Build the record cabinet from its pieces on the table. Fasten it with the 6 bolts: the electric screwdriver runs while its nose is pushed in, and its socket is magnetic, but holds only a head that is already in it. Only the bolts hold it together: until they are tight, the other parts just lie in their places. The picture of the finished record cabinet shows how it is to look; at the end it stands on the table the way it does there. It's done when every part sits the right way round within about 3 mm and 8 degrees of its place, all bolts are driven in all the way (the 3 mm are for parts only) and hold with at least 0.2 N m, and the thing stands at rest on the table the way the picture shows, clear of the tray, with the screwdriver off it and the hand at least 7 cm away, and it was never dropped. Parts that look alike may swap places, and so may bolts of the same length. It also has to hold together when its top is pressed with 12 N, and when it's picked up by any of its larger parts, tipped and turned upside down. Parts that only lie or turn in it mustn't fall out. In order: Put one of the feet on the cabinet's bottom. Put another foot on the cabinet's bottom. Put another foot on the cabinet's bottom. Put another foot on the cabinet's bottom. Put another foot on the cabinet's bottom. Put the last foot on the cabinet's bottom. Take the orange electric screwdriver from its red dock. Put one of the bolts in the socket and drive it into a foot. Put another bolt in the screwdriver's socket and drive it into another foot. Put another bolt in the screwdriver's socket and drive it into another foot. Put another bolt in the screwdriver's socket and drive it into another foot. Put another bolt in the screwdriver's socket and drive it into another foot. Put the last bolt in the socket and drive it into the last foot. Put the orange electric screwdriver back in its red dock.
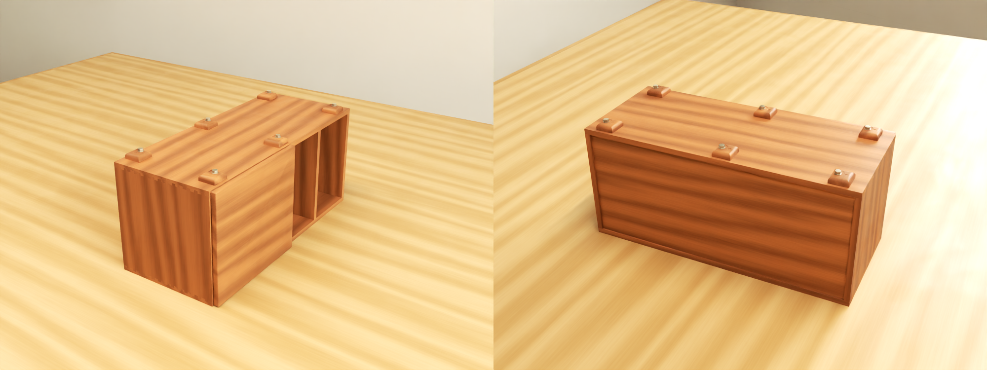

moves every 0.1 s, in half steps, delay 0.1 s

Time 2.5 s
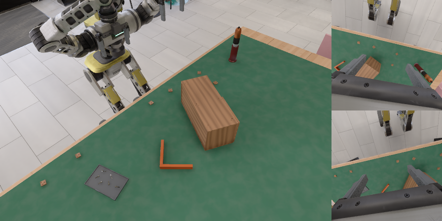C548 R447635457500600500570500571110e383614446 L506626508500600500570500571110e512604571

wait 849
R500502500 L500502500
Re496492495 Le507492504
Le510484507
Re494484491 Le512480508
Re494484491 Le513480509
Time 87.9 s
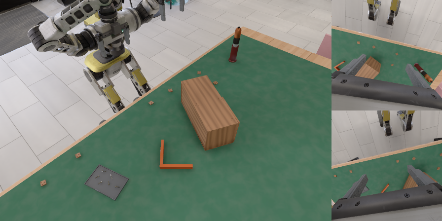C548 R447635457500600500570500571110e383612446 L506626507500600500570500571110e513603572

Re492480490 Le513478509
Re491478492 Le513476509
Re492476490 Le515474510
Re491474489 Le516470508
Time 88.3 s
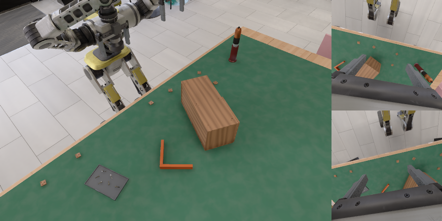C548 R447635457500600500570500571110e381606443 L506626508500600500570500571110e517596574

Re492474490 Le514470507
Re492474490 Le514472507
Re494474491 Le513472506
Re494476491 Le511472505
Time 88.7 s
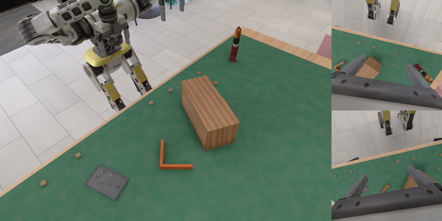C548 R447635457500600500570500571110e380602442 L506626508500600500570500571110e519592575

Re496478492 Le511476505
Re497480493 Le509478504
R500498500
Re498484496 L500498500e506484502
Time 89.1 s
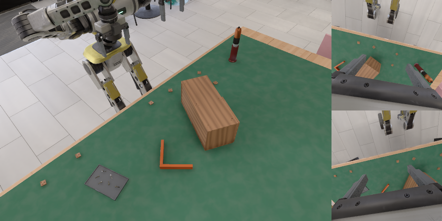C548 R447635457500600500570500571110e378597440 L506626508500600500570500571110e522586576

hold
hold
hold
hold
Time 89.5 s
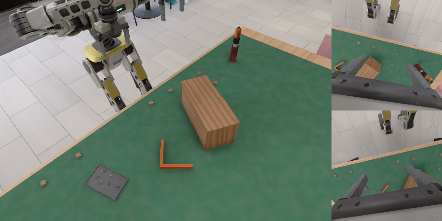C548 R447635457500600500570500571110e378595439 L506626508500600500570500571110e522584576

hold
hold
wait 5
B501500500
B509500500
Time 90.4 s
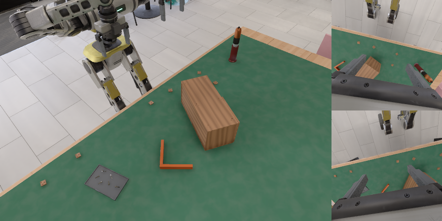C548 R447635457500600500570500571110e378595439 L506626507500600500570500571110e522584576

B521500500
B536500500
B548500500
B556500500
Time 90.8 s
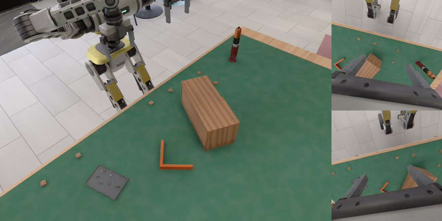C548 R454635450500600500570500571110e384595434 L513626500500600500570500571110e528584571

B559500500
B560500500
B556500500
B549500500
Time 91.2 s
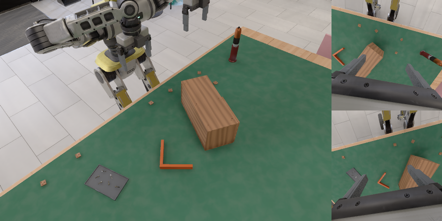C548 R473635431500600500570500571110e402595416 L532626482500600500570500571110e546584553

B539500500
B526500500
B512500500
hold
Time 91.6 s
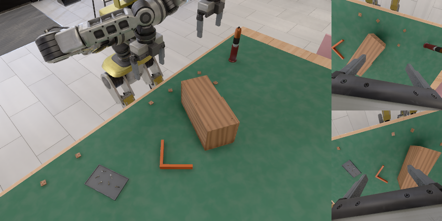C548 R484635420500600500570500571110e415595403 L543626470499600500570500571110e559584540

hold
hold
hold
hold
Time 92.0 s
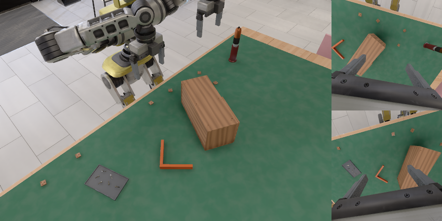C548 R483635421500600500570500571110e415595403 L542626471500600500570500571110e559584540

hold
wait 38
R500500500500500500496 L500500500500500500496
R495504497500502500500 L502506501500498500500
R486510493500506500489 L503516502500492500487
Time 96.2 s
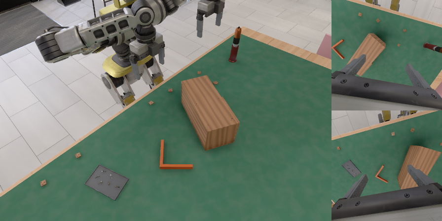C548 R483635421500600500570500571106e415595403 L542626471500600500570500571106e559584540

R473522482500514500500 L504532505500484500500
R461532472500520500483 L507548507500478500484
R445542463500526500500 L510566509500470500500
R433548460500532500493 L513578513500464500489e515520517
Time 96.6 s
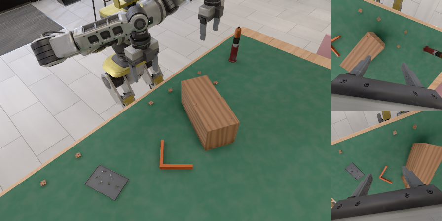C548 R476641416500600500578500562078e405602402 L544634472500600500560500580081e562587542

R425552457500536500500 L517588518500460500500
R424554456500536500497 L518592520500456500493
R423552453499536502500 L519594522500456500500e517526518
R423548450499536502496 L520592523500456500494
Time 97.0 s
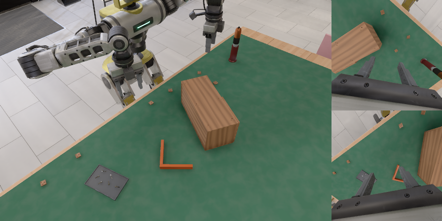C548 R460652406501600500592499540068e388615404 L547654476500600500532500595063e565593546

R421544449500536500500 L523590527500456500500
R419544448502536501497 L526588530500458500493
R420544446499536502500 L529586529500458500500
R420544446499536502497 L529584529500456500494e519548522
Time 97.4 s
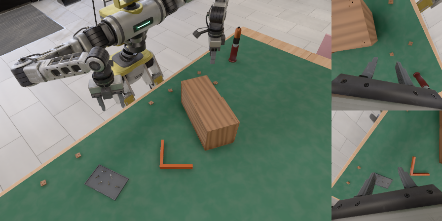C548 R445661397501600500599499516061e377625410 L552671481500600500504500600050e568599549

R420546446500536500500 L529584529500456500500
R420548446500536500496e464544539 L530586527498458499494e518562524
R422546447499536502500 L529582525498460499500e516568523
R424542449499536502497 L529572522500464500500e511558519
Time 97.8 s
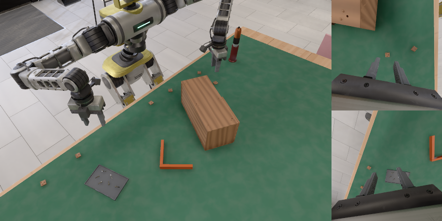C548 R428671385501600500599499489054e367635419 L558690487500600500472500596038e572610554

R421544449499536502500 L523556516500472500500
R421546449499536502496 L514544512500480500500
R422546447499538502500e489518519 L507532507500488500500
R424548449498538499497 L504524505500496500503
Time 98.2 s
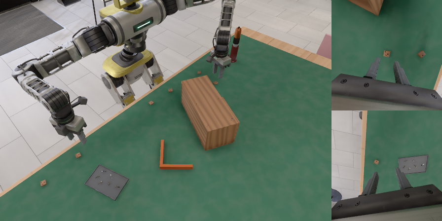C548 R411681374500600500593500462047e362640425 L563703491499600500451500587038e574619556

R424546449498536499500 L502514501
R421542449499536502497 L500506500500500500497
R422540447499536502500e504500493
R422542447497536501497
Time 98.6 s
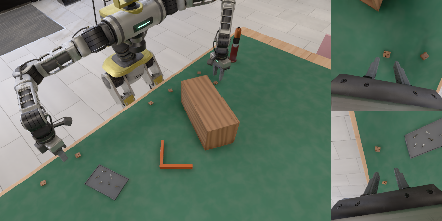C548 R391692362500600500576500435041e362642427 L563706492499600500449500586037e574621556

R425540450497534501500
R431538456500532500500
R444532462500528500500
R459528468497522501500
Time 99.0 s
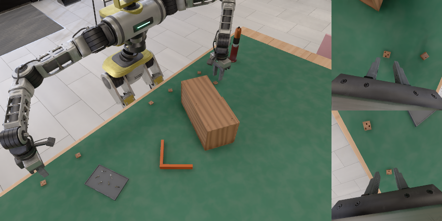C548 R375701352500600501558501418038e365638422 L563706492499600500449500586037e574621556

R475522476497512501500
R489520488499504502503
R496512495
R498504499498500499496
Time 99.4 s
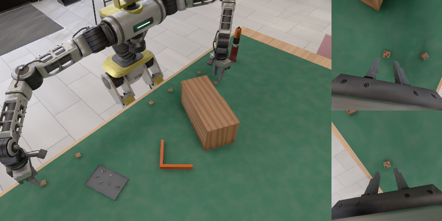C548 R370706348500600500551500414041e367636419 L563706492499600500449500586037e574621556

hold
R500500500500500500500
hold
hold
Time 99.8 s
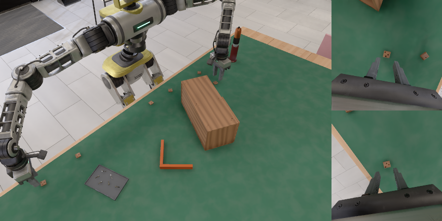C548 R370706348500600500551500414037e367636419 L563706492499600500449500586037e574621556

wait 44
R504500501500502500500 L500502500
R513496506502508497500e500492500 L499508497
R523492513506514494500 L499518497e502508494
R538488523510524492500e493496507 L501528498499500497500e502526497
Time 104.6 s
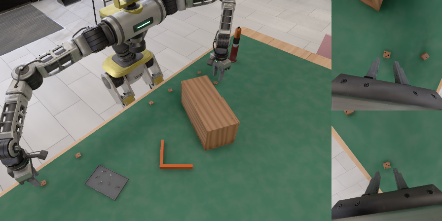C548 R371706348501600500549500413037e367636419 L563707491499600500449500586037e574621556

R550484536513536492500 L503532499
R570472547518546488500 L503524499
R581468552523552487500 L500518500
R586468555527556489500 L500514500
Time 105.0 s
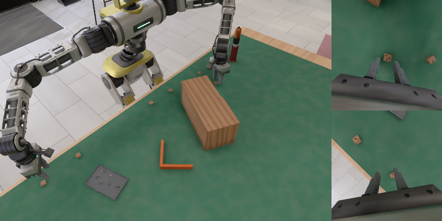C548 R382702356509599508525506403037e365636421 L564713491500600500449500586037e575625554

R587470556528556490500 L502512501
R588470559532556492500e496510507
R587470561533554494500 L500500500500500500464
R588468559535552495500
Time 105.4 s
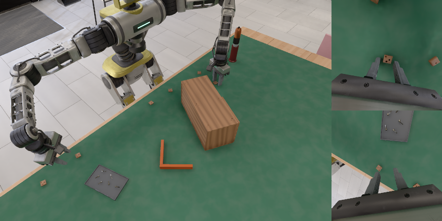C548 R401695368522595522485526404037e363637423 L564715491500600500449500586037e575626554

R588466559537552499500
R588466559539552500500
R586466558540550501500
R586464558542548502500e506502494
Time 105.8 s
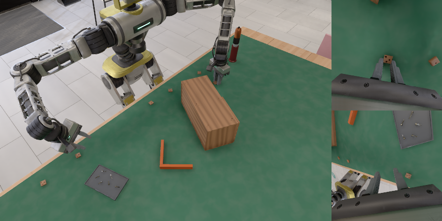C548 R419688381534587535452549427037e363637423 L564715491500600500449500586020e575626554

R589464558543548505500
R587464556544546506500
R586468555548544508500 L500498500
R586466551549540509500 L500490500
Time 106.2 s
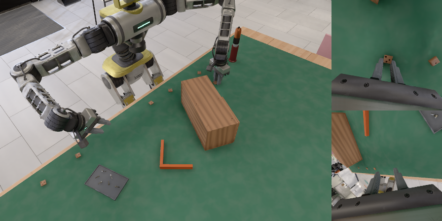C548 R438681393546575547430563466037e365636422 L564715491500600500449500586020e575626554

R585464553548538511500 L498476499499500502500
R587464554550538512500 L496460495498498503500
R587464554552536513500 L491444489492494509500
R586464555553532514500 L477432477481486521500
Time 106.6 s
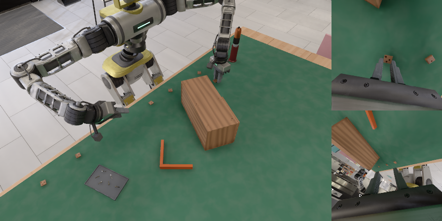C548 R457673405556561557422561512037e368633417 L563710491499600499449501586020e574624556

R583464556554530517500 L464424471473480533500
R581464555554528517500 L457416464468476541500
R583466551555526518500e540478469 L456412461468474544500
R583468551557524519500 L456412461470476545500
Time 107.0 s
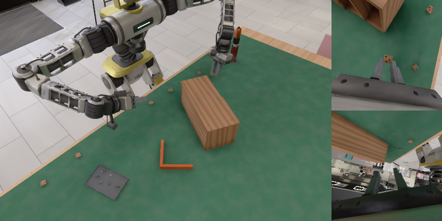C548 R477664419564541565423534553037e377629409 L555691484476594476435503576020e572623568

R582468553557520519500e552478465 L455414460470478548500
R582466553557518519500 L453416459474478550500
R583464551557516519500e567482465 L454418454474480550500
R582466550558512522500 L449428454475482551500
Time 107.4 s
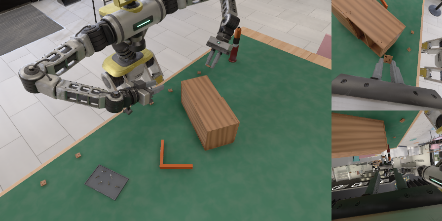C548 R492658429568525569428501570037e386626403 L547675476455577455424494565020e571623572

R579466548554508520500 L445438453476484554500
R570470540547506517500 L443448449478486555500
R556476531539504514500 L442454446479488553500
R540484520527504511500 L440462445480492554500
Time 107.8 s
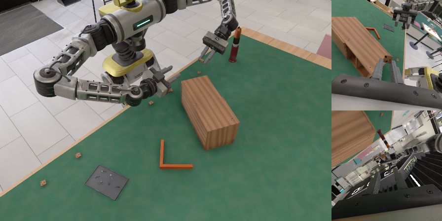C548 R509651440570507572435463566037e402625397 L535661465437546437423475558020e571627572

R524492511516502506500e528498495 L440470445483494551500
R512496503 L448480453484496542500
L457486464487496534500
L471492475490498525500
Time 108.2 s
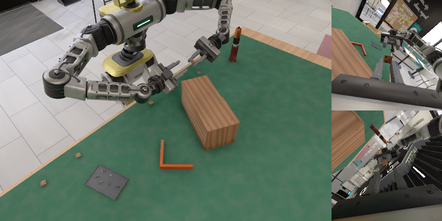C548 R515648443570501571438450561037e408625395 L523654454430513430433455559020e573638563

L481496485494500516500
hold
L498500499
hold
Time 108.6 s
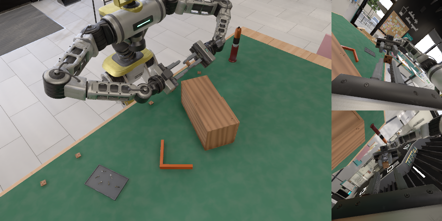C548 R515648443570501571438451561037e408625395 L519653450430500429438450561020e572645560

hold
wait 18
R502500504
R509500508502500501500
R516500516
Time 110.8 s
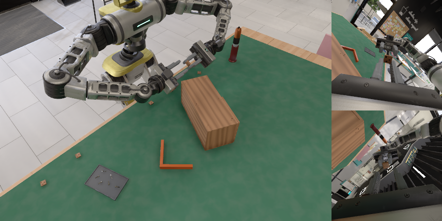C548 R515648443570501571439450561037e408625395 L519653450430500429438450561020e572645560

R521500519
R521500519502502501500
R514500514
R509500508
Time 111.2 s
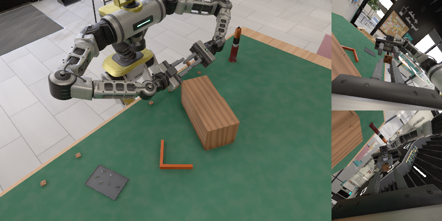C548 R519648447571500571439449561037e413626395 L519653450430500429438450561020e572645560

R508500506
R508500506
R507500507
R506498506
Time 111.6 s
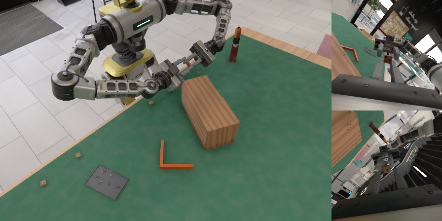C548 R521648449571500570439449561037e415626394 L519653450430500429438450561020e572645560

hold
hold
R500500500500500500464
hold
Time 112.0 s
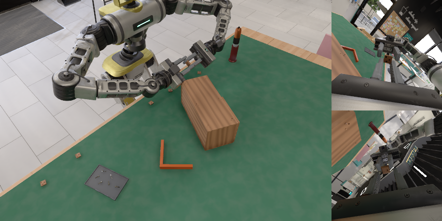C548 R522648449571500571439449561037e416626394 L519653450430500429438450561020e572645560

hold
hold
hold
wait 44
L500500500500500500514
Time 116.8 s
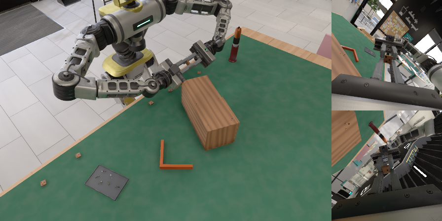C548 R522648449571500570439449561020e416627394 L519653450430500429438450561020e572645560

hold
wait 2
L502500501
L507500507
R498500499 L514500514
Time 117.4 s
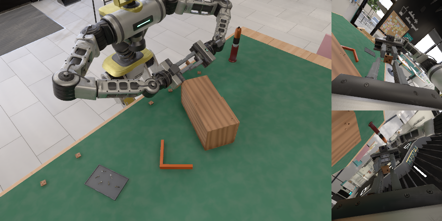C548 R522648449571500571439449561020e416627394 L519653450430500429438450561034e572645560

R494500491 L531500526
R491502482497500501500 L549502531503500499500
R498508470489500509500 L572506522515500488500
R508516460478500522500 L588510509530500477504
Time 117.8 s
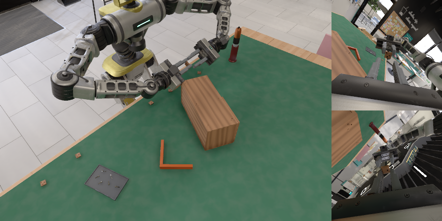C548 R520648447571501571439449561020e414626394 L525653455430501429438450560034e571643566

R521524447467498531500 L592518504540500469500
R531530436460498538500 L585530509542498466497
R535534430455500542500e565406522 L557548534546496464500
R533534426454500544500e569426527 L524562562546496464500
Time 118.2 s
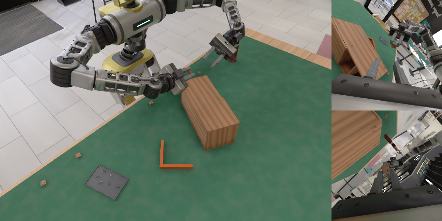C548 R524653436567531568449452572020e420610396 L544657457434534433427450547035e573631565

R531532425454500544500e573446528 L497568575542496466500
R533528423454500544500e580462528 L488572581538496468500
R532528420454500544500e586478529 L487570583538496468500
R531530422455500542500e594494532 L489570584538496468500
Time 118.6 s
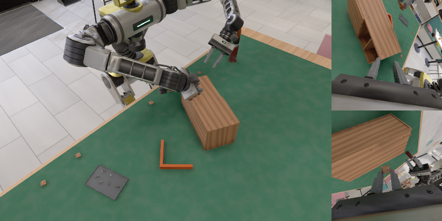C548 R531660420550571550462466586020e436598402 L546671472449568448414458529035e571624573

R530530424457498543500e601508537 L492570584538496468500
R529526425457498543500e604524539 L493568585537496467500
R525524430459498540500e600540541 L493568585537496467500
R521522440464498536500e594552544 L492566584537494467500
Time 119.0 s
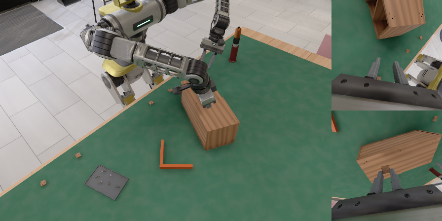C548 R538665402522595522470485594020e457599409 L544686491470590469405474516035e568623579

R515520457472498527500 L491560581535494470500
R509522472480498518500e552544530 L490552573531496472500
R505522486491500510500 L492542555523496477500e510504478
R502522497e512520503 L494534537517498482500
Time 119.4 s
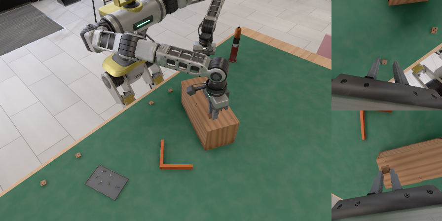C548 R541669392502600501470500596020e473609418 L542700508492599492401493508035e568625578

L495528521
L496522509504500498500
L499510502
L500504500
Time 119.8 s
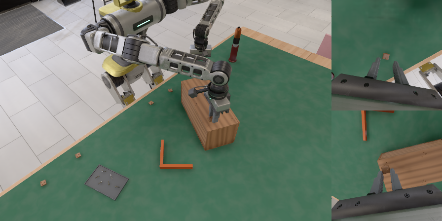C548 R542671391500600500471500596020e475611418 L541706514500600500400500507035e570627575

R500502500
hold
hold
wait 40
R500506500
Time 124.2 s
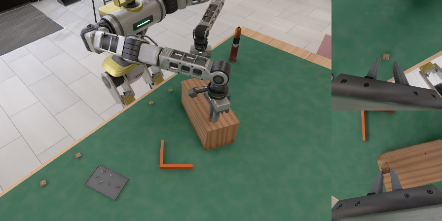C548 R541671391500600500471500596020e475611418 L541706514500600500400500507035e570627575

R498514499
R494524498
R492530497
R494530498
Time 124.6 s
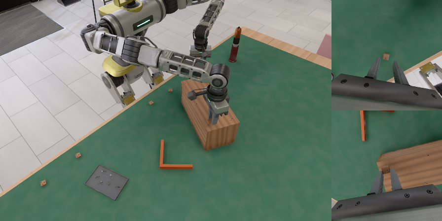C548 R541675391500600500471500596020e474612417 L541706514500600500400500507035e570627575

R497520498
R498512499
R500508500
R500510500
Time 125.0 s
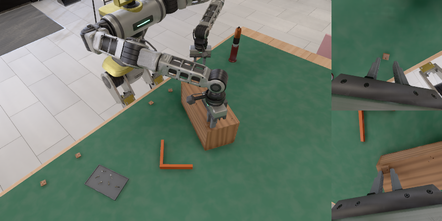C548 R540679391500600500471500596020e473614416 L541706514500600500400500507035e570627575

R500510500
R500508500
hold
hold
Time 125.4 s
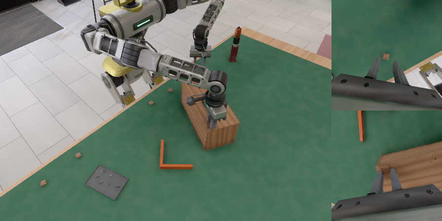C548 R540681391500600500471500596020e473614416 L541706514500600500400500507035e570627575

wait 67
R500504500500500500515
R500504500500500500511
hold
R498502499
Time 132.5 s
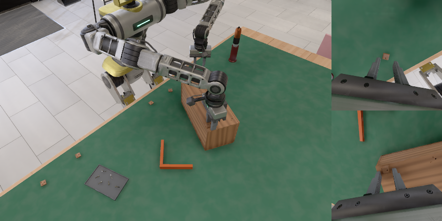C548 R540681391500600500471500596031e473615416 L541706514500600500400500507035e570627575

R498498499 L501504498
R498488499 L501510498
R494474498500496500500 L501520498
R482460495500488500500 L504530498
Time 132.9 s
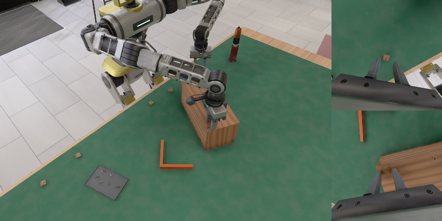C548 R540679391500600500470500596031e473614416 L541708513500600500400500507035e570627575

R462460489500478500500 L504532498
R432478483500462500500 L501524498
R409496477500448500504 L499518497
R400502473500444500500e396486447 L500514500
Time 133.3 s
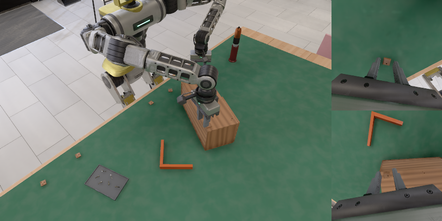C548 R529673388500600500450500587031e463606410 L541714513500600500400500507035e571629572

R399502475500444500500 L500510500
R399500475500444500500
R399502475500442500500 L500502500500500500465
R398506472501442503500
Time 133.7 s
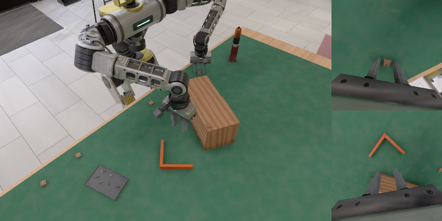C548 R507673382501600499419501558035e440604400 L541715513500600500400500507035e571630572

R398508472501444503500
R399510475502444501503
R399512475500442500500e401534496
R399516475499442502496
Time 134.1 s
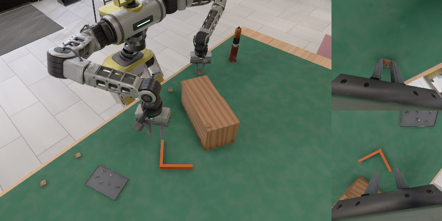C548 R484675377501600500402501519038e419606397 L542715513500600500400500507020e571630572

R401522475499444502500
R400524476502444501500
R400526476502442501500 L500498500
R403524476500442500500 L500488500
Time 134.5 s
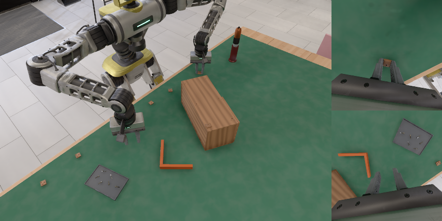C548 R460681370500600500404501471034e395616400 L542715513500600500400500507020e571630572

R403524476499444502500 L501472496
R401526475499444502500 L505456486500498500500
R401526475500442500500 L510444468500494500500
R401526475500442500500 L515440442500492500500
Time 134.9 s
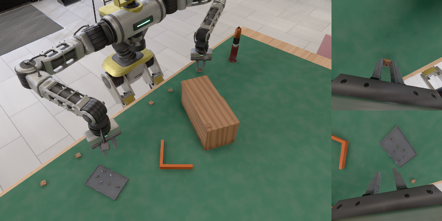C548 R439686365500600500425500434034e380624407 L543706509500600500400500505020e571627572

R401526475499444502500 L519440426500490500500
R401526475499444502500 L523438419500490500500
R402524477500442500504 L524436417500490500500
R404524478500442500500 L524438417500488500500
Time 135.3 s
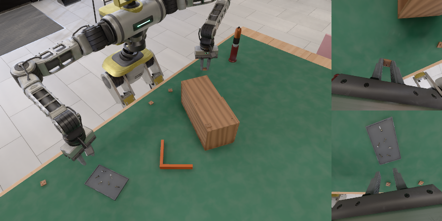C548 R420691360500600500454500411037e373629413 L547695495500600500400500498020e574623561

R405524477500442500497 L523440419500488500500
R403526476499442502500 L523440419500490500500
R400526473499442502500 L522440418500490500500
R401526472500442500500 L518442416500488500500e489468430
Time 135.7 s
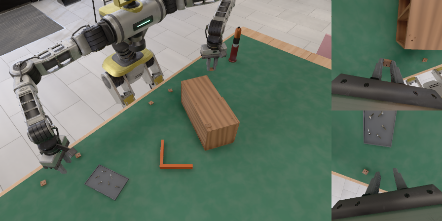C548 R398696355500600500496500400035e367633419 L552681477500600500401500490020e574617547

R404526471500444500500 L516448412498488499500
R411526474499446502500 L514460408499488497500
R424522477499452502500 L509472405500488500500
R437518482499460502500 L501484402500488500500
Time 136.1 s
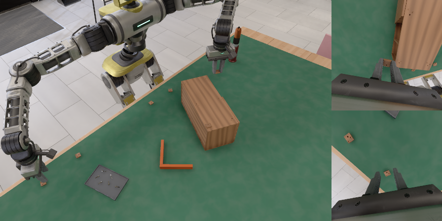C548 R378702349500600500536500407035e366633420 L555671458500600501402500481020e571611530

R456516487500472500500 L495492400498490499500
R477518494500486500500 L492498405498490499500
R492516497 L492502415498490499500
L493506435498492499500
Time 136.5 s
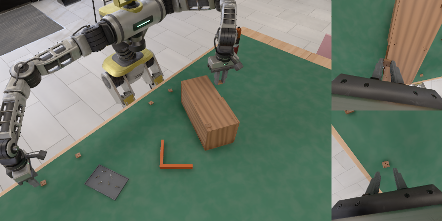C548 R370706347500600500551500414035e368632417 L554669434500600501404500472020e560612506

R500502500 L496510456
L498516477
L501516491
hold
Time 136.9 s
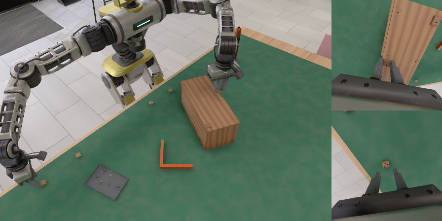C548 R370706347500600499551500414035e369632417 L553671428500600500404500470020e557614500

hold
L500502500
hold
L500500500
hold
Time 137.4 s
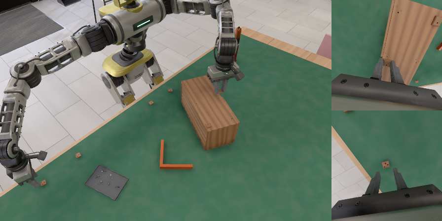C548 R370706347500600500551500414035e369632417 L553672428500600500404500470020e557615500

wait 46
L501508498
L502518494
L503526492
L503530492
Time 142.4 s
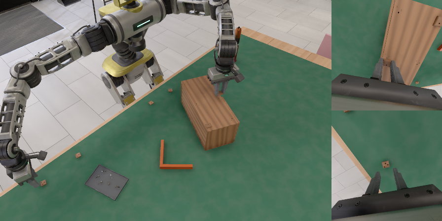C548 R370706347500600500551500414035e369632417 L553675427500600500404500471020e556616500

L502526494
L498518496
L498510499
L500510500
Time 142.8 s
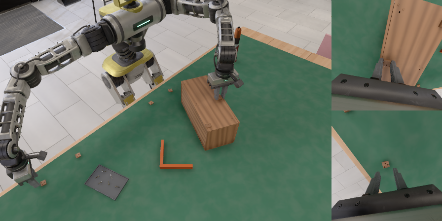C548 R370706347500600500551500414035e369632417 L553679426500600500404500471020e556619498

L503510499
L502508501
L500506500
hold
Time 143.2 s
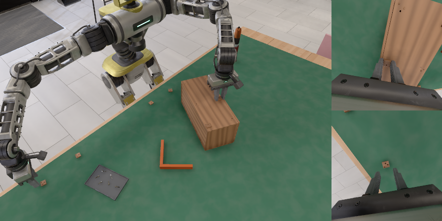C548 R370706347500600500551500414035e369632417 L553681426500600500404500470020e556619498

L500504500
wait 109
L500504500500500500515
L500504500500500500511
hold
hold
hold
hold
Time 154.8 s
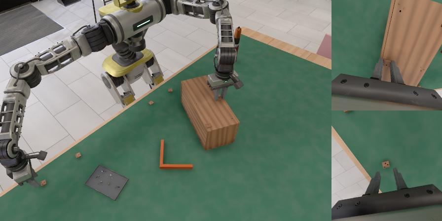C548 R370706347500600500551500414035e369632417 L553681426500600500404500471031e556620498

R500502500 L500500500
R500510500 L502492501
R500520500 L499478502
R500528500 L493462507498494503500
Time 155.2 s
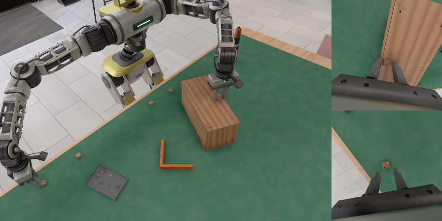C548 R370708347500600500551500414035e369632417 L554680426500600500404500470031e556619498

R500530500500498500500 L486456514491486510500
R500524500 L479462520481474521500
R503518499 L473472525476462532504
R500514500 L468476529476458539500e551504585
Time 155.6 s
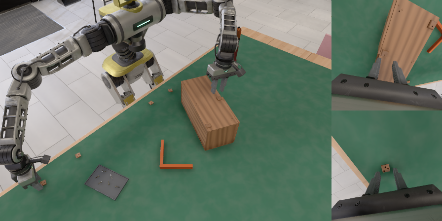C548 R370714347500600500552500414035e371631414 L550672430490599489410486458031e561616505

R500510500 L464478531478458543500
L462478532480458544500
R500502500500500500465 L462478532482460548500
L465474530484462549500
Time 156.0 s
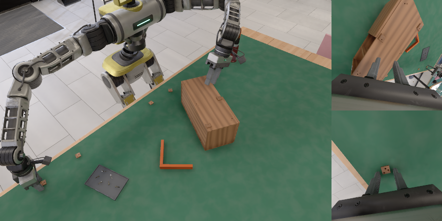C548 R370715347500600500552500414035e373630413 L542667437467588466438453438035e571618524

L469474532487464552500
L469474532490468554503
L469472532491470557500
L468472534492474558496
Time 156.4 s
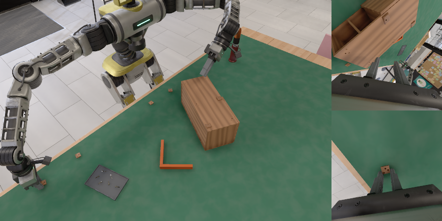C548 R370715347500600500552500414020e373630413 L535661444447567448479430432038e575626542

L468472536494476559497
L470472538496480560500
R500498500 L470472538496482560500
R500488500 L471472536497486561500
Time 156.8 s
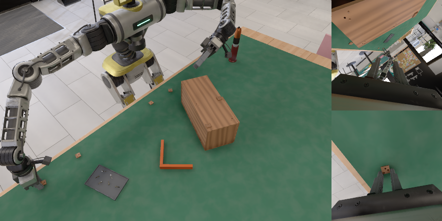C548 R370715347500600500552500414020e373630413 L528654452434538435523428435035e574634557

R505476503 L475472534499490559500
R515462513504498498500 L478476529497494551500
R532454524507496493500 L482482524496498541500
R557460541511492488500 L489488517500500529500
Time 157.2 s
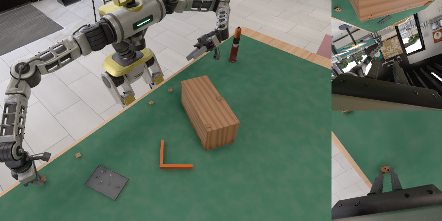C548 R373709349501600501553500415020e370631416 L523649458430509429555443439035e570642568

R576468556516488484500 L492492512500500517500
R583472563518486481500 L497496505499500509500
R585474564519488479500
R586474563519488479500
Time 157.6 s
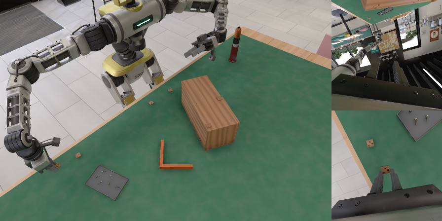C548 R391701362514598514560502420020e364632423 L522648460430500429562450439035e569646571

R586472563519488479500
R585470564517488478500
R586472565516488477500
R587470564517488475500
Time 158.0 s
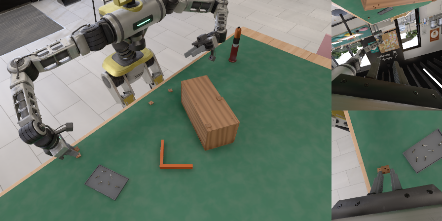C548 R407695374526593525567502426020e362632424 L522648460430500429561450439035e569646571

R588470562517488475500
R590470560516488477500
R590470560514490476500
R588470559514490476500
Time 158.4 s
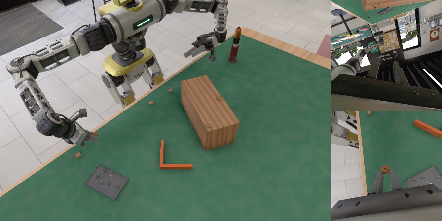C548 R428688389539583539574497433020e363632424 L522648460430500429561450439035e569646571

R588470559515490474500
R588470559515490474500e513502485
R587470561512492475500
R587468561512492475500
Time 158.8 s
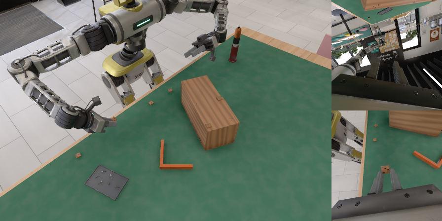C548 R445682401549572549577490437020e364632422 L522648460430500429561450439035e569646571

R585470560512492475500
R585470560512492475500
R583468559511492473500
R585466560512494472500
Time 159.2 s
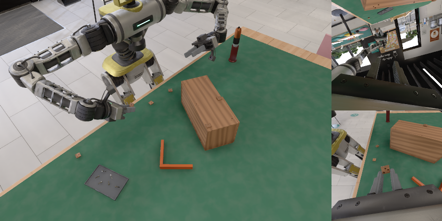C548 R463676414557557558579481441020e369630417 L522648460430500429561450439035e569646571

R585468560512496472500
R583468559511496473500
R582466558511496473500
R583468556511496473500
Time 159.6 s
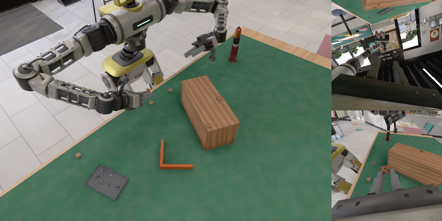C548 R481668427564540565576470443020e377628409 L522648460430500429561450439035e569646571

R583468556510496471500
R583468556510498471500e571500463
R583468556509498472500
R581468555509500472500
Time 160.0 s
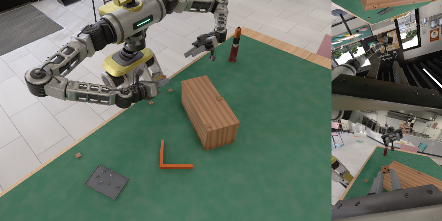C548 R501660441569519570570458443020e394628399 L522647460430500429561450439035e569645571

R577470550510500475500
R566474542507500478500
R553480533505502482500e554528488
R538486523505502486500 Le503498499
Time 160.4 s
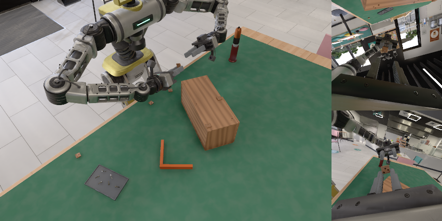C548 R514655450570505571564451441020e406633396 L522648460430500429561450439035e569645571

R524492514503500492500
R511496505
hold
hold
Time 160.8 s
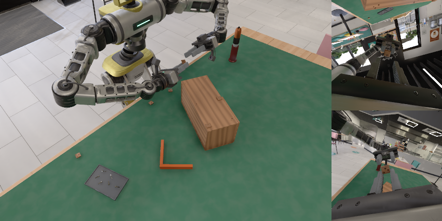C548 R518653453570501571561449440020e412636395 L522648460430500429561450439035e569645571

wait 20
L498500499
L494500494
L488502489
L482504483
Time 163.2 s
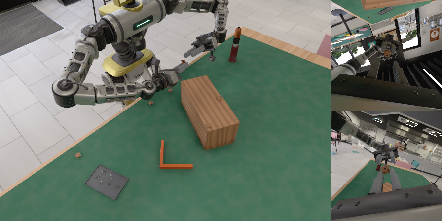C548 R518653453570501571561449440020e412636395 L520648459430500429561450439035e569646570

L478504478
L482502480502500501500
L489500488
L494500491
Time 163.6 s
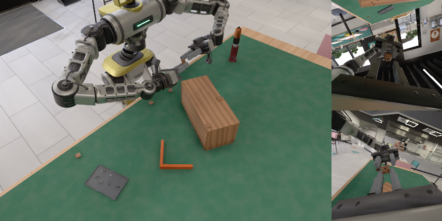C548 R518653452570501571561449440020e412636395 L517648455429500429562450439035e570647565

L493500493
L493500493
L492500494
hold
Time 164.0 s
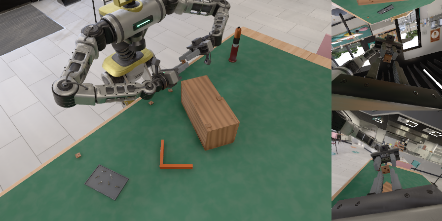C548 R518653452570501571561449440020e412636395 L515648454429500429562450439035e571647563

L498500499
L500500500500498500465
hold
hold
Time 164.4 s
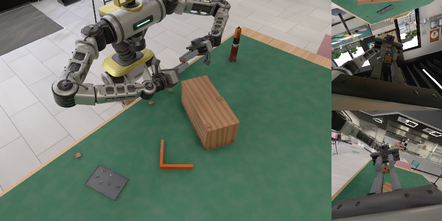C548 R518653453570501571561449440020e412636395 L515648454430500428562450439020e571647563

R500500500
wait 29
R500500500500500500514
hold
hold
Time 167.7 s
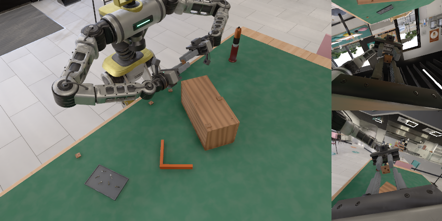C548 R518653453570501571561449440034e412636395 L515648454430500428562450439020e571647563

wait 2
R494500494
R485500487
R471500475 L507502504
R459504465 L514502507
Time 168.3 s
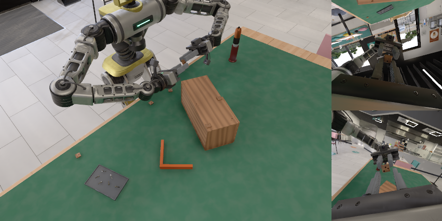C548 R515653450570501571561449440034e408635396 L516648454430500428562450439020e571647564

R443514456498500511500 L515506503499502487500
R431524451492500523500 L512510493500502471500
R425532450487502530500 L508514481501504455500
R421540449487502534500 L506518473503506446500
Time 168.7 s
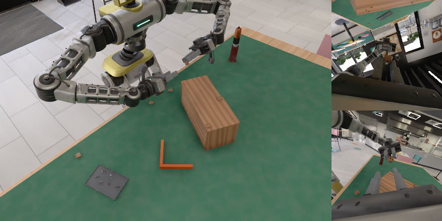C548 R503657441570511570566453441034e397631398 L518650453430510429554442439020e571644563

R417542451488502535500 L505522467502508443500
R414544452488504535500 L506524466503512442500
R414544452485506536500 L508524467503516442500
R416542453485506536500 L508522467503518442500
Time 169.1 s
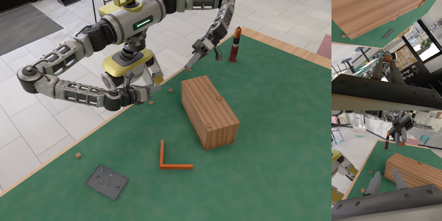C548 R485666430566535566575466443034e381628406 L519655446435540435520427435020e575631553

R416542453485506536500 L508522467505520443500
R414544449484508535500 L510520468508524445500
R415542447484508535500e463514538 L510520468510526446500
R417540449484508535500 L508520470510530449500
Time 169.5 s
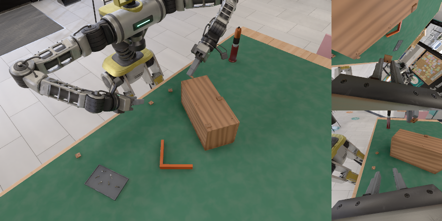C548 R464676418556561556578481441034e368630417 L521660438450571450472432432020e573616534

R417538449484510535500 L510520471512532450500
R415538447482512534505 L511520469512534453500
R414538449483512532500 L511518469514536454500e458464419
R414536449483512532500e481508528 L511516469517538456500
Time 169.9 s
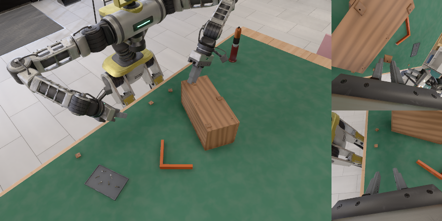C548 R448683408545577544577492436039e364631422 L523664433466588466439452437020e568611521

R413536446482512531497 L512516472521538459500
R415536447480514530500 L512516472521540461500
R415536447480514530500 L510514475521538466500
R416534446480514530500 L507510478521532473500
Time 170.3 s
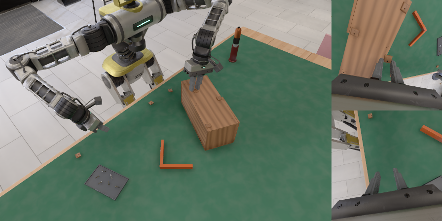C548 R429691397530591529571499429036e360632428 L526667426488598488412483455020e557606503

R414534445478516529500e490502518 L506510484516524480500
R414534445477516528500 L504514491512518486500
R418532450479514524500 L503516495
R423530457480512523500 L501518496501502498500
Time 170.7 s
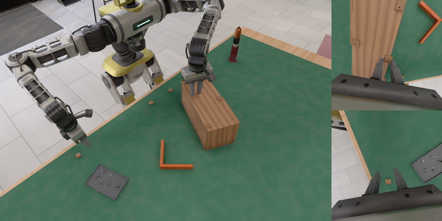C548 R410698385512599511562501422036e357632432 L527670423500600500405500470020e547607493

R437528467482510519500e494502513 L499512497
R454524476488508514500
R474520485493506507500 L500502500
R487520494
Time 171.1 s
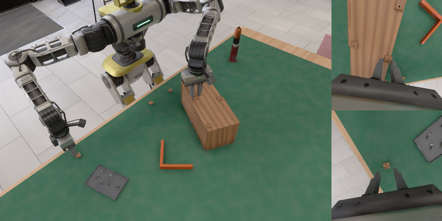C548 R398704379501600500556500417036e356631435 L527672423500600500405500470020e546608492

R497512498
R500504500
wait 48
L501502498
L502510497
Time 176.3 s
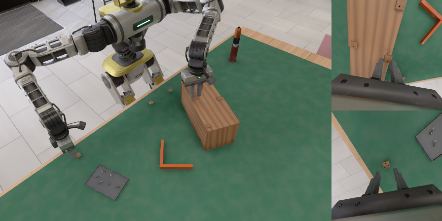C548 R397706378500600500556499417036e356631434 L527672423500600500405500470020e546608492

L502520497
L503528495
L504528493
L503522495
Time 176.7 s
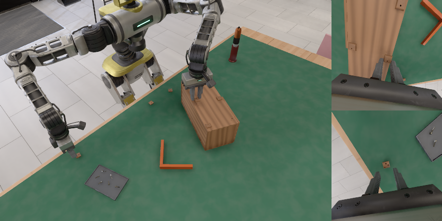C548 R397706378500600500556499417036e356631434 L528676422500600500405500470020e546610491

L501514498
L500510500
L499508502
L499508502
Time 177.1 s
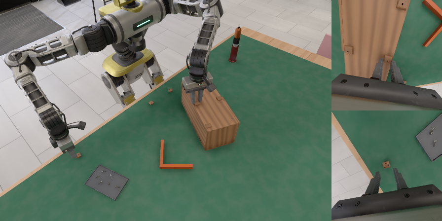C548 R397706378500600500556499417036e356631434 L528680422500600500405500470020e546613490

L500508500
hold
L500502500502500501500
hold
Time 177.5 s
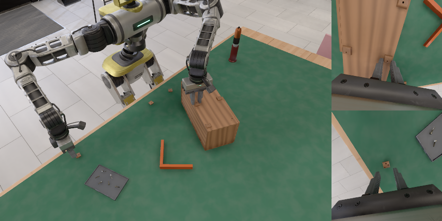C548 R397706378500600500556499417036e356631434 L528681422500600500405500470020e546613490

hold
hold
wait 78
L500502500500500500515
L500502500500500500511
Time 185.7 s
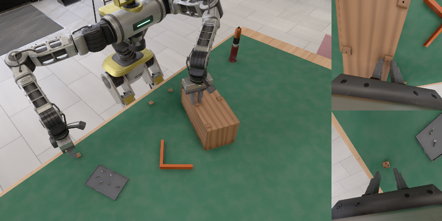C548 R397706378500600500556499417036e356631434 L528681422500600500405500470021e546613490

L500500500
R500506500 L500492500
R500514500 L500484500
R500524500 L501472506499498502500
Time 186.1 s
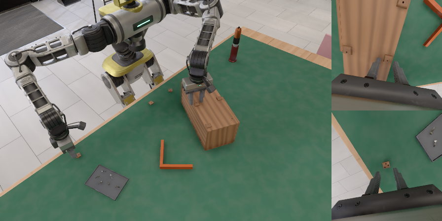C548 R397707378500600500556499417036e356631434 L528680422500600500405500470035e546613490

R501530498 L499460512494494506500
R500528500 L498460518487482515500
R500520500 L493470524479468527500
R500514500 L493476529475460534500
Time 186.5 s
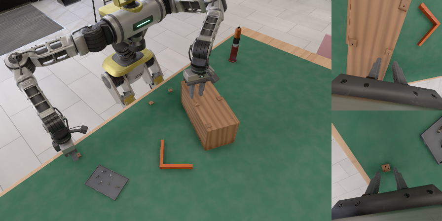C548 R397713378500600500556500417036e357631432 L528672425492599493408490461031e550609495

R500512500 L492476533476460539505
R500510500 L491476535478460543500
R500504500500500500464 L491478535480460544500
L491478535483462547500e543522590
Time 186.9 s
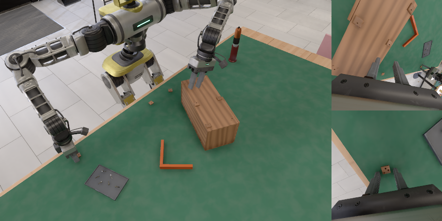C548 R397715378500600500556499417020e358631431 L525666433467588467436453439036e567611519

L490476537485466550500
L491474538487468552500
L493474539489470553503
L493472539492472555500
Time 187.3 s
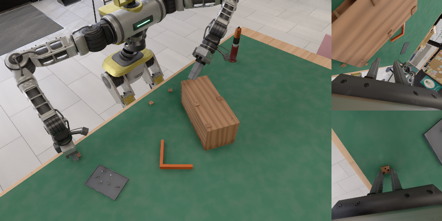C548 R397715378500600500556500417020e358630431 L524662440450570450470431434037e573617534

L493472539492474558496
L493472539494478559500
L495472540494482559500
R502494501e497506505 L495472540496486560500
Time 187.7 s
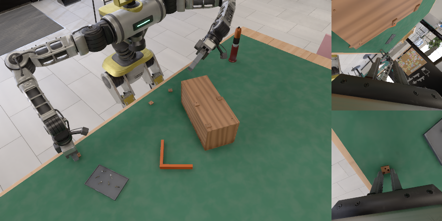C548 R397715378500600500556500417020e358630431 L522655449436542436514425436035e575628552

R502484501 L496472541496488560500
R507470507503498499500 L498474539496492555500
R518456512505496496500 L498478532498496547500
R541456525509492490500 L498484525498498535500
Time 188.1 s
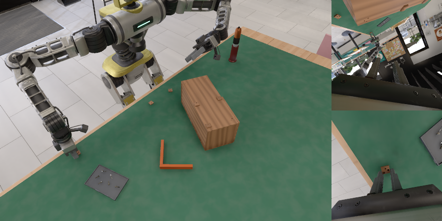C548 R399710379501600501557500418020e357631433 L522650457430512429549437440035e572640566

R564462538517488482500 L500488517499500523500
R579464548520486477500e507508490 L501494510498500513500
R586462551521484476500
R587462554521484476500
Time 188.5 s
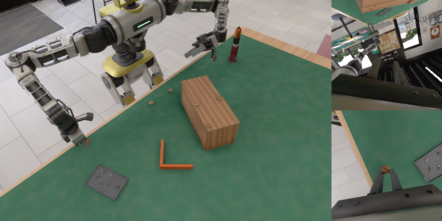C548 R413702388514598513564501423020e357631432 L522648460430500429559445441035e570644571

R586464555520486475500
R586464555519486472500 L500500500
R587462554519486472500e513506480
R588464552519486472500
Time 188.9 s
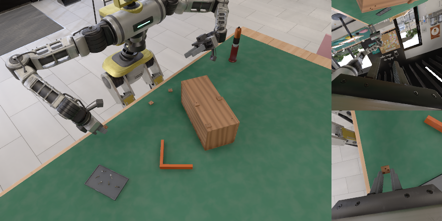C548 R431694400530591529572499431020e359632429 L522648460430500429559444441035e570644571

R589464550517486471500
R588464552517486471500
R586462555516488470500
R584462554516490470500
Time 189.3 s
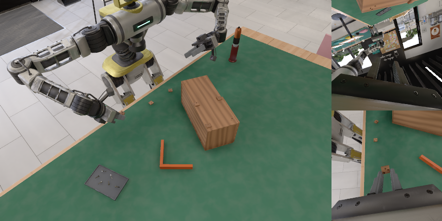C548 R453684413546576546579490439020e365631421 L522648460430500429559444441035e570644571

R582462550514490468500
R582462550514490468500
R583462551514490468500
R586460551514492468500e545484458
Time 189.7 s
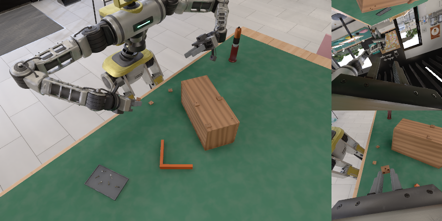C548 R469677423556561556580479443020e370631416 L522648460430500429559444441035e570644571

R586460551512492467500
R585462550512492467500e557486459
R582462550513494466500
R582462550513496466500e563500463
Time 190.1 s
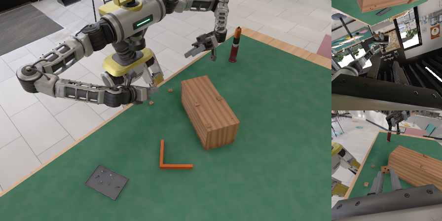C548 R487668434564541565577466446020e381628406 L522648460430500429559444441035e569643571

R582460550511496466500
R581460548511498466500
R581460545511498466500e574530473
R573464542511498469500
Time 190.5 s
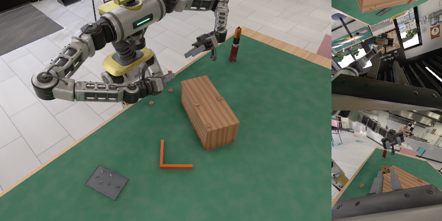C548 R505660445569518570569453444020e396630399 L522648460430500429559444441035e569643571

R563468535508500474500
R544474527506502480500
R528484516505502486500
R516492508
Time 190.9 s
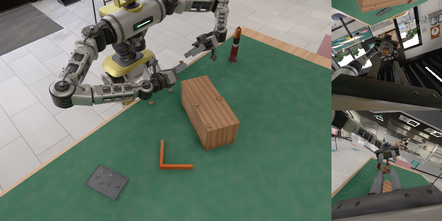C548 R517653452570502571560445442020e409637396 L522648460430500429559444441035e570644571

hold
hold
hold
hold
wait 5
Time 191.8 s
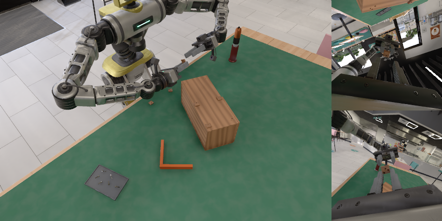C548 R518653453571500571559445441020e411639396 L522648460430500429559444441035e569644571

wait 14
L495500497
L490500491502500501500
L481502485
L476502482501502503500
L479500481
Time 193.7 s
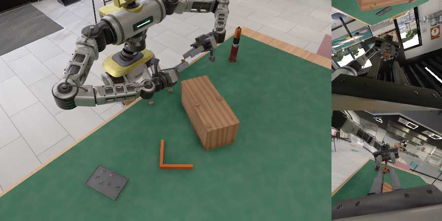C548 R518653453571500571559445441020e411639396 L520648459430501429559445441035e570645569

L487500487500500500500
L493500493
L493500493
L493502493
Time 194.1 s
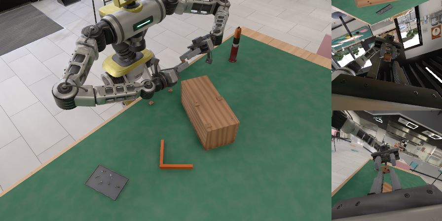C548 R518653453571500571559445441020e411639396 L516648455429500429559446441035e571646564

L493502493
hold
L498500499
L500500500500500500465
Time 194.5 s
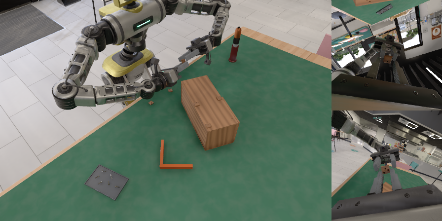C548 R518653453571500571559445441020e411639396 L515648454429500429559446441035e571646563

hold
hold
hold
hold
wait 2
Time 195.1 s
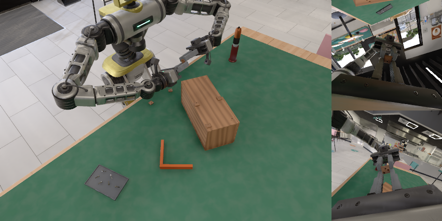C548 R518653453571501571559445441020e411639396 L515648454429500429559446441020e571646563

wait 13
R500500500501500498514
hold
R500500500500500500500
hold
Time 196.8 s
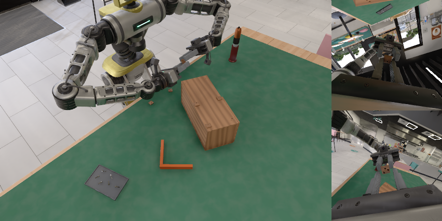C548 R518653453571500571559444441034e411639396 L515648454429500429559446441020e571646563

R498500499
R494500491
R483500482
R471500468 L506502506
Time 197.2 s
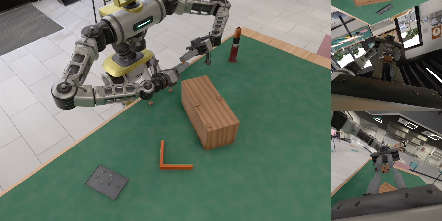C548 R517653452571500571559444441034e410639396 L515648454429500429559446441020e571646563

R459500460495500504500e457474507 L511504512499500497500
R458502459482498517500 L509508511501500484500e502476511
R460504459470498530500 L504512505501502469500
R460508459462500539500 L502516501501504455500
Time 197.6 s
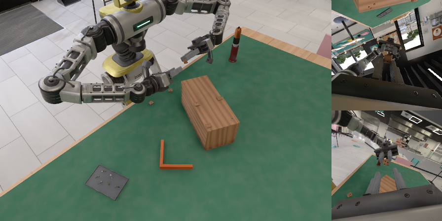C548 R508653442569517570566445449034e399628398 L516650456429508430552439440020e572642565

R460512459457500543500 L500522500503506446500
R460508459455500545500 L501520498503508442500
R460508459455500545504 L498522499503512442500
R461508457455500545500 L497522498505516443500
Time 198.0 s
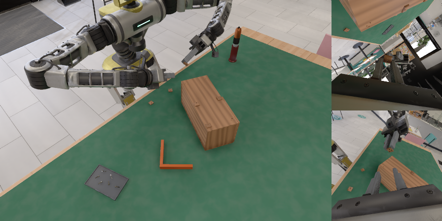C548 R500655434559554560580453463034e396618400 L517654456434534433524426437020e574632562

R458506455455500545500 L498524496506520444500
R456504451455500545497 L501524498506522444500
R456502451455500545500e529438510 L500522500508524445500
R456500454455500545500 L500520500510528446500
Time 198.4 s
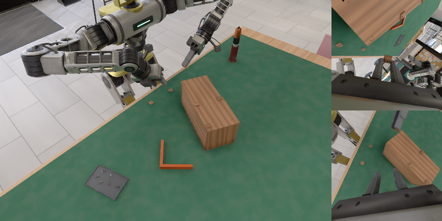C548 R491656424537586536592471475035e398607401 L516659456445563445482427434020e574619553

R457498457457500543500 L501520498510530449500
R464498461463498538500e535468505 L501520498514532451500e483448436
R470498470472498531500 L502518501515534452500
R477500480480500523500 L502518501517536456500
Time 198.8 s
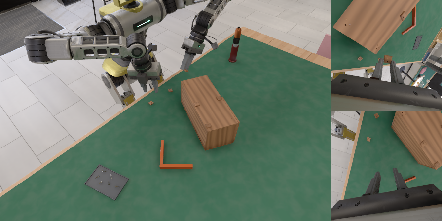C548 R482656415509599508598493481035e405597403 L516663455463585463443448437020e572608540

R489498488487500513500 L502518501519536457500
R494500494 L501516503520538460500
L501514503522538464500
L502512504523534470500
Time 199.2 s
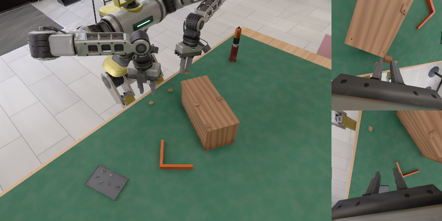C548 R480655412501600500598499481035e408594404 L517667456484597484415478452020e566600525

L502512504520530475500
L502512501514522483500
L500512500509514490500
L500516500
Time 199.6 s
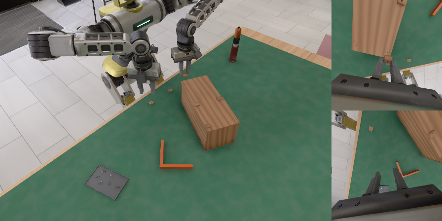C548 R479655412501600500598499481035e408594404 L517669456499600499405498469020e560597514

L500516500
L497510501500500500500
hold
L500500500
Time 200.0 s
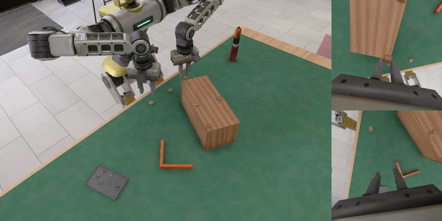C548 R480655412501600500598499481035e408594404 L517672456500600500404500470020e559598512

hold
hold
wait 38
L501504498
L502512497
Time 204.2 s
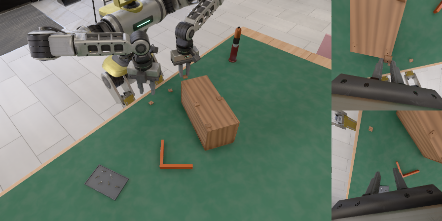C548 R480655412501600500598499481035e408594404 L517672456500600500404500470020e559598512

L503522495
L504530493
L503530492
L501522496
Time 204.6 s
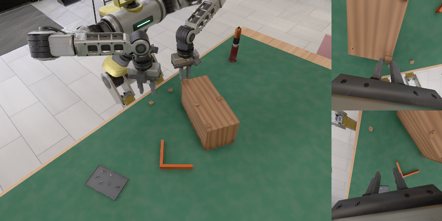C548 R480655412501600500598499481035e408594404 L518676455500600500404500470020e559600511

L501514498
L500510500e496496495
L498508499
L500506500
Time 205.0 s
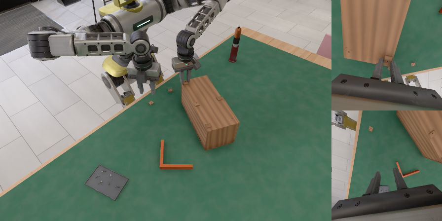C548 R480655412501600500598499481035e408594404 L518680455500600500405500470020e559602509

L502506501
L502506501
hold
hold
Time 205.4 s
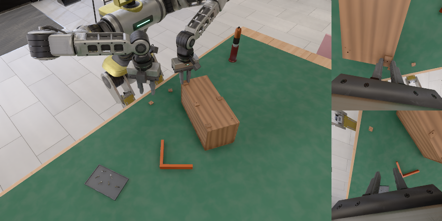C548 R479655412501600500598499481035e408594404 L518681455500600500404500470020e559602509

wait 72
L500504500500498500515
L500504500500498500511
hold
L500496500
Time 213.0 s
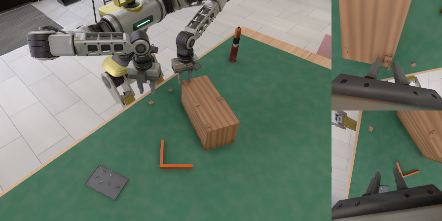C548 R480655412501600500598499481035e408594404 L518681455500600500405500470035e559602509

L500486500500500500497
L494470508500502500500
L485458519
L469470542500504500500
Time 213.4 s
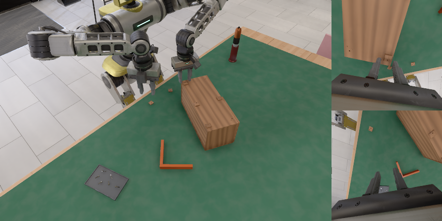C548 R480655412501600500598499481035e408594404 L517678455500600500405500470032e559600510

L455496564500508500500
L450528567500510500500
L456554557500510500503
L465574549502510501500
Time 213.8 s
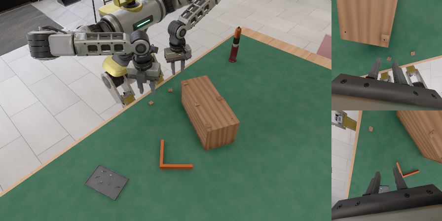C548 R480655412501600500598499481035e408594404 L508678468501600500403501476034e558598512

L471586543502510501500
L474584535500510500500e490536462
L475576529500508500500
L482560524500506500500
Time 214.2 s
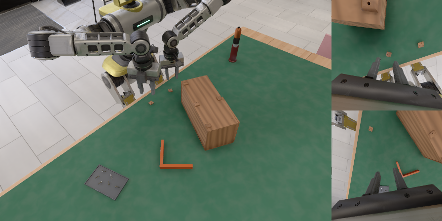C548 R480655412501600500598499481035e408594404 L502694476500600500402501482035e557603506

L488546518500504500500
L492532512
L497524505
L500514500
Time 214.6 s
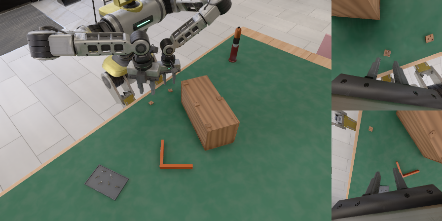C548 R480655412501600500598499481035e408594404 L499705480501600500401501486035e556610500

hold
L502500501
hold
hold
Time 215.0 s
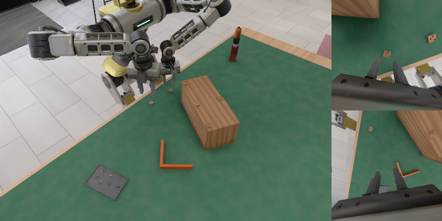C548 R480655412501600500598499481035e408594404 L499706481501600500401501486035e555612500

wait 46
R502500501500504500500 L500504500
R504500505503510499500 L500512500
R506500509505518496500 L501522498500502500500e496510492
R508498510510526492500 L499532497
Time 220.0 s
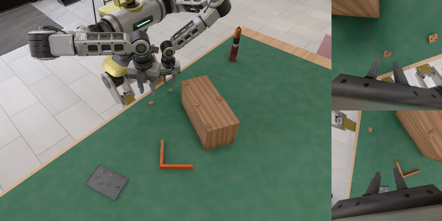C548 R480655413501600501597499477035e408594404 L499707481501600500401501486035e556612500

R511498512514538490500 L499532497
R516498516517548490500 L500524500
R517498518521554490500 L502516501
R517498521523556491500 L500512500
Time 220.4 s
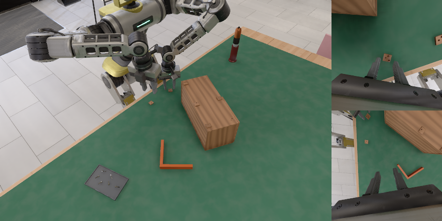C548 R482655415509599509587496452035e406595404 L499714480501600500401501486035e555616497

R518498520524556492500 L498510499
R518498520528556495500
R518498520529554496500 L501504498500500500466
R518498520531554497500
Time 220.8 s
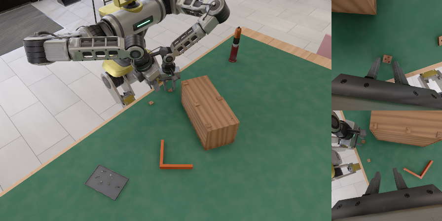C548 R487655420522595523556507417035e402599403 L499715480500600500401500487035e555618497

R518496520533554498500
R518496520533552501500
R517496518535550502500
R517494518538548504500
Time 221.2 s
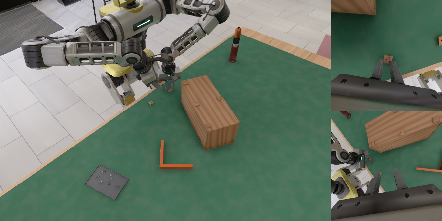C548 R491654425534588534520529406035e400602403 L499715480500600500401500487020e555618497

R515494517539548507500
R516496516540546508500e490526493
R518496517540546508500 L502498501
R518496517542544509500 L503488499
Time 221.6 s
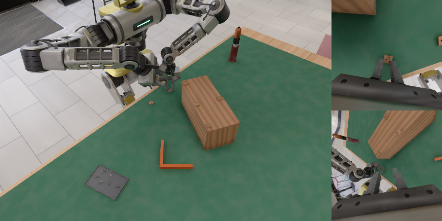C548 R493653428543579544489552416035e398605402 L499715480500600500401500487020e555618497

R517494518544542510500 L504472498499500502500
R517494518547540512500 L505456496497502505500
R517494518548538515500 L508448488488508511500e526460544
R518494520548536515500 L510444478475518522500
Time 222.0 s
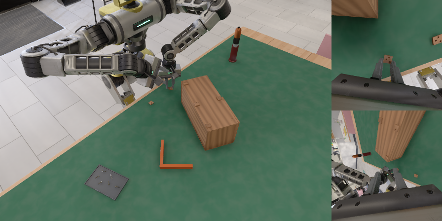C548 R497652432552567553461574445035e397608401 L500710480499600499401499487020e556614500

R517494518548534515500 L512444472465524530500
R515494517549532516500 L514442468459524533500
R515494517551530517500 L516440465454524532500e547496616
R517494518551528520500 L516436462454524529500
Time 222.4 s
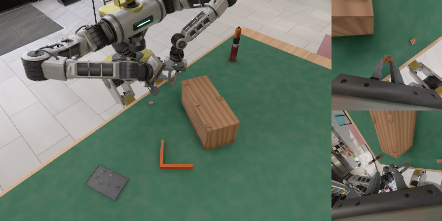C548 R501650436560553560442580487035e397611401 L502697474478595477402479505020e567609520

R518494517551524520500 L517436463455524527500
R516492516551522520500 L520438467453522526500e522542604
R514492514551520520500 L520438470450520524500e519578607
R515492517553518521500 L517436471448518523500e511596594
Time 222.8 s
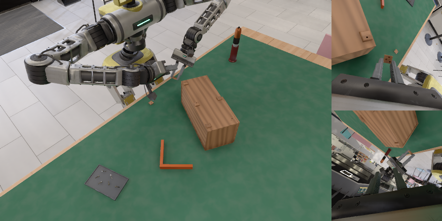C548 R504649440565538566432567529035e398613399 L506683466453575453412465531020e573612543

R516492516555516522500 L518434469447516522500e501602578
R514492514555514522500e513516495 L520434467445514521500
R513494516555512522500 L521432468446512519500
R513492516555510522500 L520430470446510519500
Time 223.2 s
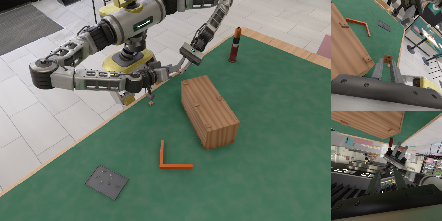C548 R508647443569521570428536560035e401617398 L510669460437544436422468554020e574632560

R513494513551506520500 L518438473449506519500
R509494511544504517500 L515448478457504514500
R507496507534502513500 L510458485466502511500
R506498506523500508500 L507470490476502508500
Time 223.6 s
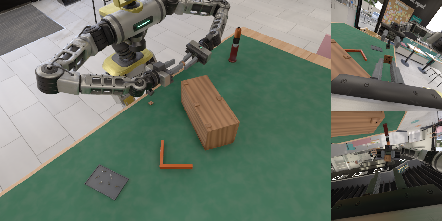C548 R510646446570505571429499571035e404621397 L515656454431512429428482567020e570649563

R505500503513500506500 L503484495487502505500
L501494498
L498498499497500501500
hold
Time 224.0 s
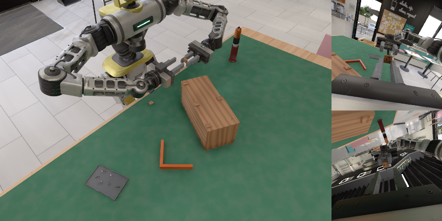C548 R511646447571501571430487570035e405623396 L516652453430500429429487569020e569655563

hold
hold
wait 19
R502500504502500501500
R508500510
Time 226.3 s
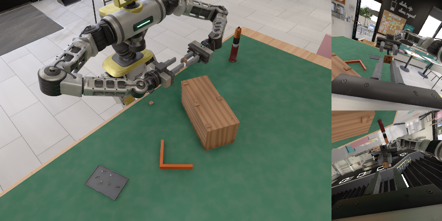C548 R511646447571501571430488570035e405623396 L516652453430500429429487569020e569655563

R516500516503500502500
R523502520503500502500
R522502517
R514502512502500501500
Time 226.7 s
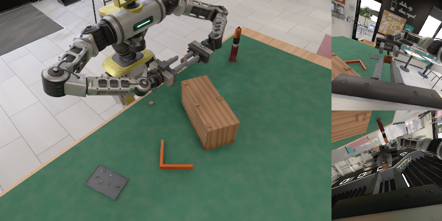C548 R515646451570500571430485570035e410624395 L516652453430500429429487569020e569655563

R507502507
R506500506
R508500506
R508500506
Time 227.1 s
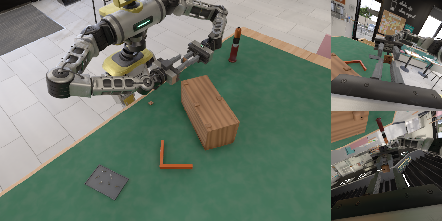C548 R517646452570500571430485570035e412624395 L516652453430500429429487569020e569655563

R505500503
R501500503
hold
hold
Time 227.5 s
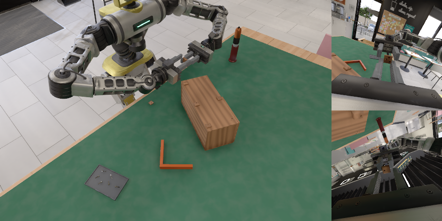C548 R518646453570500571430485570035e413624395 L516652453430500429429487569020e569655563

R500500500500500500465
hold
hold
hold
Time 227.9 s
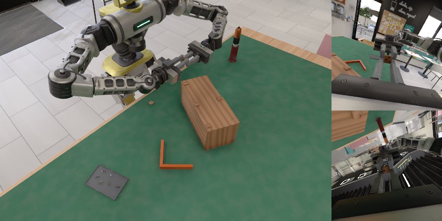C548 R518646453570500571430485570020e413624395 L516652453430500429429487569020e569655563

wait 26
L500500500500500500515
L500500500500500500514
hold
hold
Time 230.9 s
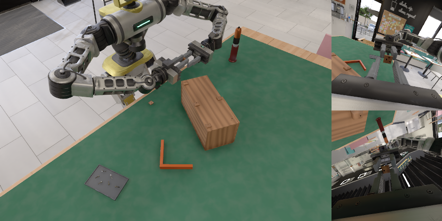C548 R518646453570500571430485570020e413624395 L516652453430500429429487569034e569655563

L502500501
L506500506
L514500514
R494502494 L526498530
R489504488497500501500 L539498543501500498500
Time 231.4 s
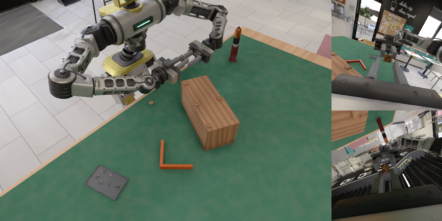C548 R518646453570500571430485570020e413624395 L518652454430500429429487569034e568655565

R493506488483500496500 L547504558514500486500
R502508497470498492500e504472501 L557508570529500471500
R509512504456496487500 L564508577537500462500
R513514506448494484500 L566510581542500459500
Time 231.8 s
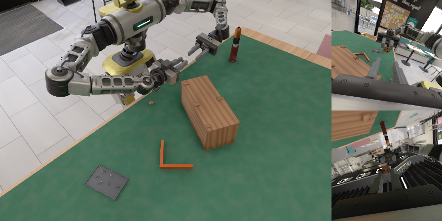C548 R517647451570506571429495570020e412621395 L528652466431515429428487568034e567644577

R516518506444492484500 L568510582546500456500
R517518507441488484500 L569506580546502456504
R519518508442486485500 L571508581546500456500
R519518508444482486500 L573510585546500454500
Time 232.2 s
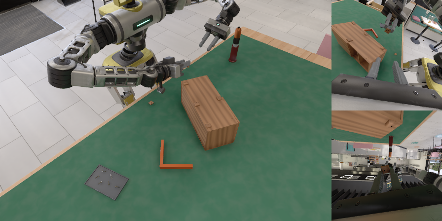C548 R520651453567527569426532560020e417612396 L542654484442557441424490564036e563632587

R517518507444480486500 L574510586546500454497
R516516506444478486500 L574508586546500456500
R516516506446474488500 L573506585546500456500
R517516507447470489500 L571504584543502457500
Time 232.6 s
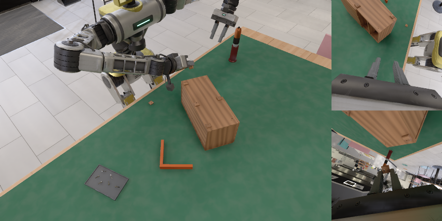C548 R524655454561550562425562524020e429597401 L560656505470590469421495561035e562628589

R517516507448468491500 L563500574538502461500
R516516506448468491500 L552498562533500469500
R516516506450464493500 L539498543525500478504
R516516506453462495500 L525498527516500484500
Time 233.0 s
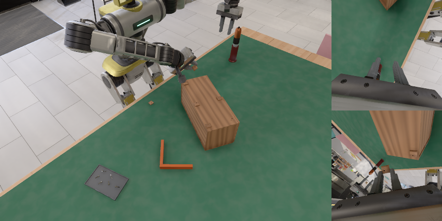C548 R527658456552567553428568485020e438588407 L571656519493599492420499560035e562627589

R516516506455460496500 L513498513
R514514505456458497500 L504500505502502497497
R514514505458456498500
R515514503458456501500e547482549 L499500497
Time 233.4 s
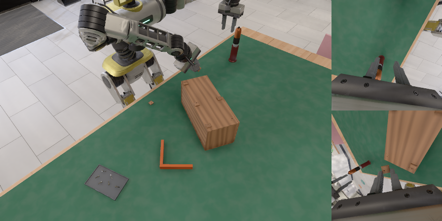C548 R531662457538583539444555438020e451580418 L575656523500600499421501561036e562627589

R514514505462454503500
R514512505463452504500
R515512503466450508500
R515514503467448509500
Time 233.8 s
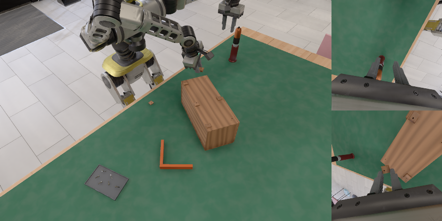C548 R534665457526593527467535412020e458579425 L575656523500600500421501561036e563628589

R515514503469448510500
R512510503472450513500
R509508504476452515500
R509510501479456513500e537514535
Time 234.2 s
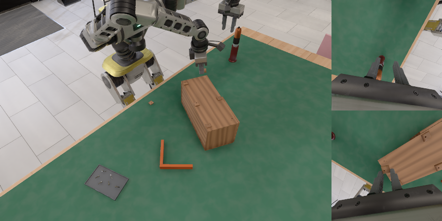C548 R537667458511599511503511401020e469582432 L575656523500600499421501561036e563628589

R507512500485468512500
R504510501490478508500e519518511
R503514502495488504500 L500500500
R503516502e508518491
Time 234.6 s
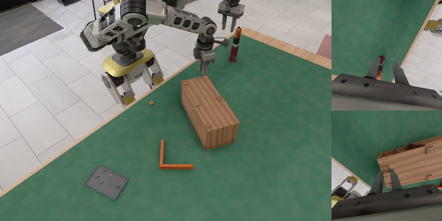C548 R538669458500600500528500404020e475586437 L575656523500600499421501561036e563628589

R502512501
hold
R500500500
hold
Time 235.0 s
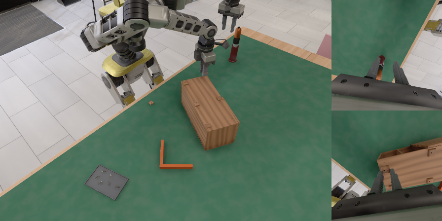C548 R539672459500600500529500404020e476588436 L575656523500600499421501561036e563628589

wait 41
R500506500
R503516499500498500500
R506524502
R508530503e514528490
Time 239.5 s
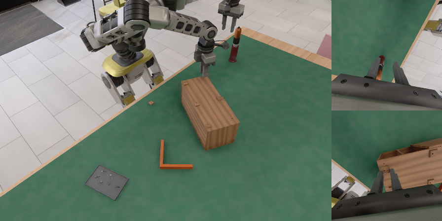C548 R539674459500600500530500405020e477589436 L575656523500600499421501561036e563628589

R505528503
R504520501500498500500
R502512501
R500510500
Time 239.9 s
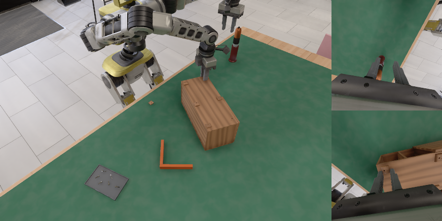C548 R540679459500600500531500405020e479594435 L575656523500600499421501561036e563628589

R500508500
R500508500
R500506500
hold
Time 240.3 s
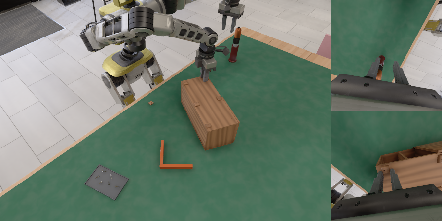C548 R540681459500600500531500405020e480595435 L575656523500600499421501561036e563628589

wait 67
R500504500500500500515
R500504500500500500511
hold
hold
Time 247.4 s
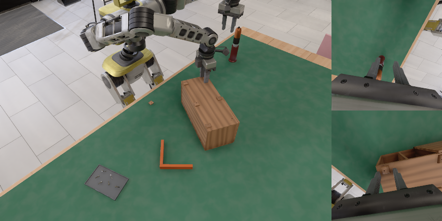C548 R540681459500600500531500405031e480595435 L575656523500600499421501561036e563628589

hold
R500494500
R500486500
R493470496
R479456488500500500504
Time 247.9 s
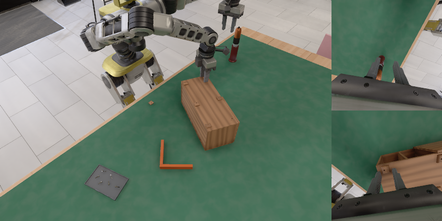C548 R540680459500600500531500405031e480594435 L575656523500600499421501561036e563628589

R456454475
R435462461
R420472451
R413478446
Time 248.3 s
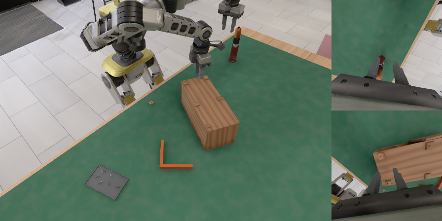C548 R529670453500600500531500405035e466584427 L575656523500600499421501561036e563628589

R410480447
R410478447
R412478448
R414478449
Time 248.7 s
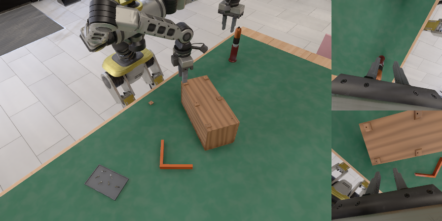C548 R512666443501600500531500405035e451580419 L575656523500600499421501561036e563628589

R413478451
R411480452e395518463
R413480451e391538458
R415480447e390552462
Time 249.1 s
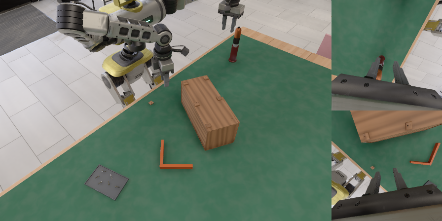C548 R494661432501600500531500405035e429581411 L575656523500600499421501561036e563628589

R423480453
R435482461499500502504e420548482
R451488472
R466494479
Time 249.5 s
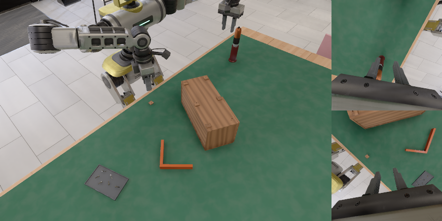C548 R477657423501600500531500405038e407591405 L575656523500600499421501561036e563628589

R482496488499500502497
hold
hold
hold
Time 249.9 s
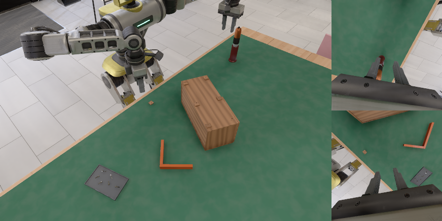C548 R472656420500600500531500405036e402595405 L575656523500600499421501561036e563628589

R500500500
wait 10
B499500498
R496500499500502500500 L499500494 B496500492
R487500498500504500500 L500500486500502500500 B492500482
R476500496500506500500 L499500473500506500500 B488500473
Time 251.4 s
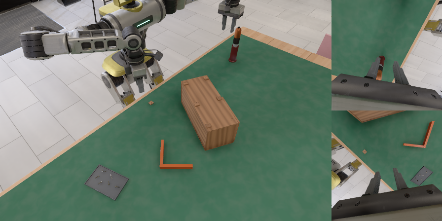C548 R471656420500600500530500405036e400595406 L574656521500600499421501562036e563628588

R472500495500508500500 L498500467500508500500 B484501464
R472500495500508500500 L498498467500508500500e515498467 B480501456
R472498498500508500500e471522504 L495498468500508500500 B476501448
R472500498500508500500 L492500468500508500500e512498467 B473501441
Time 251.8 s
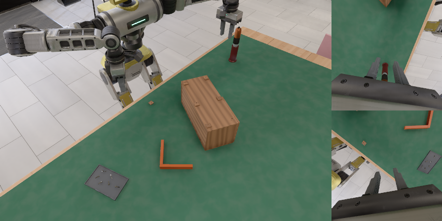C548 R451656423500600500515500401036e379598418 L569656507500600500432500573036e568628574

R474500502500506500500 L493500471500506500500 B471502435
R479498503500506500500 L493498474498506499500 B469502430
R481500504500506500500 L493502478500506500500 B466502425
R483500503500504500500 L491500482500504500500 B465502422
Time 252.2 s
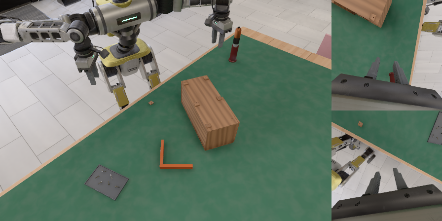C548 R419656436500600500490500401036e348602446 L554656488500600500451500587036e570628554

R488500504499504502500 L492500487500504500500 B464503420
R493500503 L495500489 B464503419
R495500504 B463503419
R496500502 L498500499 B464503420
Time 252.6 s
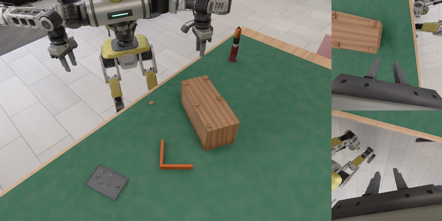C548 R389656459500600500464500407036e322604487 L533656474500600500477500597036e565629532

R500500500500500500500 B465503422
R505500496 L505502503 B467502426
R506500494500498500500 L508500506498498499500 B469502430
R510498492500496500500 L510500509 B471502435
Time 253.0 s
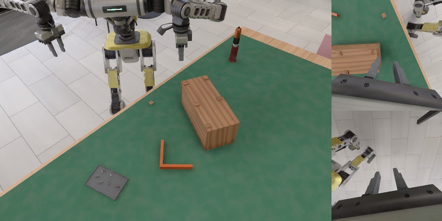C548 R367656488500600499443500418036e309605531 L511656469500600500500500600036e556629518

R512498489500496500500 L515500510500496500500 B473501441
R513500487500496500500 L519500511502494501500 B477501448
R514500486500494500500 L523500513500494500500 B480501456
R518500481500494500500 L525502512500494500500 B484501464
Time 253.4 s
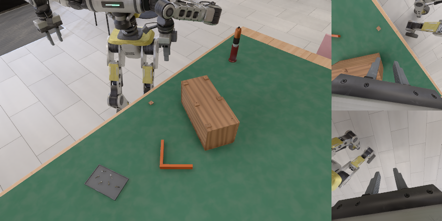C548 R358656511500600499431500428036e308602563 L497655470500600500515500599036e549628511

R519500479500492500500 L529500515500492500500 B488500473
R517500478500492500500 L528500516500492500500 B492500482
R517500478500492500500 L529500517500492500500 B496500491
R517500478500492500500 L530500516500492500500 B504500498
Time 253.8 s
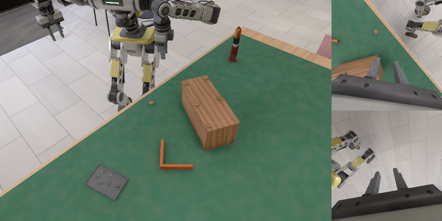C548 R358656519500600499429499430036e311598573 L495656474500600499518500598036e550628514

R515500481500494500500 L527502513500494500500 B516500501
R510502485500496500500 L517502507502496501500 B530500501
R504502491 L506502502 B542500500
B552500499
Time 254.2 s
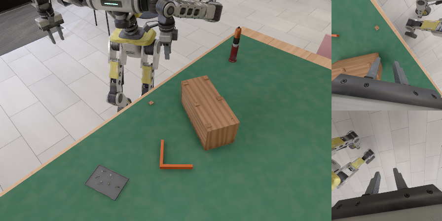C548 R359655510500600499432499427036e311596563 L499656470500600499514501599036e551627513

B558500499
L501500498 B561500500
B560500500
R500500500 B555500500
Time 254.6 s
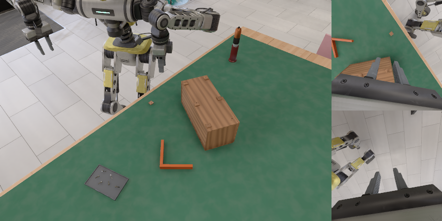C548 R352656486500600499432499427036e304596539 L492656447499600500514500599036e544627490

B547500500
B537500500
B524500500
B510500501
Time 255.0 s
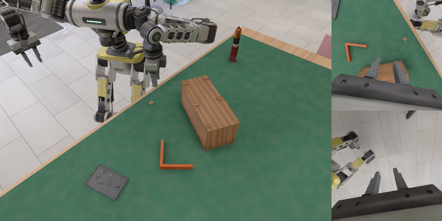C548 R347656465500600499432499427036e299596519 L487656426500600500514500599036e539627469

R503498502500498500500 L503498507498498499500 B503500506
R508498496500496500500 L510498509498496499500 B504500516
R514500483500494500500 L523500513500494500500 B510500528
R521502476500492500500e520484475 L531502518502492501500 B515500540
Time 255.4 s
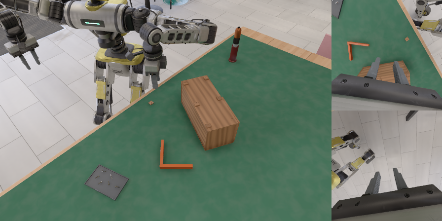C548 R349655458500600499436500423036e299595507 L490655426500600499509501600036e541626473

R525500474500490500500 L534502525500490500500 B519501550
R526498476500490500500 L533500527500490500500 B521501559
R525500481500490500500 L526500525500492500500 B524501567
R522502486500492500500 L520500523500492500500 B526502573
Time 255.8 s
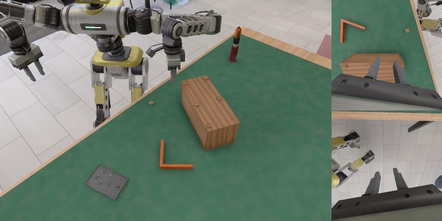C548 R362655438500600500452500412036e306592482 L507656434500600499489501599036e547626489

R518500488500494500500 L515500520500494500500 B527502576
R514500493500496500500 L512500515502496501500 B527502577
R507500497 L505500511 B527502576
B526502574
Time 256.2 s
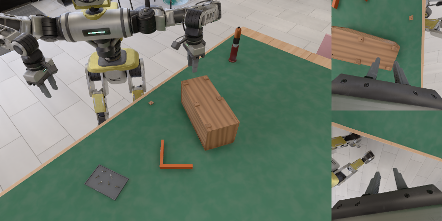C548 R387656414500600500478500402036e321591442 L527656450500600500463500593036e550625514

R497500501 L499502497 B524501569
R491500503500502500500 L497500491500502500500 B522501562
R482500505500504500500 L493500481500504500500 B519501554
R478500504500506500500 L493500474500506500500 B516501545
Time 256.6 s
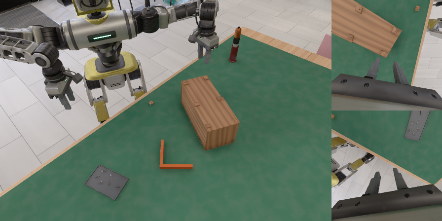C548 R409656399500600500498500400036e339591412 L539656463500600500444500583036e548625530

R475500505498508499500 L492500468500508500500 B512501534
R471500504498510499500 L490498464501510498500 B507500521
R466500504500510500500 L489500459501510498500 B503500509
R463500504500510500500 L487500458498510499500
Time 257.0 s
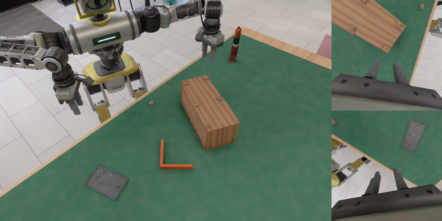C548 R416656393500600499503499400036e343594401 L543656463500600500441500581036e551627528

R469500503500508500500 L490500464498508499500
R482498502500506500500 L495500479500506500500
R492500502 L497500491
Re499494504 L499500497
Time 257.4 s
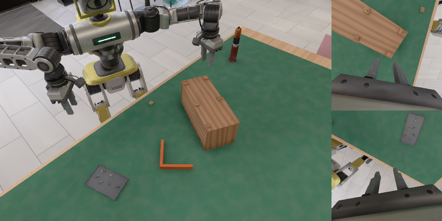C548 R410656394500600499497499400036e339596403 L541656457500600500445500584036e552628523

hold
hold
hold
hold
hold
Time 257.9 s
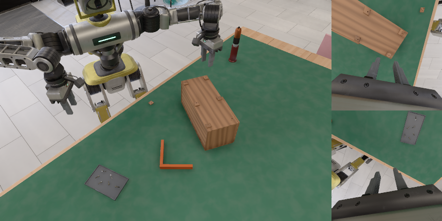C548 R410656394500600499497499400036e339595404 L541656456500600500446500584036e552628522

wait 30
R502500501 L502500501
R507504507500498500500 L505498511
R514512514500494500500 L512498522500500500505
R526520525500490500500 L522496539
R537528535500486500500 L532496553
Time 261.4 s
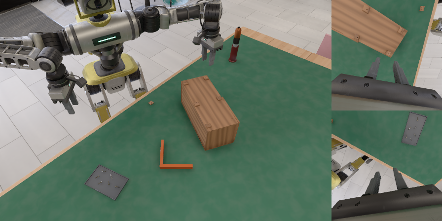C548 R412657396500600499500499400036e342594402 L543655460500600500446500584041e551627528

R545536547500482500500 L542496570
R554542556500480500500e570478475 L551496582
R561546560500478500500 L552496588
R565550561501478498500 L551498590500500500505
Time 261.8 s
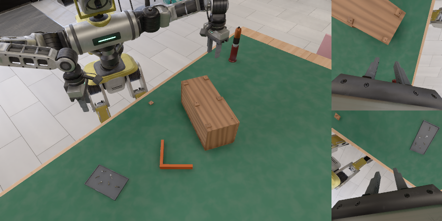C548 R423666407500600499514499401036e358590397 L552654475500600500446500584041e542623545

R565550561501478498500 L553500589e448474566
R565550561501478498500 L554500587e445460557
R564550562501476498500 L554498587e444450547
R562550561501476498500 L553494586501500498505
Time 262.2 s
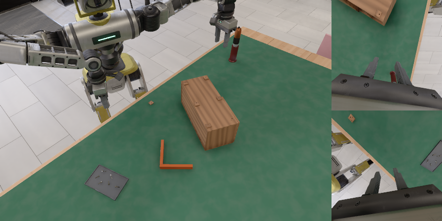C548 R435675418500600500528500404036e376589393 L563654492500600499446501584046e533618556

R562546561498478499500e613512511 L553492586
R561546560498478499500 L552496588e472486520
R562546559501478498500 L554496587e475470512
R562548559501478498500 L557494584502500501505
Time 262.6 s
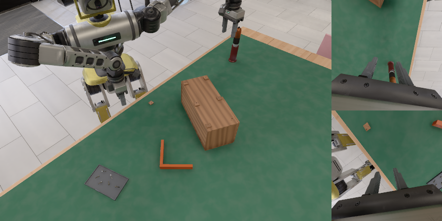C548 R449686432500600499545499411036e401593395 L574653511500600499446501584051e525613562

R562548559501476498500 L556496586
R565546558501476498500 L553498586
R560542555500480500500 L546498579501500498500
R552538547500482500500 L538498565
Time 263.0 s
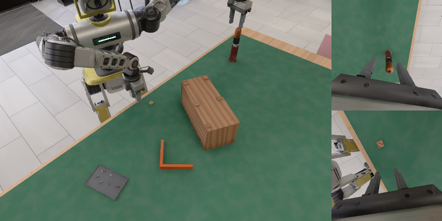C548 R464698446500600500561500421036e425604403 L587652532500600500445500584056e523610562

R540534537501484498500e543544522 L529504546
R528530523499490497500e526548508 L520512528501500498505
R515524513 L511516512
R506518506500498500500e504530498 L504516505
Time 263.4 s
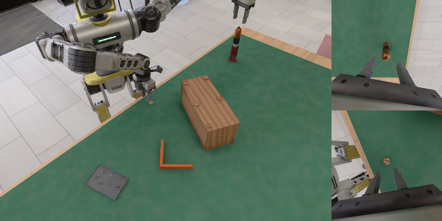C548 R471704453500600500568500427036e432611406 L593653541500600500446500584060e525610562

L502510501500500500497
R499502497
hold
hold
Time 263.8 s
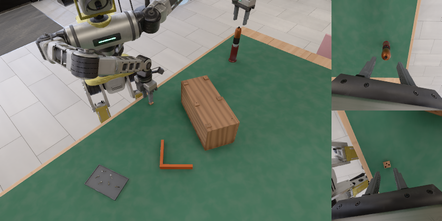C548 R472706454500600500569500428036e432615406 L593655542500600500446500584058e525612562

hold
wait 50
R500504500
R501510498e501516496
R503520499e498530492
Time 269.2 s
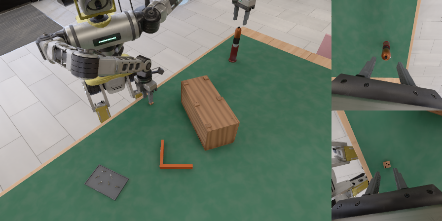C548 R472707454500600500569500428036e432615406 L593655542500600500446500584058e525612562

R501528498e498542489
R502530497e497546491
R502524497e496536492
R500518500e494530494 L500500500
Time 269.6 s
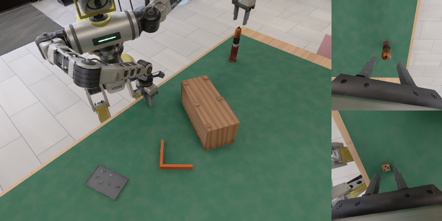C548 R473713453500600500569500427036e432623404 L593656542500600500446500584058e525611562

R500512500 Le500496500
R500510500e496520495 L495500497499498502500
L488500489498496503500
R500504500500502500464 L477504477497490508503
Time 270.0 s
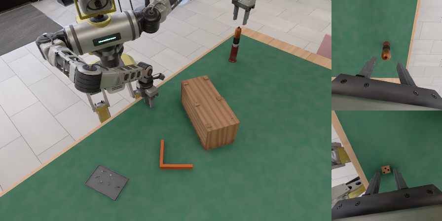C548 R473715453500600500569500427036e431628403 L592655541500600499445500583058e525611562

L464500464497484512500
L447500450493478517500e492484504
L434500434492472523500e489472502
L425502425494468527493
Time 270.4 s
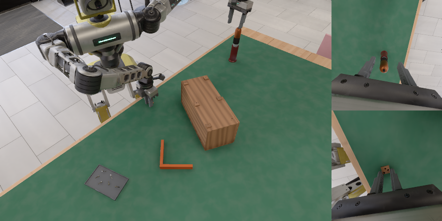C548 R473715453500600500568500427020e431629403 L583655532490599495434497575061e523610562

L422502419495466528500
L422500419494466530500
L423500421496466531500
R498496499 L421500420498468532497
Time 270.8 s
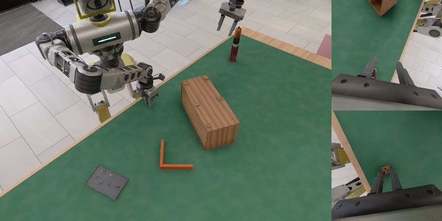C548 R473715453500600500568500427020e431629403 L565656513469594486418481554054e523607562

R498488499 L419498419499468533507
R499476497501498498500 L417496420500468532500
R499462494502496497500 L418496421502470533500
R498452484506494487500 L421496420504470534497
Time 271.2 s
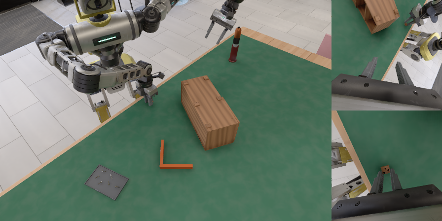C548 R472710453502600501569499428020e430626402 L547655495452585477415461534051e524606560

R500446471512486472500 L424498420505472535507
R498442460516478458500 L422498419505472535507
R495440453516474451500 L421496417507474536500
R495440451515474450500 L421494420509476537500
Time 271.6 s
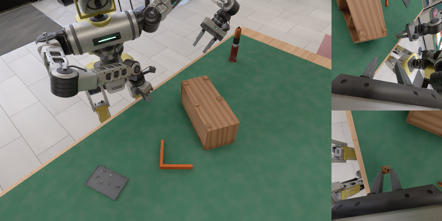C548 R472699446524596511576488436020e417621392 L532655480439573471421441517047e527606558

R494438448513476448500 L424494422510476538500
R494436448511478447500 L424494422511476537497
R494436448510478446500 L424494420511478537507
R495440451507480450500 L428494425511482537500
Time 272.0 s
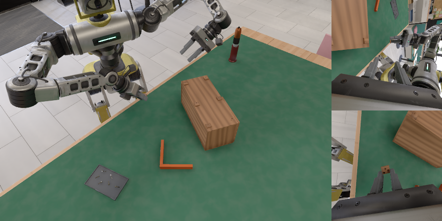C548 R471685435556579526577463448020e386622383 L515654464426557465439421499044e534609552

R496448456505484453500 L439494433512484532500
R497454462503488456500 L448494441510486528500
R495454461502490458500e423550518 L448496441510488528497
R492450458501490455500e420588526 L445494439511490529500e534556450
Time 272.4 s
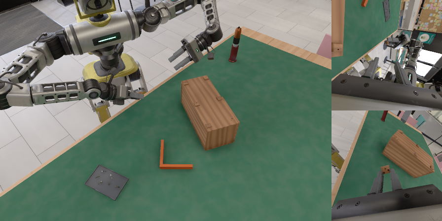C548 R470674426576554536565440454020e364625384 L502653450418542461461409485043e543616543

R489450456500490454500 L440496435513490531500
R488444453500490450500 L434494429515490534500
R488436451500492447500 L429490426516490537497
R487446455499496451500 L429494423516492540507
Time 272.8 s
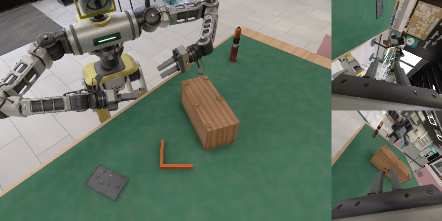C548 R467662415587525541543421457020e348644391 L488651435412525459486405473038e550631531

R490456464498496460500 L434496426518494538500e508572414
R496470478498498470500 L440496435516494533500
R497480486501500481500 L449496446513496528500
R499490494501500491500 L465498462508498520500
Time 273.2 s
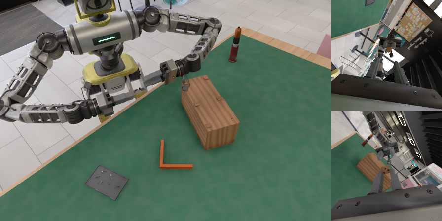C548 R465654408590502543521412458020e345658398 L474650420410506457512409461038e552646512

R501498498 L479500474507498512503
L489500488
L498500496499500502496
hold
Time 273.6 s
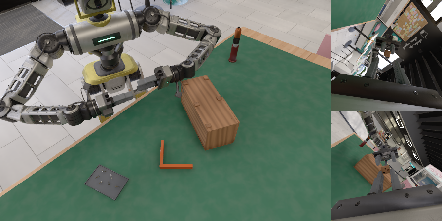C548 R465653408590500543519411458020e345660399 L470650416410500457520411458037e550652505

L500500500500500500500
hold
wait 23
L493500496
L486502493
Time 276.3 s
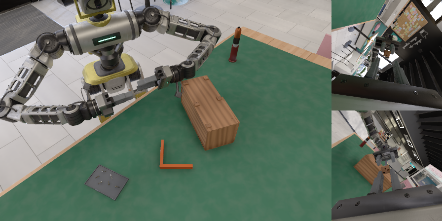C548 R465653408590500543520411458020e345660399 L470650416410500457520411458037e550652504

L476502489
L473502487
L479502488
L488502492
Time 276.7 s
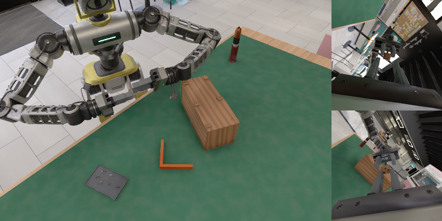C548 R465653408590500543520411458020e345660399 L465650413410500457520411458037e550654500

L491502496
L491502496
L491500496
L493500496
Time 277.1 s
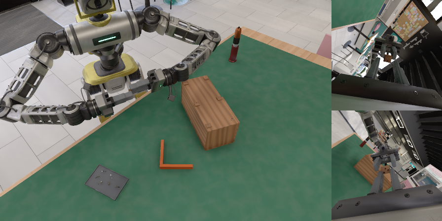C548 R465653408590500543520411458020e345660399 L463651412410500457520411458037e549655497

L495500497498500499500
hold
hold
L500500500500500500463
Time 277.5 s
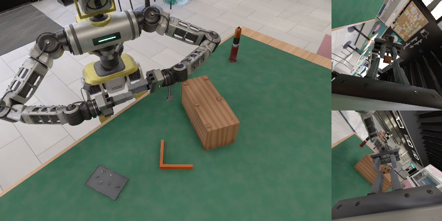C548 R465653408590500543520411458020e345660399 L462651411410500457520411459037e549655496

hold
hold
hold
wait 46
R500500500498500499514
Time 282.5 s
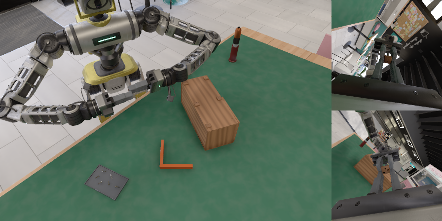C548 R465653408590500543520411458020e345660399 L462651411410500457520411459020e549655496

hold
R500500500500500500500
hold
R496500499
R488498497
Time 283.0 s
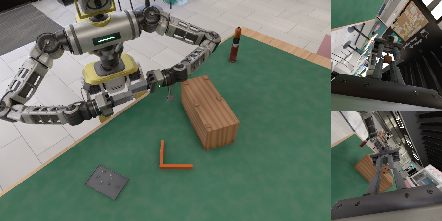C548 R465653408590500543519411458034e345660399 L462651411410500457520411459020e549655496

R476500489 L503500502
R462504474 L511500505
R453514466502500508503 L524500507501500496500
R454528461503500528500 L543506505502500487500
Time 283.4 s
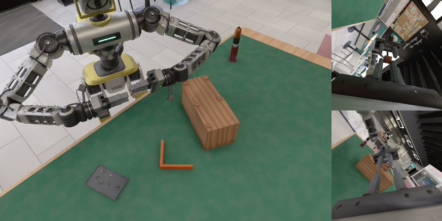C548 R460653405590500543519411459034e341659401 L463651412410500457520411459020e549655498

R458542455505502547493 L562512498503500473500
R464552449506506555500 L576520491502502461500
R468560447507510558493 L587524489502504453500
R468562444506512559500 L595524487505506450500
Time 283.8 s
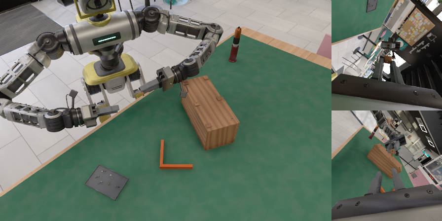C548 R450663394587529541547425454025e336647399 L478654411412521458498410457020e553644502

R466562443505514561497 L598524487506506448500
R466562443503518560500 L599526485506508448500
R466562443501520559497e523470477 L601524486506510448500
R465560445500524558500 L601522486507512450500
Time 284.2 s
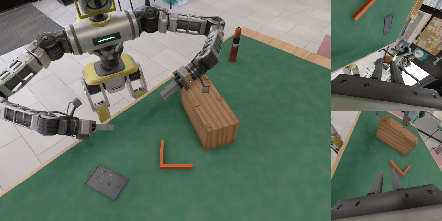C548 R443677382570563533569453445019e340641395 L499659408424555464463419455020e554637498

R463558444496526555497 L603522487507512450500
R462558445495526554500 L602520489509514451500e495468461
R462556445492528555497e541484479 L602520489510516449500
R461554443489530553500 L604520486512518450500
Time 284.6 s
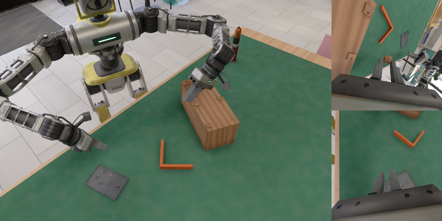C548 R436688371547586522571478434016e345637391 L519663406443578473436438455020e553633492

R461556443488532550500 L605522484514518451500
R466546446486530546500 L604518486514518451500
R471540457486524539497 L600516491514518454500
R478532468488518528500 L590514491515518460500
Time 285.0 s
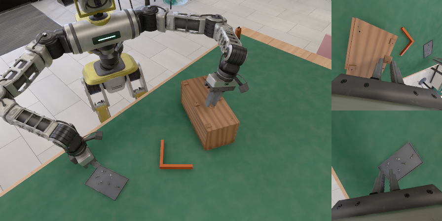C548 R427701358512599505557497418010e357636386 L545667403476597489411474461020e550627479

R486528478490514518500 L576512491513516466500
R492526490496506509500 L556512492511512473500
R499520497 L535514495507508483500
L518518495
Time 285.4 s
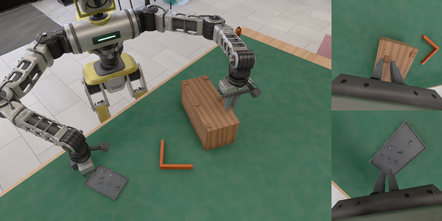C548 R424706354500600500551500414010e361637385 L559669402496600499405496468020e547624473

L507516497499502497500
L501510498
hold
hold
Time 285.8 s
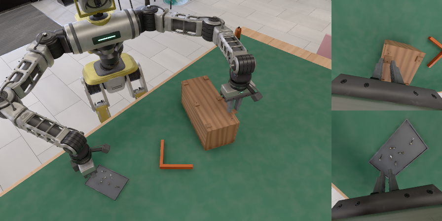C548 R424707354500600500551500414010e361637385 L562672402500600500405500470020e547625472

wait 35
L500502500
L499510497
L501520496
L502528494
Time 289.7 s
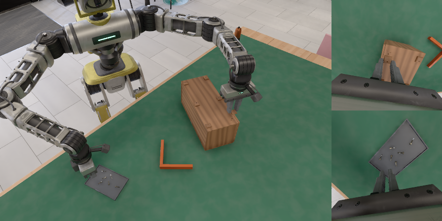C548 R424707354500600500551500414010e361637385 L561673401500600500405500470020e547626472

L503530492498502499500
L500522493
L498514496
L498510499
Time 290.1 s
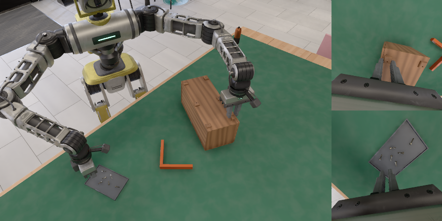C548 R424707354500600500551500414010e361637385 L562679400500600499404500471020e546628471

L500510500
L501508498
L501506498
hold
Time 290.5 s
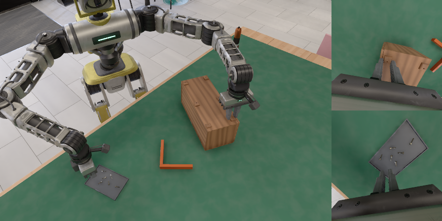C548 R424707354500600500551500414010e361637385 L562681400501600499404500471020e546629471

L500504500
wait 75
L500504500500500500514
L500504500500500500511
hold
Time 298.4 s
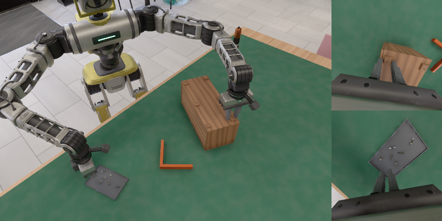C548 R424707354500600500551500414010e361637385 L562681400501600499404500471034e546629471

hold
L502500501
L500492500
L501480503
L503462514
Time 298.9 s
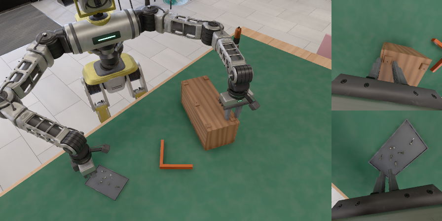C548 R424707354500600500551500414010e361637385 L562680400501600499404500471031e546628471

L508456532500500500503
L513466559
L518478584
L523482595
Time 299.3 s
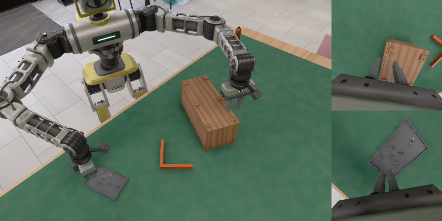C548 R424707354500600500551500414010e361637385 L563673407501600499404501471034e549626478

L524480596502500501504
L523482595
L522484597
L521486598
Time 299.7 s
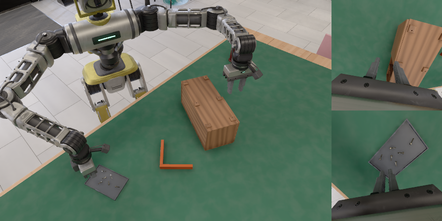C548 R424707354500600500551500414010e361637385 L568669427501600499404501471038e554625498

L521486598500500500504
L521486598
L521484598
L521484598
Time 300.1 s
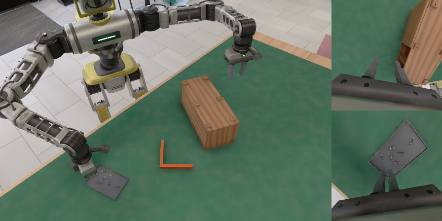C548 R424707354500600500551500414010e361637385 L573665449501600499404501471042e553625518

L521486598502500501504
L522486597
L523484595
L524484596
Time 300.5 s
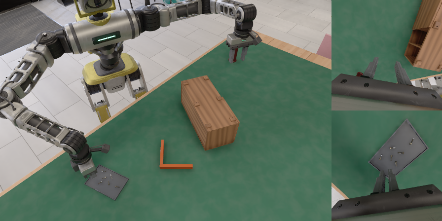C548 R424707354500600500551500414010e361637385 L577662470501600499404500471046e548626534

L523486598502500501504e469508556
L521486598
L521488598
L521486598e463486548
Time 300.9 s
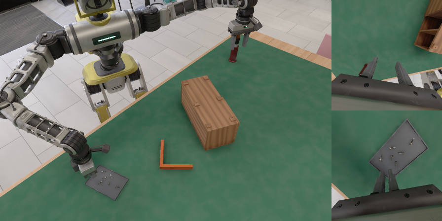C548 R424707354500600500551500414010e361638385 L582659492500600500404500471050e541627547

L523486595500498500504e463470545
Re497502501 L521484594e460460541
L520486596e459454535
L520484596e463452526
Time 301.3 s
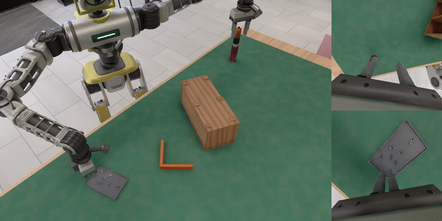C548 R424707354500600500551500414010e361636385 L587656513500600499404500471054e533621557

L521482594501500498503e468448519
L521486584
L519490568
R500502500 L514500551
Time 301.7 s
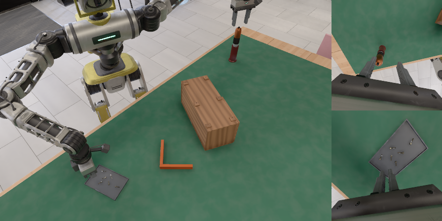C548 R424707354500600500551500414010e361637385 L591652533501600500404500471057e526612561

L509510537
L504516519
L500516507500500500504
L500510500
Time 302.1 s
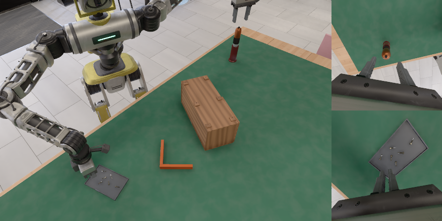C548 R424707354500600500551500414010e361637385 L593654541500600500404500471057e525612562

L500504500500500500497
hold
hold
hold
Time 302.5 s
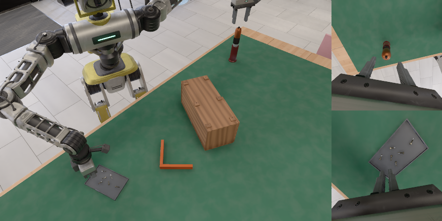C548 R424707354500600500551500414010e361637385 L593655541500600500404500471058e525612562

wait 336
R503498495500502500500 L500508500
R509496487 L503520499
R516492477500504500500 L503536499
R520492470498506499500 L504554498
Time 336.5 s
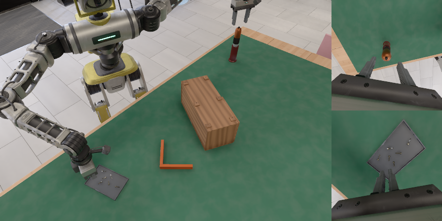C548 R425707352500600500550500413010e362637385 L593658541500600500404500471058e525613562

R518498473 L501568498
R510508485500502500500 L501574498
R503510495 L500566500
L500552500
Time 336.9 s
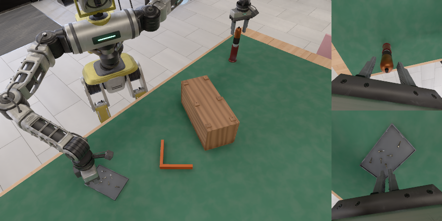C548 R428707347500600500548500412010e368638384 L594674541500600500404500471058e525616563

L500536500e502514501
L501524498
L501514498
hold
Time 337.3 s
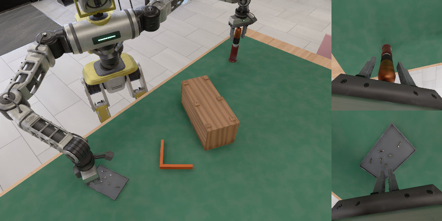C548 R428707347500600500548500412010e368638384 L594680541500600500404500471058e525618563

hold
L500500500500500500460
L500500500500500500460
L500500500500500500460
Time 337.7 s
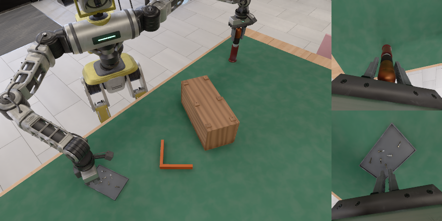C548 R428707347500600500548499412010e368638384 L594680541500600500404500471034e525618563

L500500500500500500490
L500498500500500500490
L500492500500500500490
L499482502
L499464502
L499448502499500497500
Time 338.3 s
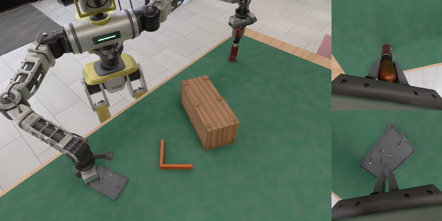C548 R428707347500600500548500412010e368638384 L594679541500600500404500471034e525617563

L502432501498500496500
L499416502498500496500
L498410492497500493500e494488501
L498412477496500492500
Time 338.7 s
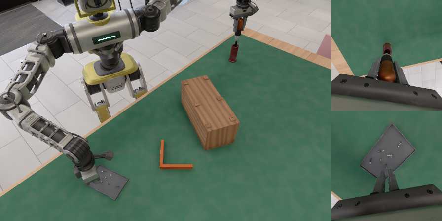C548 R428707347500600500548500412010e368638384 L594662541503600498404503471034e523613564

L496440449494500491500
L492474415494500491500
L487494397496500492500
L485496393496500492500
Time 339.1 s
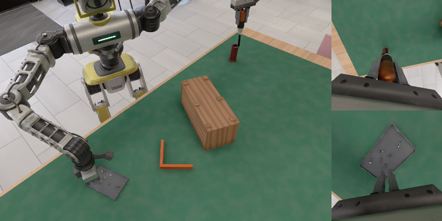C548 R428707347500600500548499412010e368638384 L593652530509599495405507471034e524612563

L485498393496500492500e527512482
L487498395494500494500
L487498395494502494500
R500502500 L486496396496502492500
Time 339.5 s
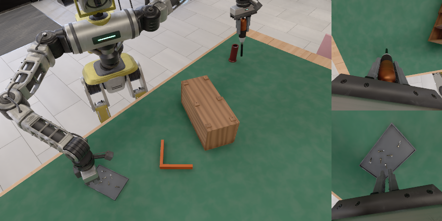C548 R428707347500600500548499412010e368638384 L590652507514599492405511470034e530614559

L484496398494500491500
L484498398494500491500
L486500399496500492500
L488502400496500492500
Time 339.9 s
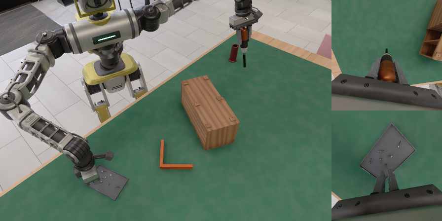C548 R428707347500600500548500412010e368638384 L587651485520597489406516470034e538616550

L489500398496500492500
L488498396494500494500
L481492396493500493500
L473484400494500491500
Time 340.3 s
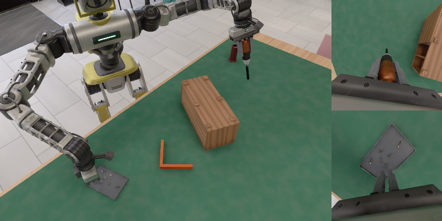C548 R428707347500600500548500412010e368638384 L584652459526596485407520469034e550626530

L459468414499500502500e524526403
L443456428504502519500
L432452440505502528500e512486407
L428452449507502529500e504454433
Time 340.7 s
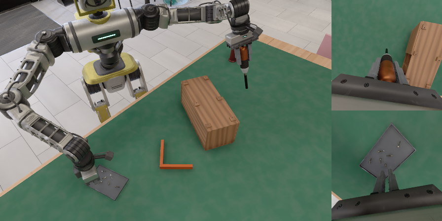C548 R428707347500600500548500412010e368637384 L575646443522596485406516470034e554630513

Re498502499 L425452454508502527500e499438448
L415464450507502529500e495444451
L410476447509502530500e490456447
L409482446508502532500e487458448
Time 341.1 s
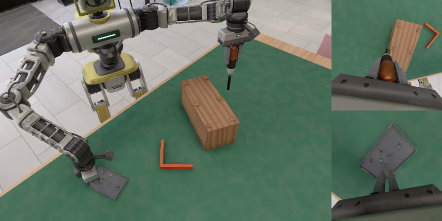C548 R428708347500600500548500412010e368638384 L559637432500600491404498471034e554620499

L410494447506500531500e486464452
L407498445507500529500e484464453
L404502445507502529500e481472449
L405504443507502529500
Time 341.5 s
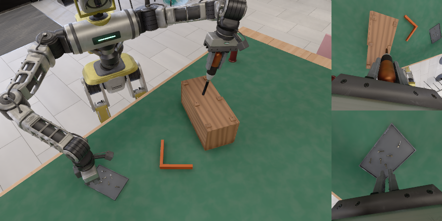C548 R429707347500600500548499412010e368638384 L539636420478597497407478471034e551611488

L409508446508502532500
L410514447508502532500
L419516452508502527500
L430514457506500523500
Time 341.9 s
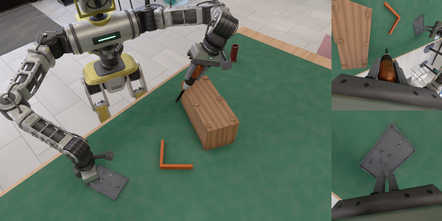C548 R428707347500600500548500412010e368639384 L519637408456590503414459471034e546611475

L447510467505500518500
L466508479502500511500
L482504488500500507500
hold
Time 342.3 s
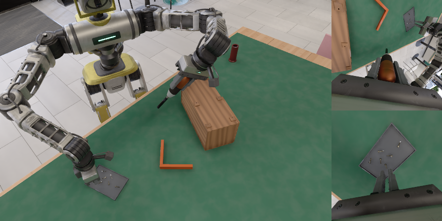C548 R428707347500600500548500412010e368639384 L506640401444583507420449469034e542615466

hold
hold
hold
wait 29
R500506500 L498498499
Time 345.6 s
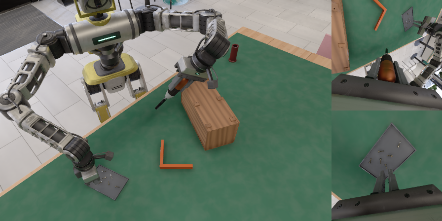C548 R428707347500600500548500412010e368639384 L506641400444582507420448469034e542615466

R500514500500498500500
R500522500 L498498499502500501500
R500524500500496500500
R500518500 L500498500
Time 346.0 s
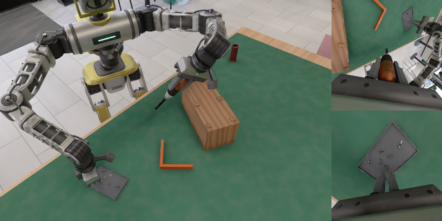C548 R428711347500600500549500413010e368640384 L506641400443582507421448469034e542615466

R500512500
R500510500
R500510500
R500510500
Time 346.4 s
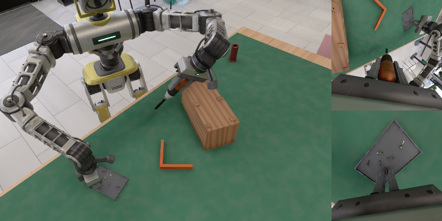C548 R428714347500600500550500413010e369641384 L506641400443582507421448469034e542615465

R500508500
hold
R500504500500500500490
hold
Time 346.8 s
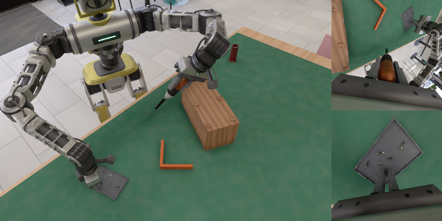C548 R428715347500600500550500413010e369642384 L506640400443582507420448469034e542615465

hold
hold
R501502498
R500494500
R502482501
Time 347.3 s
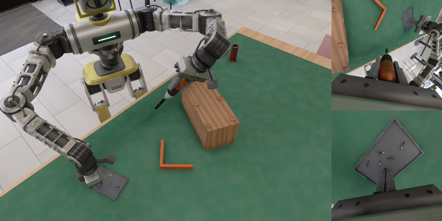C548 R428715347500600500550500413002e369642384 L506641400443582507420448469034e542615465

R506462506
R513448516502502497500
R536450536513504487500e497480498
R559456556525506478500
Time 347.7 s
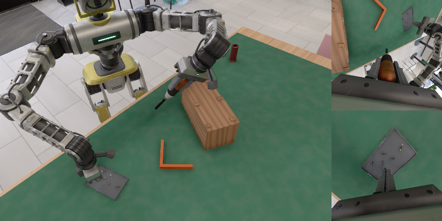C548 R431706350503600501549500413002e368639384 L506640400443582507421448469034e542615465

R570460569528508473500
R571464574528508473500
R571464574530508474500
R573462574532506474500
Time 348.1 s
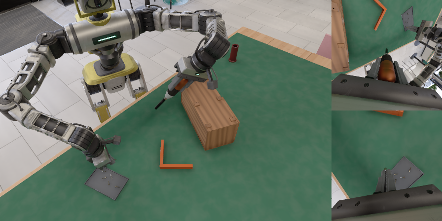C548 R446698365522595521545509411002e368639384 L506640400443582507420448469034e542615465

R575460572531506472500
R575462572530508474500
R574460569531508475500
R571462567531506475500
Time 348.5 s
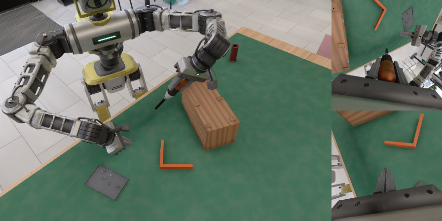C548 R462689380541582539543521412002e371643384 L506640400443582507420448469034e542615465

R568462570530506477500
R565462568529506479500
R557466558526504479500
R546472546521504483500
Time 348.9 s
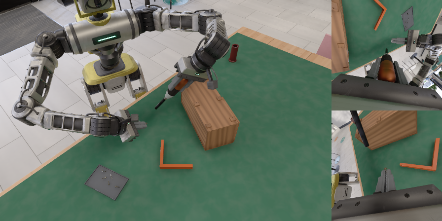C548 R476681395555564554544533416002e376648385 L506641400443582507420448469034e542615465

R531480533515502488500
R519488522510502492500e506504502
R509494511
hold
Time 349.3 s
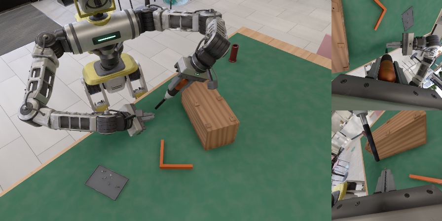C548 R483677401561553559545538419002e379652386 L506640400443582507421448469034e542615465

hold
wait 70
L498504496
L496512492
L495518489
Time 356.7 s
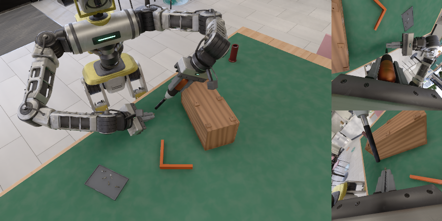C548 R483677402561553559545538419002e379651386 L506641400443582507421448469034e542615465

L494516491
L494512494
L494508498
L496506499
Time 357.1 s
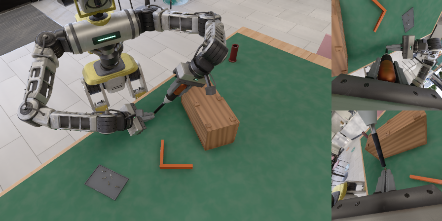C548 R483677401561553559545538419002e379651386 L504645398443582507420448469034e541616464

L497504501
L496506502
L493508503
R500498500 L492508502
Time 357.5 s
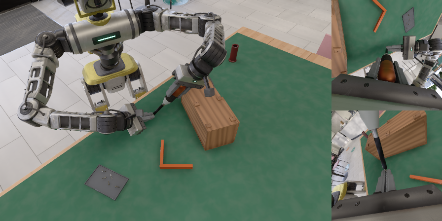C548 R483677401561553559545538419002e379651386 L503647398444582507420448469034e542617464

L490510501
L490512501
L490512501
L492510502
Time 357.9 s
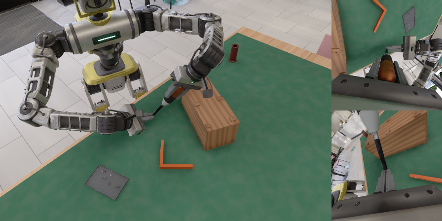C548 R482678401560554559545538419002e379651386 L502648398444582507420448469034e542618464

hold
L497504501
L500498500
L503496499
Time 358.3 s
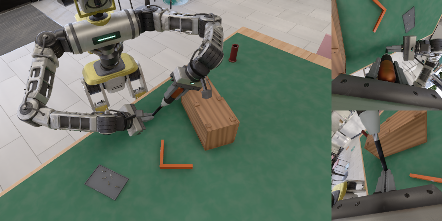C548 R482678402560554559545538419002e379651386 L502648398444582507420448469034e542618464

L503494499
hold
hold
hold
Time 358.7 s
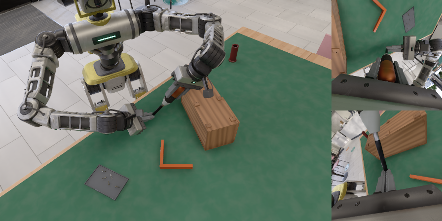C548 R483677401561554559545538419002e379651386 L503647398443582507421448469034e542618464

hold
hold
hold
hold
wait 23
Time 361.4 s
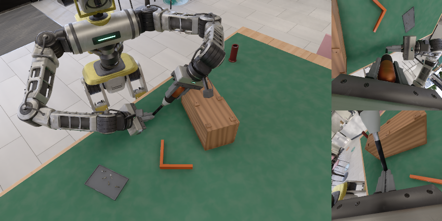C548 R483677401561554559545538419001e379651386 L503647398443582507420448469034e542618464

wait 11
R500500500500500500515
hold
hold
hold
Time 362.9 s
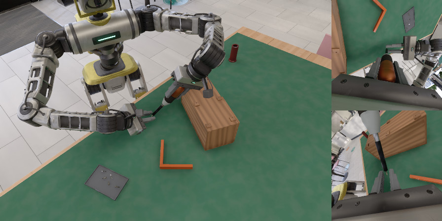C548 R483677401561553559545538419016e379651386 L503647398443582508420448469034e542618464

R497500498 L503494499
R491494492 L507486500
R481488482 L517476500
R468488469496500502500 L530468498497500498500
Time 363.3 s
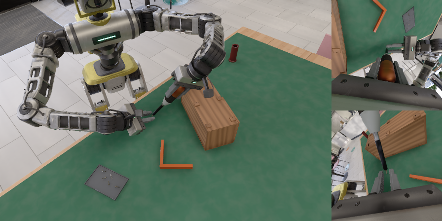C548 R482676401561553559545538419016e379651386 L503646398443582507421448469034e542617464

R453500456489500512503 L548468501494498494500
R438524441479500524500 L570478504490496486500e508476520
R429544433470502533497 L590486505485496480500
R427554429468502536500 L600488505481496478500
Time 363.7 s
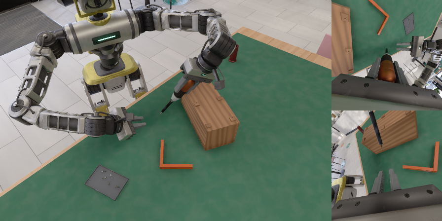C548 R470678389554567552540534415016e372644385 L516641398450586502417452470034e543612468

R425554428468502536496 L602488506481496478500
R423554429468504536500 L601486503483496479500
R423552429468504536500 L594486503485496480500
R424552427467504535500 L575490503488496482500
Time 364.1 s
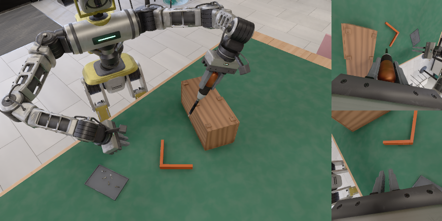C548 R456689376536587535531524408012e369640384 L536638399463592490412462473034e545611472

R425550428467504535500 L552496501490498486500
R431546434470504533500 L526506501
R440542443473502530503 L512512501
R452534453477502523500
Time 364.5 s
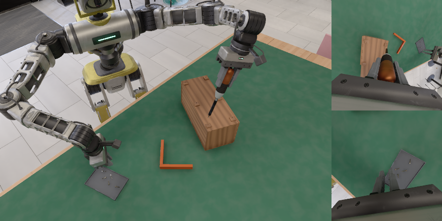C548 R440700360513598512524509403012e368637384 L548638400473595482409469474034e546610475

R465524469484502516496 L500500500500498500500
R480520484
R492518494496500502500
hold
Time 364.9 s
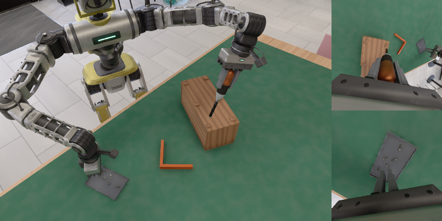C548 R432706353500600500523500403009e368638384 L548639400473595482409469473034e546610475

hold
hold
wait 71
L498500499
L498506496
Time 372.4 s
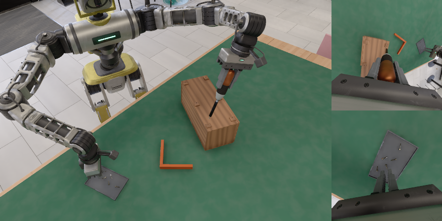C548 R432707353500600499523499403009e368638384 L548639399473595482409469473034e546611475

L497512491
L498516489
L498514492499500502500
L499510494
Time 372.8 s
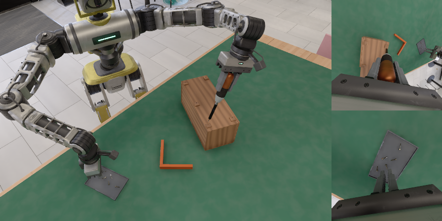C548 R432707353500600499523499403009e368638384 L548642398473595482409469473034e546611474

L501506498
L500504500
L499504502
L502502501
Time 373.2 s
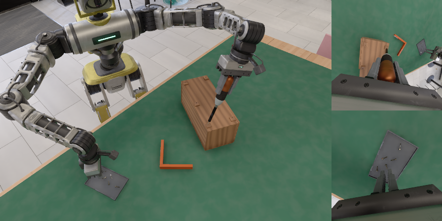C548 R432707353500600499523499403009e368638384 L548644397472594482409468474034e546613474

L502500501501500498500
L495498497503500495500
L486494493506502487500
L477492487511502481500
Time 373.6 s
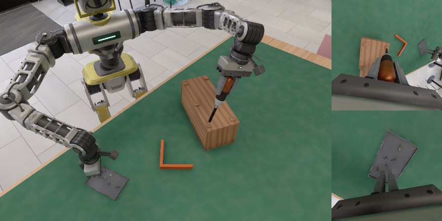C548 R432707353500600499523499403009e368638384 L547644397475595483408471473034e546612473

L471490483516500477500
L468492479517498475500
L470494480516500477500
L476498486512500482500
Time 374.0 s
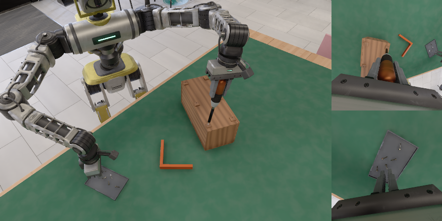C548 R432707353500600499523499403009e368638384 L542643393489599493405488471034e541608466

L481498492507500486500
L491498496
hold
hold
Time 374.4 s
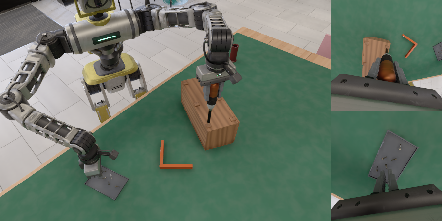C548 R432707353500600499523499403009e368638384 L538643391500600499404500471034e537606461

hold
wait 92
L500500500
L500502500
L500504500
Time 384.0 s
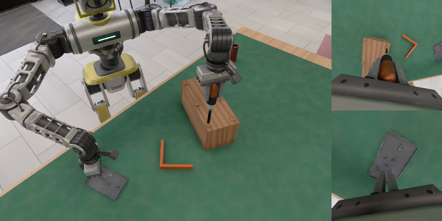C548 R432707353500600499523499403009e368638384 L538643391500600499404499471034e537606461

hold
L500502500
L500502500
L499504502
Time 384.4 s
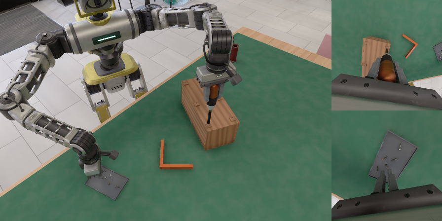C548 R432707353500600499523499403009e368638384 L538644391500600499404499471034e537607461

L499504502
L500508500
L500510500502500501500
L501512498
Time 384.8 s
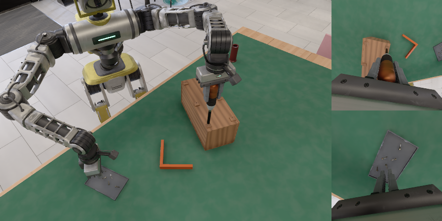C548 R432707353500600499523499403009e368638384 L538644391500600499404500471034e537607462

hold
L500510500
L500510500
hold
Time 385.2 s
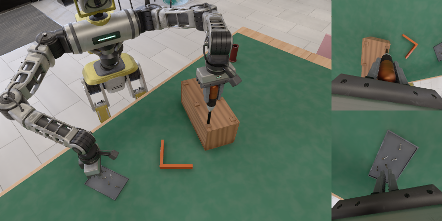C548 R432707353500600499523499403009e368638384 L538645391500600499404500471034e537607461

hold
hold
hold
hold
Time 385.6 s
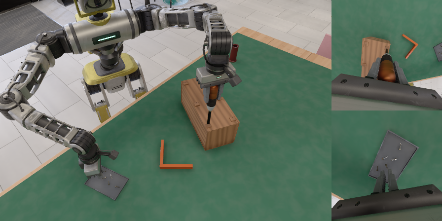C548 R432707353500600499523499403009e368638384 L538645391500600499404500471034e537607461

hold
hold
hold
hold
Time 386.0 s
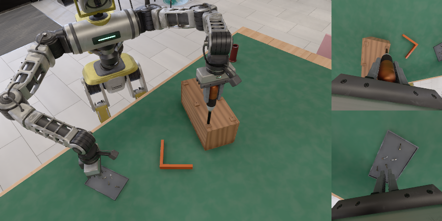C548 R432707353500600499523499403009e368638384 L538645391500600499404500471034e537607461

L503508499
hold
hold
L500508500
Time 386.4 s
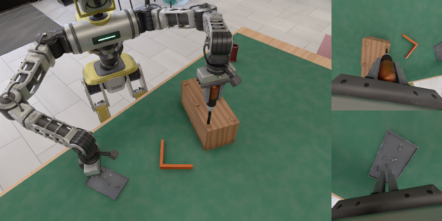C548 R432707353500600499523499403009e368638384 L538645391499600499404499471034e537607461

hold
hold
hold
hold
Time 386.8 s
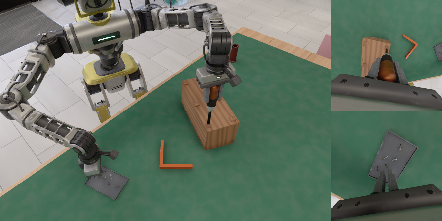C548 R432707353500600499523499403009e368638384 L538645391500600499404499471034e537607461

hold
hold
hold
L502508501
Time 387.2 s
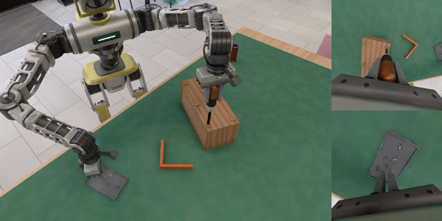C548 R432707353500600499523499403009e368638384 L538645391500600499404499471034e537607461

L500510500
hold
hold
hold
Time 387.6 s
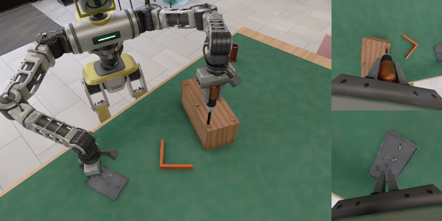C548 R432707353500600499523499403009e368638384 L538646391500600499404499471034e537607462

L500510500
hold
hold
hold
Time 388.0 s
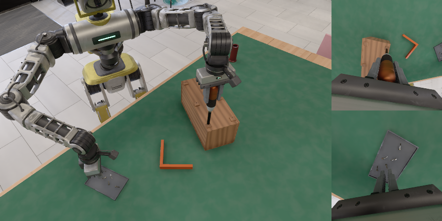C548 R432707353500600499523499403009e368638384 L538646391500600499404500471034e538607462

hold
hold
hold
hold
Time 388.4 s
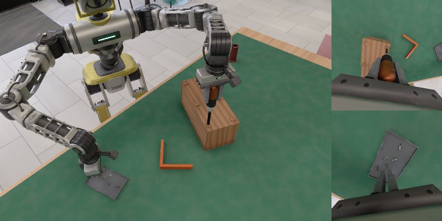C548 R432707353500600499523499403009e368638384 L538646391500600499404500471034e538607462

hold
hold
hold
hold
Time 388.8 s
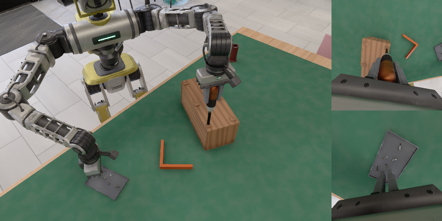C548 R432707353500600499523499403009e368638384 L538646391500600499404500471034e538607462

hold
hold
hold
hold
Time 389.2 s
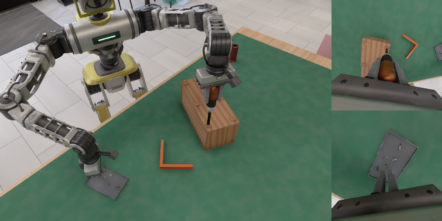C548 R432707353500600499523499403009e368638384 L538646391500600499404500471034e538607462

L500508500
L500510500
L500512500
L500512500
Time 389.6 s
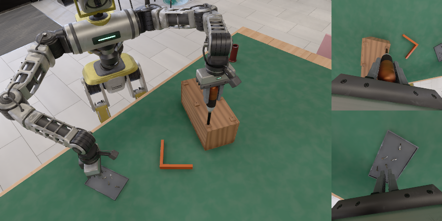C548 R432707353500600499523499403009e368638384 L538646391500600499404500471034e538607462

L500512500
hold
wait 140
R501502498
R501508498 L500504500
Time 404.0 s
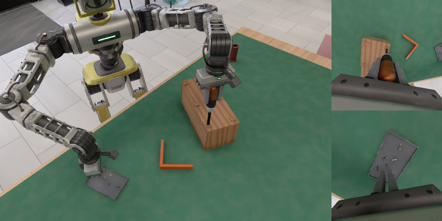C548 R432707353500600499523499403009e368638384 L538646391500600499404500471034e538608462

R501516498 L502498501501500503500
R498524499502498501500 L514500507494500513500
R500528500 L526504515487500523500e531512540
R500522500 L533506522480500530500
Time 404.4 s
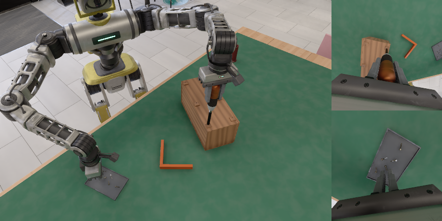C548 R432711353500600500523500403009e369640384 L541646392491599494405490471034e541609466

R500514500 L535508523480500530500
R498510499 L535512523482500531500
R500508500 L535514523482500531500
R500510500 L528514519485500526500
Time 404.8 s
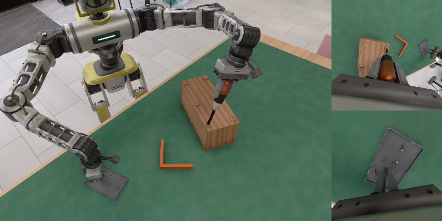C548 R431714353500600500523500403009e369641384 L547647397471594481409467474034e547613474

R501510498 L518510512490500518500
L510500507496500507500
R500506500498500499491 L507492504
L507482504
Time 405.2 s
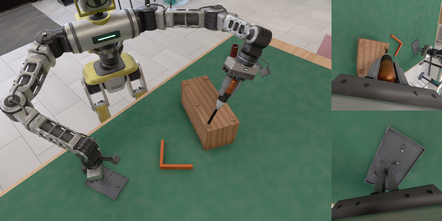C548 R432715353500600500524500403009e370641384 L551649400461588474414455477034e550618480

R499506497500500500500 L508472506502500501500
L496462507503502502500
L473456504507504504500
L440460503513504509500
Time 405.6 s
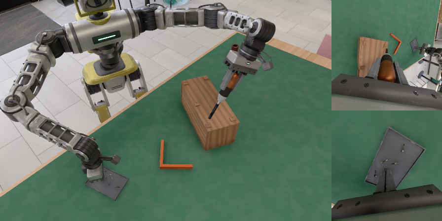C548 R432715353500600500524500403002e370641384 L551642401460588476414455477034e549615479

L413470500518504512500
L399482497521506512500
R498504499 L392490495521506512500
R498494499 L392502495518506512500e486496474
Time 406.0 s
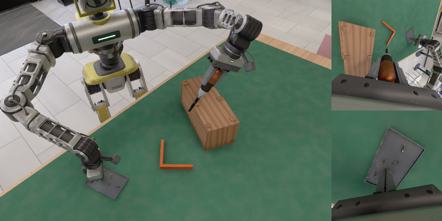C548 R432715353500600500524500403002e370641384 L532637401452587490417451474034e547613474

R500482500 L399510497518506512500
R508460506502500497500 L413514497517504511500
R518444517507500493500 L429514498513504509500
R541444540516498484500 L452512499508504506500
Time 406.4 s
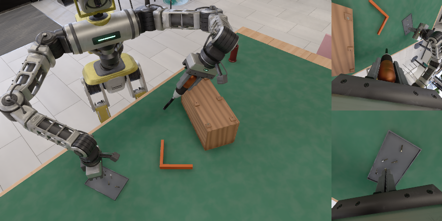C548 R433709354502600501524501403002e369640384 L511639400445584503420448470034e544613469

R564450562525496474500e504492498 L471506500505502503500
R575454575530496470500 L487504501503500502500
R577454576531496468500
R577456576532498466500
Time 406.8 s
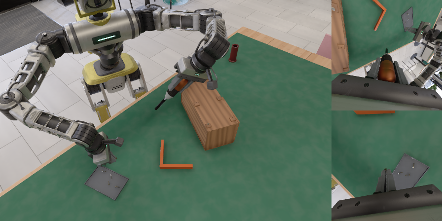C548 R446698367520596519527513405002e369638384 L506641400444582507420448469034e542614466

R578456574532498466500 L500498500
R578458574530498467500
R578458574530498467500
R575456575530498467500
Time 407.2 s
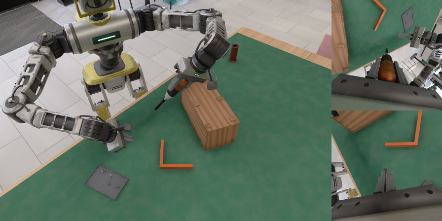C548 R463688383542581540534527410002e372642384 L506641400443582507421448469034e542614466

R572456572528498469500
R564460562525498471500
R551468549521498476500
R537476535514500483500
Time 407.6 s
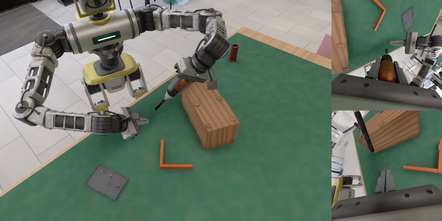C548 R479679399558559557543537418002e378651386 L506641400444582507420448469034e542614466

R524486521509500490500
R512492511
R502498504501500498500
hold
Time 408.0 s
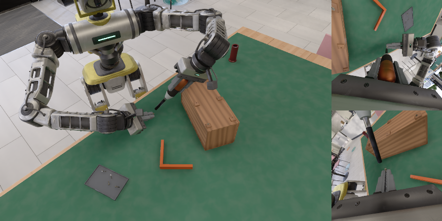C548 R483676402561553559545538419002e379652387 L506641400444582507420448469034e542614466

hold
hold
hold
R500500500
hold
hold
hold
hold
hold
R500500500
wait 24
L498502499
L493510496
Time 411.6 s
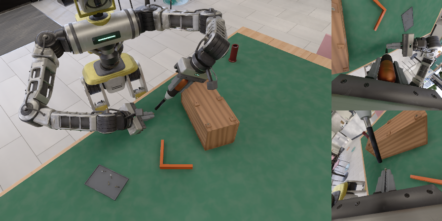C548 R482677402561553559545538419002e379652387 L506641400444582507420448469034e542614466

L491516492
L493514493
L495510497
R500498500 L496508499
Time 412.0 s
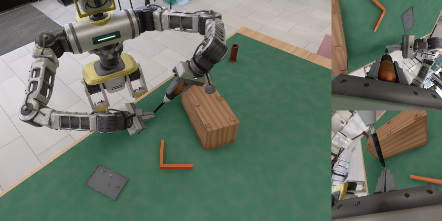C548 R482677402561553559545538419002e379652387 L504644399443582507420448469034e542615465

L497506501
L496506502
L494508501
L492510502
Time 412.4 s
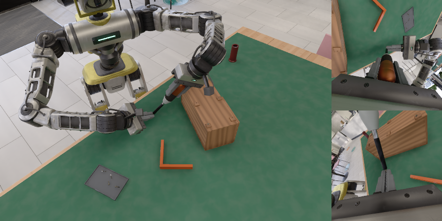C548 R482677402560553559545538419002e379652387 L503646399443582507421448469034e542616465

L490514501
L489514502
L490514501
L492510502
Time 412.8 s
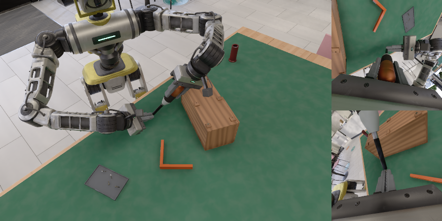C548 R482678402560554559545538419002e379652387 L502647399444582506421448469034e543617465

L494506501
L497500501
L500498500
L500496500
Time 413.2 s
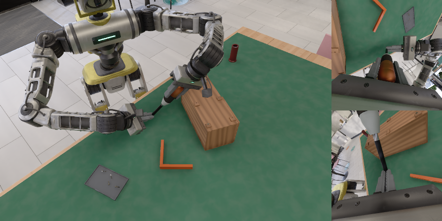C548 R482677402560554559545538419002e379652387 L502648399444582506421448469034e542617465

L502496501
L500498500
hold
hold
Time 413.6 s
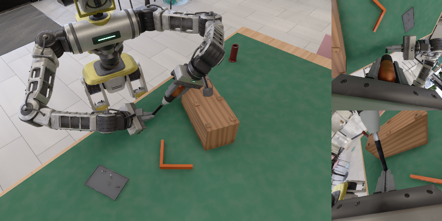C548 R482677402560554559545538419002e379652387 L503647399443582506421448469034e542617465

hold
hold
hold
hold
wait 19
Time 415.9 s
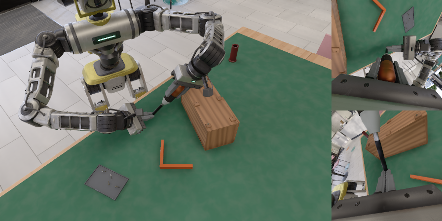C548 R482677402560554559545538419001e379652387 L503647399443582507421448469034e542617465

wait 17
R500500500500500500515
hold
hold
hold
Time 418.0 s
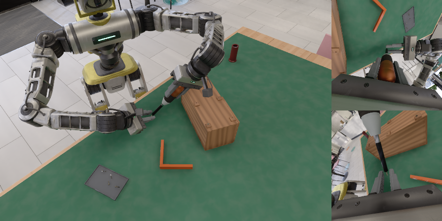C548 R483676402560554559545538419016e379652387 L502647399444582507420448469034e542617465

R497500498 L504492501
R491494492 L510482499
R482490480 L519474501
R470488470501502503500 L531468501497500498500
R461496457500508514503 L549472506494498494500
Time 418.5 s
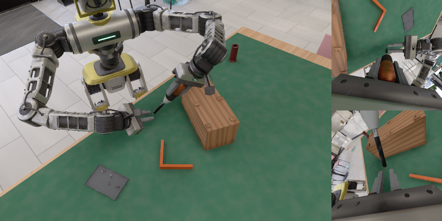C548 R481675400560554559545538419016e378652387 L505644399443582507420448469034e542616465

R457512449500516532500 L569480513491498489500
R456530447500524546495e486456488 L587490518486496486500
R453540444500530550500 L600494519485496483500
R450544442498534549500 L605494520483496482500
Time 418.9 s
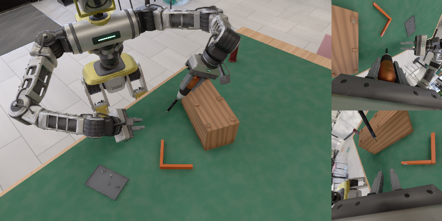C548 R472678389554565553527546415015e374645385 L519640401450587500417452471034e545613470

R451544440496536548500 L603494519483496482500e515488542
R452542439493538546500 L605492520485496480500
R451542440491538545500 L606492521485496480500
R449542439488540543497 L602492521486496481500
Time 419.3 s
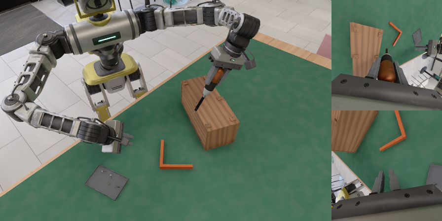C548 R461687376540584538486546413014e373639383 L542639405463592488412461474034e548612479

R450542442488542540507 L596492522485496483500
R448540441486544539500 L583492520487496484500
R448538441484546535500 L568494514490496486500
R451536443482544531500 L546500507494498491500
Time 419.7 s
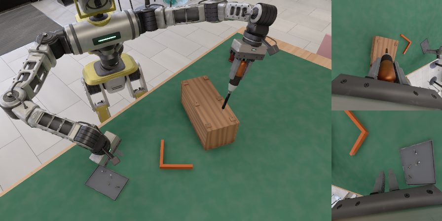C548 R450696363521596520447529420011e373635383 L563638410476594477408471475034e550611485

R455534448481540528500 L524510504
R464528457484534523500 L508512503
R474522468487526515503
R483518482491516510500 L498498499
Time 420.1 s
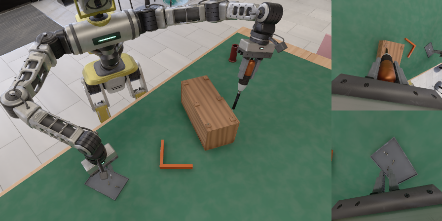C548 R440703352504600504422506438011e375634383 L569640411480595474407474475034e550612486

R491518492495506504496
R497514498
R498508499500500500500
hold
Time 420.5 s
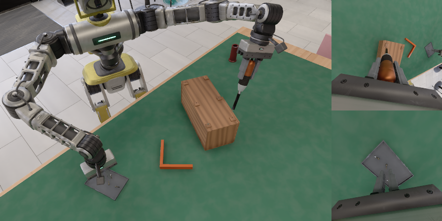C548 R438707349500600500417500444010e376635383 L569640411480595474407474475034e550612486

hold
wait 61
L500498500498500499500
L499504494
L498510489
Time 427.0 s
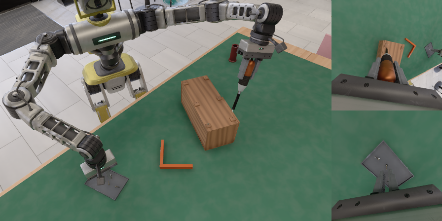C548 R438707349500600500417500444010e376635383 L569640411481595474407474475034e551612486

L497514486
L498512484
L501508491
L501506498
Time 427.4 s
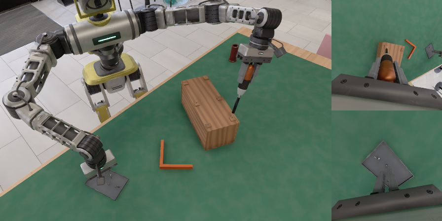C548 R438707349500600500417500444010e376635383 L569642408481594474407474475034e550613484

L502504501
L500504500
L502504501
L501502503
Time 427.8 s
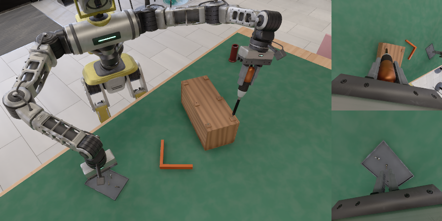C548 R438707349500600500417500444010e376635383 L569644408481594474407474475034e550614484

L497500498505498496500
L491496489510500492500
L483492479516500487500
L480492472521500483500
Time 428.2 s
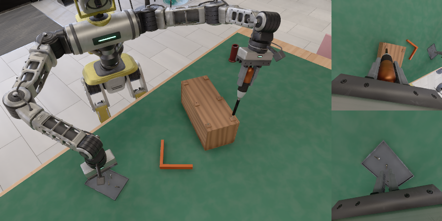C548 R438707349500600500417500444010e376635383 L568644406484596478406479473034e548612480

L479492471524500482500
L477494473522500481500
L481496478517500485500
L486498486512500489500
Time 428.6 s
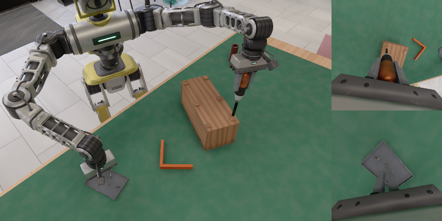C548 R438707349500600500417500444010e376635383 L563643400498600495404496471034e541608467

L491500492506500494500
hold
L500498500
hold
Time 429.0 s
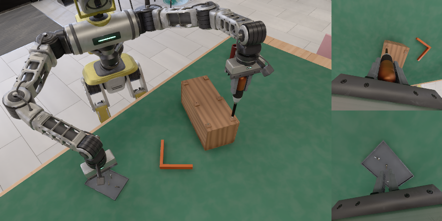C548 R438707349500600500417500444010e376635383 L562643398501600499404501471034e540607465

hold
hold
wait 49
L499500502
hold
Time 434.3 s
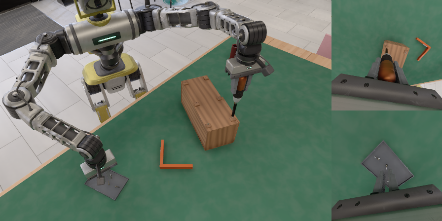C548 R438707349500600500417500444010e376635383 L562643399501600499404501471034e540607465

L500502500
hold
L500502500
L498502499
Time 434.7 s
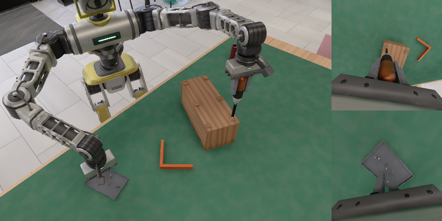C548 R438707349500600500417500444010e376635383 L562644398501600499404500471034e540608466

L498502499
L498504499
L500506500
L500508500502500501500
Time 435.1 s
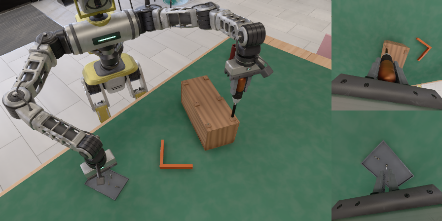C548 R438707349500600500417500444010e376635383 L562644398501600499404501471034e540608465

R500500500 L501510498
L500512500
hold
hold
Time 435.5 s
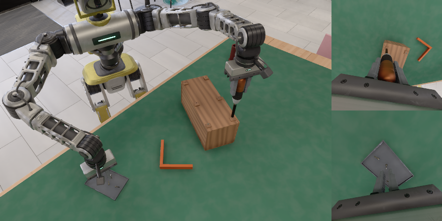C548 R438707349500600500417500444010e376635383 L562645398501600499404501471034e540608465

hold
hold
hold
L502508501
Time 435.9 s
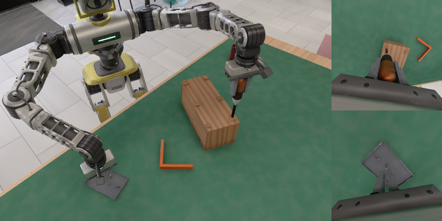C548 R438707349500600500417500444010e376635383 L562645398501600499404501471034e540608465

hold
hold
hold
L500510500
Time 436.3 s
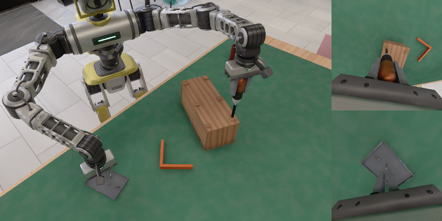C548 R438707349500600500417500444010e376635383 L562645398501600499404501471034e540608465

hold
hold
hold
hold
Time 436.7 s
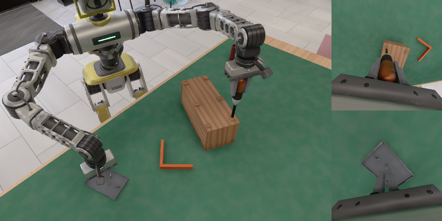C548 R438707349500600500417500444010e376635383 L562645398501600499404501471034e540608465

hold
hold
hold
hold
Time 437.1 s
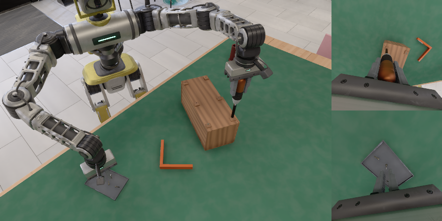C548 R438707349500600500417500444010e376635383 L562645398501600499404501471034e540608465

hold
hold
hold
L500508500
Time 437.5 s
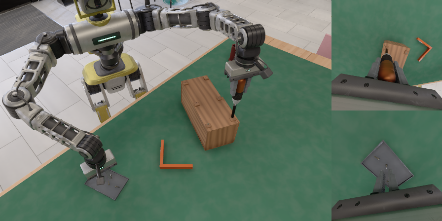C548 R438707349500600500417500444010e376635383 L562645398501600499404501471034e540608465

hold
L500510500
hold
hold
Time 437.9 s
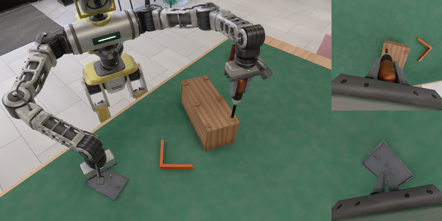C548 R438707349500600500417500444010e376635383 L562646398501600499404501471034e540609465

hold
hold
hold
hold
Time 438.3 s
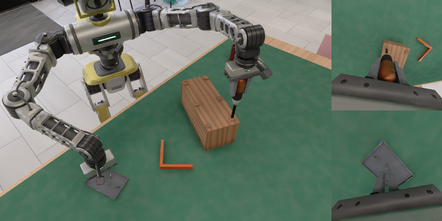C548 R438707349500600500417500444010e376635383 L562646398501600499404501471034e540609465

L500508500
hold
hold
L500508500
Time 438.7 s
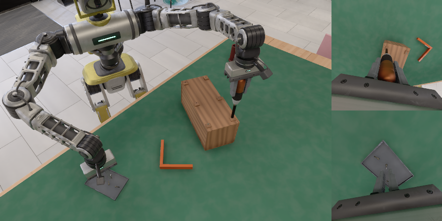C548 R438707349500600500417500444010e376635383 L562646398501600499404501471034e540609465

hold
hold
hold
hold
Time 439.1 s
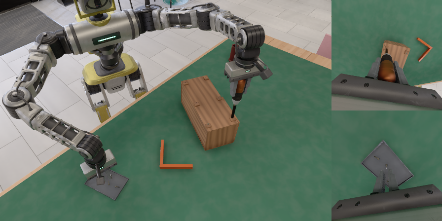C548 R438707349500600500417500444010e376635383 L562646398501600500404501471034e540609465

hold
hold
hold
hold
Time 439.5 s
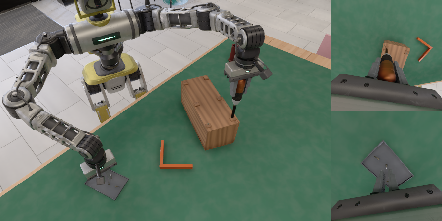C548 R438707349500600500417500444010e376635383 L562646398501600500404501471034e540609465

hold
L499508502
L499510502
L500512500
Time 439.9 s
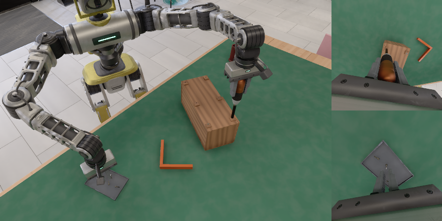C548 R438707349500600500417500444010e376635383 L562646398501600499404501471034e540609466

hold
L500512500
L501512498
hold
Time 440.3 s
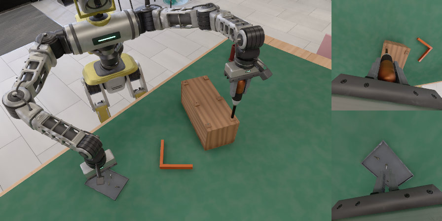C548 R438707349500600500417500444010e376635383 L562646398501600499404501471034e541609466

hold
hold
L500510500
hold
hold
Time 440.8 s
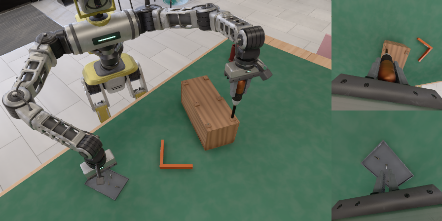C548 R438707349500600500417500444010e376635383 L562646398501600500404501471034e540609465

hold
hold
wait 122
R500504500 L500508500
R500510500 L502502501498500503500
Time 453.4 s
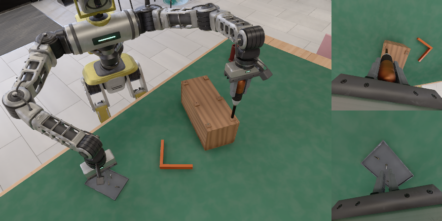C548 R438707349500600500417500444010e376635383 L562646398501600500404501471034e540609465

R500518500 L507498507493500507500
R500524500 L515502517486500514500
R500524500 L523506527478500519500
R502518501 L525508531473500523500
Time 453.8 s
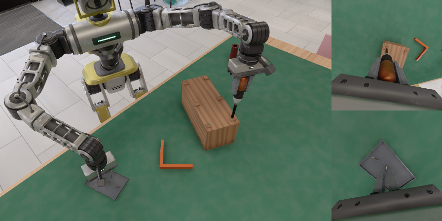C548 R438711349500600500417500444010e377637383 L564646401495600492405492471034e543610469

R502512501 L525512534470500523500
R500510500 L525514534470500523500
R500510500 L522516532474500521500
R500510500 L517514526479500517500e516518552
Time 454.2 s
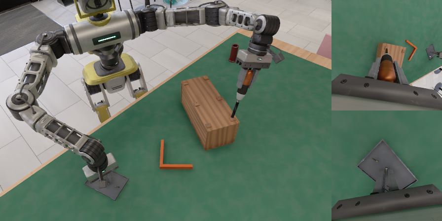C548 R438714350500600500417500444010e377638383 L569648408478593470408470475034e551616485

R500508500 L510508517486502510500
L506500509494502506500
R500506500500500500490 L506490506
L506478509
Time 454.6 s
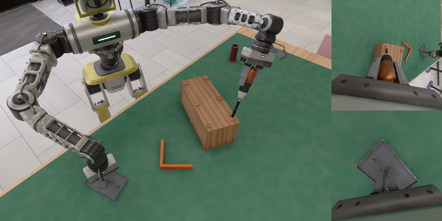C548 R438715350500600500417500444010e378638383 L572649411472588462410462479034e553619493

L502468508502500501500
L487460508505500503500
L461458500508502506500
L430468486513504509500
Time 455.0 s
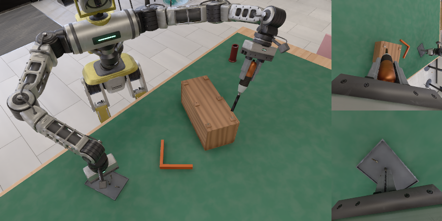C548 R438715350500600500417500444002e378638383 L570642413470589464411461478034e553616492

L408478479517506514500
L401484479519506515500
R500500500 L400486481517506514500
R500490500 L400492481518506512500
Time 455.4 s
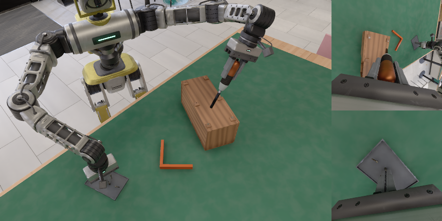C548 R438715350500600500417500444002e378638383 L550637409461589477413456476034e551614487

R502472501 L401498479520504513500
R506454506501498498500 L401502479520504513500
R517448521507486493500 L402506480518506512500e483494457
R533452544517470482500 L404510481518506512500
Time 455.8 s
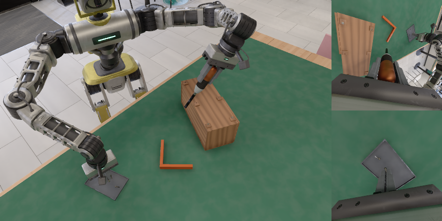C548 R439708351501600500418501442002e376636383 L529638405452587492417451473034e548613478

R548458561521458473500 L411510481517506511500
R560462569521452466500 L424508485515504510500
R561462570519452465500 L442506490512502508500
R558462571516454462500 L461504493507502504500
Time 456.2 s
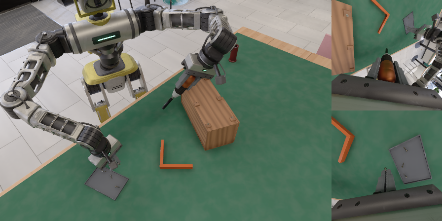C548 R450699364519597518443526422002e374635383 L511640401445584504420449469034e544613469

R558462571514454458500 L476502496503502502500
R557464570513456456500 L489500498
R560462569511458455500 L498500499501500503500
R561462570507460454500
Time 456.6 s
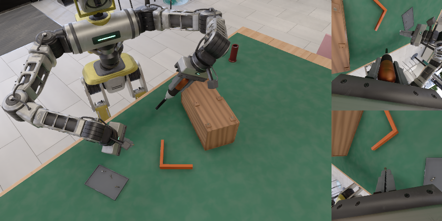C548 R463690379538585537483545412002e374639384 L506641400444583507420448469034e542614466

R560462569504462452500
R558462568503464449500
R551464561504470452500
R545468552502476458500 L500498500
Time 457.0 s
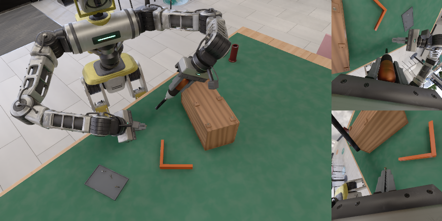C548 R475682394554567552525546415002e376646385 L506641400443582507421448469034e542614466

R536474539499482466500e511520505
R524482526498488477500
R514490514499494487500
R507496507
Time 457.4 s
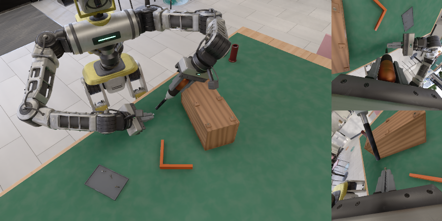C548 R482677402560554559545538419002e379652386 L506641400443582507421448469034e542614466

hold
hold
hold
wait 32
L497506498
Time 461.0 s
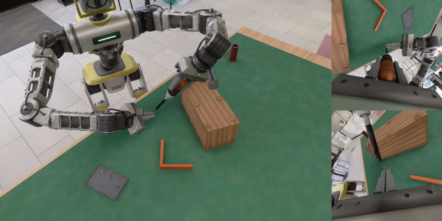C548 R483677402561554559545538419002e379652386 L506641400443582507421448469034e542614466

L494514494
L494516494
L495512497
L494508498498500499500
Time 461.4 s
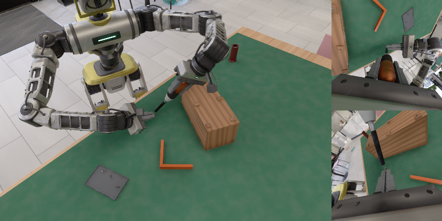C548 R483677402561554559545538419002e379652386 L505644399443582507421448469034e542616465

R498498499 L496506499
L496506499
L496506499
L494506501
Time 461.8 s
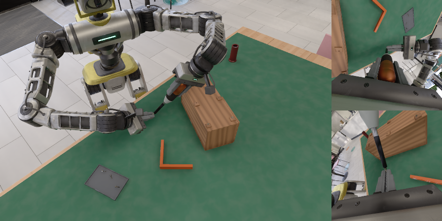C548 R483677402561554559545538419002e379652386 L504645399444583506420448469034e542616465

L492508502
R502498501 L492512502
L490514501
L490514501
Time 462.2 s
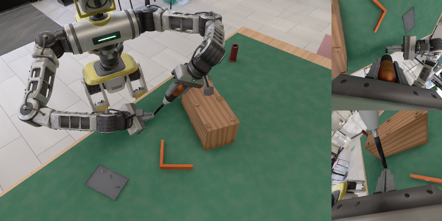C548 R482678402560555559545538419002e379652386 L503647399444583506420448469034e543617466

L489512502
L491510503
hold
L498504499
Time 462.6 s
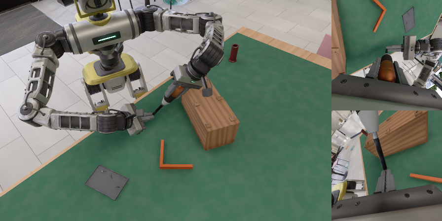C548 R482678402559555559545538419002e379652386 L502648399444583506420448469034e543618466

L500498500
L502496501
L502494501
hold
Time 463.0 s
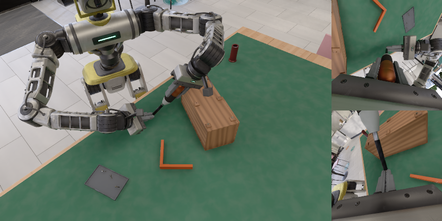C548 R482677402560554559545538419001e379652386 L503647399444582506420448469034e543617466

hold
hold
hold
hold
hold
hold
hold
hold
hold
L500500500
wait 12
R500498500501500498500
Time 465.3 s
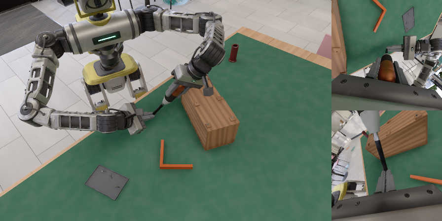C548 R483677402560554559545538419001e379652386 L503647399444582506420448469034e543617466

hold
hold
hold
hold
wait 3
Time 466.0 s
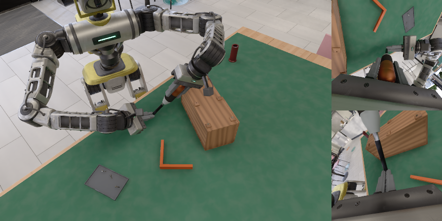C548 R483677402561553559545538419001e379652386 L503647399444582506420448469034e543617466

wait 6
R500498500500500500515
R500500500
hold
hold
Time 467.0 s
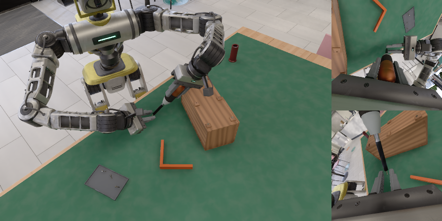C548 R483677402561553559545538419016e379652386 L503647399444583506420448469034e543617466

hold
R497498498 L503492499
R491494492 L507484500
R480488479 L518476502
R469488467496498499503 L532470507499500497500
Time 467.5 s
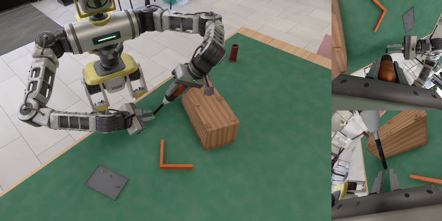C548 R482676401561553559545538419016e379652386 L504646399444583506420448469034e542617465

R464496461482490498500 L551470517500500493500e508476517
R463510458463478494497 L568478531499500487500
R463526458453470495500 L580486546497500483500
R461536454449466497496 L584490554498500482500
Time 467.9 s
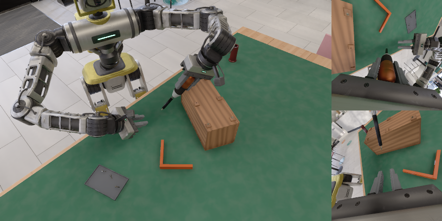C548 R475675393557560556553525419018e375648386 L514640403449586506417453469034e544612469

R460536452451462498500 L584486554499500480500
R460536452452460499500 L583486551499500480500
R460536452455458499500 L574488545498500484500e508486542
R459536450456458501500 L557492536499500487500
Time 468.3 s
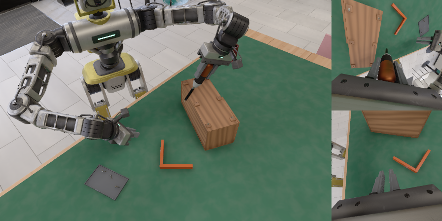C548 R466683383545578544574496433014e374644385 L532638414462592504411465470034e549611480

R459536450457456503503 L535498523e505488525
R460532449461454505500 L517508511499500497500
R460538452463452509495 L507512504
R459538453463450511500 L502506501501500498500
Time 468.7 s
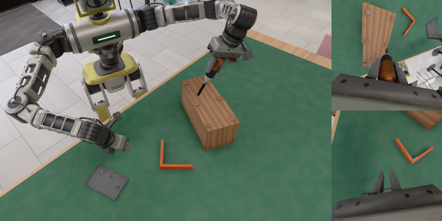C548 R457691372531590530592480465017e374643384 L541638420467594503409470470034e550609486

R460534452465450513500
R459534453468450512500
R461532454471450514500 L500498500
R463528458476454515500
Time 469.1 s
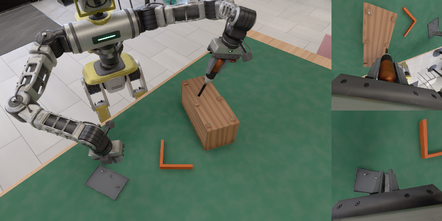C548 R448699362514598514599485506011e375641384 L541639420468595504409471470034e550609486

R472522467481462514503
R479518474485470512500
R487516484490482508496
R493518493
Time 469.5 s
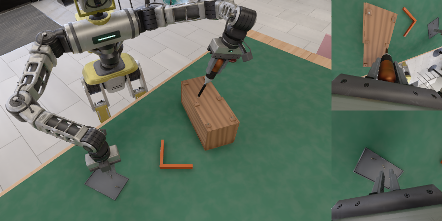C548 R442704354502600501593498536014e376640384 L541639420468595504409471470034e550609486

R497516498
R498508499500500500500
R500500500
hold
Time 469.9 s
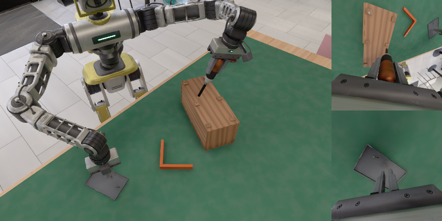C548 R441707353500600500592500539010e376641384 L541639420468595504409471470034e550609486

hold
hold
hold
R500500500
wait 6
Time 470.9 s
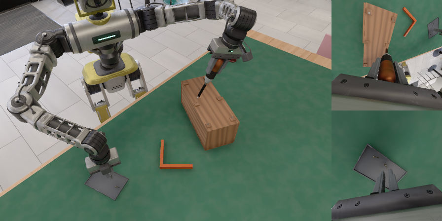C548 R441707353500600499592500539010e376641384 L541639420468595504409471470034e550609486

hold
hold
hold
hold
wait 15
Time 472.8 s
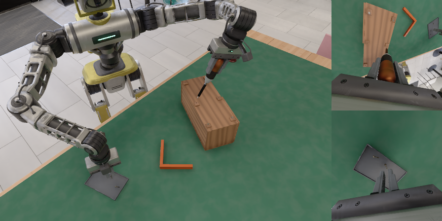C548 R441707353500600499592500539010e376641384 L541639420468595504409471470034e550609486

hold
hold
hold
hold
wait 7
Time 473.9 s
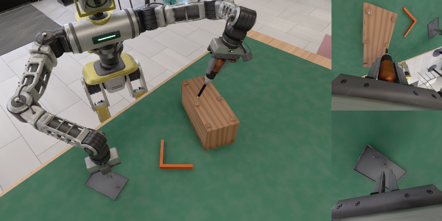C548 R441707353500600499592500539010e376641384 L541639420468595504409471470034e550609486

hold
hold
hold
hold
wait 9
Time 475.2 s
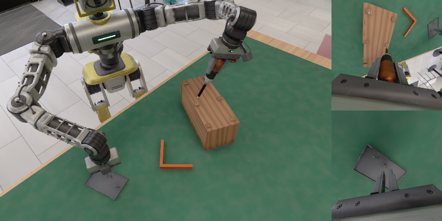C548 R441707353500600499592500539010e376641384 L541639420468595504409471470034e550609486

hold
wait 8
L499502497
L498510496
L496516495499500502500
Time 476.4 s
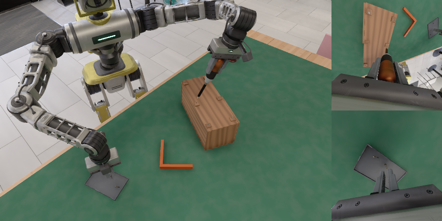C548 R441707353500600499592500539010e376641384 L541639420468595504409471470034e550609486

L496516495
L497512493
L498510496
L498508499
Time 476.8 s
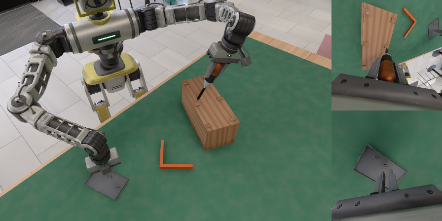C548 R441707353500600499592500539010e376641384 L541643419467594503409470470034e550611486

L500504500
L500502500
L503502499
L500500500499500497500
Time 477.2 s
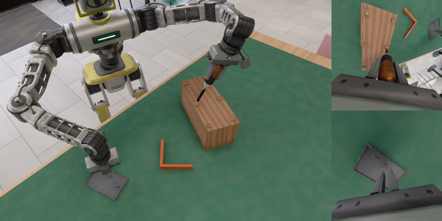C548 R441707353500600499592500539010e376641384 L540644418467595503409470470034e550611486

L490496501500500493500
L480494501498500484500
L470492502497500476500
L466494504495500472500
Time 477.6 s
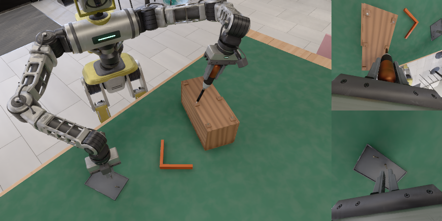C548 R441707353500600499592500539010e376641384 L539644418473596503408475471034e550610486

L463494504496500471500
L468496505496500473500
L474498502496500481500
L484498502498500489500
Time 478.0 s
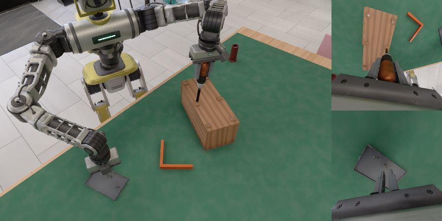C548 R441707353500600500592500539010e376641384 L531643419494600500404495471034e550607487

L494498501
hold
hold
hold
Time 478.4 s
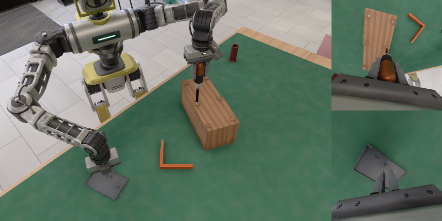C548 R441707353500600499592500539010e376641384 L529643420499600499404499471034e550607487

hold
hold
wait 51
L499498502
L499500502
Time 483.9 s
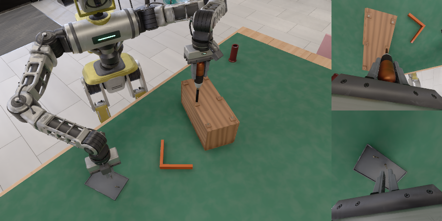C548 R441707353500600499592500539010e376641384 L529643420499600499404499471034e550607487

L499502502
hold
L498502499
hold
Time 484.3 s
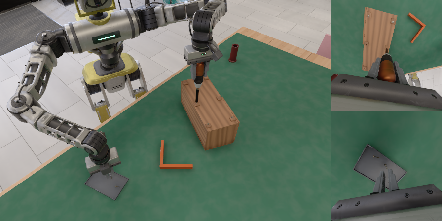C548 R441707353500600499592500539010e376641384 L529644420499600499404499471034e550607487

L497502501
L500504500500500500500
L500506500
L500508500
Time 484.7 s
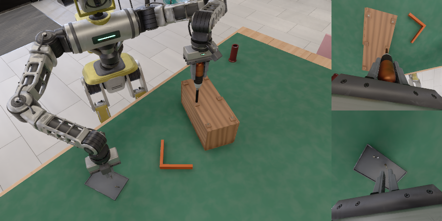C548 R441707353500600499592500539010e376641384 L529644420500600499404499471034e550607487

L500510500
L500510500
L500510500
hold
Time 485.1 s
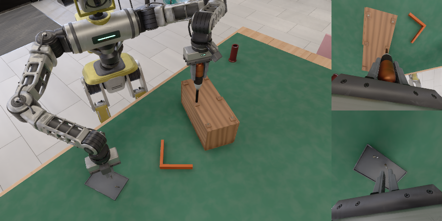C548 R441707353500600499592500539010e376641384 L529645420500600499404500471034e550607487

hold
L498508499
hold
hold
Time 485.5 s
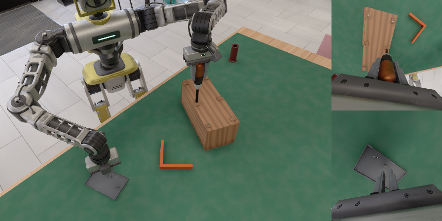C548 R441707353500600499592500539010e376641384 L529645420500600499404500471034e550607487

L500508500
hold
hold
L500508500
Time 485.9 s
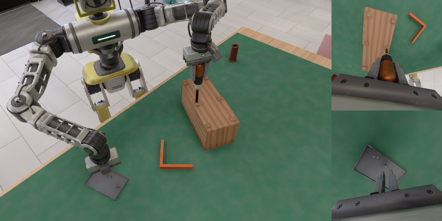C548 R441707353500600499592500539010e376641384 L529645420500600499404500471034e550607487

hold
hold
hold
hold
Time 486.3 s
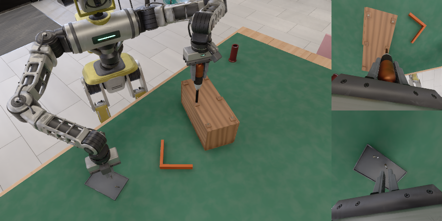C548 R441707353500600499592500539010e376641384 L529645420500600499404500471034e550607487

hold
L500508500
hold
hold
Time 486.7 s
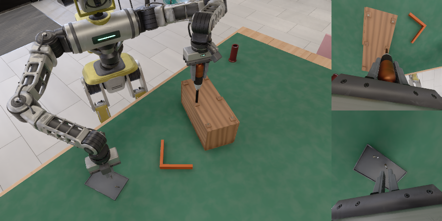C548 R441707353500600499592500539010e376641384 L529645420500600499404500471034e550607487

hold
hold
hold
L500508500
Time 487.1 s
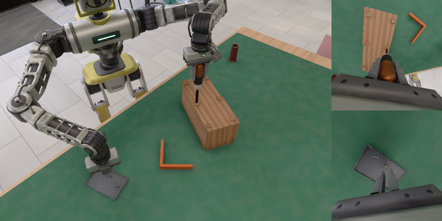C548 R441707353500600499592500539010e376641384 L529645420500600499404500471034e550607487

hold
hold
L500508500
hold
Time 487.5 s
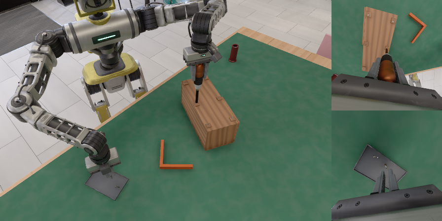C548 R441707353500600499592500539010e376641384 L529645420500600499404500471034e550607487

L500510500
hold
hold
hold
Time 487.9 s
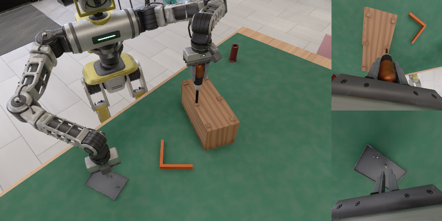C548 R441707353500600499592500539010e376641384 L529646420500600499404500471034e550608487

hold
hold
hold
hold
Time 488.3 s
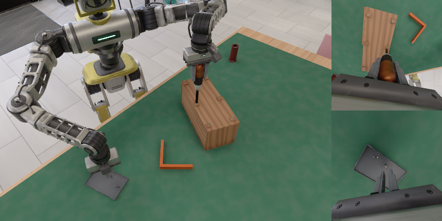C548 R441707353500600499592500539010e376641384 L529646420500600499404500471034e550608487

hold
hold
hold
hold
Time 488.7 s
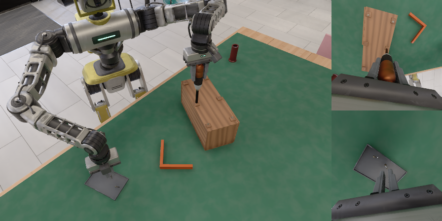C548 R441707353500600499592500539010e376641384 L529646420500600499404500471034e550608487

hold
hold
hold
hold
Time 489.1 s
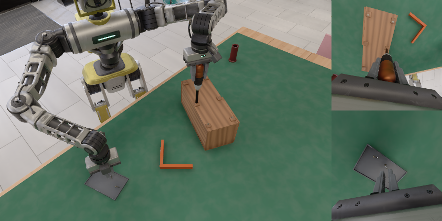C548 R441707353500600499592500539010e376641384 L529646420500600499404500471034e550608487

hold
hold
L500508500
L497510501
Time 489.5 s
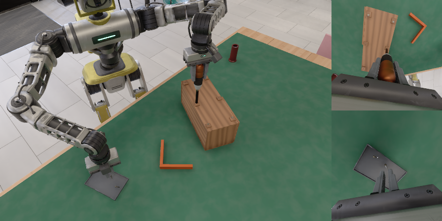C548 R441707353500600499592500539010e376641384 L529646420500600499405500470034e550608487

L497512501
hold
L500510500
hold
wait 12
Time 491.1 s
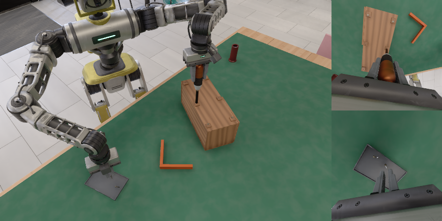C548 R441707353500600499592500539010e376641384 L529646420500600499404500471034e550608487

hold
hold
hold
hold
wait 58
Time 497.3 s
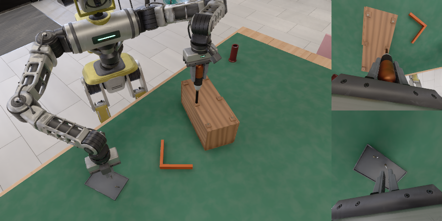C548 R441707353500600499592500539010e376641384 L529646420500600499404500471034e550608487

hold
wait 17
R500502500
R500508500500496500500 L502504501
R500516500500490500500 L504498501501500506500
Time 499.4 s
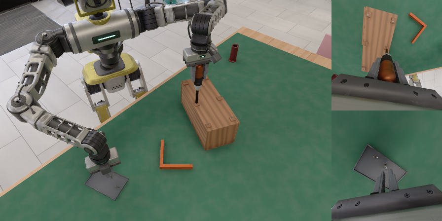C548 R441707353500600499592500539010e376641384 L529646420500600499404500471034e550608487

R502524501500486500500 L517502504498500518500
R502528501500486500500 L530506508494500527500
R499522502502490501500 L541508511493500536500
R500514500 L543512512491500538500
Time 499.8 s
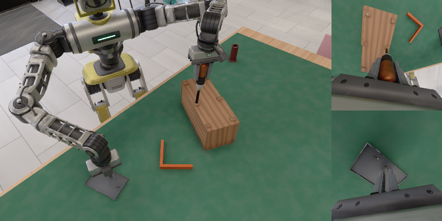C548 R441712353500600499588500547010e377643384 L532646421489599496405489471034e551610491

R500510500500498500500 L541514511493500536500
R500508500 L537516510494500534500
R498510499 L529514507495500528500
R500510500 L520510506497502519500
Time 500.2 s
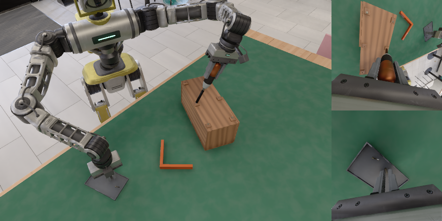C548 R441714353500600500587500549010e378645385 L542648423460591490413459472034e554617498

L512502503499502509500
R499506502500500500490 L508492503
L509478501
L511468498e497482491
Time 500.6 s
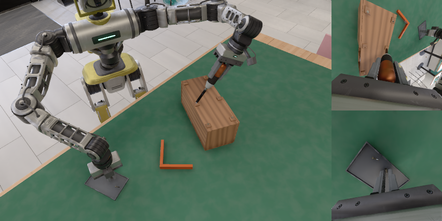C548 R441715353500600500587500549006e378645385 L544648424454588489416453474034e554617498

L495460489503500502500
R500506500 L471456478505502503500
L443460464508502506500
L423470453509502508500
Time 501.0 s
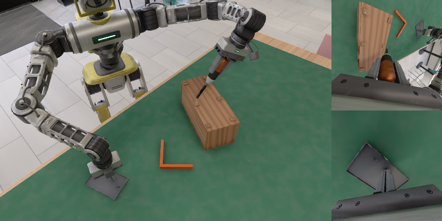C548 R441715353500600500587500549002e378645385 L541640421453588492416453473034e552613490

L413482446509502508500
R500504500 L410494447509504508500
R500496500 L412506448512504508500e474490439
R499482502 L417516451512502508500
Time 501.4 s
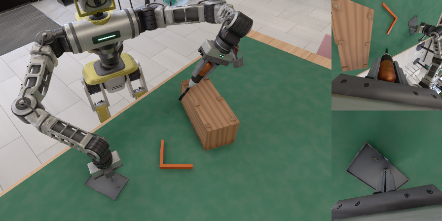C548 R441715353500600500587500549002e378645385 L525637411449586499418450472034e549611480

R502462504501502498500 L427516458508502506500
R509448511502506497500 L440514467506502506500
R519454525510524492500 L460510478504500505500
R530464537519542486500 L476506486503500502500
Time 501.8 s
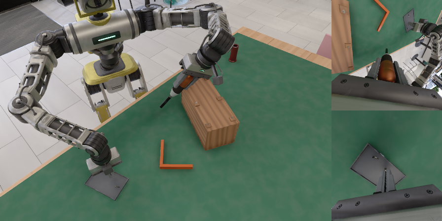C548 R442708354501600501588499548002e376642384 L509640401445583506420449470034e543611469

R539470543526550483500 L487502494
R542472548527552485500
R546474550529552486500
R546472550532550488500
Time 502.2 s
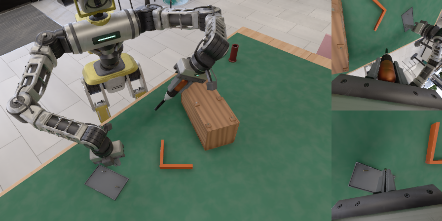C548 R450700363515598515598483513002e376642384 L505641399444583507420448469034e542611466

R545472552534550492500
R544472553536550493500
R544472553538548494500
R543468551539546495500
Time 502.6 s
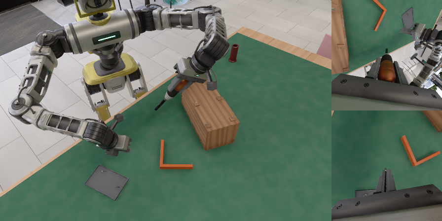C548 R460694374530591530593479471002e376645385 L505641400444582507420448469034e542611466

R543468551540544498500e502506501
R543468551542544499500
R543468551545542501500
R540468551547538502500 L500498500
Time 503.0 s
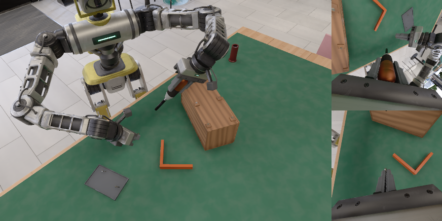C548 R470687387546577544574494433002e377648385 L506641400444583507420448469034e542611466

R540470548547536505500
R539470546547534505500
R534474540543528505500
R526478532533522505500
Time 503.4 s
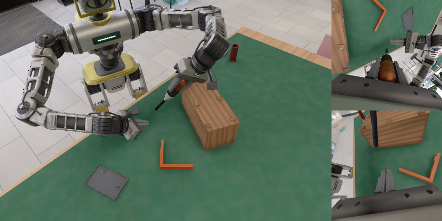C548 R478681396555563554556520420002e378651386 L506641400444583507420448469034e542611466

R519484522524514504500
R512490515516508501500
R506496506507504500500
hold
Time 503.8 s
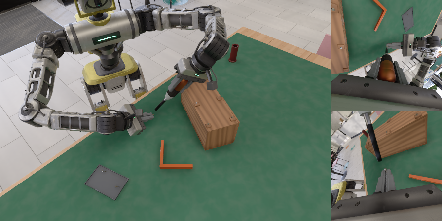C548 R482677401560553559546537419002e379653387 L506641400444583507420448469034e542611466

R500500500
R500500500500500500500
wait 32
L498504499
L496510495
L493514493
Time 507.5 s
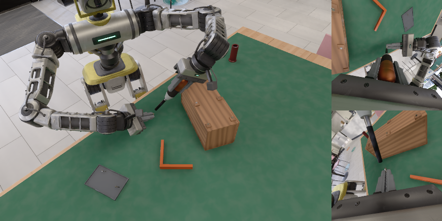C548 R482677402561553559545538419002e379653387 L505642399444583507420448469034e542611466

L493514493
L493512496
R500498500 L496508499
L497504501
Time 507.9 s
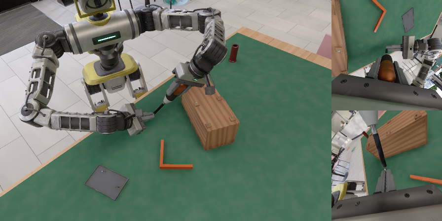C548 R482677402561553559545538419002e379653387 L504645398444583507420448469034e541613465

L497502501
L494504501
L492508502
L493510500
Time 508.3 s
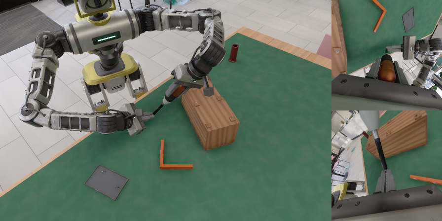C548 R482677402561553559545538419002e379653387 L503646398444583507420448469034e542613465

L491512499
L490512501
L489512502
hold
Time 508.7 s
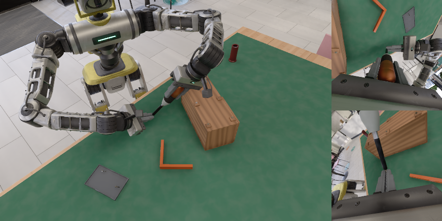C548 R482678402560554559545538419002e379653387 L502648398444583507420449469034e542614465

hold
L497502501
L500498500
L502496501
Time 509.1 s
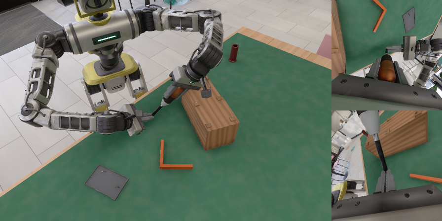C548 R482678402560554559545538419002e379653387 L502648398444583507420449469034e542614465

L502496501
L500496500
L500498500
hold
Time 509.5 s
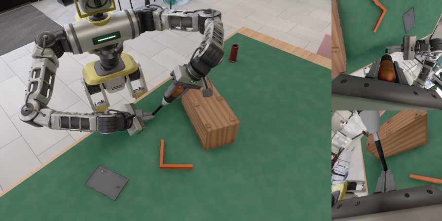C548 R482677402560553559545538419002e379653387 L503647398444582507420448469034e542614465

hold
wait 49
R500500500500500500514
hold
hold
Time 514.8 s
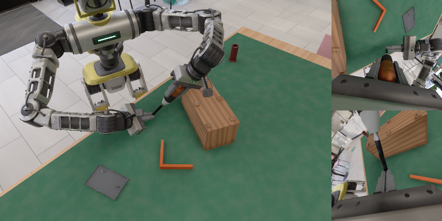C548 R482677402561553559545538419013e379653387 L503647398444582507420448469034e542614465

hold
R497500498 L503492499
R493494493 L507486500
R485488483 L516478501
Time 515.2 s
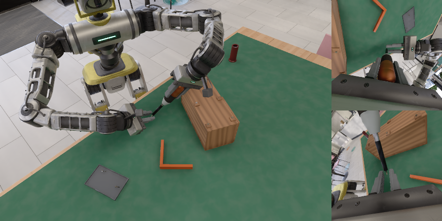C548 R482676401561553559545538419016e379652387 L503646398444583507420448469034e542613465

R474486470502502504500 L527470503
R470492465507510512500 L541470511498500496500
R475500469514520529500 L555482525496500492500
R480506472519528539500 L568490539496498492500
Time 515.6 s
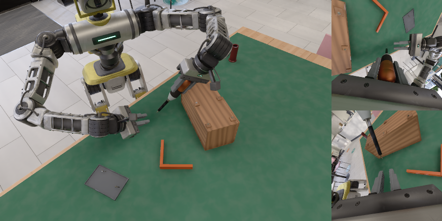C548 R477675395560555558538544419016e376651386 L510641400446584506419450469034e542612466

R483512472520534545500 L579492548494498491500e527492557
R482516469520538545500 L582492550494498491500
R482518469520538545500 L585492550495498489500
R482518469519540544500 L586494551493500488500
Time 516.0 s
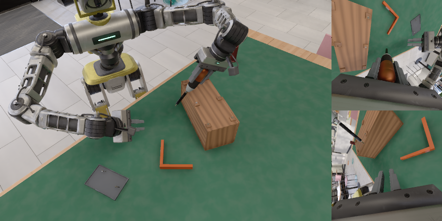C548 R473677389554565553499563422016e375645385 L527640410452587502416454470034e547610478

R482518469518540541500 L587492549493500488500
R481516471516542540503 L586490551495498489500
R482516469516544540500 L586490551495498489500
R481516468515544539496 L583492549493498488500
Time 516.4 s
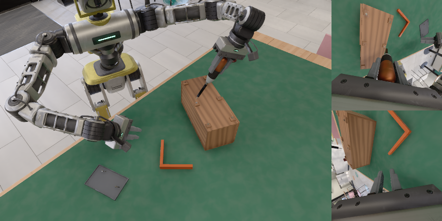C548 R469681382548575546457566438019e376640383 L546639421459591497413460471034e551611488

R482516469513546538500 L577492543495498489500
R481518471513548538500 L567494536497500491500e502492523
R482516469511548537500 L553494529497500491500
R481516468510548536500 L535500519
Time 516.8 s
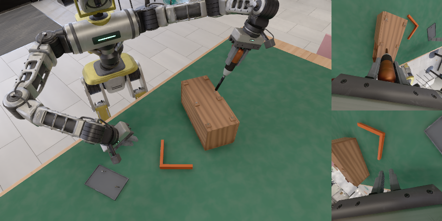C548 R465685375540583539422553467015e377636383 L562637430467594493410466472034e552611495

R481516468509550533500 L518508510
R481516468508552532503 L507512504500500500500
R482516469506552531500 L502506501
R481516471506552531500
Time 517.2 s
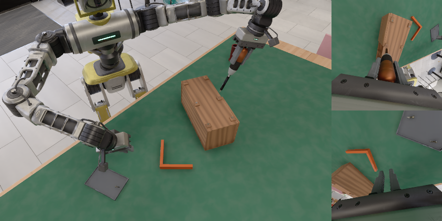C548 R461688368532590531406533503018e379632382 L566639432468595493410467472034e552611497

R480516469504554529495
R481516468503556528500
R482514469502556526500
R480514469500556524500e512482501
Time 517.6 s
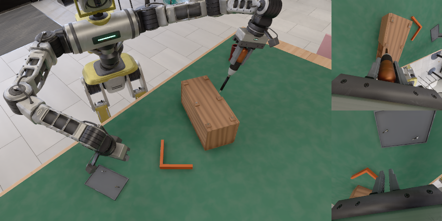C548 R456692360522595521412510547013e381629382 L566639432468595492410467472034e552611497

R480516469499556523500 Le499500502
R480516469497556522500e514488500
R481518471497558522503 Le498506499
R484510467495558518500e516486501
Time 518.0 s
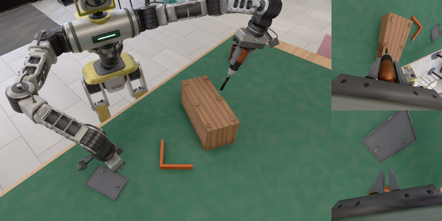C548 R452695353513598512439498579016e384626382 L565639432468595492410467472034e553610498

R482520469495558518496 Le498508499
R485512468492556516500e518492502
R483516472493552514500 Le498508499
R486508474491546510500e513492502
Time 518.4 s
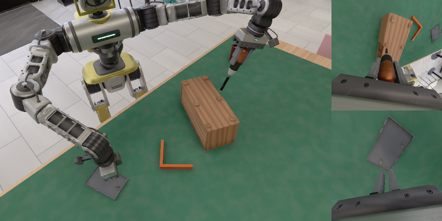C548 R449698348505600505473497596012e387626383 L566639432468594493410467472034e553611498

R488514485493536510500 Le497506498
R493510488494522506500e511496502
R493518496498510503500 Le497508498
R498510496e504502501
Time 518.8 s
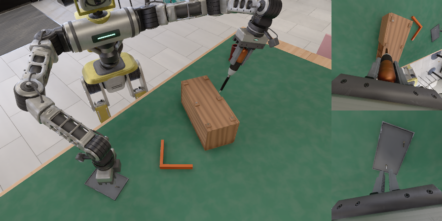C548 R447701344500600499496501600012e389626383 L566639432468594493410467472034e553611498

R497512501 Le497506498
Re502494501
Le498506499
Re502494501
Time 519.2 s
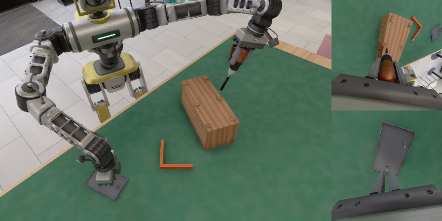C548 R447702344500600499496501600012e390627383 L565639432468595492410467472034e553610498

Le498508499
Re502494501
Le498506499
Re503494499
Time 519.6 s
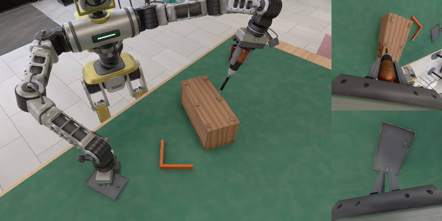C548 R447702344500600500496500600012e389627383 L566639432468595492410467472034e553611498

hold
hold
hold
hold
hold
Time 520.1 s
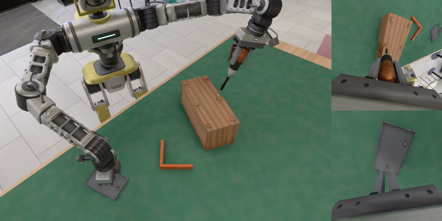C548 R447703344500600499496501600012e390626383 L565639432468595493410467472034e553611497

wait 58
L498504496
L494512491
L493516488
L495514489
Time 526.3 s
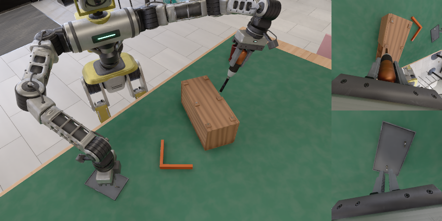C548 R447703344500600499496501600012e390627383 L565641431468595492410467472034e553611497

L497508493
L499504497
L500504500
L501506503
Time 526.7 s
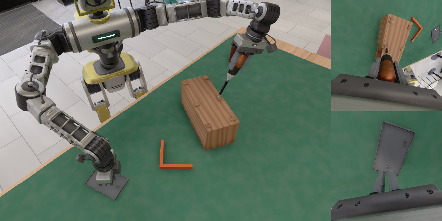C548 R447703344500600499496501600012e390627383 L564643430468595493410467472034e553612496

L502504501
L502500501501500498500
L496498499503500492500
L487496498502500487500
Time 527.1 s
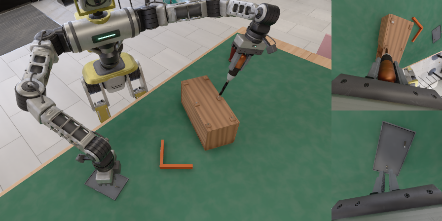C548 R447703344500600499496501600012e390626383 L565644430469595493409469472034e553612497

L476492496503500481500
L467492492506500473500
L462494491507500471500
L463494490506500473500
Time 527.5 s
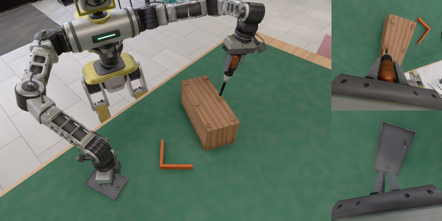C548 R447703344500600499496501600012e390627383 L559643428486599496405485471034e553611498

L471496493505500479500
L479498495503500485500
L489500498503500492500
hold
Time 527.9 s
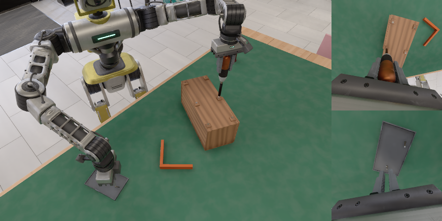C548 R447703344500600499496501600012e390627383 L553643427501600500404501471034e552609496

hold
hold
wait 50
L498500499
hold
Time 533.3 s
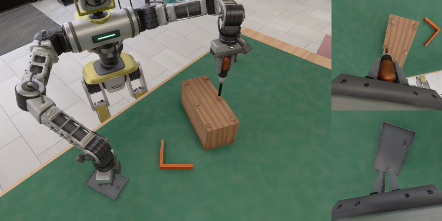C548 R447703344500600499496501600012e390627383 L553643427500600500404500471034e552609496

L500502500
hold
L499502502
hold
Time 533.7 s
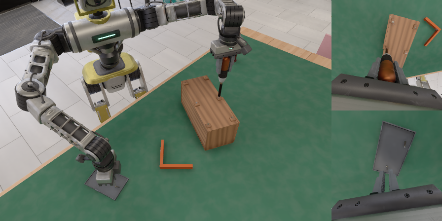C548 R447703344500600499496501600012e390627383 L553644427500600500404500471034e552609496

L500502500
L500504500
L500506500
L500508500
L500510500
L500510500
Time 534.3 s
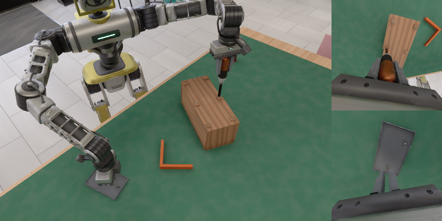C548 R447703344500600499496501600012e390626383 L553644427501600500404501471034e552610496

hold
hold
L500508500
hold
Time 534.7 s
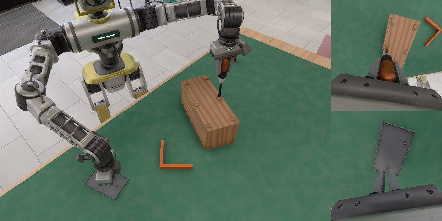C548 R447703344500600499496501600012e390627383 L553645427501600500404501471034e552610496

L500508500
hold
hold
hold
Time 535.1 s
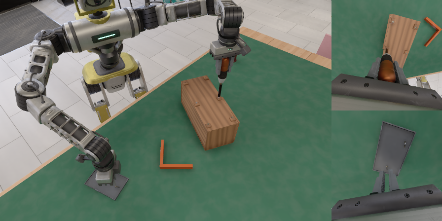C548 R447703344500600499496501600012e390627383 L553645427501600500404501471034e552610496

L501508498
hold
L500508500
L500508500
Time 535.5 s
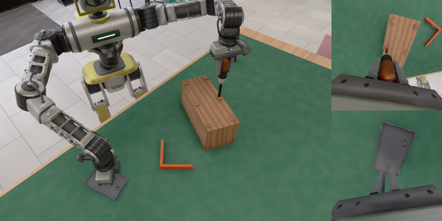C548 R447703344500600499496501600012e390627383 L553645427501600500404501471034e552610496

hold
hold
hold
hold
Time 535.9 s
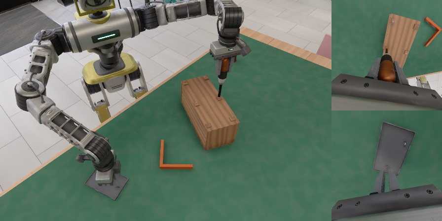C548 R447703344500600499496501600012e390627383 L553645427501600500404501471034e552610496

hold
hold
hold
hold
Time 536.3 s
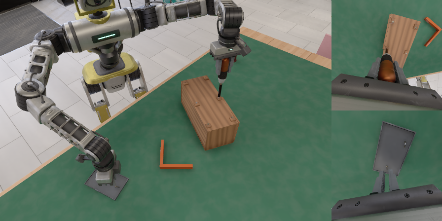C548 R447703344500600499496501600012e390627383 L553645427501600500404501471034e552610496

hold
L500508500
hold
hold
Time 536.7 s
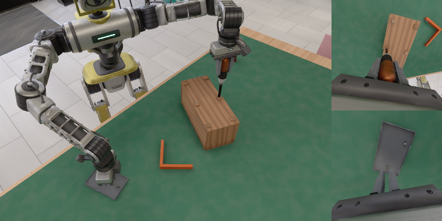C548 R447703344500600499496501600012e390627383 L553645427501600500404501471034e552610496

L500508500
hold
hold
L500510500
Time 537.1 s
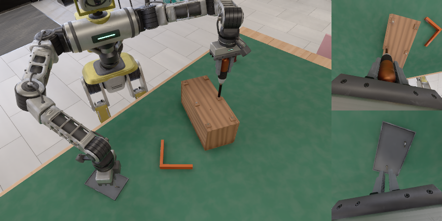C548 R447703344500600499496501600012e390627383 L553645427501600500404501471034e552610496

hold
L500508500
hold
hold
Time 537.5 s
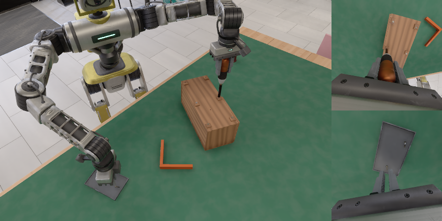C548 R447703344500600499496501600012e390627383 L553646427501600500404501471034e552610496

hold
hold
hold
hold
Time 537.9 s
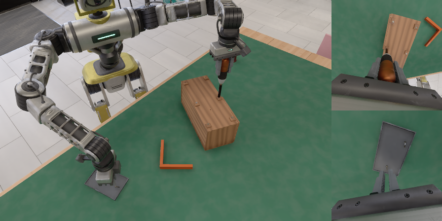C548 R447703344500600499496501600012e390627383 L553646427501600500404501471034e552610496

hold
hold
hold
hold
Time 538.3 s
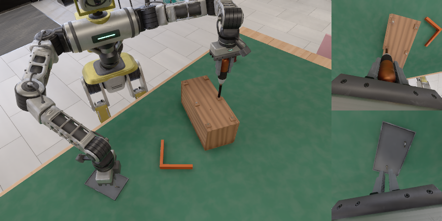C548 R447703344500600499496501600012e390627383 L553646427501600500404501471034e552610496

hold
hold
hold
L500508500
L500510500
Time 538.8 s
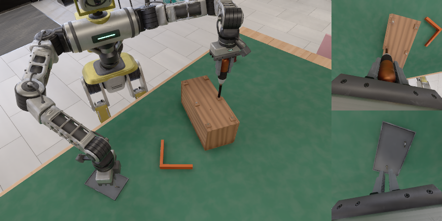C548 R447703344500600499496501600012e390627383 L553646427501600500404501471034e552610496

L500512500
hold
hold
L500510500
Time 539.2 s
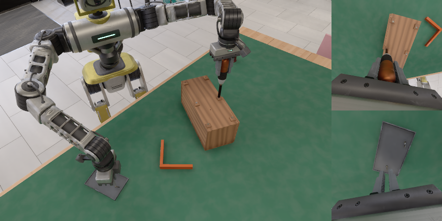C548 R447703344500600499496501600012e390626383 L553646427501600500404501471034e552610497

hold
hold
L500510500
hold
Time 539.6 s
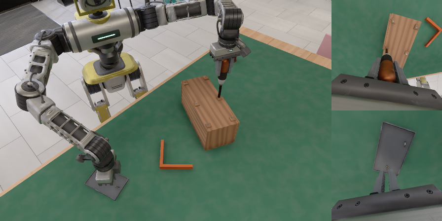C548 R447703344500600499496501600012e390627383 L553646427501600500405501470034e552610497

hold
hold
hold
hold
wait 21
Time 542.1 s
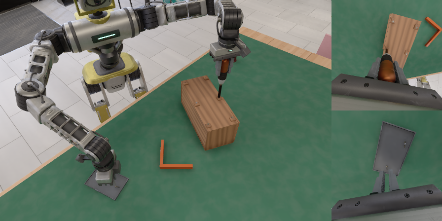C548 R447703344500600499496501600012e390627383 L553646427501600500404501471034e552610497

hold
hold
hold
hold
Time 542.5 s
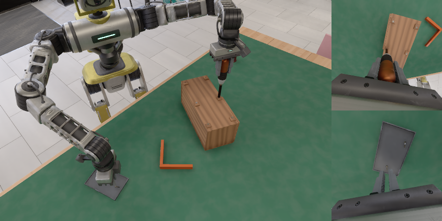C548 R447703344500600499496501600012e390627383 L553646427501600500404501471034e552610497

hold
hold
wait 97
R503500499500504500500 L502506501499500502500
R503500499500510500503 L505500503497500505500
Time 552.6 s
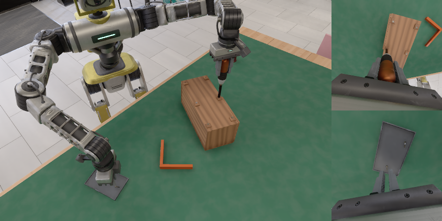C548 R447703344500600499496501600012e390627383 L553646427501600500404501471034e552610497

R506502499500520500500 L514498507492500512500
R507506497500530500500 L524502514485500522500
R507508497500540500500 L533506520481500528500
R507508497501546498503 L537510520479500532500
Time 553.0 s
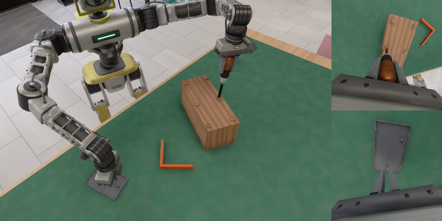C548 R448703344500600499514501599012e391627383 L557646430489599493405488471034e553612501

R508508498501542498503 L537514520479500532500
R507508500500532500495e519484503 L537516520479500532500
R504510501500520500500e524474504 L529514517482500527500e501514527
R502512497 L519512511486498517500
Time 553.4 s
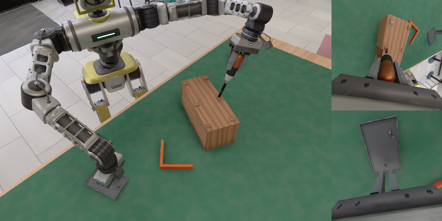C548 R449705344500600500541500591010e394627384 L565648434466591478411461475034e554616509

R501516498 L511504505492500509500
R501506498 L506494502
L507482504
L510468509
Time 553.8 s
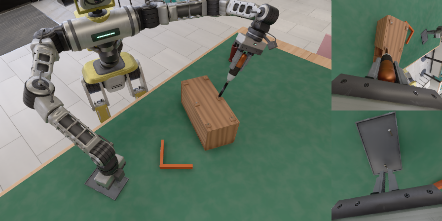C548 R450707343500600500543500590010e396626384 L567648436460588474414455478034e554618510

L498462503503500502500
L471462485507502504500
L441466465508502506500
L421474452512504508500e496482459
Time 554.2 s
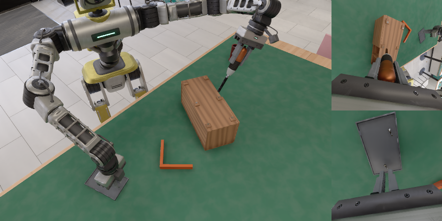C548 R450707343501600500542500591010e396625384 L562640433458588478415454476034e554615506

L413480446513504509500
L412482445514504507500
L410486447512504508500
L409492448512504508500
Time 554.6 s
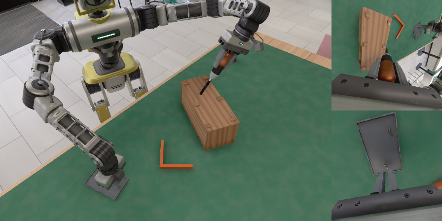C548 R449707343501600500542500591010e396626384 L542637421453587488417451474034e553612494

L408498447513504509500e484486441
L408504447513504509500
L409508448512502508500
L412512448512502508500
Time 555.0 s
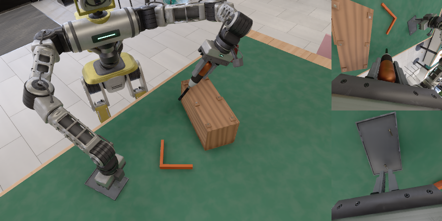C548 R449707343501600500542500591010e395626384 L525637411448585497419449472034e550610484

L420514454513504506500
L433512460509504504500
L450510471507502504500
L469506482
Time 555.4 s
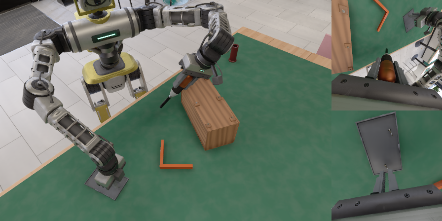C548 R449707343501600500542500591010e395626384 L508641401444583506420448469034e543610468

L485502490502500501500
L495498497502500501500
hold
hold
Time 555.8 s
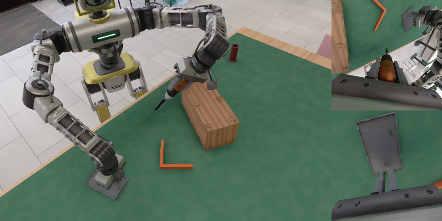C548 R450707343501600500542500591010e395626384 L505641400444582507420448469034e542610467

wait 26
R500502500
R500508500
R500514500
R500522500
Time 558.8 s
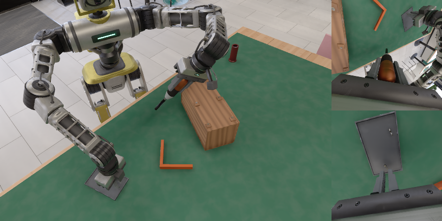C548 R450708343501600500542500591010e396627384 L506641400444582507420448469034e542610467

R500526500
R500520500
R500512500
R499510502
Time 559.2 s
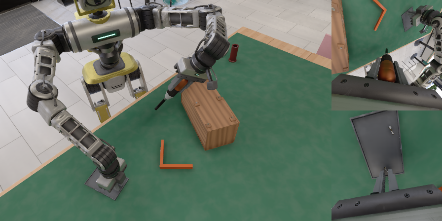C548 R450713343501600500542500591010e397630384 L506641400444582507420448469034e542610467

R499510502
R500508500
R501508498
hold
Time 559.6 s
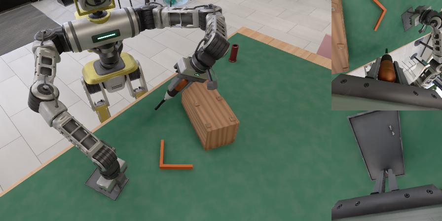C548 R449715343500600500542500591010e397631385 L506641400444582507420448469034e542610467

R500504500500500500490
hold
hold
hold
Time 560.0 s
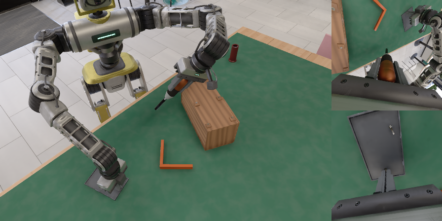C548 R450714343500600500542500591002e398631385 L506641400444582507420448469034e542610467

hold
R500494500
R501482503
R503462507500498500500e493466496
R507450512501492498500 Le499494502
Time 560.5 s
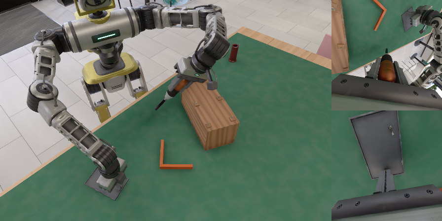C548 R450712344500600500542500591002e397630384 L506641400444582507420448469034e542610467

R509458516506472494500
R512474522508452491500
R514486529509442487500
R519484529507440486500
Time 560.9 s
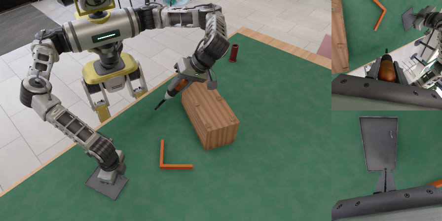C548 R452704348506600506512494599002e393624384 L506641400444582507420448469034e542610467

R518484531506440484500
R518486531505440482500
R518486531503440481500
R518486531502440479500
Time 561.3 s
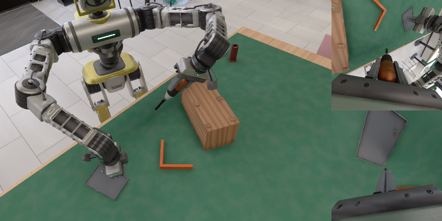C548 R456701354513598513472491596002e391624383 L506641400444582507420448469034e542610467

R516486533500440478500
R518486534500442478500
R519486532500442476500
R519486532498442474500
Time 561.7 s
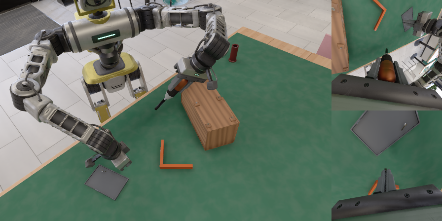C548 R460698361522595521433499574002e387625383 L506641400444582507420448469034e542610467

R518486531496444473500
R518484531495444472500
R518484531493444471500
R519484532493446471500
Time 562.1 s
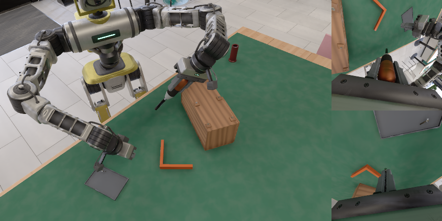C548 R464694369531590530408520534002e383629382 L506641400444582507420448469034e542610467

R519484532491446470500
R518484534490446469500
R518484531489448466500
R518482531487450465500
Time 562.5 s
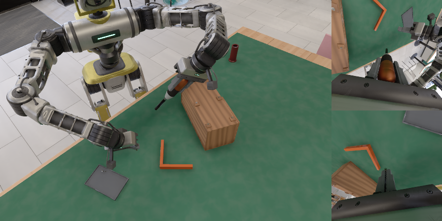C548 R468691375537586536408540499002e382631383 L506641400444582507420448469034e542610467

R518484531487450465500
R519484532486450464500
R519486532484452463500
R518484531482454462500
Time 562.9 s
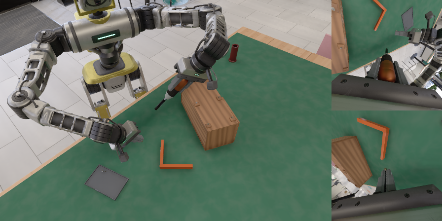C548 R472687383545578544433562458002e380636383 L506641400444582507420448469034e542610467

R518484531484454460500
R518482531484454460500
R518482531481456461500
R516484533479458459500
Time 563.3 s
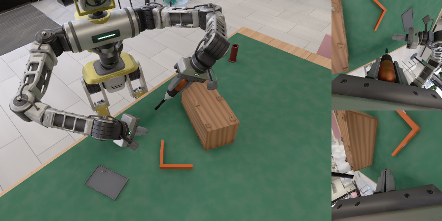C548 R476684389550571550467569435002e380640384 L506641400444582507420448469034e542610467

R516484533479460457500
R518484531478462454500
R516482530477462456500
R514482529477464458500
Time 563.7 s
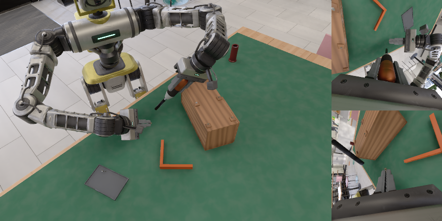C548 R479680396557562554510560421002e379645385 L506641400444582507420448469034e542610467

R514486526481470463500
R510490521485478468500
R507492514488484478500
R504494508491490484500
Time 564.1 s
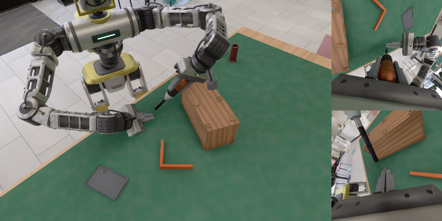C548 R482678401560554559540542419002e379650387 L506641400444582507420448469034e542610467

hold
hold
R500500500500500500500
hold
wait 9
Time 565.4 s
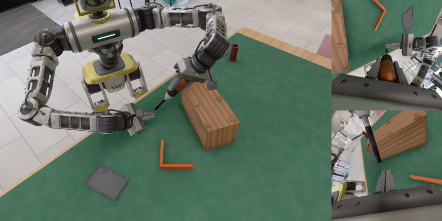C548 R483677402561553559545538419002e379651387 L506641400444582507420448469034e542610467

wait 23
L498502499
L496508495
L494514494
L494518494
L494516494
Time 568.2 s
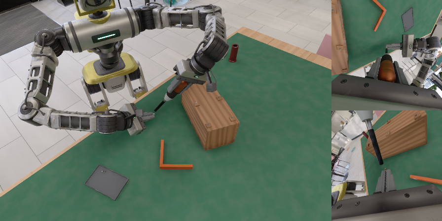C548 R483677402561553559545538419002e379651387 L505643399444582507420448469034e542611466

L496510495
L498504499
L497504501
L496504502
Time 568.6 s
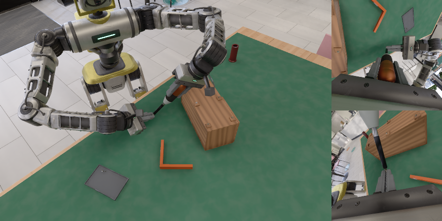C548 R483677402561553559545538419002e379651387 L504646398444582507420448469034e542612465

L496506502
R500498500 L493508503
L492510502
L490512501
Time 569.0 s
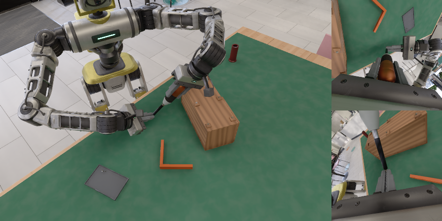C548 R482678402560554559545538419002e379651387 L503647398444582507421448469034e542612466

L489514502
L489512502
L492510502
L496506499
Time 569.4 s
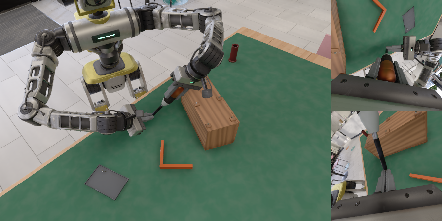C548 R482678402560554559545538419002e379651387 L502648398444582507420448469034e542613466

L498500499
L500496500
L502494501
L502496501
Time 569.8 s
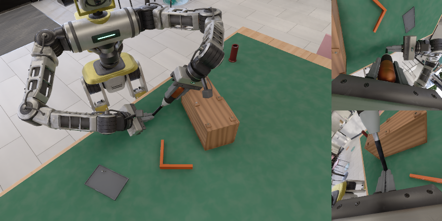C548 R482678402560554559545538419001e379651387 L503648398444582507420448469034e542612465

L502498501
hold
hold
hold
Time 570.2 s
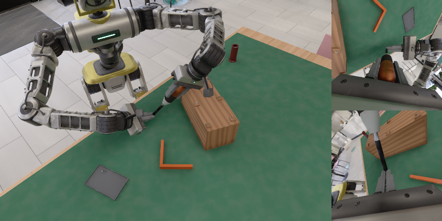C548 R483677402561553559545538419001e379651387 L503647398443582507421448469034e542612466

hold
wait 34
R500500500500500500515
hold
hold
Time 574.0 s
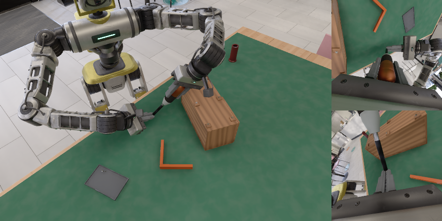C548 R483677402561553559545538419016e379651387 L503647399444582507420448469034e542612466

hold
R498500499 L503494499
R493494493 L507486497
R482488483 L513478502
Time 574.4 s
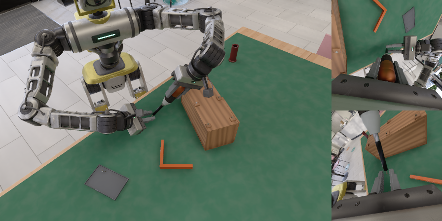C548 R482677401561553559545538419016e379651387 L503647398444582507420448469034e542612466

R467488473501502503500 L520470509
R459494468503508514500 L529468525499500497500
R459504465508518532500 L533478551498500492500
R459516465511528544504 L536488575498500489500
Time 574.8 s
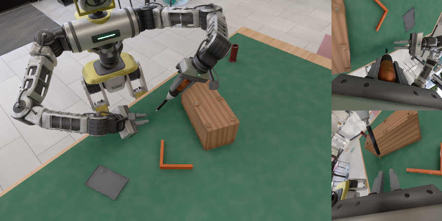C548 R474675394558559556534545418016e374647386 L509641404446584506419451469034e545610471

R457526466511534548500e482460490 L539490589498500489500
R456530465510538550500 L541490593499500487500
R457530464508540549500 L540492595499500487500
R458530462508540546500 L538492593501500488500e517500589
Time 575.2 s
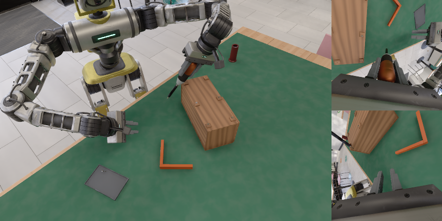C548 R466681387550572548498556417020e371641384 L517640421454588505415457470034e550610485

R457528464504542544500 L539490592501502488500
R455528463503546543500 L536486589499502487500
R454528461501548542500 L536486587499500487500
R452530463499548540500 L534490578499500490500
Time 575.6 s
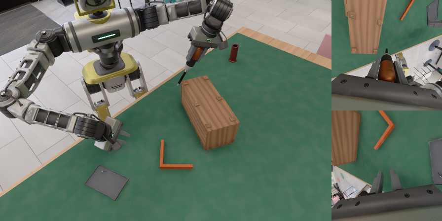C548 R457687379538585536454551428020e368635384 L525638441462593504411465470034e553611504

R454530464498548539500 L529494561500500493500
R454530464495550535504 L521500541502500494500
R454530461492552533500 L513508523
R454528461492554530500 L506510509
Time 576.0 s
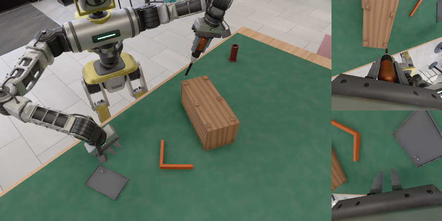C548 R446693371523595522419532451024e367631384 L530637453468595504409470470034e553614516

R458526462490554529500
R458524462488554528500 L500500500
R460524466486550524500
R464522471487544520500
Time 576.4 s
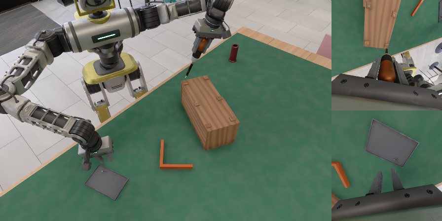C548 R437699363509599508401510487024e366629384 L531639453468595504409470470034e553615517

R473516479488534514503
R483514486492524509500
R490516493497512505496
R497516498
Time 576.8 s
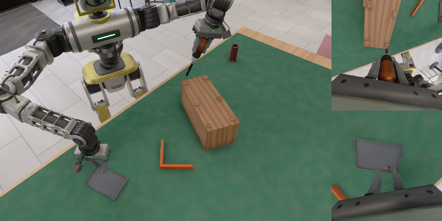C548 R432703359500600500400500509027e366629384 L531639453468595504409470470034e553615517

hold
R500502500
hold
hold
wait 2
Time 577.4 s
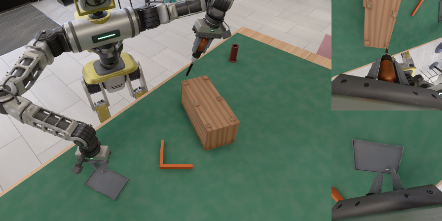C548 R432704359500600500400500509023e367629383 L531639453468595504409470470034e553615517

hold
hold
hold
hold
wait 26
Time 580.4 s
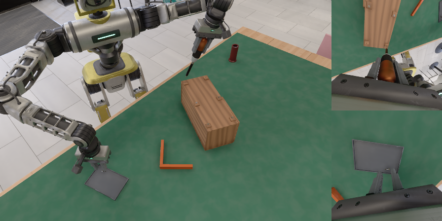C548 R432704359500600500400500509023e367629383 L531639453468595504409470470034e553615517

hold
hold
hold
hold
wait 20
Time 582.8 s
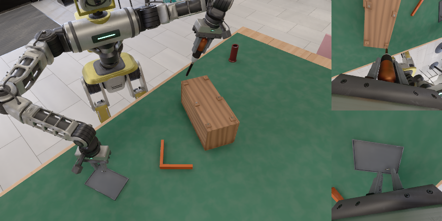C548 R432704359500600500400500509023e367629383 L531639453468595504409470470034e553615517

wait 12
L498506499498500499500
L495514497
L496518495
L497518493
L498514496
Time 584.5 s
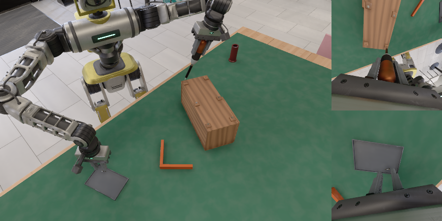C548 R432704359500600500400500509023e367629383 L530642452468595503409471470034e553616518

L499508497
L501504498
L501504498
L503504499
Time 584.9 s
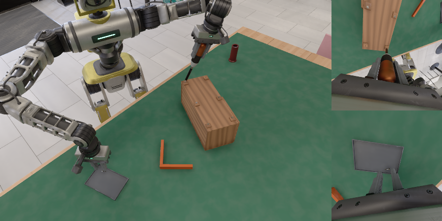C548 R432704359500600500400500509023e367629383 L530644452468595503409470470034e553617518

hold
L494502501499500494500
L486496503498500489500
L474494502496500481500
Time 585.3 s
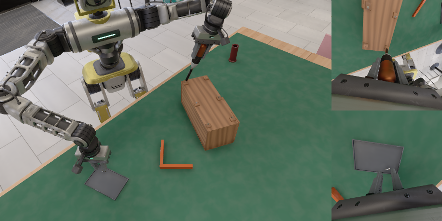C548 R432704359500600500400500509023e367629383 L530645452469595503409471470034e553617518

L466494504496500473500
L461494505496500471500
L462496503497500472500
L469496503498500477500
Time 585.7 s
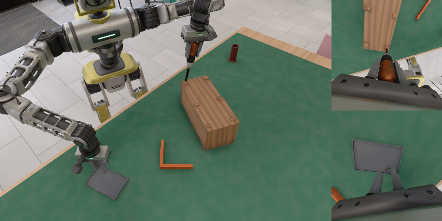C548 R432704359500600500400500509023e367630383 L523644453487599500405488471034e553615516

L479496503497500483500
L489498502
hold
hold
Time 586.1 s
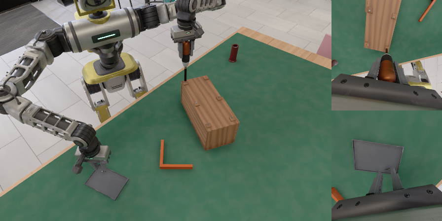C548 R432704359500600500400500509023e367629383 L518643453500600499404500471034e553612513

hold
hold
hold
hold
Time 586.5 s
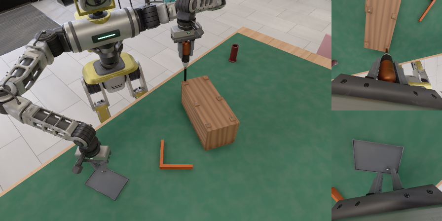C548 R432704359500600500400500509023e367629383 L518643453500600499404500471034e553612513

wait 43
L499500502
L499502502
L500504500
L500504500
hold
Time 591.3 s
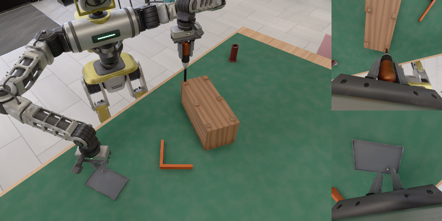C548 R432704359500600500400500509023e367629383 L518644453500600499404500471034e553612513

L500506500
L500508500
L500508500
L500508500
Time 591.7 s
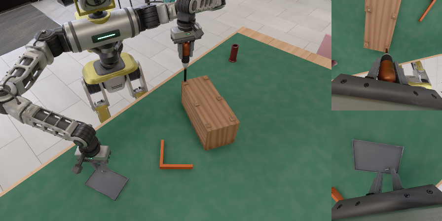C548 R431704359500600500400500509023e367629383 L518645453500600499404500471034e553612513

L500510500
L500510500
hold
L500508500
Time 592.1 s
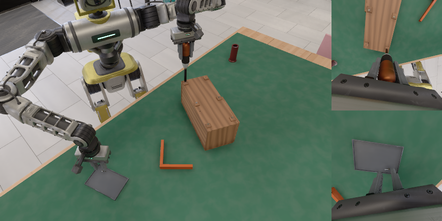C548 R431704359500600500400500509023e367630383 L518645453501600499404500471034e553613513

hold
L500508500
hold
hold
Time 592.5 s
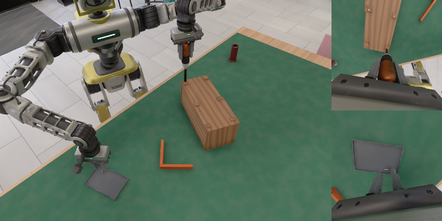C548 R431704359500600500400500509023e367630383 L518645453501600499404500471034e553613513

hold
L500508500
hold
hold
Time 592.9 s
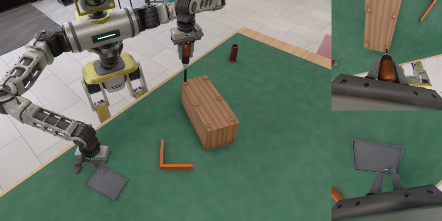C548 R431704359500600500400500509023e367630383 L518645453501600499404500471034e553613513

hold
hold
hold
hold
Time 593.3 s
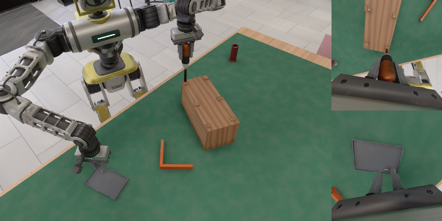C548 R431704359500600500400500509023e367630383 L518645453501600499404500471034e553613513

hold
hold
hold
hold
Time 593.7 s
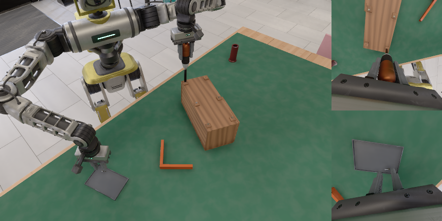C548 R431704359500600500400500509023e367629383 L518646453501600499404500471034e553613513

hold
hold
hold
hold
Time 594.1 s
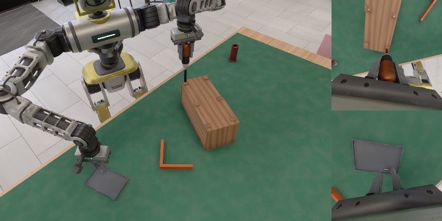C548 R431704359500600500400500509023e367629383 L518646453501600499404500471034e553613513

hold
hold
L500508500
hold
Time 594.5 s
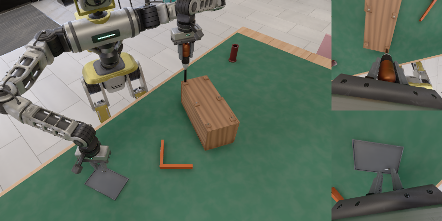C548 R431704359500600500400500509023e367629383 L518646453500600499404500471034e553613513

L500508500
hold
hold
hold
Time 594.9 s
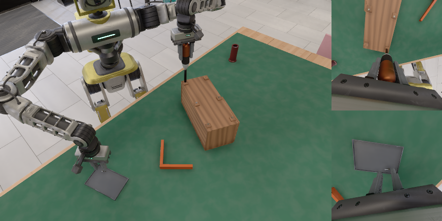C548 R431704359500600500400500509023e367629383 L518646453500600499404500471034e553613513

hold
hold
hold
hold
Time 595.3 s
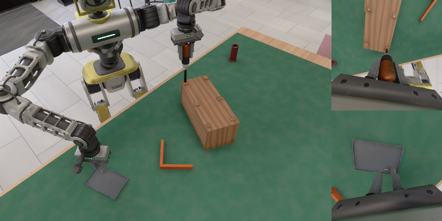C548 R431704359500600500400500509023e367629383 L518646453500600499404500471034e553613513

hold
hold
hold
hold
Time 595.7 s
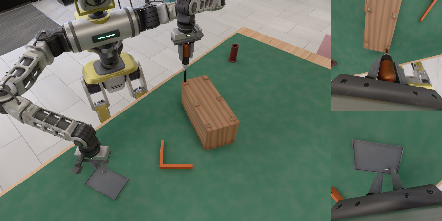C548 R431704359500600500400500509023e367629383 L518646453500600499404500471034e553613513

hold
hold
hold
hold
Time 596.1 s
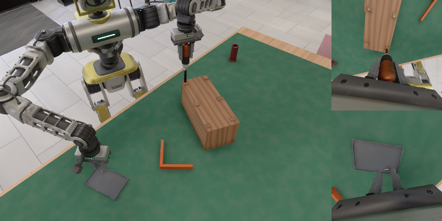C548 R431704359500600500400500509023e367629383 L518646453500600499404500471034e553613513

hold
L500508500
hold
L500508500
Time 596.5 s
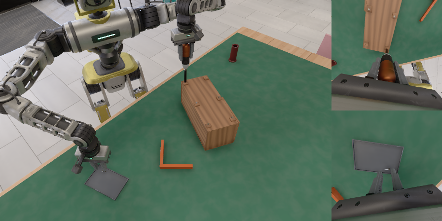C548 R431704359500600500400500509023e367629383 L518646453500600499404500471034e553613513

L500510500
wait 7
L499510502
hold
hold
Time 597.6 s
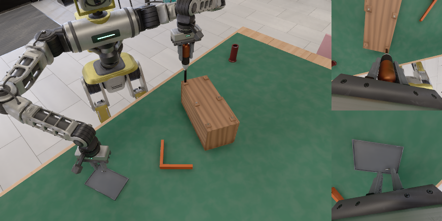C548 R431704359500600500400500509023e367629383 L518647453501600499404500471034e553613513

hold
hold
hold
hold
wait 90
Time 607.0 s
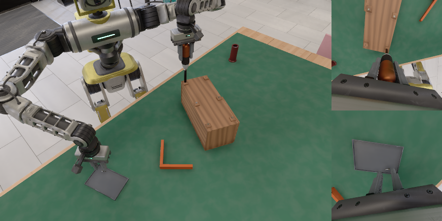C548 R431704359500600500400500509023e367629383 L518647453501600498404500471034e553613513

hold
hold
hold
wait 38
R500504500 L502508501
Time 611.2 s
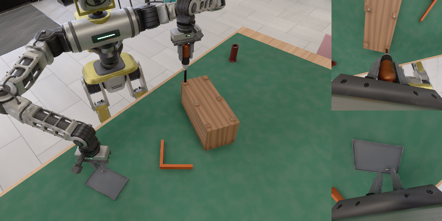C548 R431704359500600500400500509023e367629383 L518647453501600498404500471034e553613513

R502512501 L504504498501500506500
R502522501500502500500 L511500498504500512500
R500532500 L525502495506500523500
R498534499500502500500e507508500 L537506496505500532500
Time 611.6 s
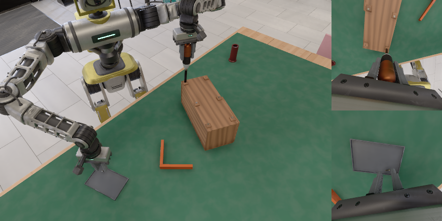C548 R432708359500600500401500510023e367631383 L520646453495600500404495471034e553614514

R500528500 L542512495504500537500
R500518500 L542516495504500537500
R500514500 L542518495504500537500
R501510498 L537516496503500531500
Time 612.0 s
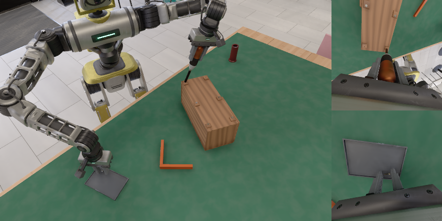C548 R431713359500600500401500511023e369633384 L529647452468595504409470471034e553617518

R500510500 L527514496502500523500
R498508499 L517508497503500514500
L510500499
R500502500500500500488 L507492500
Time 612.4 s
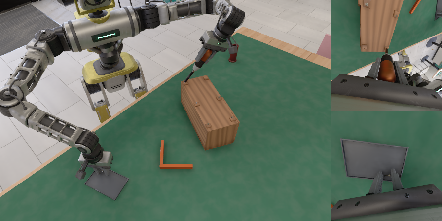C548 R432715359500600500401500511023e369634384 L534649451453588506415457470034e553619518

L512478501
L511468491
L498466470501500503500
R500502500500500500494 L483472447499500504500e502476451
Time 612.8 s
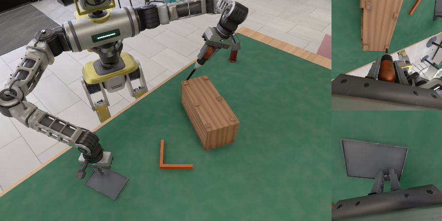C548 R432715359500600500401500511017e369633384 L536645450454588506415457470034e553618516

L462484428499500504500
L448494419501500506500
L444500414501500506500
R497502498 L447500411500500507500
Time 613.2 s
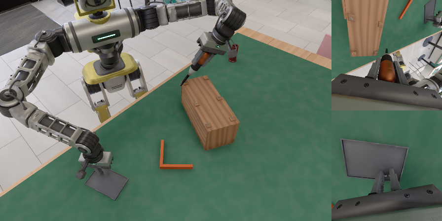C548 R432715359500600500401500511016e369634384 L526642432450586506417454470034e553612498

R493500496 L448498409500500507500
R488500492 L448496409501498506500
R488502492 L446494413499498504500e471486418
R490502493 L450496420498500506500
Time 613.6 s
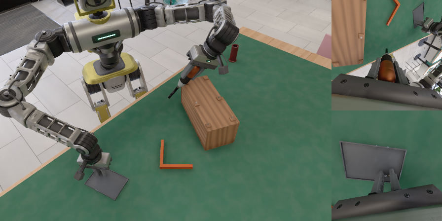C548 R430715358500600500401500511016e368634384 L514641412446584507419451469034e548610479

L458498433499500504500
R497502498500500500515 L467498449499500504500
R498502499500500500507 L476498464
L487498479
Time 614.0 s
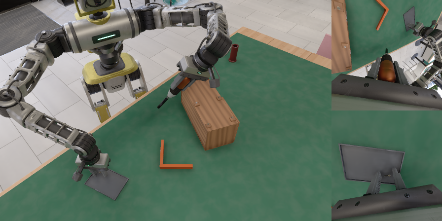C548 R429715357500600500401500511031e367634384 L507641401444583507420448469034e543609469

L496498492
hold
L500498500502500501500
R500498500
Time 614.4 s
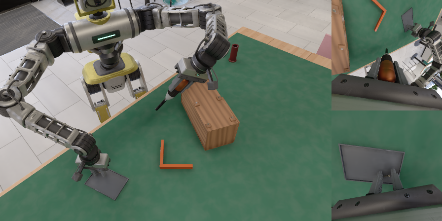C548 R429715357500600500401500511023e367634384 L506641400444583506420448469034e542609467

R500488500
R500480500500506500503
R502478501500520500503
R503482499500534500493
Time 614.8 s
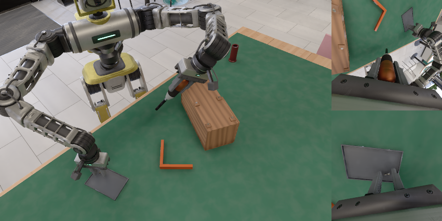C548 R429712357500600500401500514026e367633384 L506641399444582507420448469034e542609466

R502488501500548500500e500488500
R503490502500558500493
R505492503500562500500
R503494502500564500500
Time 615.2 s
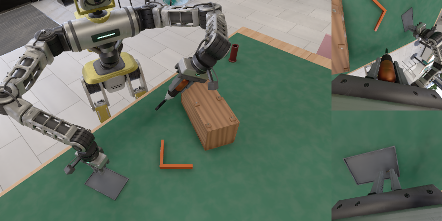C548 R430709357500600500413500550018e366631384 L506641399444582507420448469034e542608467

R502492504500564500500
R502490504500564500495
R502490504500564500500
R503490502500562500500
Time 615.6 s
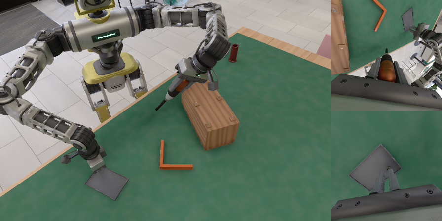C548 R430707358500600500446500584013e366631384 L506641399444582507420448469034e542609467

R503492502500560500500
R502496501500556500497e503492499
R502498501500548500500
R502500501500536500500
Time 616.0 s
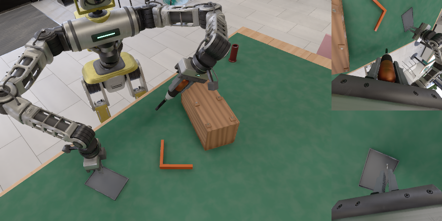C548 R431706358500600500487500599010e366630384 L506641399444582507420448469034e542608467

R502506501500520500500
R502508501500508500500
R502506501
hold
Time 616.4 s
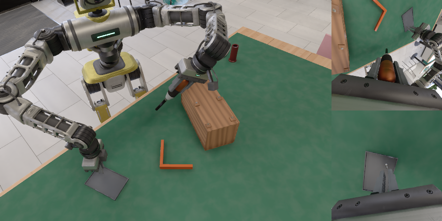C548 R431707359500600500501500600010e367630384 L506641399444582507420448469034e542608467

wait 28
R500502500
R499508502 L500496500
R499514502
R501522503
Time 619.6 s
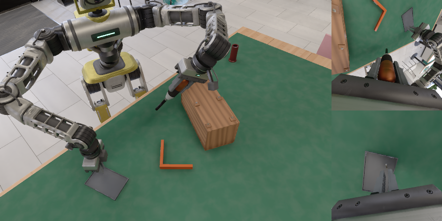C548 R431708359500600500501500600010e367631384 L506641399444582507420448469034e542608467

R502526501
R500522500500498500500 L499498502
R498514499
R500508500
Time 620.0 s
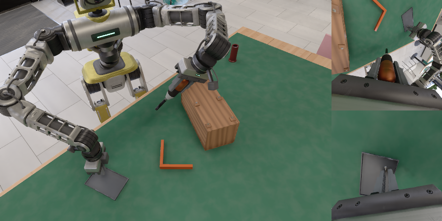C548 R431713359500600500500500600010e368633384 L506641399444582507420448469034e542608467

R500508500
R500508500
R500508500
R500506500
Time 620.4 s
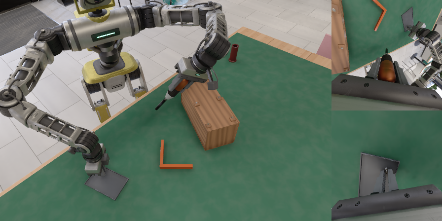C548 R431715359500600500500500600010e369634384 L506641400444582507420448469034e542608467

R500504500500500500490
hold
hold
hold
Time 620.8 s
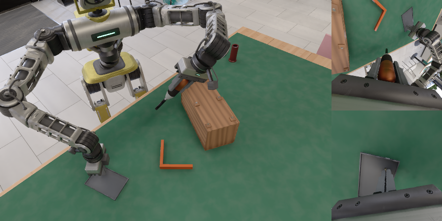C548 R431715359500600500500500600001e369634384 L506641400444582507420448469034e542608467

hold
R498494499
R498480499
R504462505501498498500
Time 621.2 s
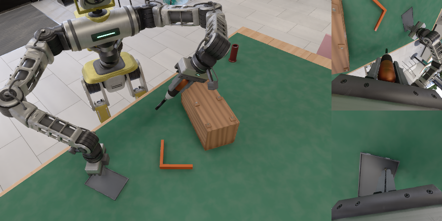C548 R431714359500600500500500600001e368634384 L506641400444582507420448469034e542608467

R511452512502490497500
R519458515504470493500
R521472519508452488500
R526480522510442485500
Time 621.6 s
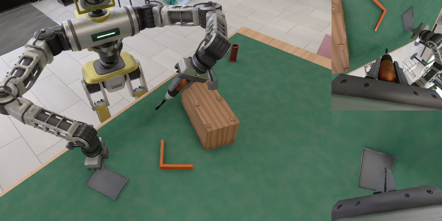C548 R434705361504600503484498599002e367630384 L506641400444582507420448469034e542608467

R531484526508440484500
R534484525505440482500
R533484527505440479500
R531484528505440479500
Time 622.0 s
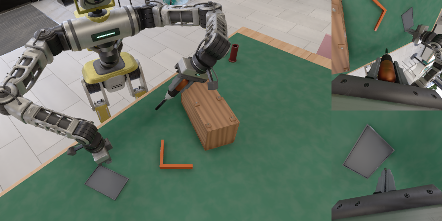C548 R440702366512599511447497585002e367631384 L506641400444582507420448469034e542608467

R531484528503440478500
R533482527501442474500
R531484526499442473500
R530484527498442474500
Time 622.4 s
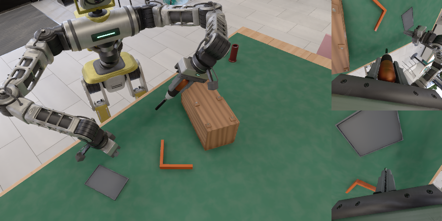C548 R447698372522596520416508554002e368633384 L506641400444582507420448469034e542608467

R530484527496442473500e507504500
R531482528496444471500
R533482527495446468500
R531482526494446467500
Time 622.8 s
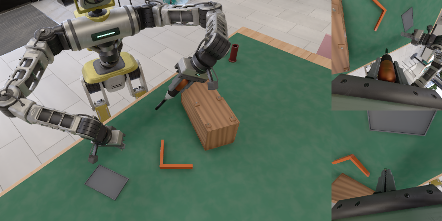C548 R453694378530591529405527513002e369634384 L506641400444582507420448469034e542607467

R531480526491446467500
R531482528489448466500
R531482528489448463500
R531482526487450462500
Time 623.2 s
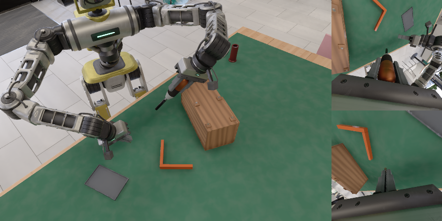C548 R461690385540584538420552470002e371639385 L506641400444582507420448469034e542608467

R532480524487452462500
R531482526485452461500
R528482526485454458500
R529480525483456457500
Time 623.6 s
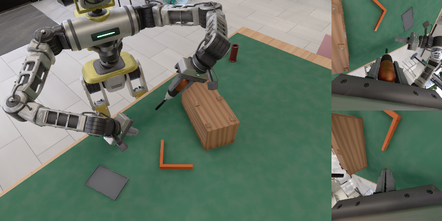C548 R467686389546577545449564443002e373642385 L506641400444582507420448469034e542608467

R532480524481456456500
R531482526481458456500
R531482526481460456500
R529480525480462455500
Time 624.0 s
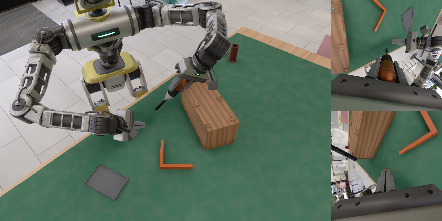C548 R474682395553567552493565424002e375647386 L506641400444582507420448469034e542608467

R528482526479464457500
R526484522481470461500
R522486517484476467500
R515492510488484475500
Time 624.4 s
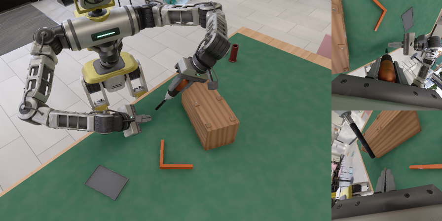C548 R480678400559557558533548419002e379652388 L506641400444582507420448469034e542608467

R509496508491490484500
R504498505
L500498500
R500500500500500500500
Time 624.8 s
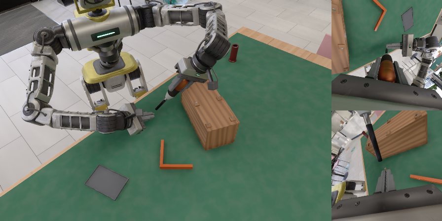C548 R482677402561554559545538419002e380654389 L506641400444582507420448469034e542608467

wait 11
Le498490503
Le496476507
Le494466506
Le491462506
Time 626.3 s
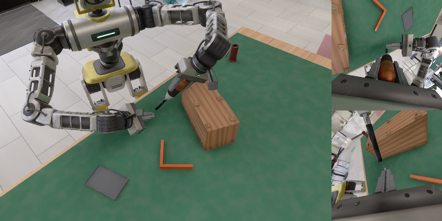C548 R482677402561554559545538419002e380654389 L506641400444582507420448469034e542605467

Le488464504
Le486466503
Le486464503
Le484466502
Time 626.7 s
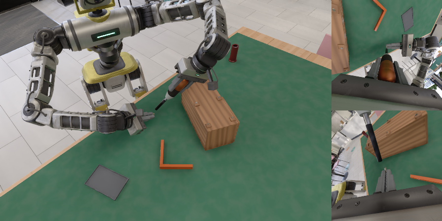C548 R482677402561553559545538419002e380654389 L506641400444582507420448469034e539597468

hold
hold
hold
hold
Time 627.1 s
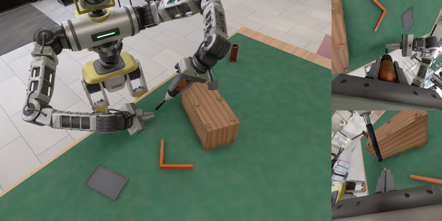C548 R482677402561553559545538419002e380654389 L506641400444582507420448469034e537593468

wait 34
L498504499
L495510497
L493516496499500502500
L492518494
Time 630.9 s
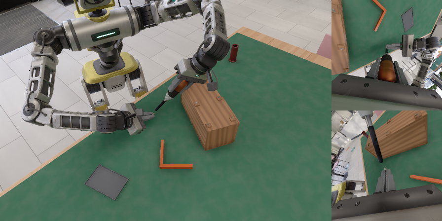C548 R482677402561554559545538419002e380654389 L506642399444582507420448469034e537594468

L493514496
L496508499
L496504502
L496504502
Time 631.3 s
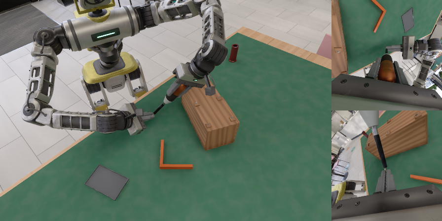C548 R482677402561553559545538419002e380654389 L504646398443582506421447469034e538595467

L494504501
L494506501
L492508502
L492510502
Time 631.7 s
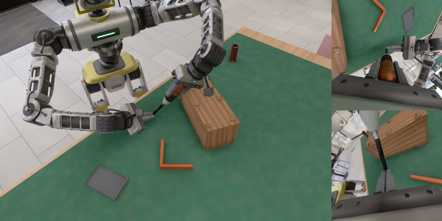C548 R482677402560554559545538419002e380654389 L503647399443582506421448469034e538595467

L489512502
L489512502
L490510501
hold
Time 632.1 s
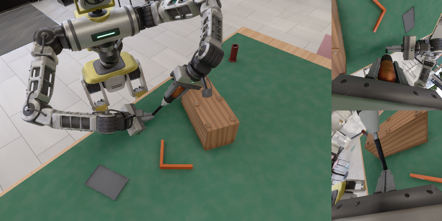C548 R482678402560555559545538419002e380654389 L502648399444582506420448469034e538596467

L494504501
L499500502
L502496501
R504490501 L503494499e496492499
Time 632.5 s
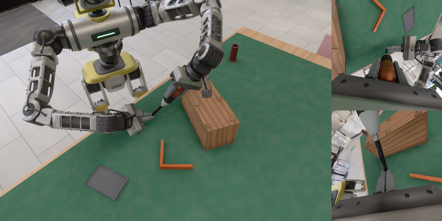C548 R482678402560555559545538419002e380654389 L502648399443582506421448469034e538596467

L500496500
L500498500
hold
hold
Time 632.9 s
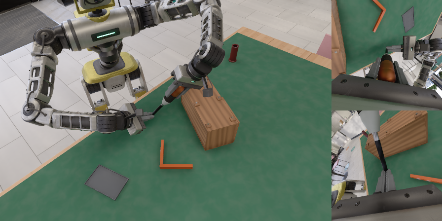C548 R482677402560554559545538419002e380654389 L503647399443582506421447469034e538595467

hold
hold
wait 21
R502498501501500498515
R502498501501500498514
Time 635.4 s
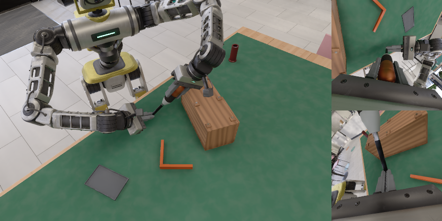C548 R482677402560554559545538419010e380654389 L503647399443582507421447469034e538595467

R500500500
R498504499
R497500498 L503494499
R491494492 L507488500
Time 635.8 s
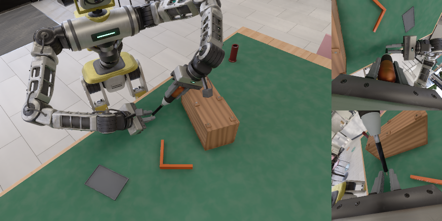C548 R483677402561553559545538419016e380654389 L503648399443582507421448469034e538595467

R480486484 L516478501
R464478475498500503500 L525470505
R444474472493500507503 L534470518499500497500
R421476474486500514500 L541480540499500494500
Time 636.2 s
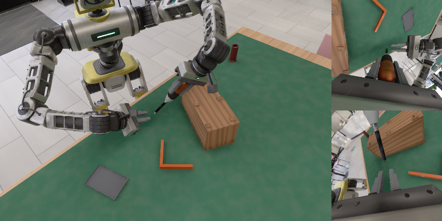C548 R477673398560555558544538419016e377652388 L507643400443582506421448469034e538594468

R404482478479498520506 L549488560500500493500
R397484481477498523500 L556492574498500492500
R397486481478500526500 L560492579499500490500
R395482480478500526500 L560492579499500490500
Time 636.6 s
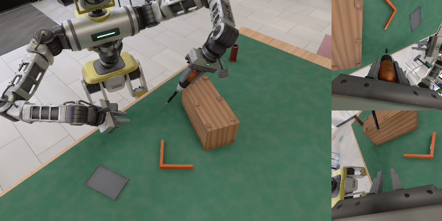C548 R453669392549573547539530413022e359641388 L520641415450586505417453470034e545593485

R394480479476500525505e436452512 L558492578499500490500
R394480479476500525500 L560492576500500493500
R394480479478498526500 L561490575500500493500
R393482476479498524500 L561492575499500490500
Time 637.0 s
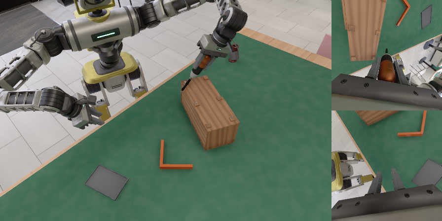C548 R430664388534588533534521408027e345632391 L533639432455589504414459470034e549596501

R390482477477500523505 L561490577499500490500
R388482477476500525500 L563488579499500490500e504524565
R389482478478498526500 L561490577499500490500
R392480481478498526500 L556492571501500491500
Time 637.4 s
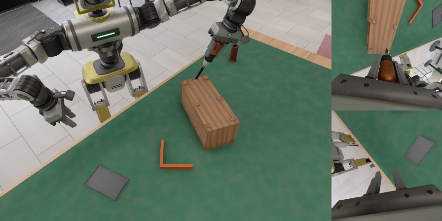C548 R406660383518597517531510406032e332627399 L546637449463593503411465470034e550602516

R401480482479500524504 L550494562500502493500
R415480483481500521500 L540498548500502493500
R432484486484500516500 L528502533501500496500
R453490490491500510500 L514508519
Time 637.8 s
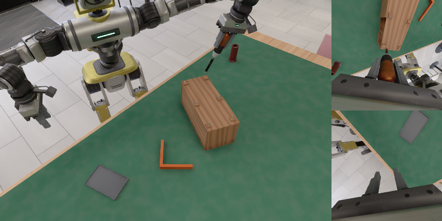C548 R390657380504600504530502405036e326624405 L554637459467594503409469471034e551607522

R473494494496500507500 L504512508
R488496497
R497498498499500502500
hold
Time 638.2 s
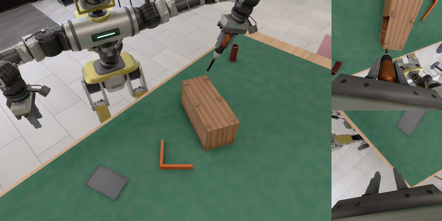C548 R384655379500600500530500405036e323624408 L555639461467594503409470471034e551609524

R500502500
hold
hold
hold
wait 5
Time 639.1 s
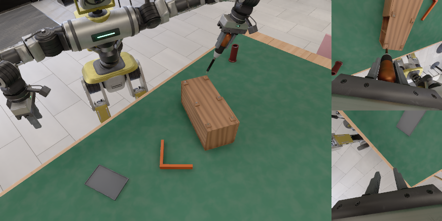C548 R384656378500600500530500405036e323624408 L555639460467594503409470470034e551609524

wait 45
L500500500
L498508496499500497500
L496514495
L496516495
L496514495
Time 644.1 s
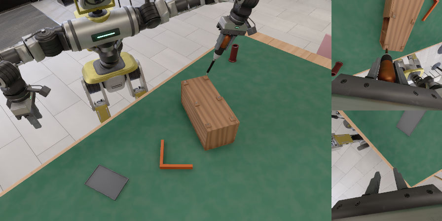C548 R384656378500600500530500405036e323624408 L555641460469595503409471471034e551610524

L497508498
L500504500
L502504501
L503504499
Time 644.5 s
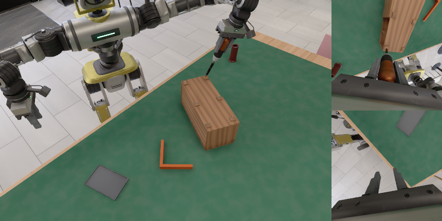C548 R384656378500600500530500405036e323624408 L554644459468595503409471471034e551611524

L503502499
L497500501499500497500
L490498501498500492500
L482494502498500484500
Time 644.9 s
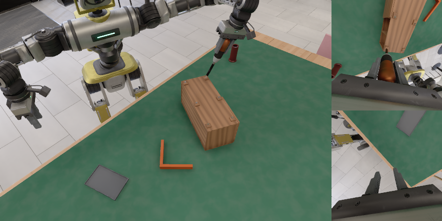C548 R384656378500600500530500405036e323624408 L554645459469595503409471471034e551611524

L471492504497500479500
L465492505496500473500
L462494506496500471500
L465496505496500473500
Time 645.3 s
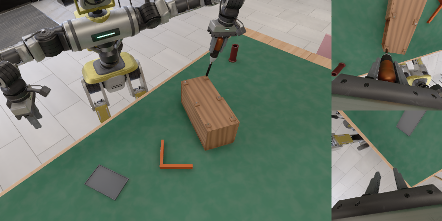C548 R384656378500600500530500405036e323624408 L549643460484599501405485471034e550613527

L472498503498500482500
L482498502498500489500
L492498502499500494500
hold
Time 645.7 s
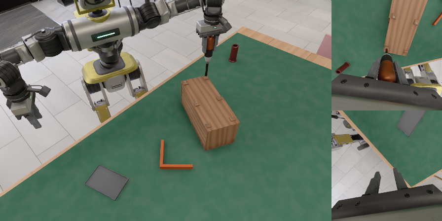C548 R384656378500600500530500405036e323624408 L543643461500600499404500471034e550614528

hold
hold
hold
hold
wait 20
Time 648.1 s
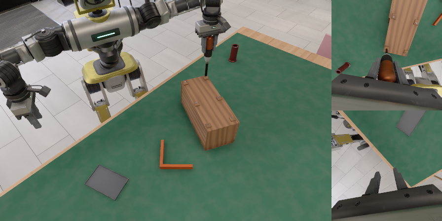C548 R384656378500600500530500405036e323624408 L542643461501600499404500471034e550614529

hold
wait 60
L500500500
L501502498
hold
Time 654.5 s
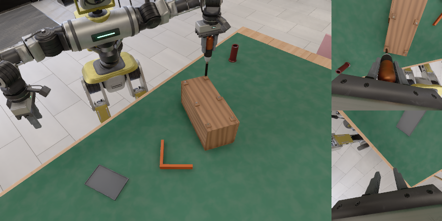C548 R384656378500600500530500405036e323624408 L542643461501600499404500471034e550614529

L500500500
L500502500
hold
L500502500
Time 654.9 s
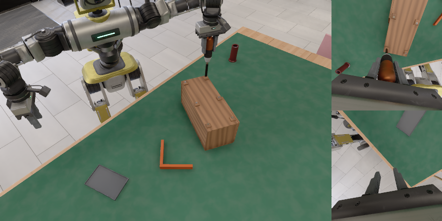C548 R384656378500600500530500405036e323624408 L543644461500600499404500471034e550615529

L500504500
L500506500
L500508500
L500508500
L500508500
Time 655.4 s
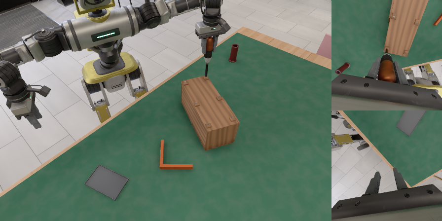C548 R384656378500600500530500405036e323624408 L543645461501600499404500471034e550615529

hold
hold
hold
hold
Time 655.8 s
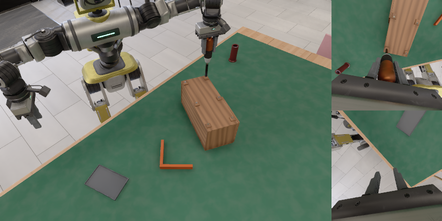C548 R384656378500600500530500405036e323624408 L543645461501600499404500471034e550615529

hold
L501508498
hold
hold
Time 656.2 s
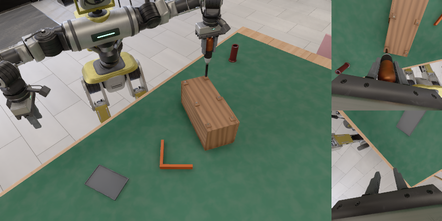C548 R384656378500600500530500405036e323624408 L543645461501600499404500471034e550615529

L500506500500500500500
hold
hold
hold
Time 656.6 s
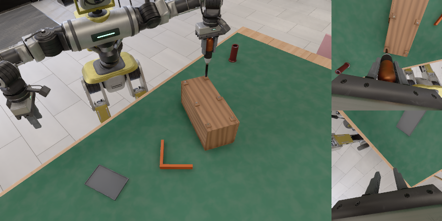C548 R384656378500600500530500405036e323624408 L543645461501600499404500471034e550615529

hold
hold
hold
hold
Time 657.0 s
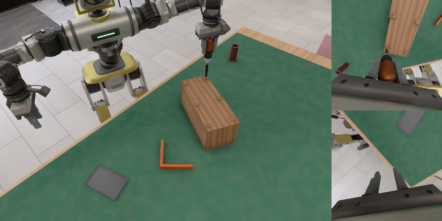C548 R384656378500600500530500405036e323624408 L543645461501600499404500471034e550615529

hold
hold
hold
hold
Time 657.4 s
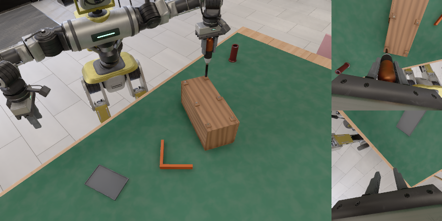C548 R384656378500600500530500405036e323624408 L543645461501600499404500471034e550615529

L500506500
hold
L502506501
L502508501
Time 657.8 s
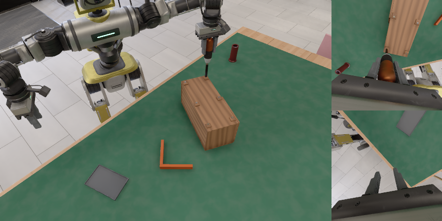C548 R384656378500600500530500405036e323624408 L543645461501600499404500471034e550615529

hold
hold
L501508498
hold
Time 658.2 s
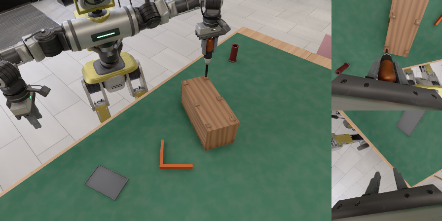C548 R384656378500600500530500405036e323624408 L543645461500600499404500471034e550615529

hold
hold
hold
hold
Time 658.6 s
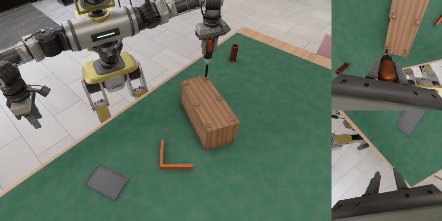C548 R384656378500600500530500405036e323624408 L543646461500600499404500471034e550615529

hold
hold
hold
hold
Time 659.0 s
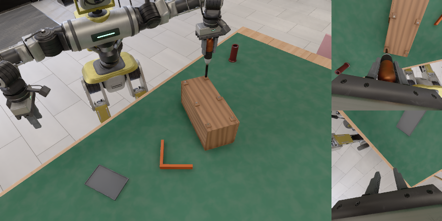C548 R384656378500600500530500405036e323624408 L543646461500600499404500471034e550615529

hold
hold
hold
hold
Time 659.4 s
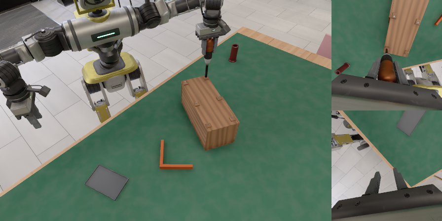C548 R384656378500600500530500405036e323624408 L543646461500600499404500471034e550615529

hold
hold
L500506500
L500508500
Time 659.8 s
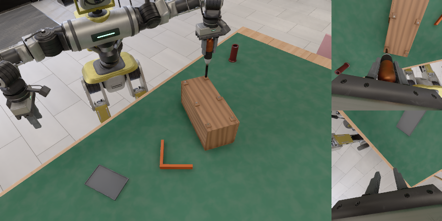C548 R384656378500600500530500405036e323624408 L543646461500600499404500471034e550615529

hold
L500508500
hold
L500508500
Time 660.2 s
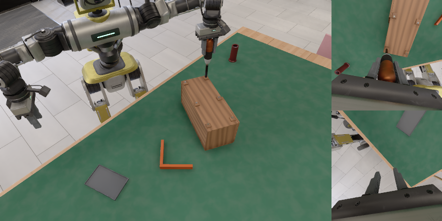C548 R384656378500600500530500405036e323624408 L543646461501600499404500471034e550615529

hold
L500508500
hold
hold
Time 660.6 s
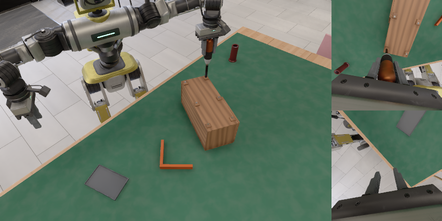C548 R384656378500600500530500405036e323624408 L543646461501600499404500471034e550615529

L500508500
hold
hold
hold
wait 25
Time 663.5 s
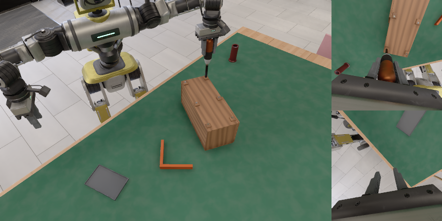C548 R384656378500600500530500405036e323624408 L543646461501600499404500471034e550615529

hold
hold
hold
hold
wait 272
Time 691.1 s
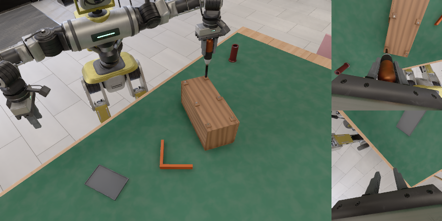C548 R384656378500600500530500405036e323624408 L543646461501600499404501471034e550615529

hold
hold
hold
hold
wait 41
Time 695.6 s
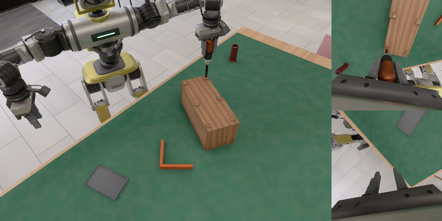C548 R384656378500600500530500405036e323624408 L543646461501600499404501471034e550615529

hold
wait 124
L500506500
L498502499501500498500
L492498494504500493500
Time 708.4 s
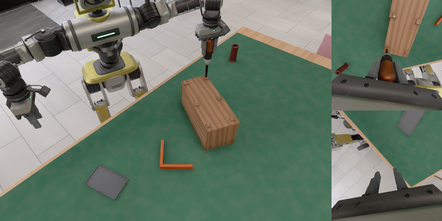C548 R384656378500600500530500405036e323624408 L543646461501600499404501471034e550615529

L477502487511500481500
L466506482513500470500
L463508480515502467500
L463512480515500467500
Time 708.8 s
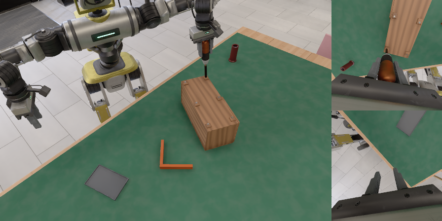C548 R384656378500600500530500405036e323624408 L538646458514599506405515471034e550607523

L463514483515500467500
L467516485513500470500
L475514490507500478500
L484508494503502488500
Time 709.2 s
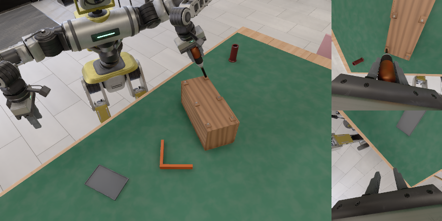C548 R384656378500600500530500405036e323624408 L530648455537591517412541475034e548593506

L492500497501500496500
L493488496500500500500
L487474494
L493466488
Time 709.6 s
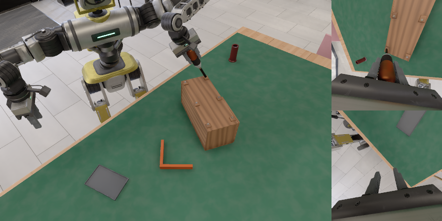C548 R384656378500600500530500405036e323624408 L528648454542589519415546476034e546590501

L514464476497496501500
L538466461496494502500
L562472450495492504500e501500496
R500500500 L577480446492490504500
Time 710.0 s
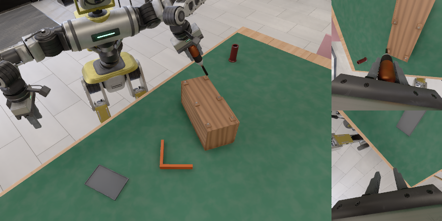C548 R384656378500600500530500405036e323624408 L531641448541589518415544473034e545588500

L582484449491490503500
L587488457491490503500
L592488468492488504500
L597490481492488504500e505510503
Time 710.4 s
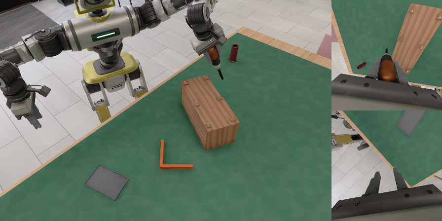C548 R384656378500600500530500405036e323623408 L548638438536592516415539464034e546590499

L600492495492490504500
L598494508492490504500
L596498522492488504500
L593504534492488504500
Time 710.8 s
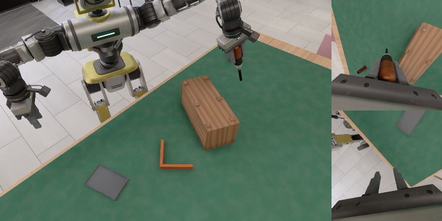C548 R384656378500600500530500405036e323623408 L570636436530594514417533455034e548593500

L586512548492488504500
L571522563491488506500e509526547
L552534576493488507500
L537542585494488506500
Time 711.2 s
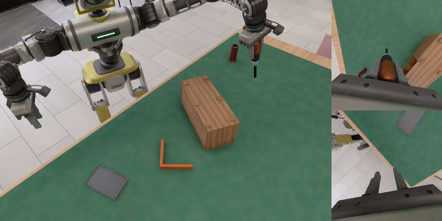C548 R384656378500600500530500405036e323624408 L588639446525596511420526446034e550599507

L524546589494488506500
L516542591494488506500
L509532593496488507500
L504522597496488507500
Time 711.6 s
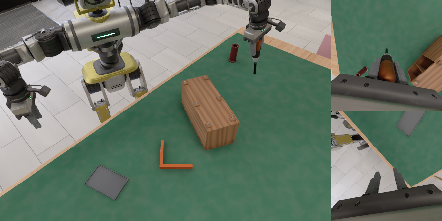C548 R384655378500600500530500405036e323624408 L594649465519598508425520437034e551611523

L501514599496488507500
L500508597496488507500
L500504589497490505500e478548543
L500500587498490506500e475526544
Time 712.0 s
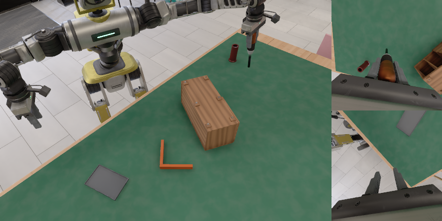C548 R384655378500600500530500405036e323624408 L595653486514599505430513430034e547627536

Re499494502 L499498591498490506500e473508547
L498498595496490507500e468500551
L498498600496488507500e465496551
L496498599497488508500e466494547
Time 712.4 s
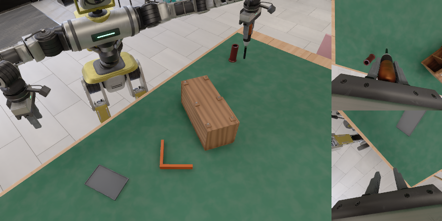C548 R384655378500600500530500405036e323623409 L595653506509600503435508425034e541631547

Re500498500 L494496598497488508500e465488544
L496496596496490507500e465480541
L498496585497490505500e467472535
Re500500500 L500496572499492504500e475472526
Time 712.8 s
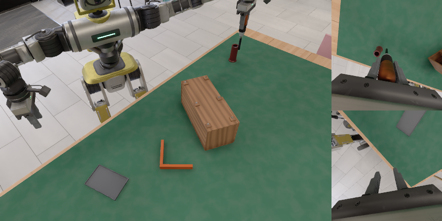C548 R384655378500600500530500405036e323622409 L594653530503600500442502419034e532627558

L500496550501494503500
L500498532499496502500e489486509
Re500498500 L500496514
hold
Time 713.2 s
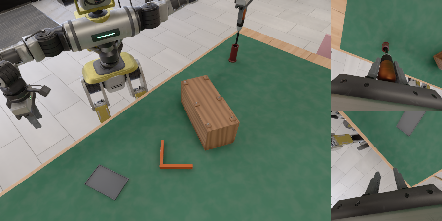C548 R384655378500600500530500405036e323622409 L594653540501600499445500417034e529624560

hold
hold
hold
hold
hold
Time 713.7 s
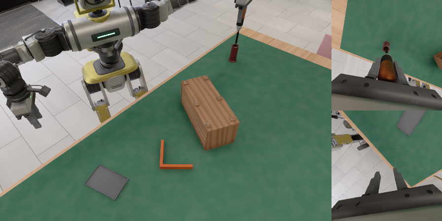C548 R384656378500600500530500405036e323623409 L594653540501600499445500416034e529624560

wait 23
L500500500e498492503
L500508500
L499518502
L502532501e489490509
Re501506498 L502544501e485482512
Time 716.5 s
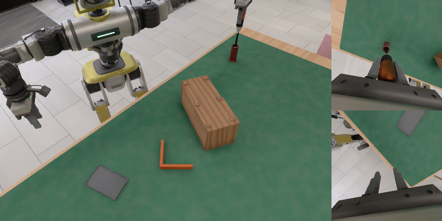C548 R384656378500600500530500405036e323622409 L594655540501600499445500416034e528623561

L499554502
L497560501
L498558499
L499554502
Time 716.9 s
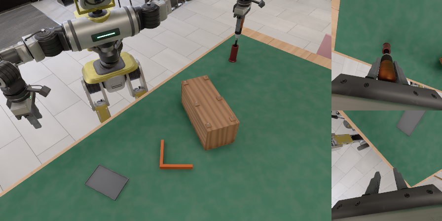C548 R384655378500600500530500405036e323623409 L594667541501600499445500416034e526622563

L499538502
L500526500
L500516500
L500510500
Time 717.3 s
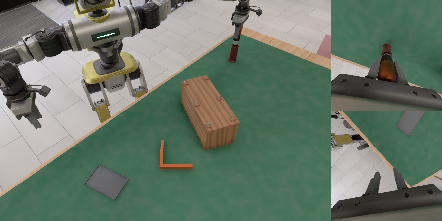C548 R384655378500600500530500405036e323623408 L594676541501600499445500416034e525623564

L500510500
L501510498
L501510498
L500508500
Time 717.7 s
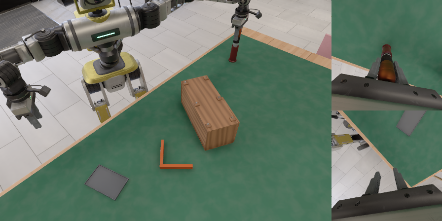C548 R384656378500600500530500405036e323623409 L594680541501600499445500416034e525623564

L500504500
hold
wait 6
L500504500500500500524
hold
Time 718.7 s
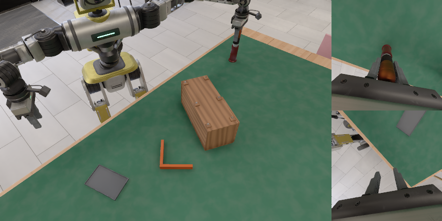C548 R384656378500600500530500405036e323623409 L594680541501600500445500416034e525623564

hold
hold
L500496500
L500488500
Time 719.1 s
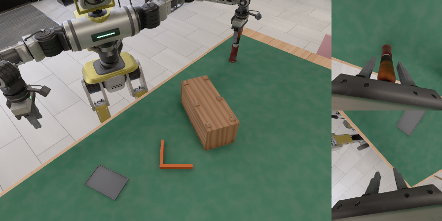C548 R384656378500600500530500405036e323623409 L594681541501600500445500416058e525623564

L500476500
L498458499
L498440499
L502422501e505490496
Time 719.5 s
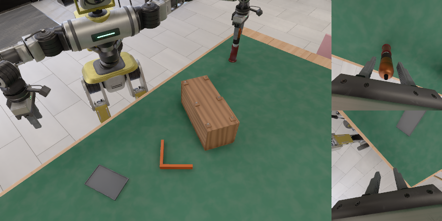C548 R384656378500600500530500405036e323623409 L594674541501600499445500416058e525622564

Re500500500 L503414502
L502422501e507468493
Re501504498 L497438501e501454496
L499456502
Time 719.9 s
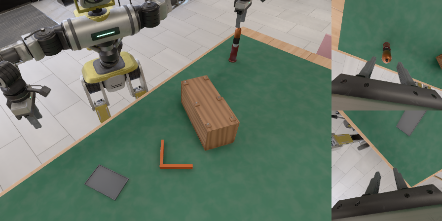C548 R384655378500600500530500405036e323622409 L594656541501600499445500416058e526619563

L499474502e499480497
L500488500
hold
hold
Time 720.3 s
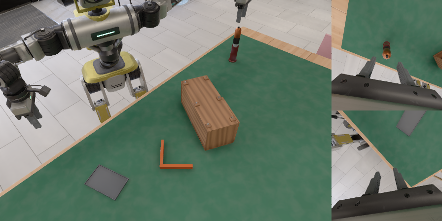C548 R384655378500600500530500405036e323622409 L594651541501600500445500416058e526613562

hold
hold
hold
hold
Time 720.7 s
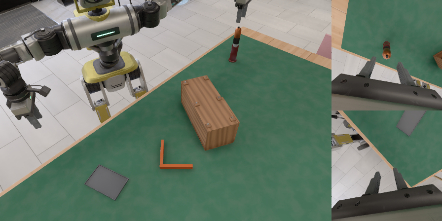C548 R384656378500600500530500405036e323623409 L594651541501600500445500416058e526613562

hold
hold
hold
hold
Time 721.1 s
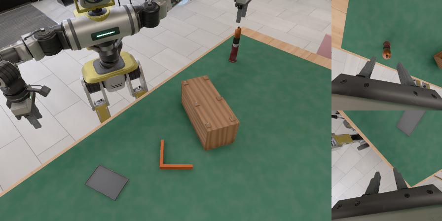C548 R384656378500600500530500405036e323623409 L594651541501600500445500416058e526613562

done
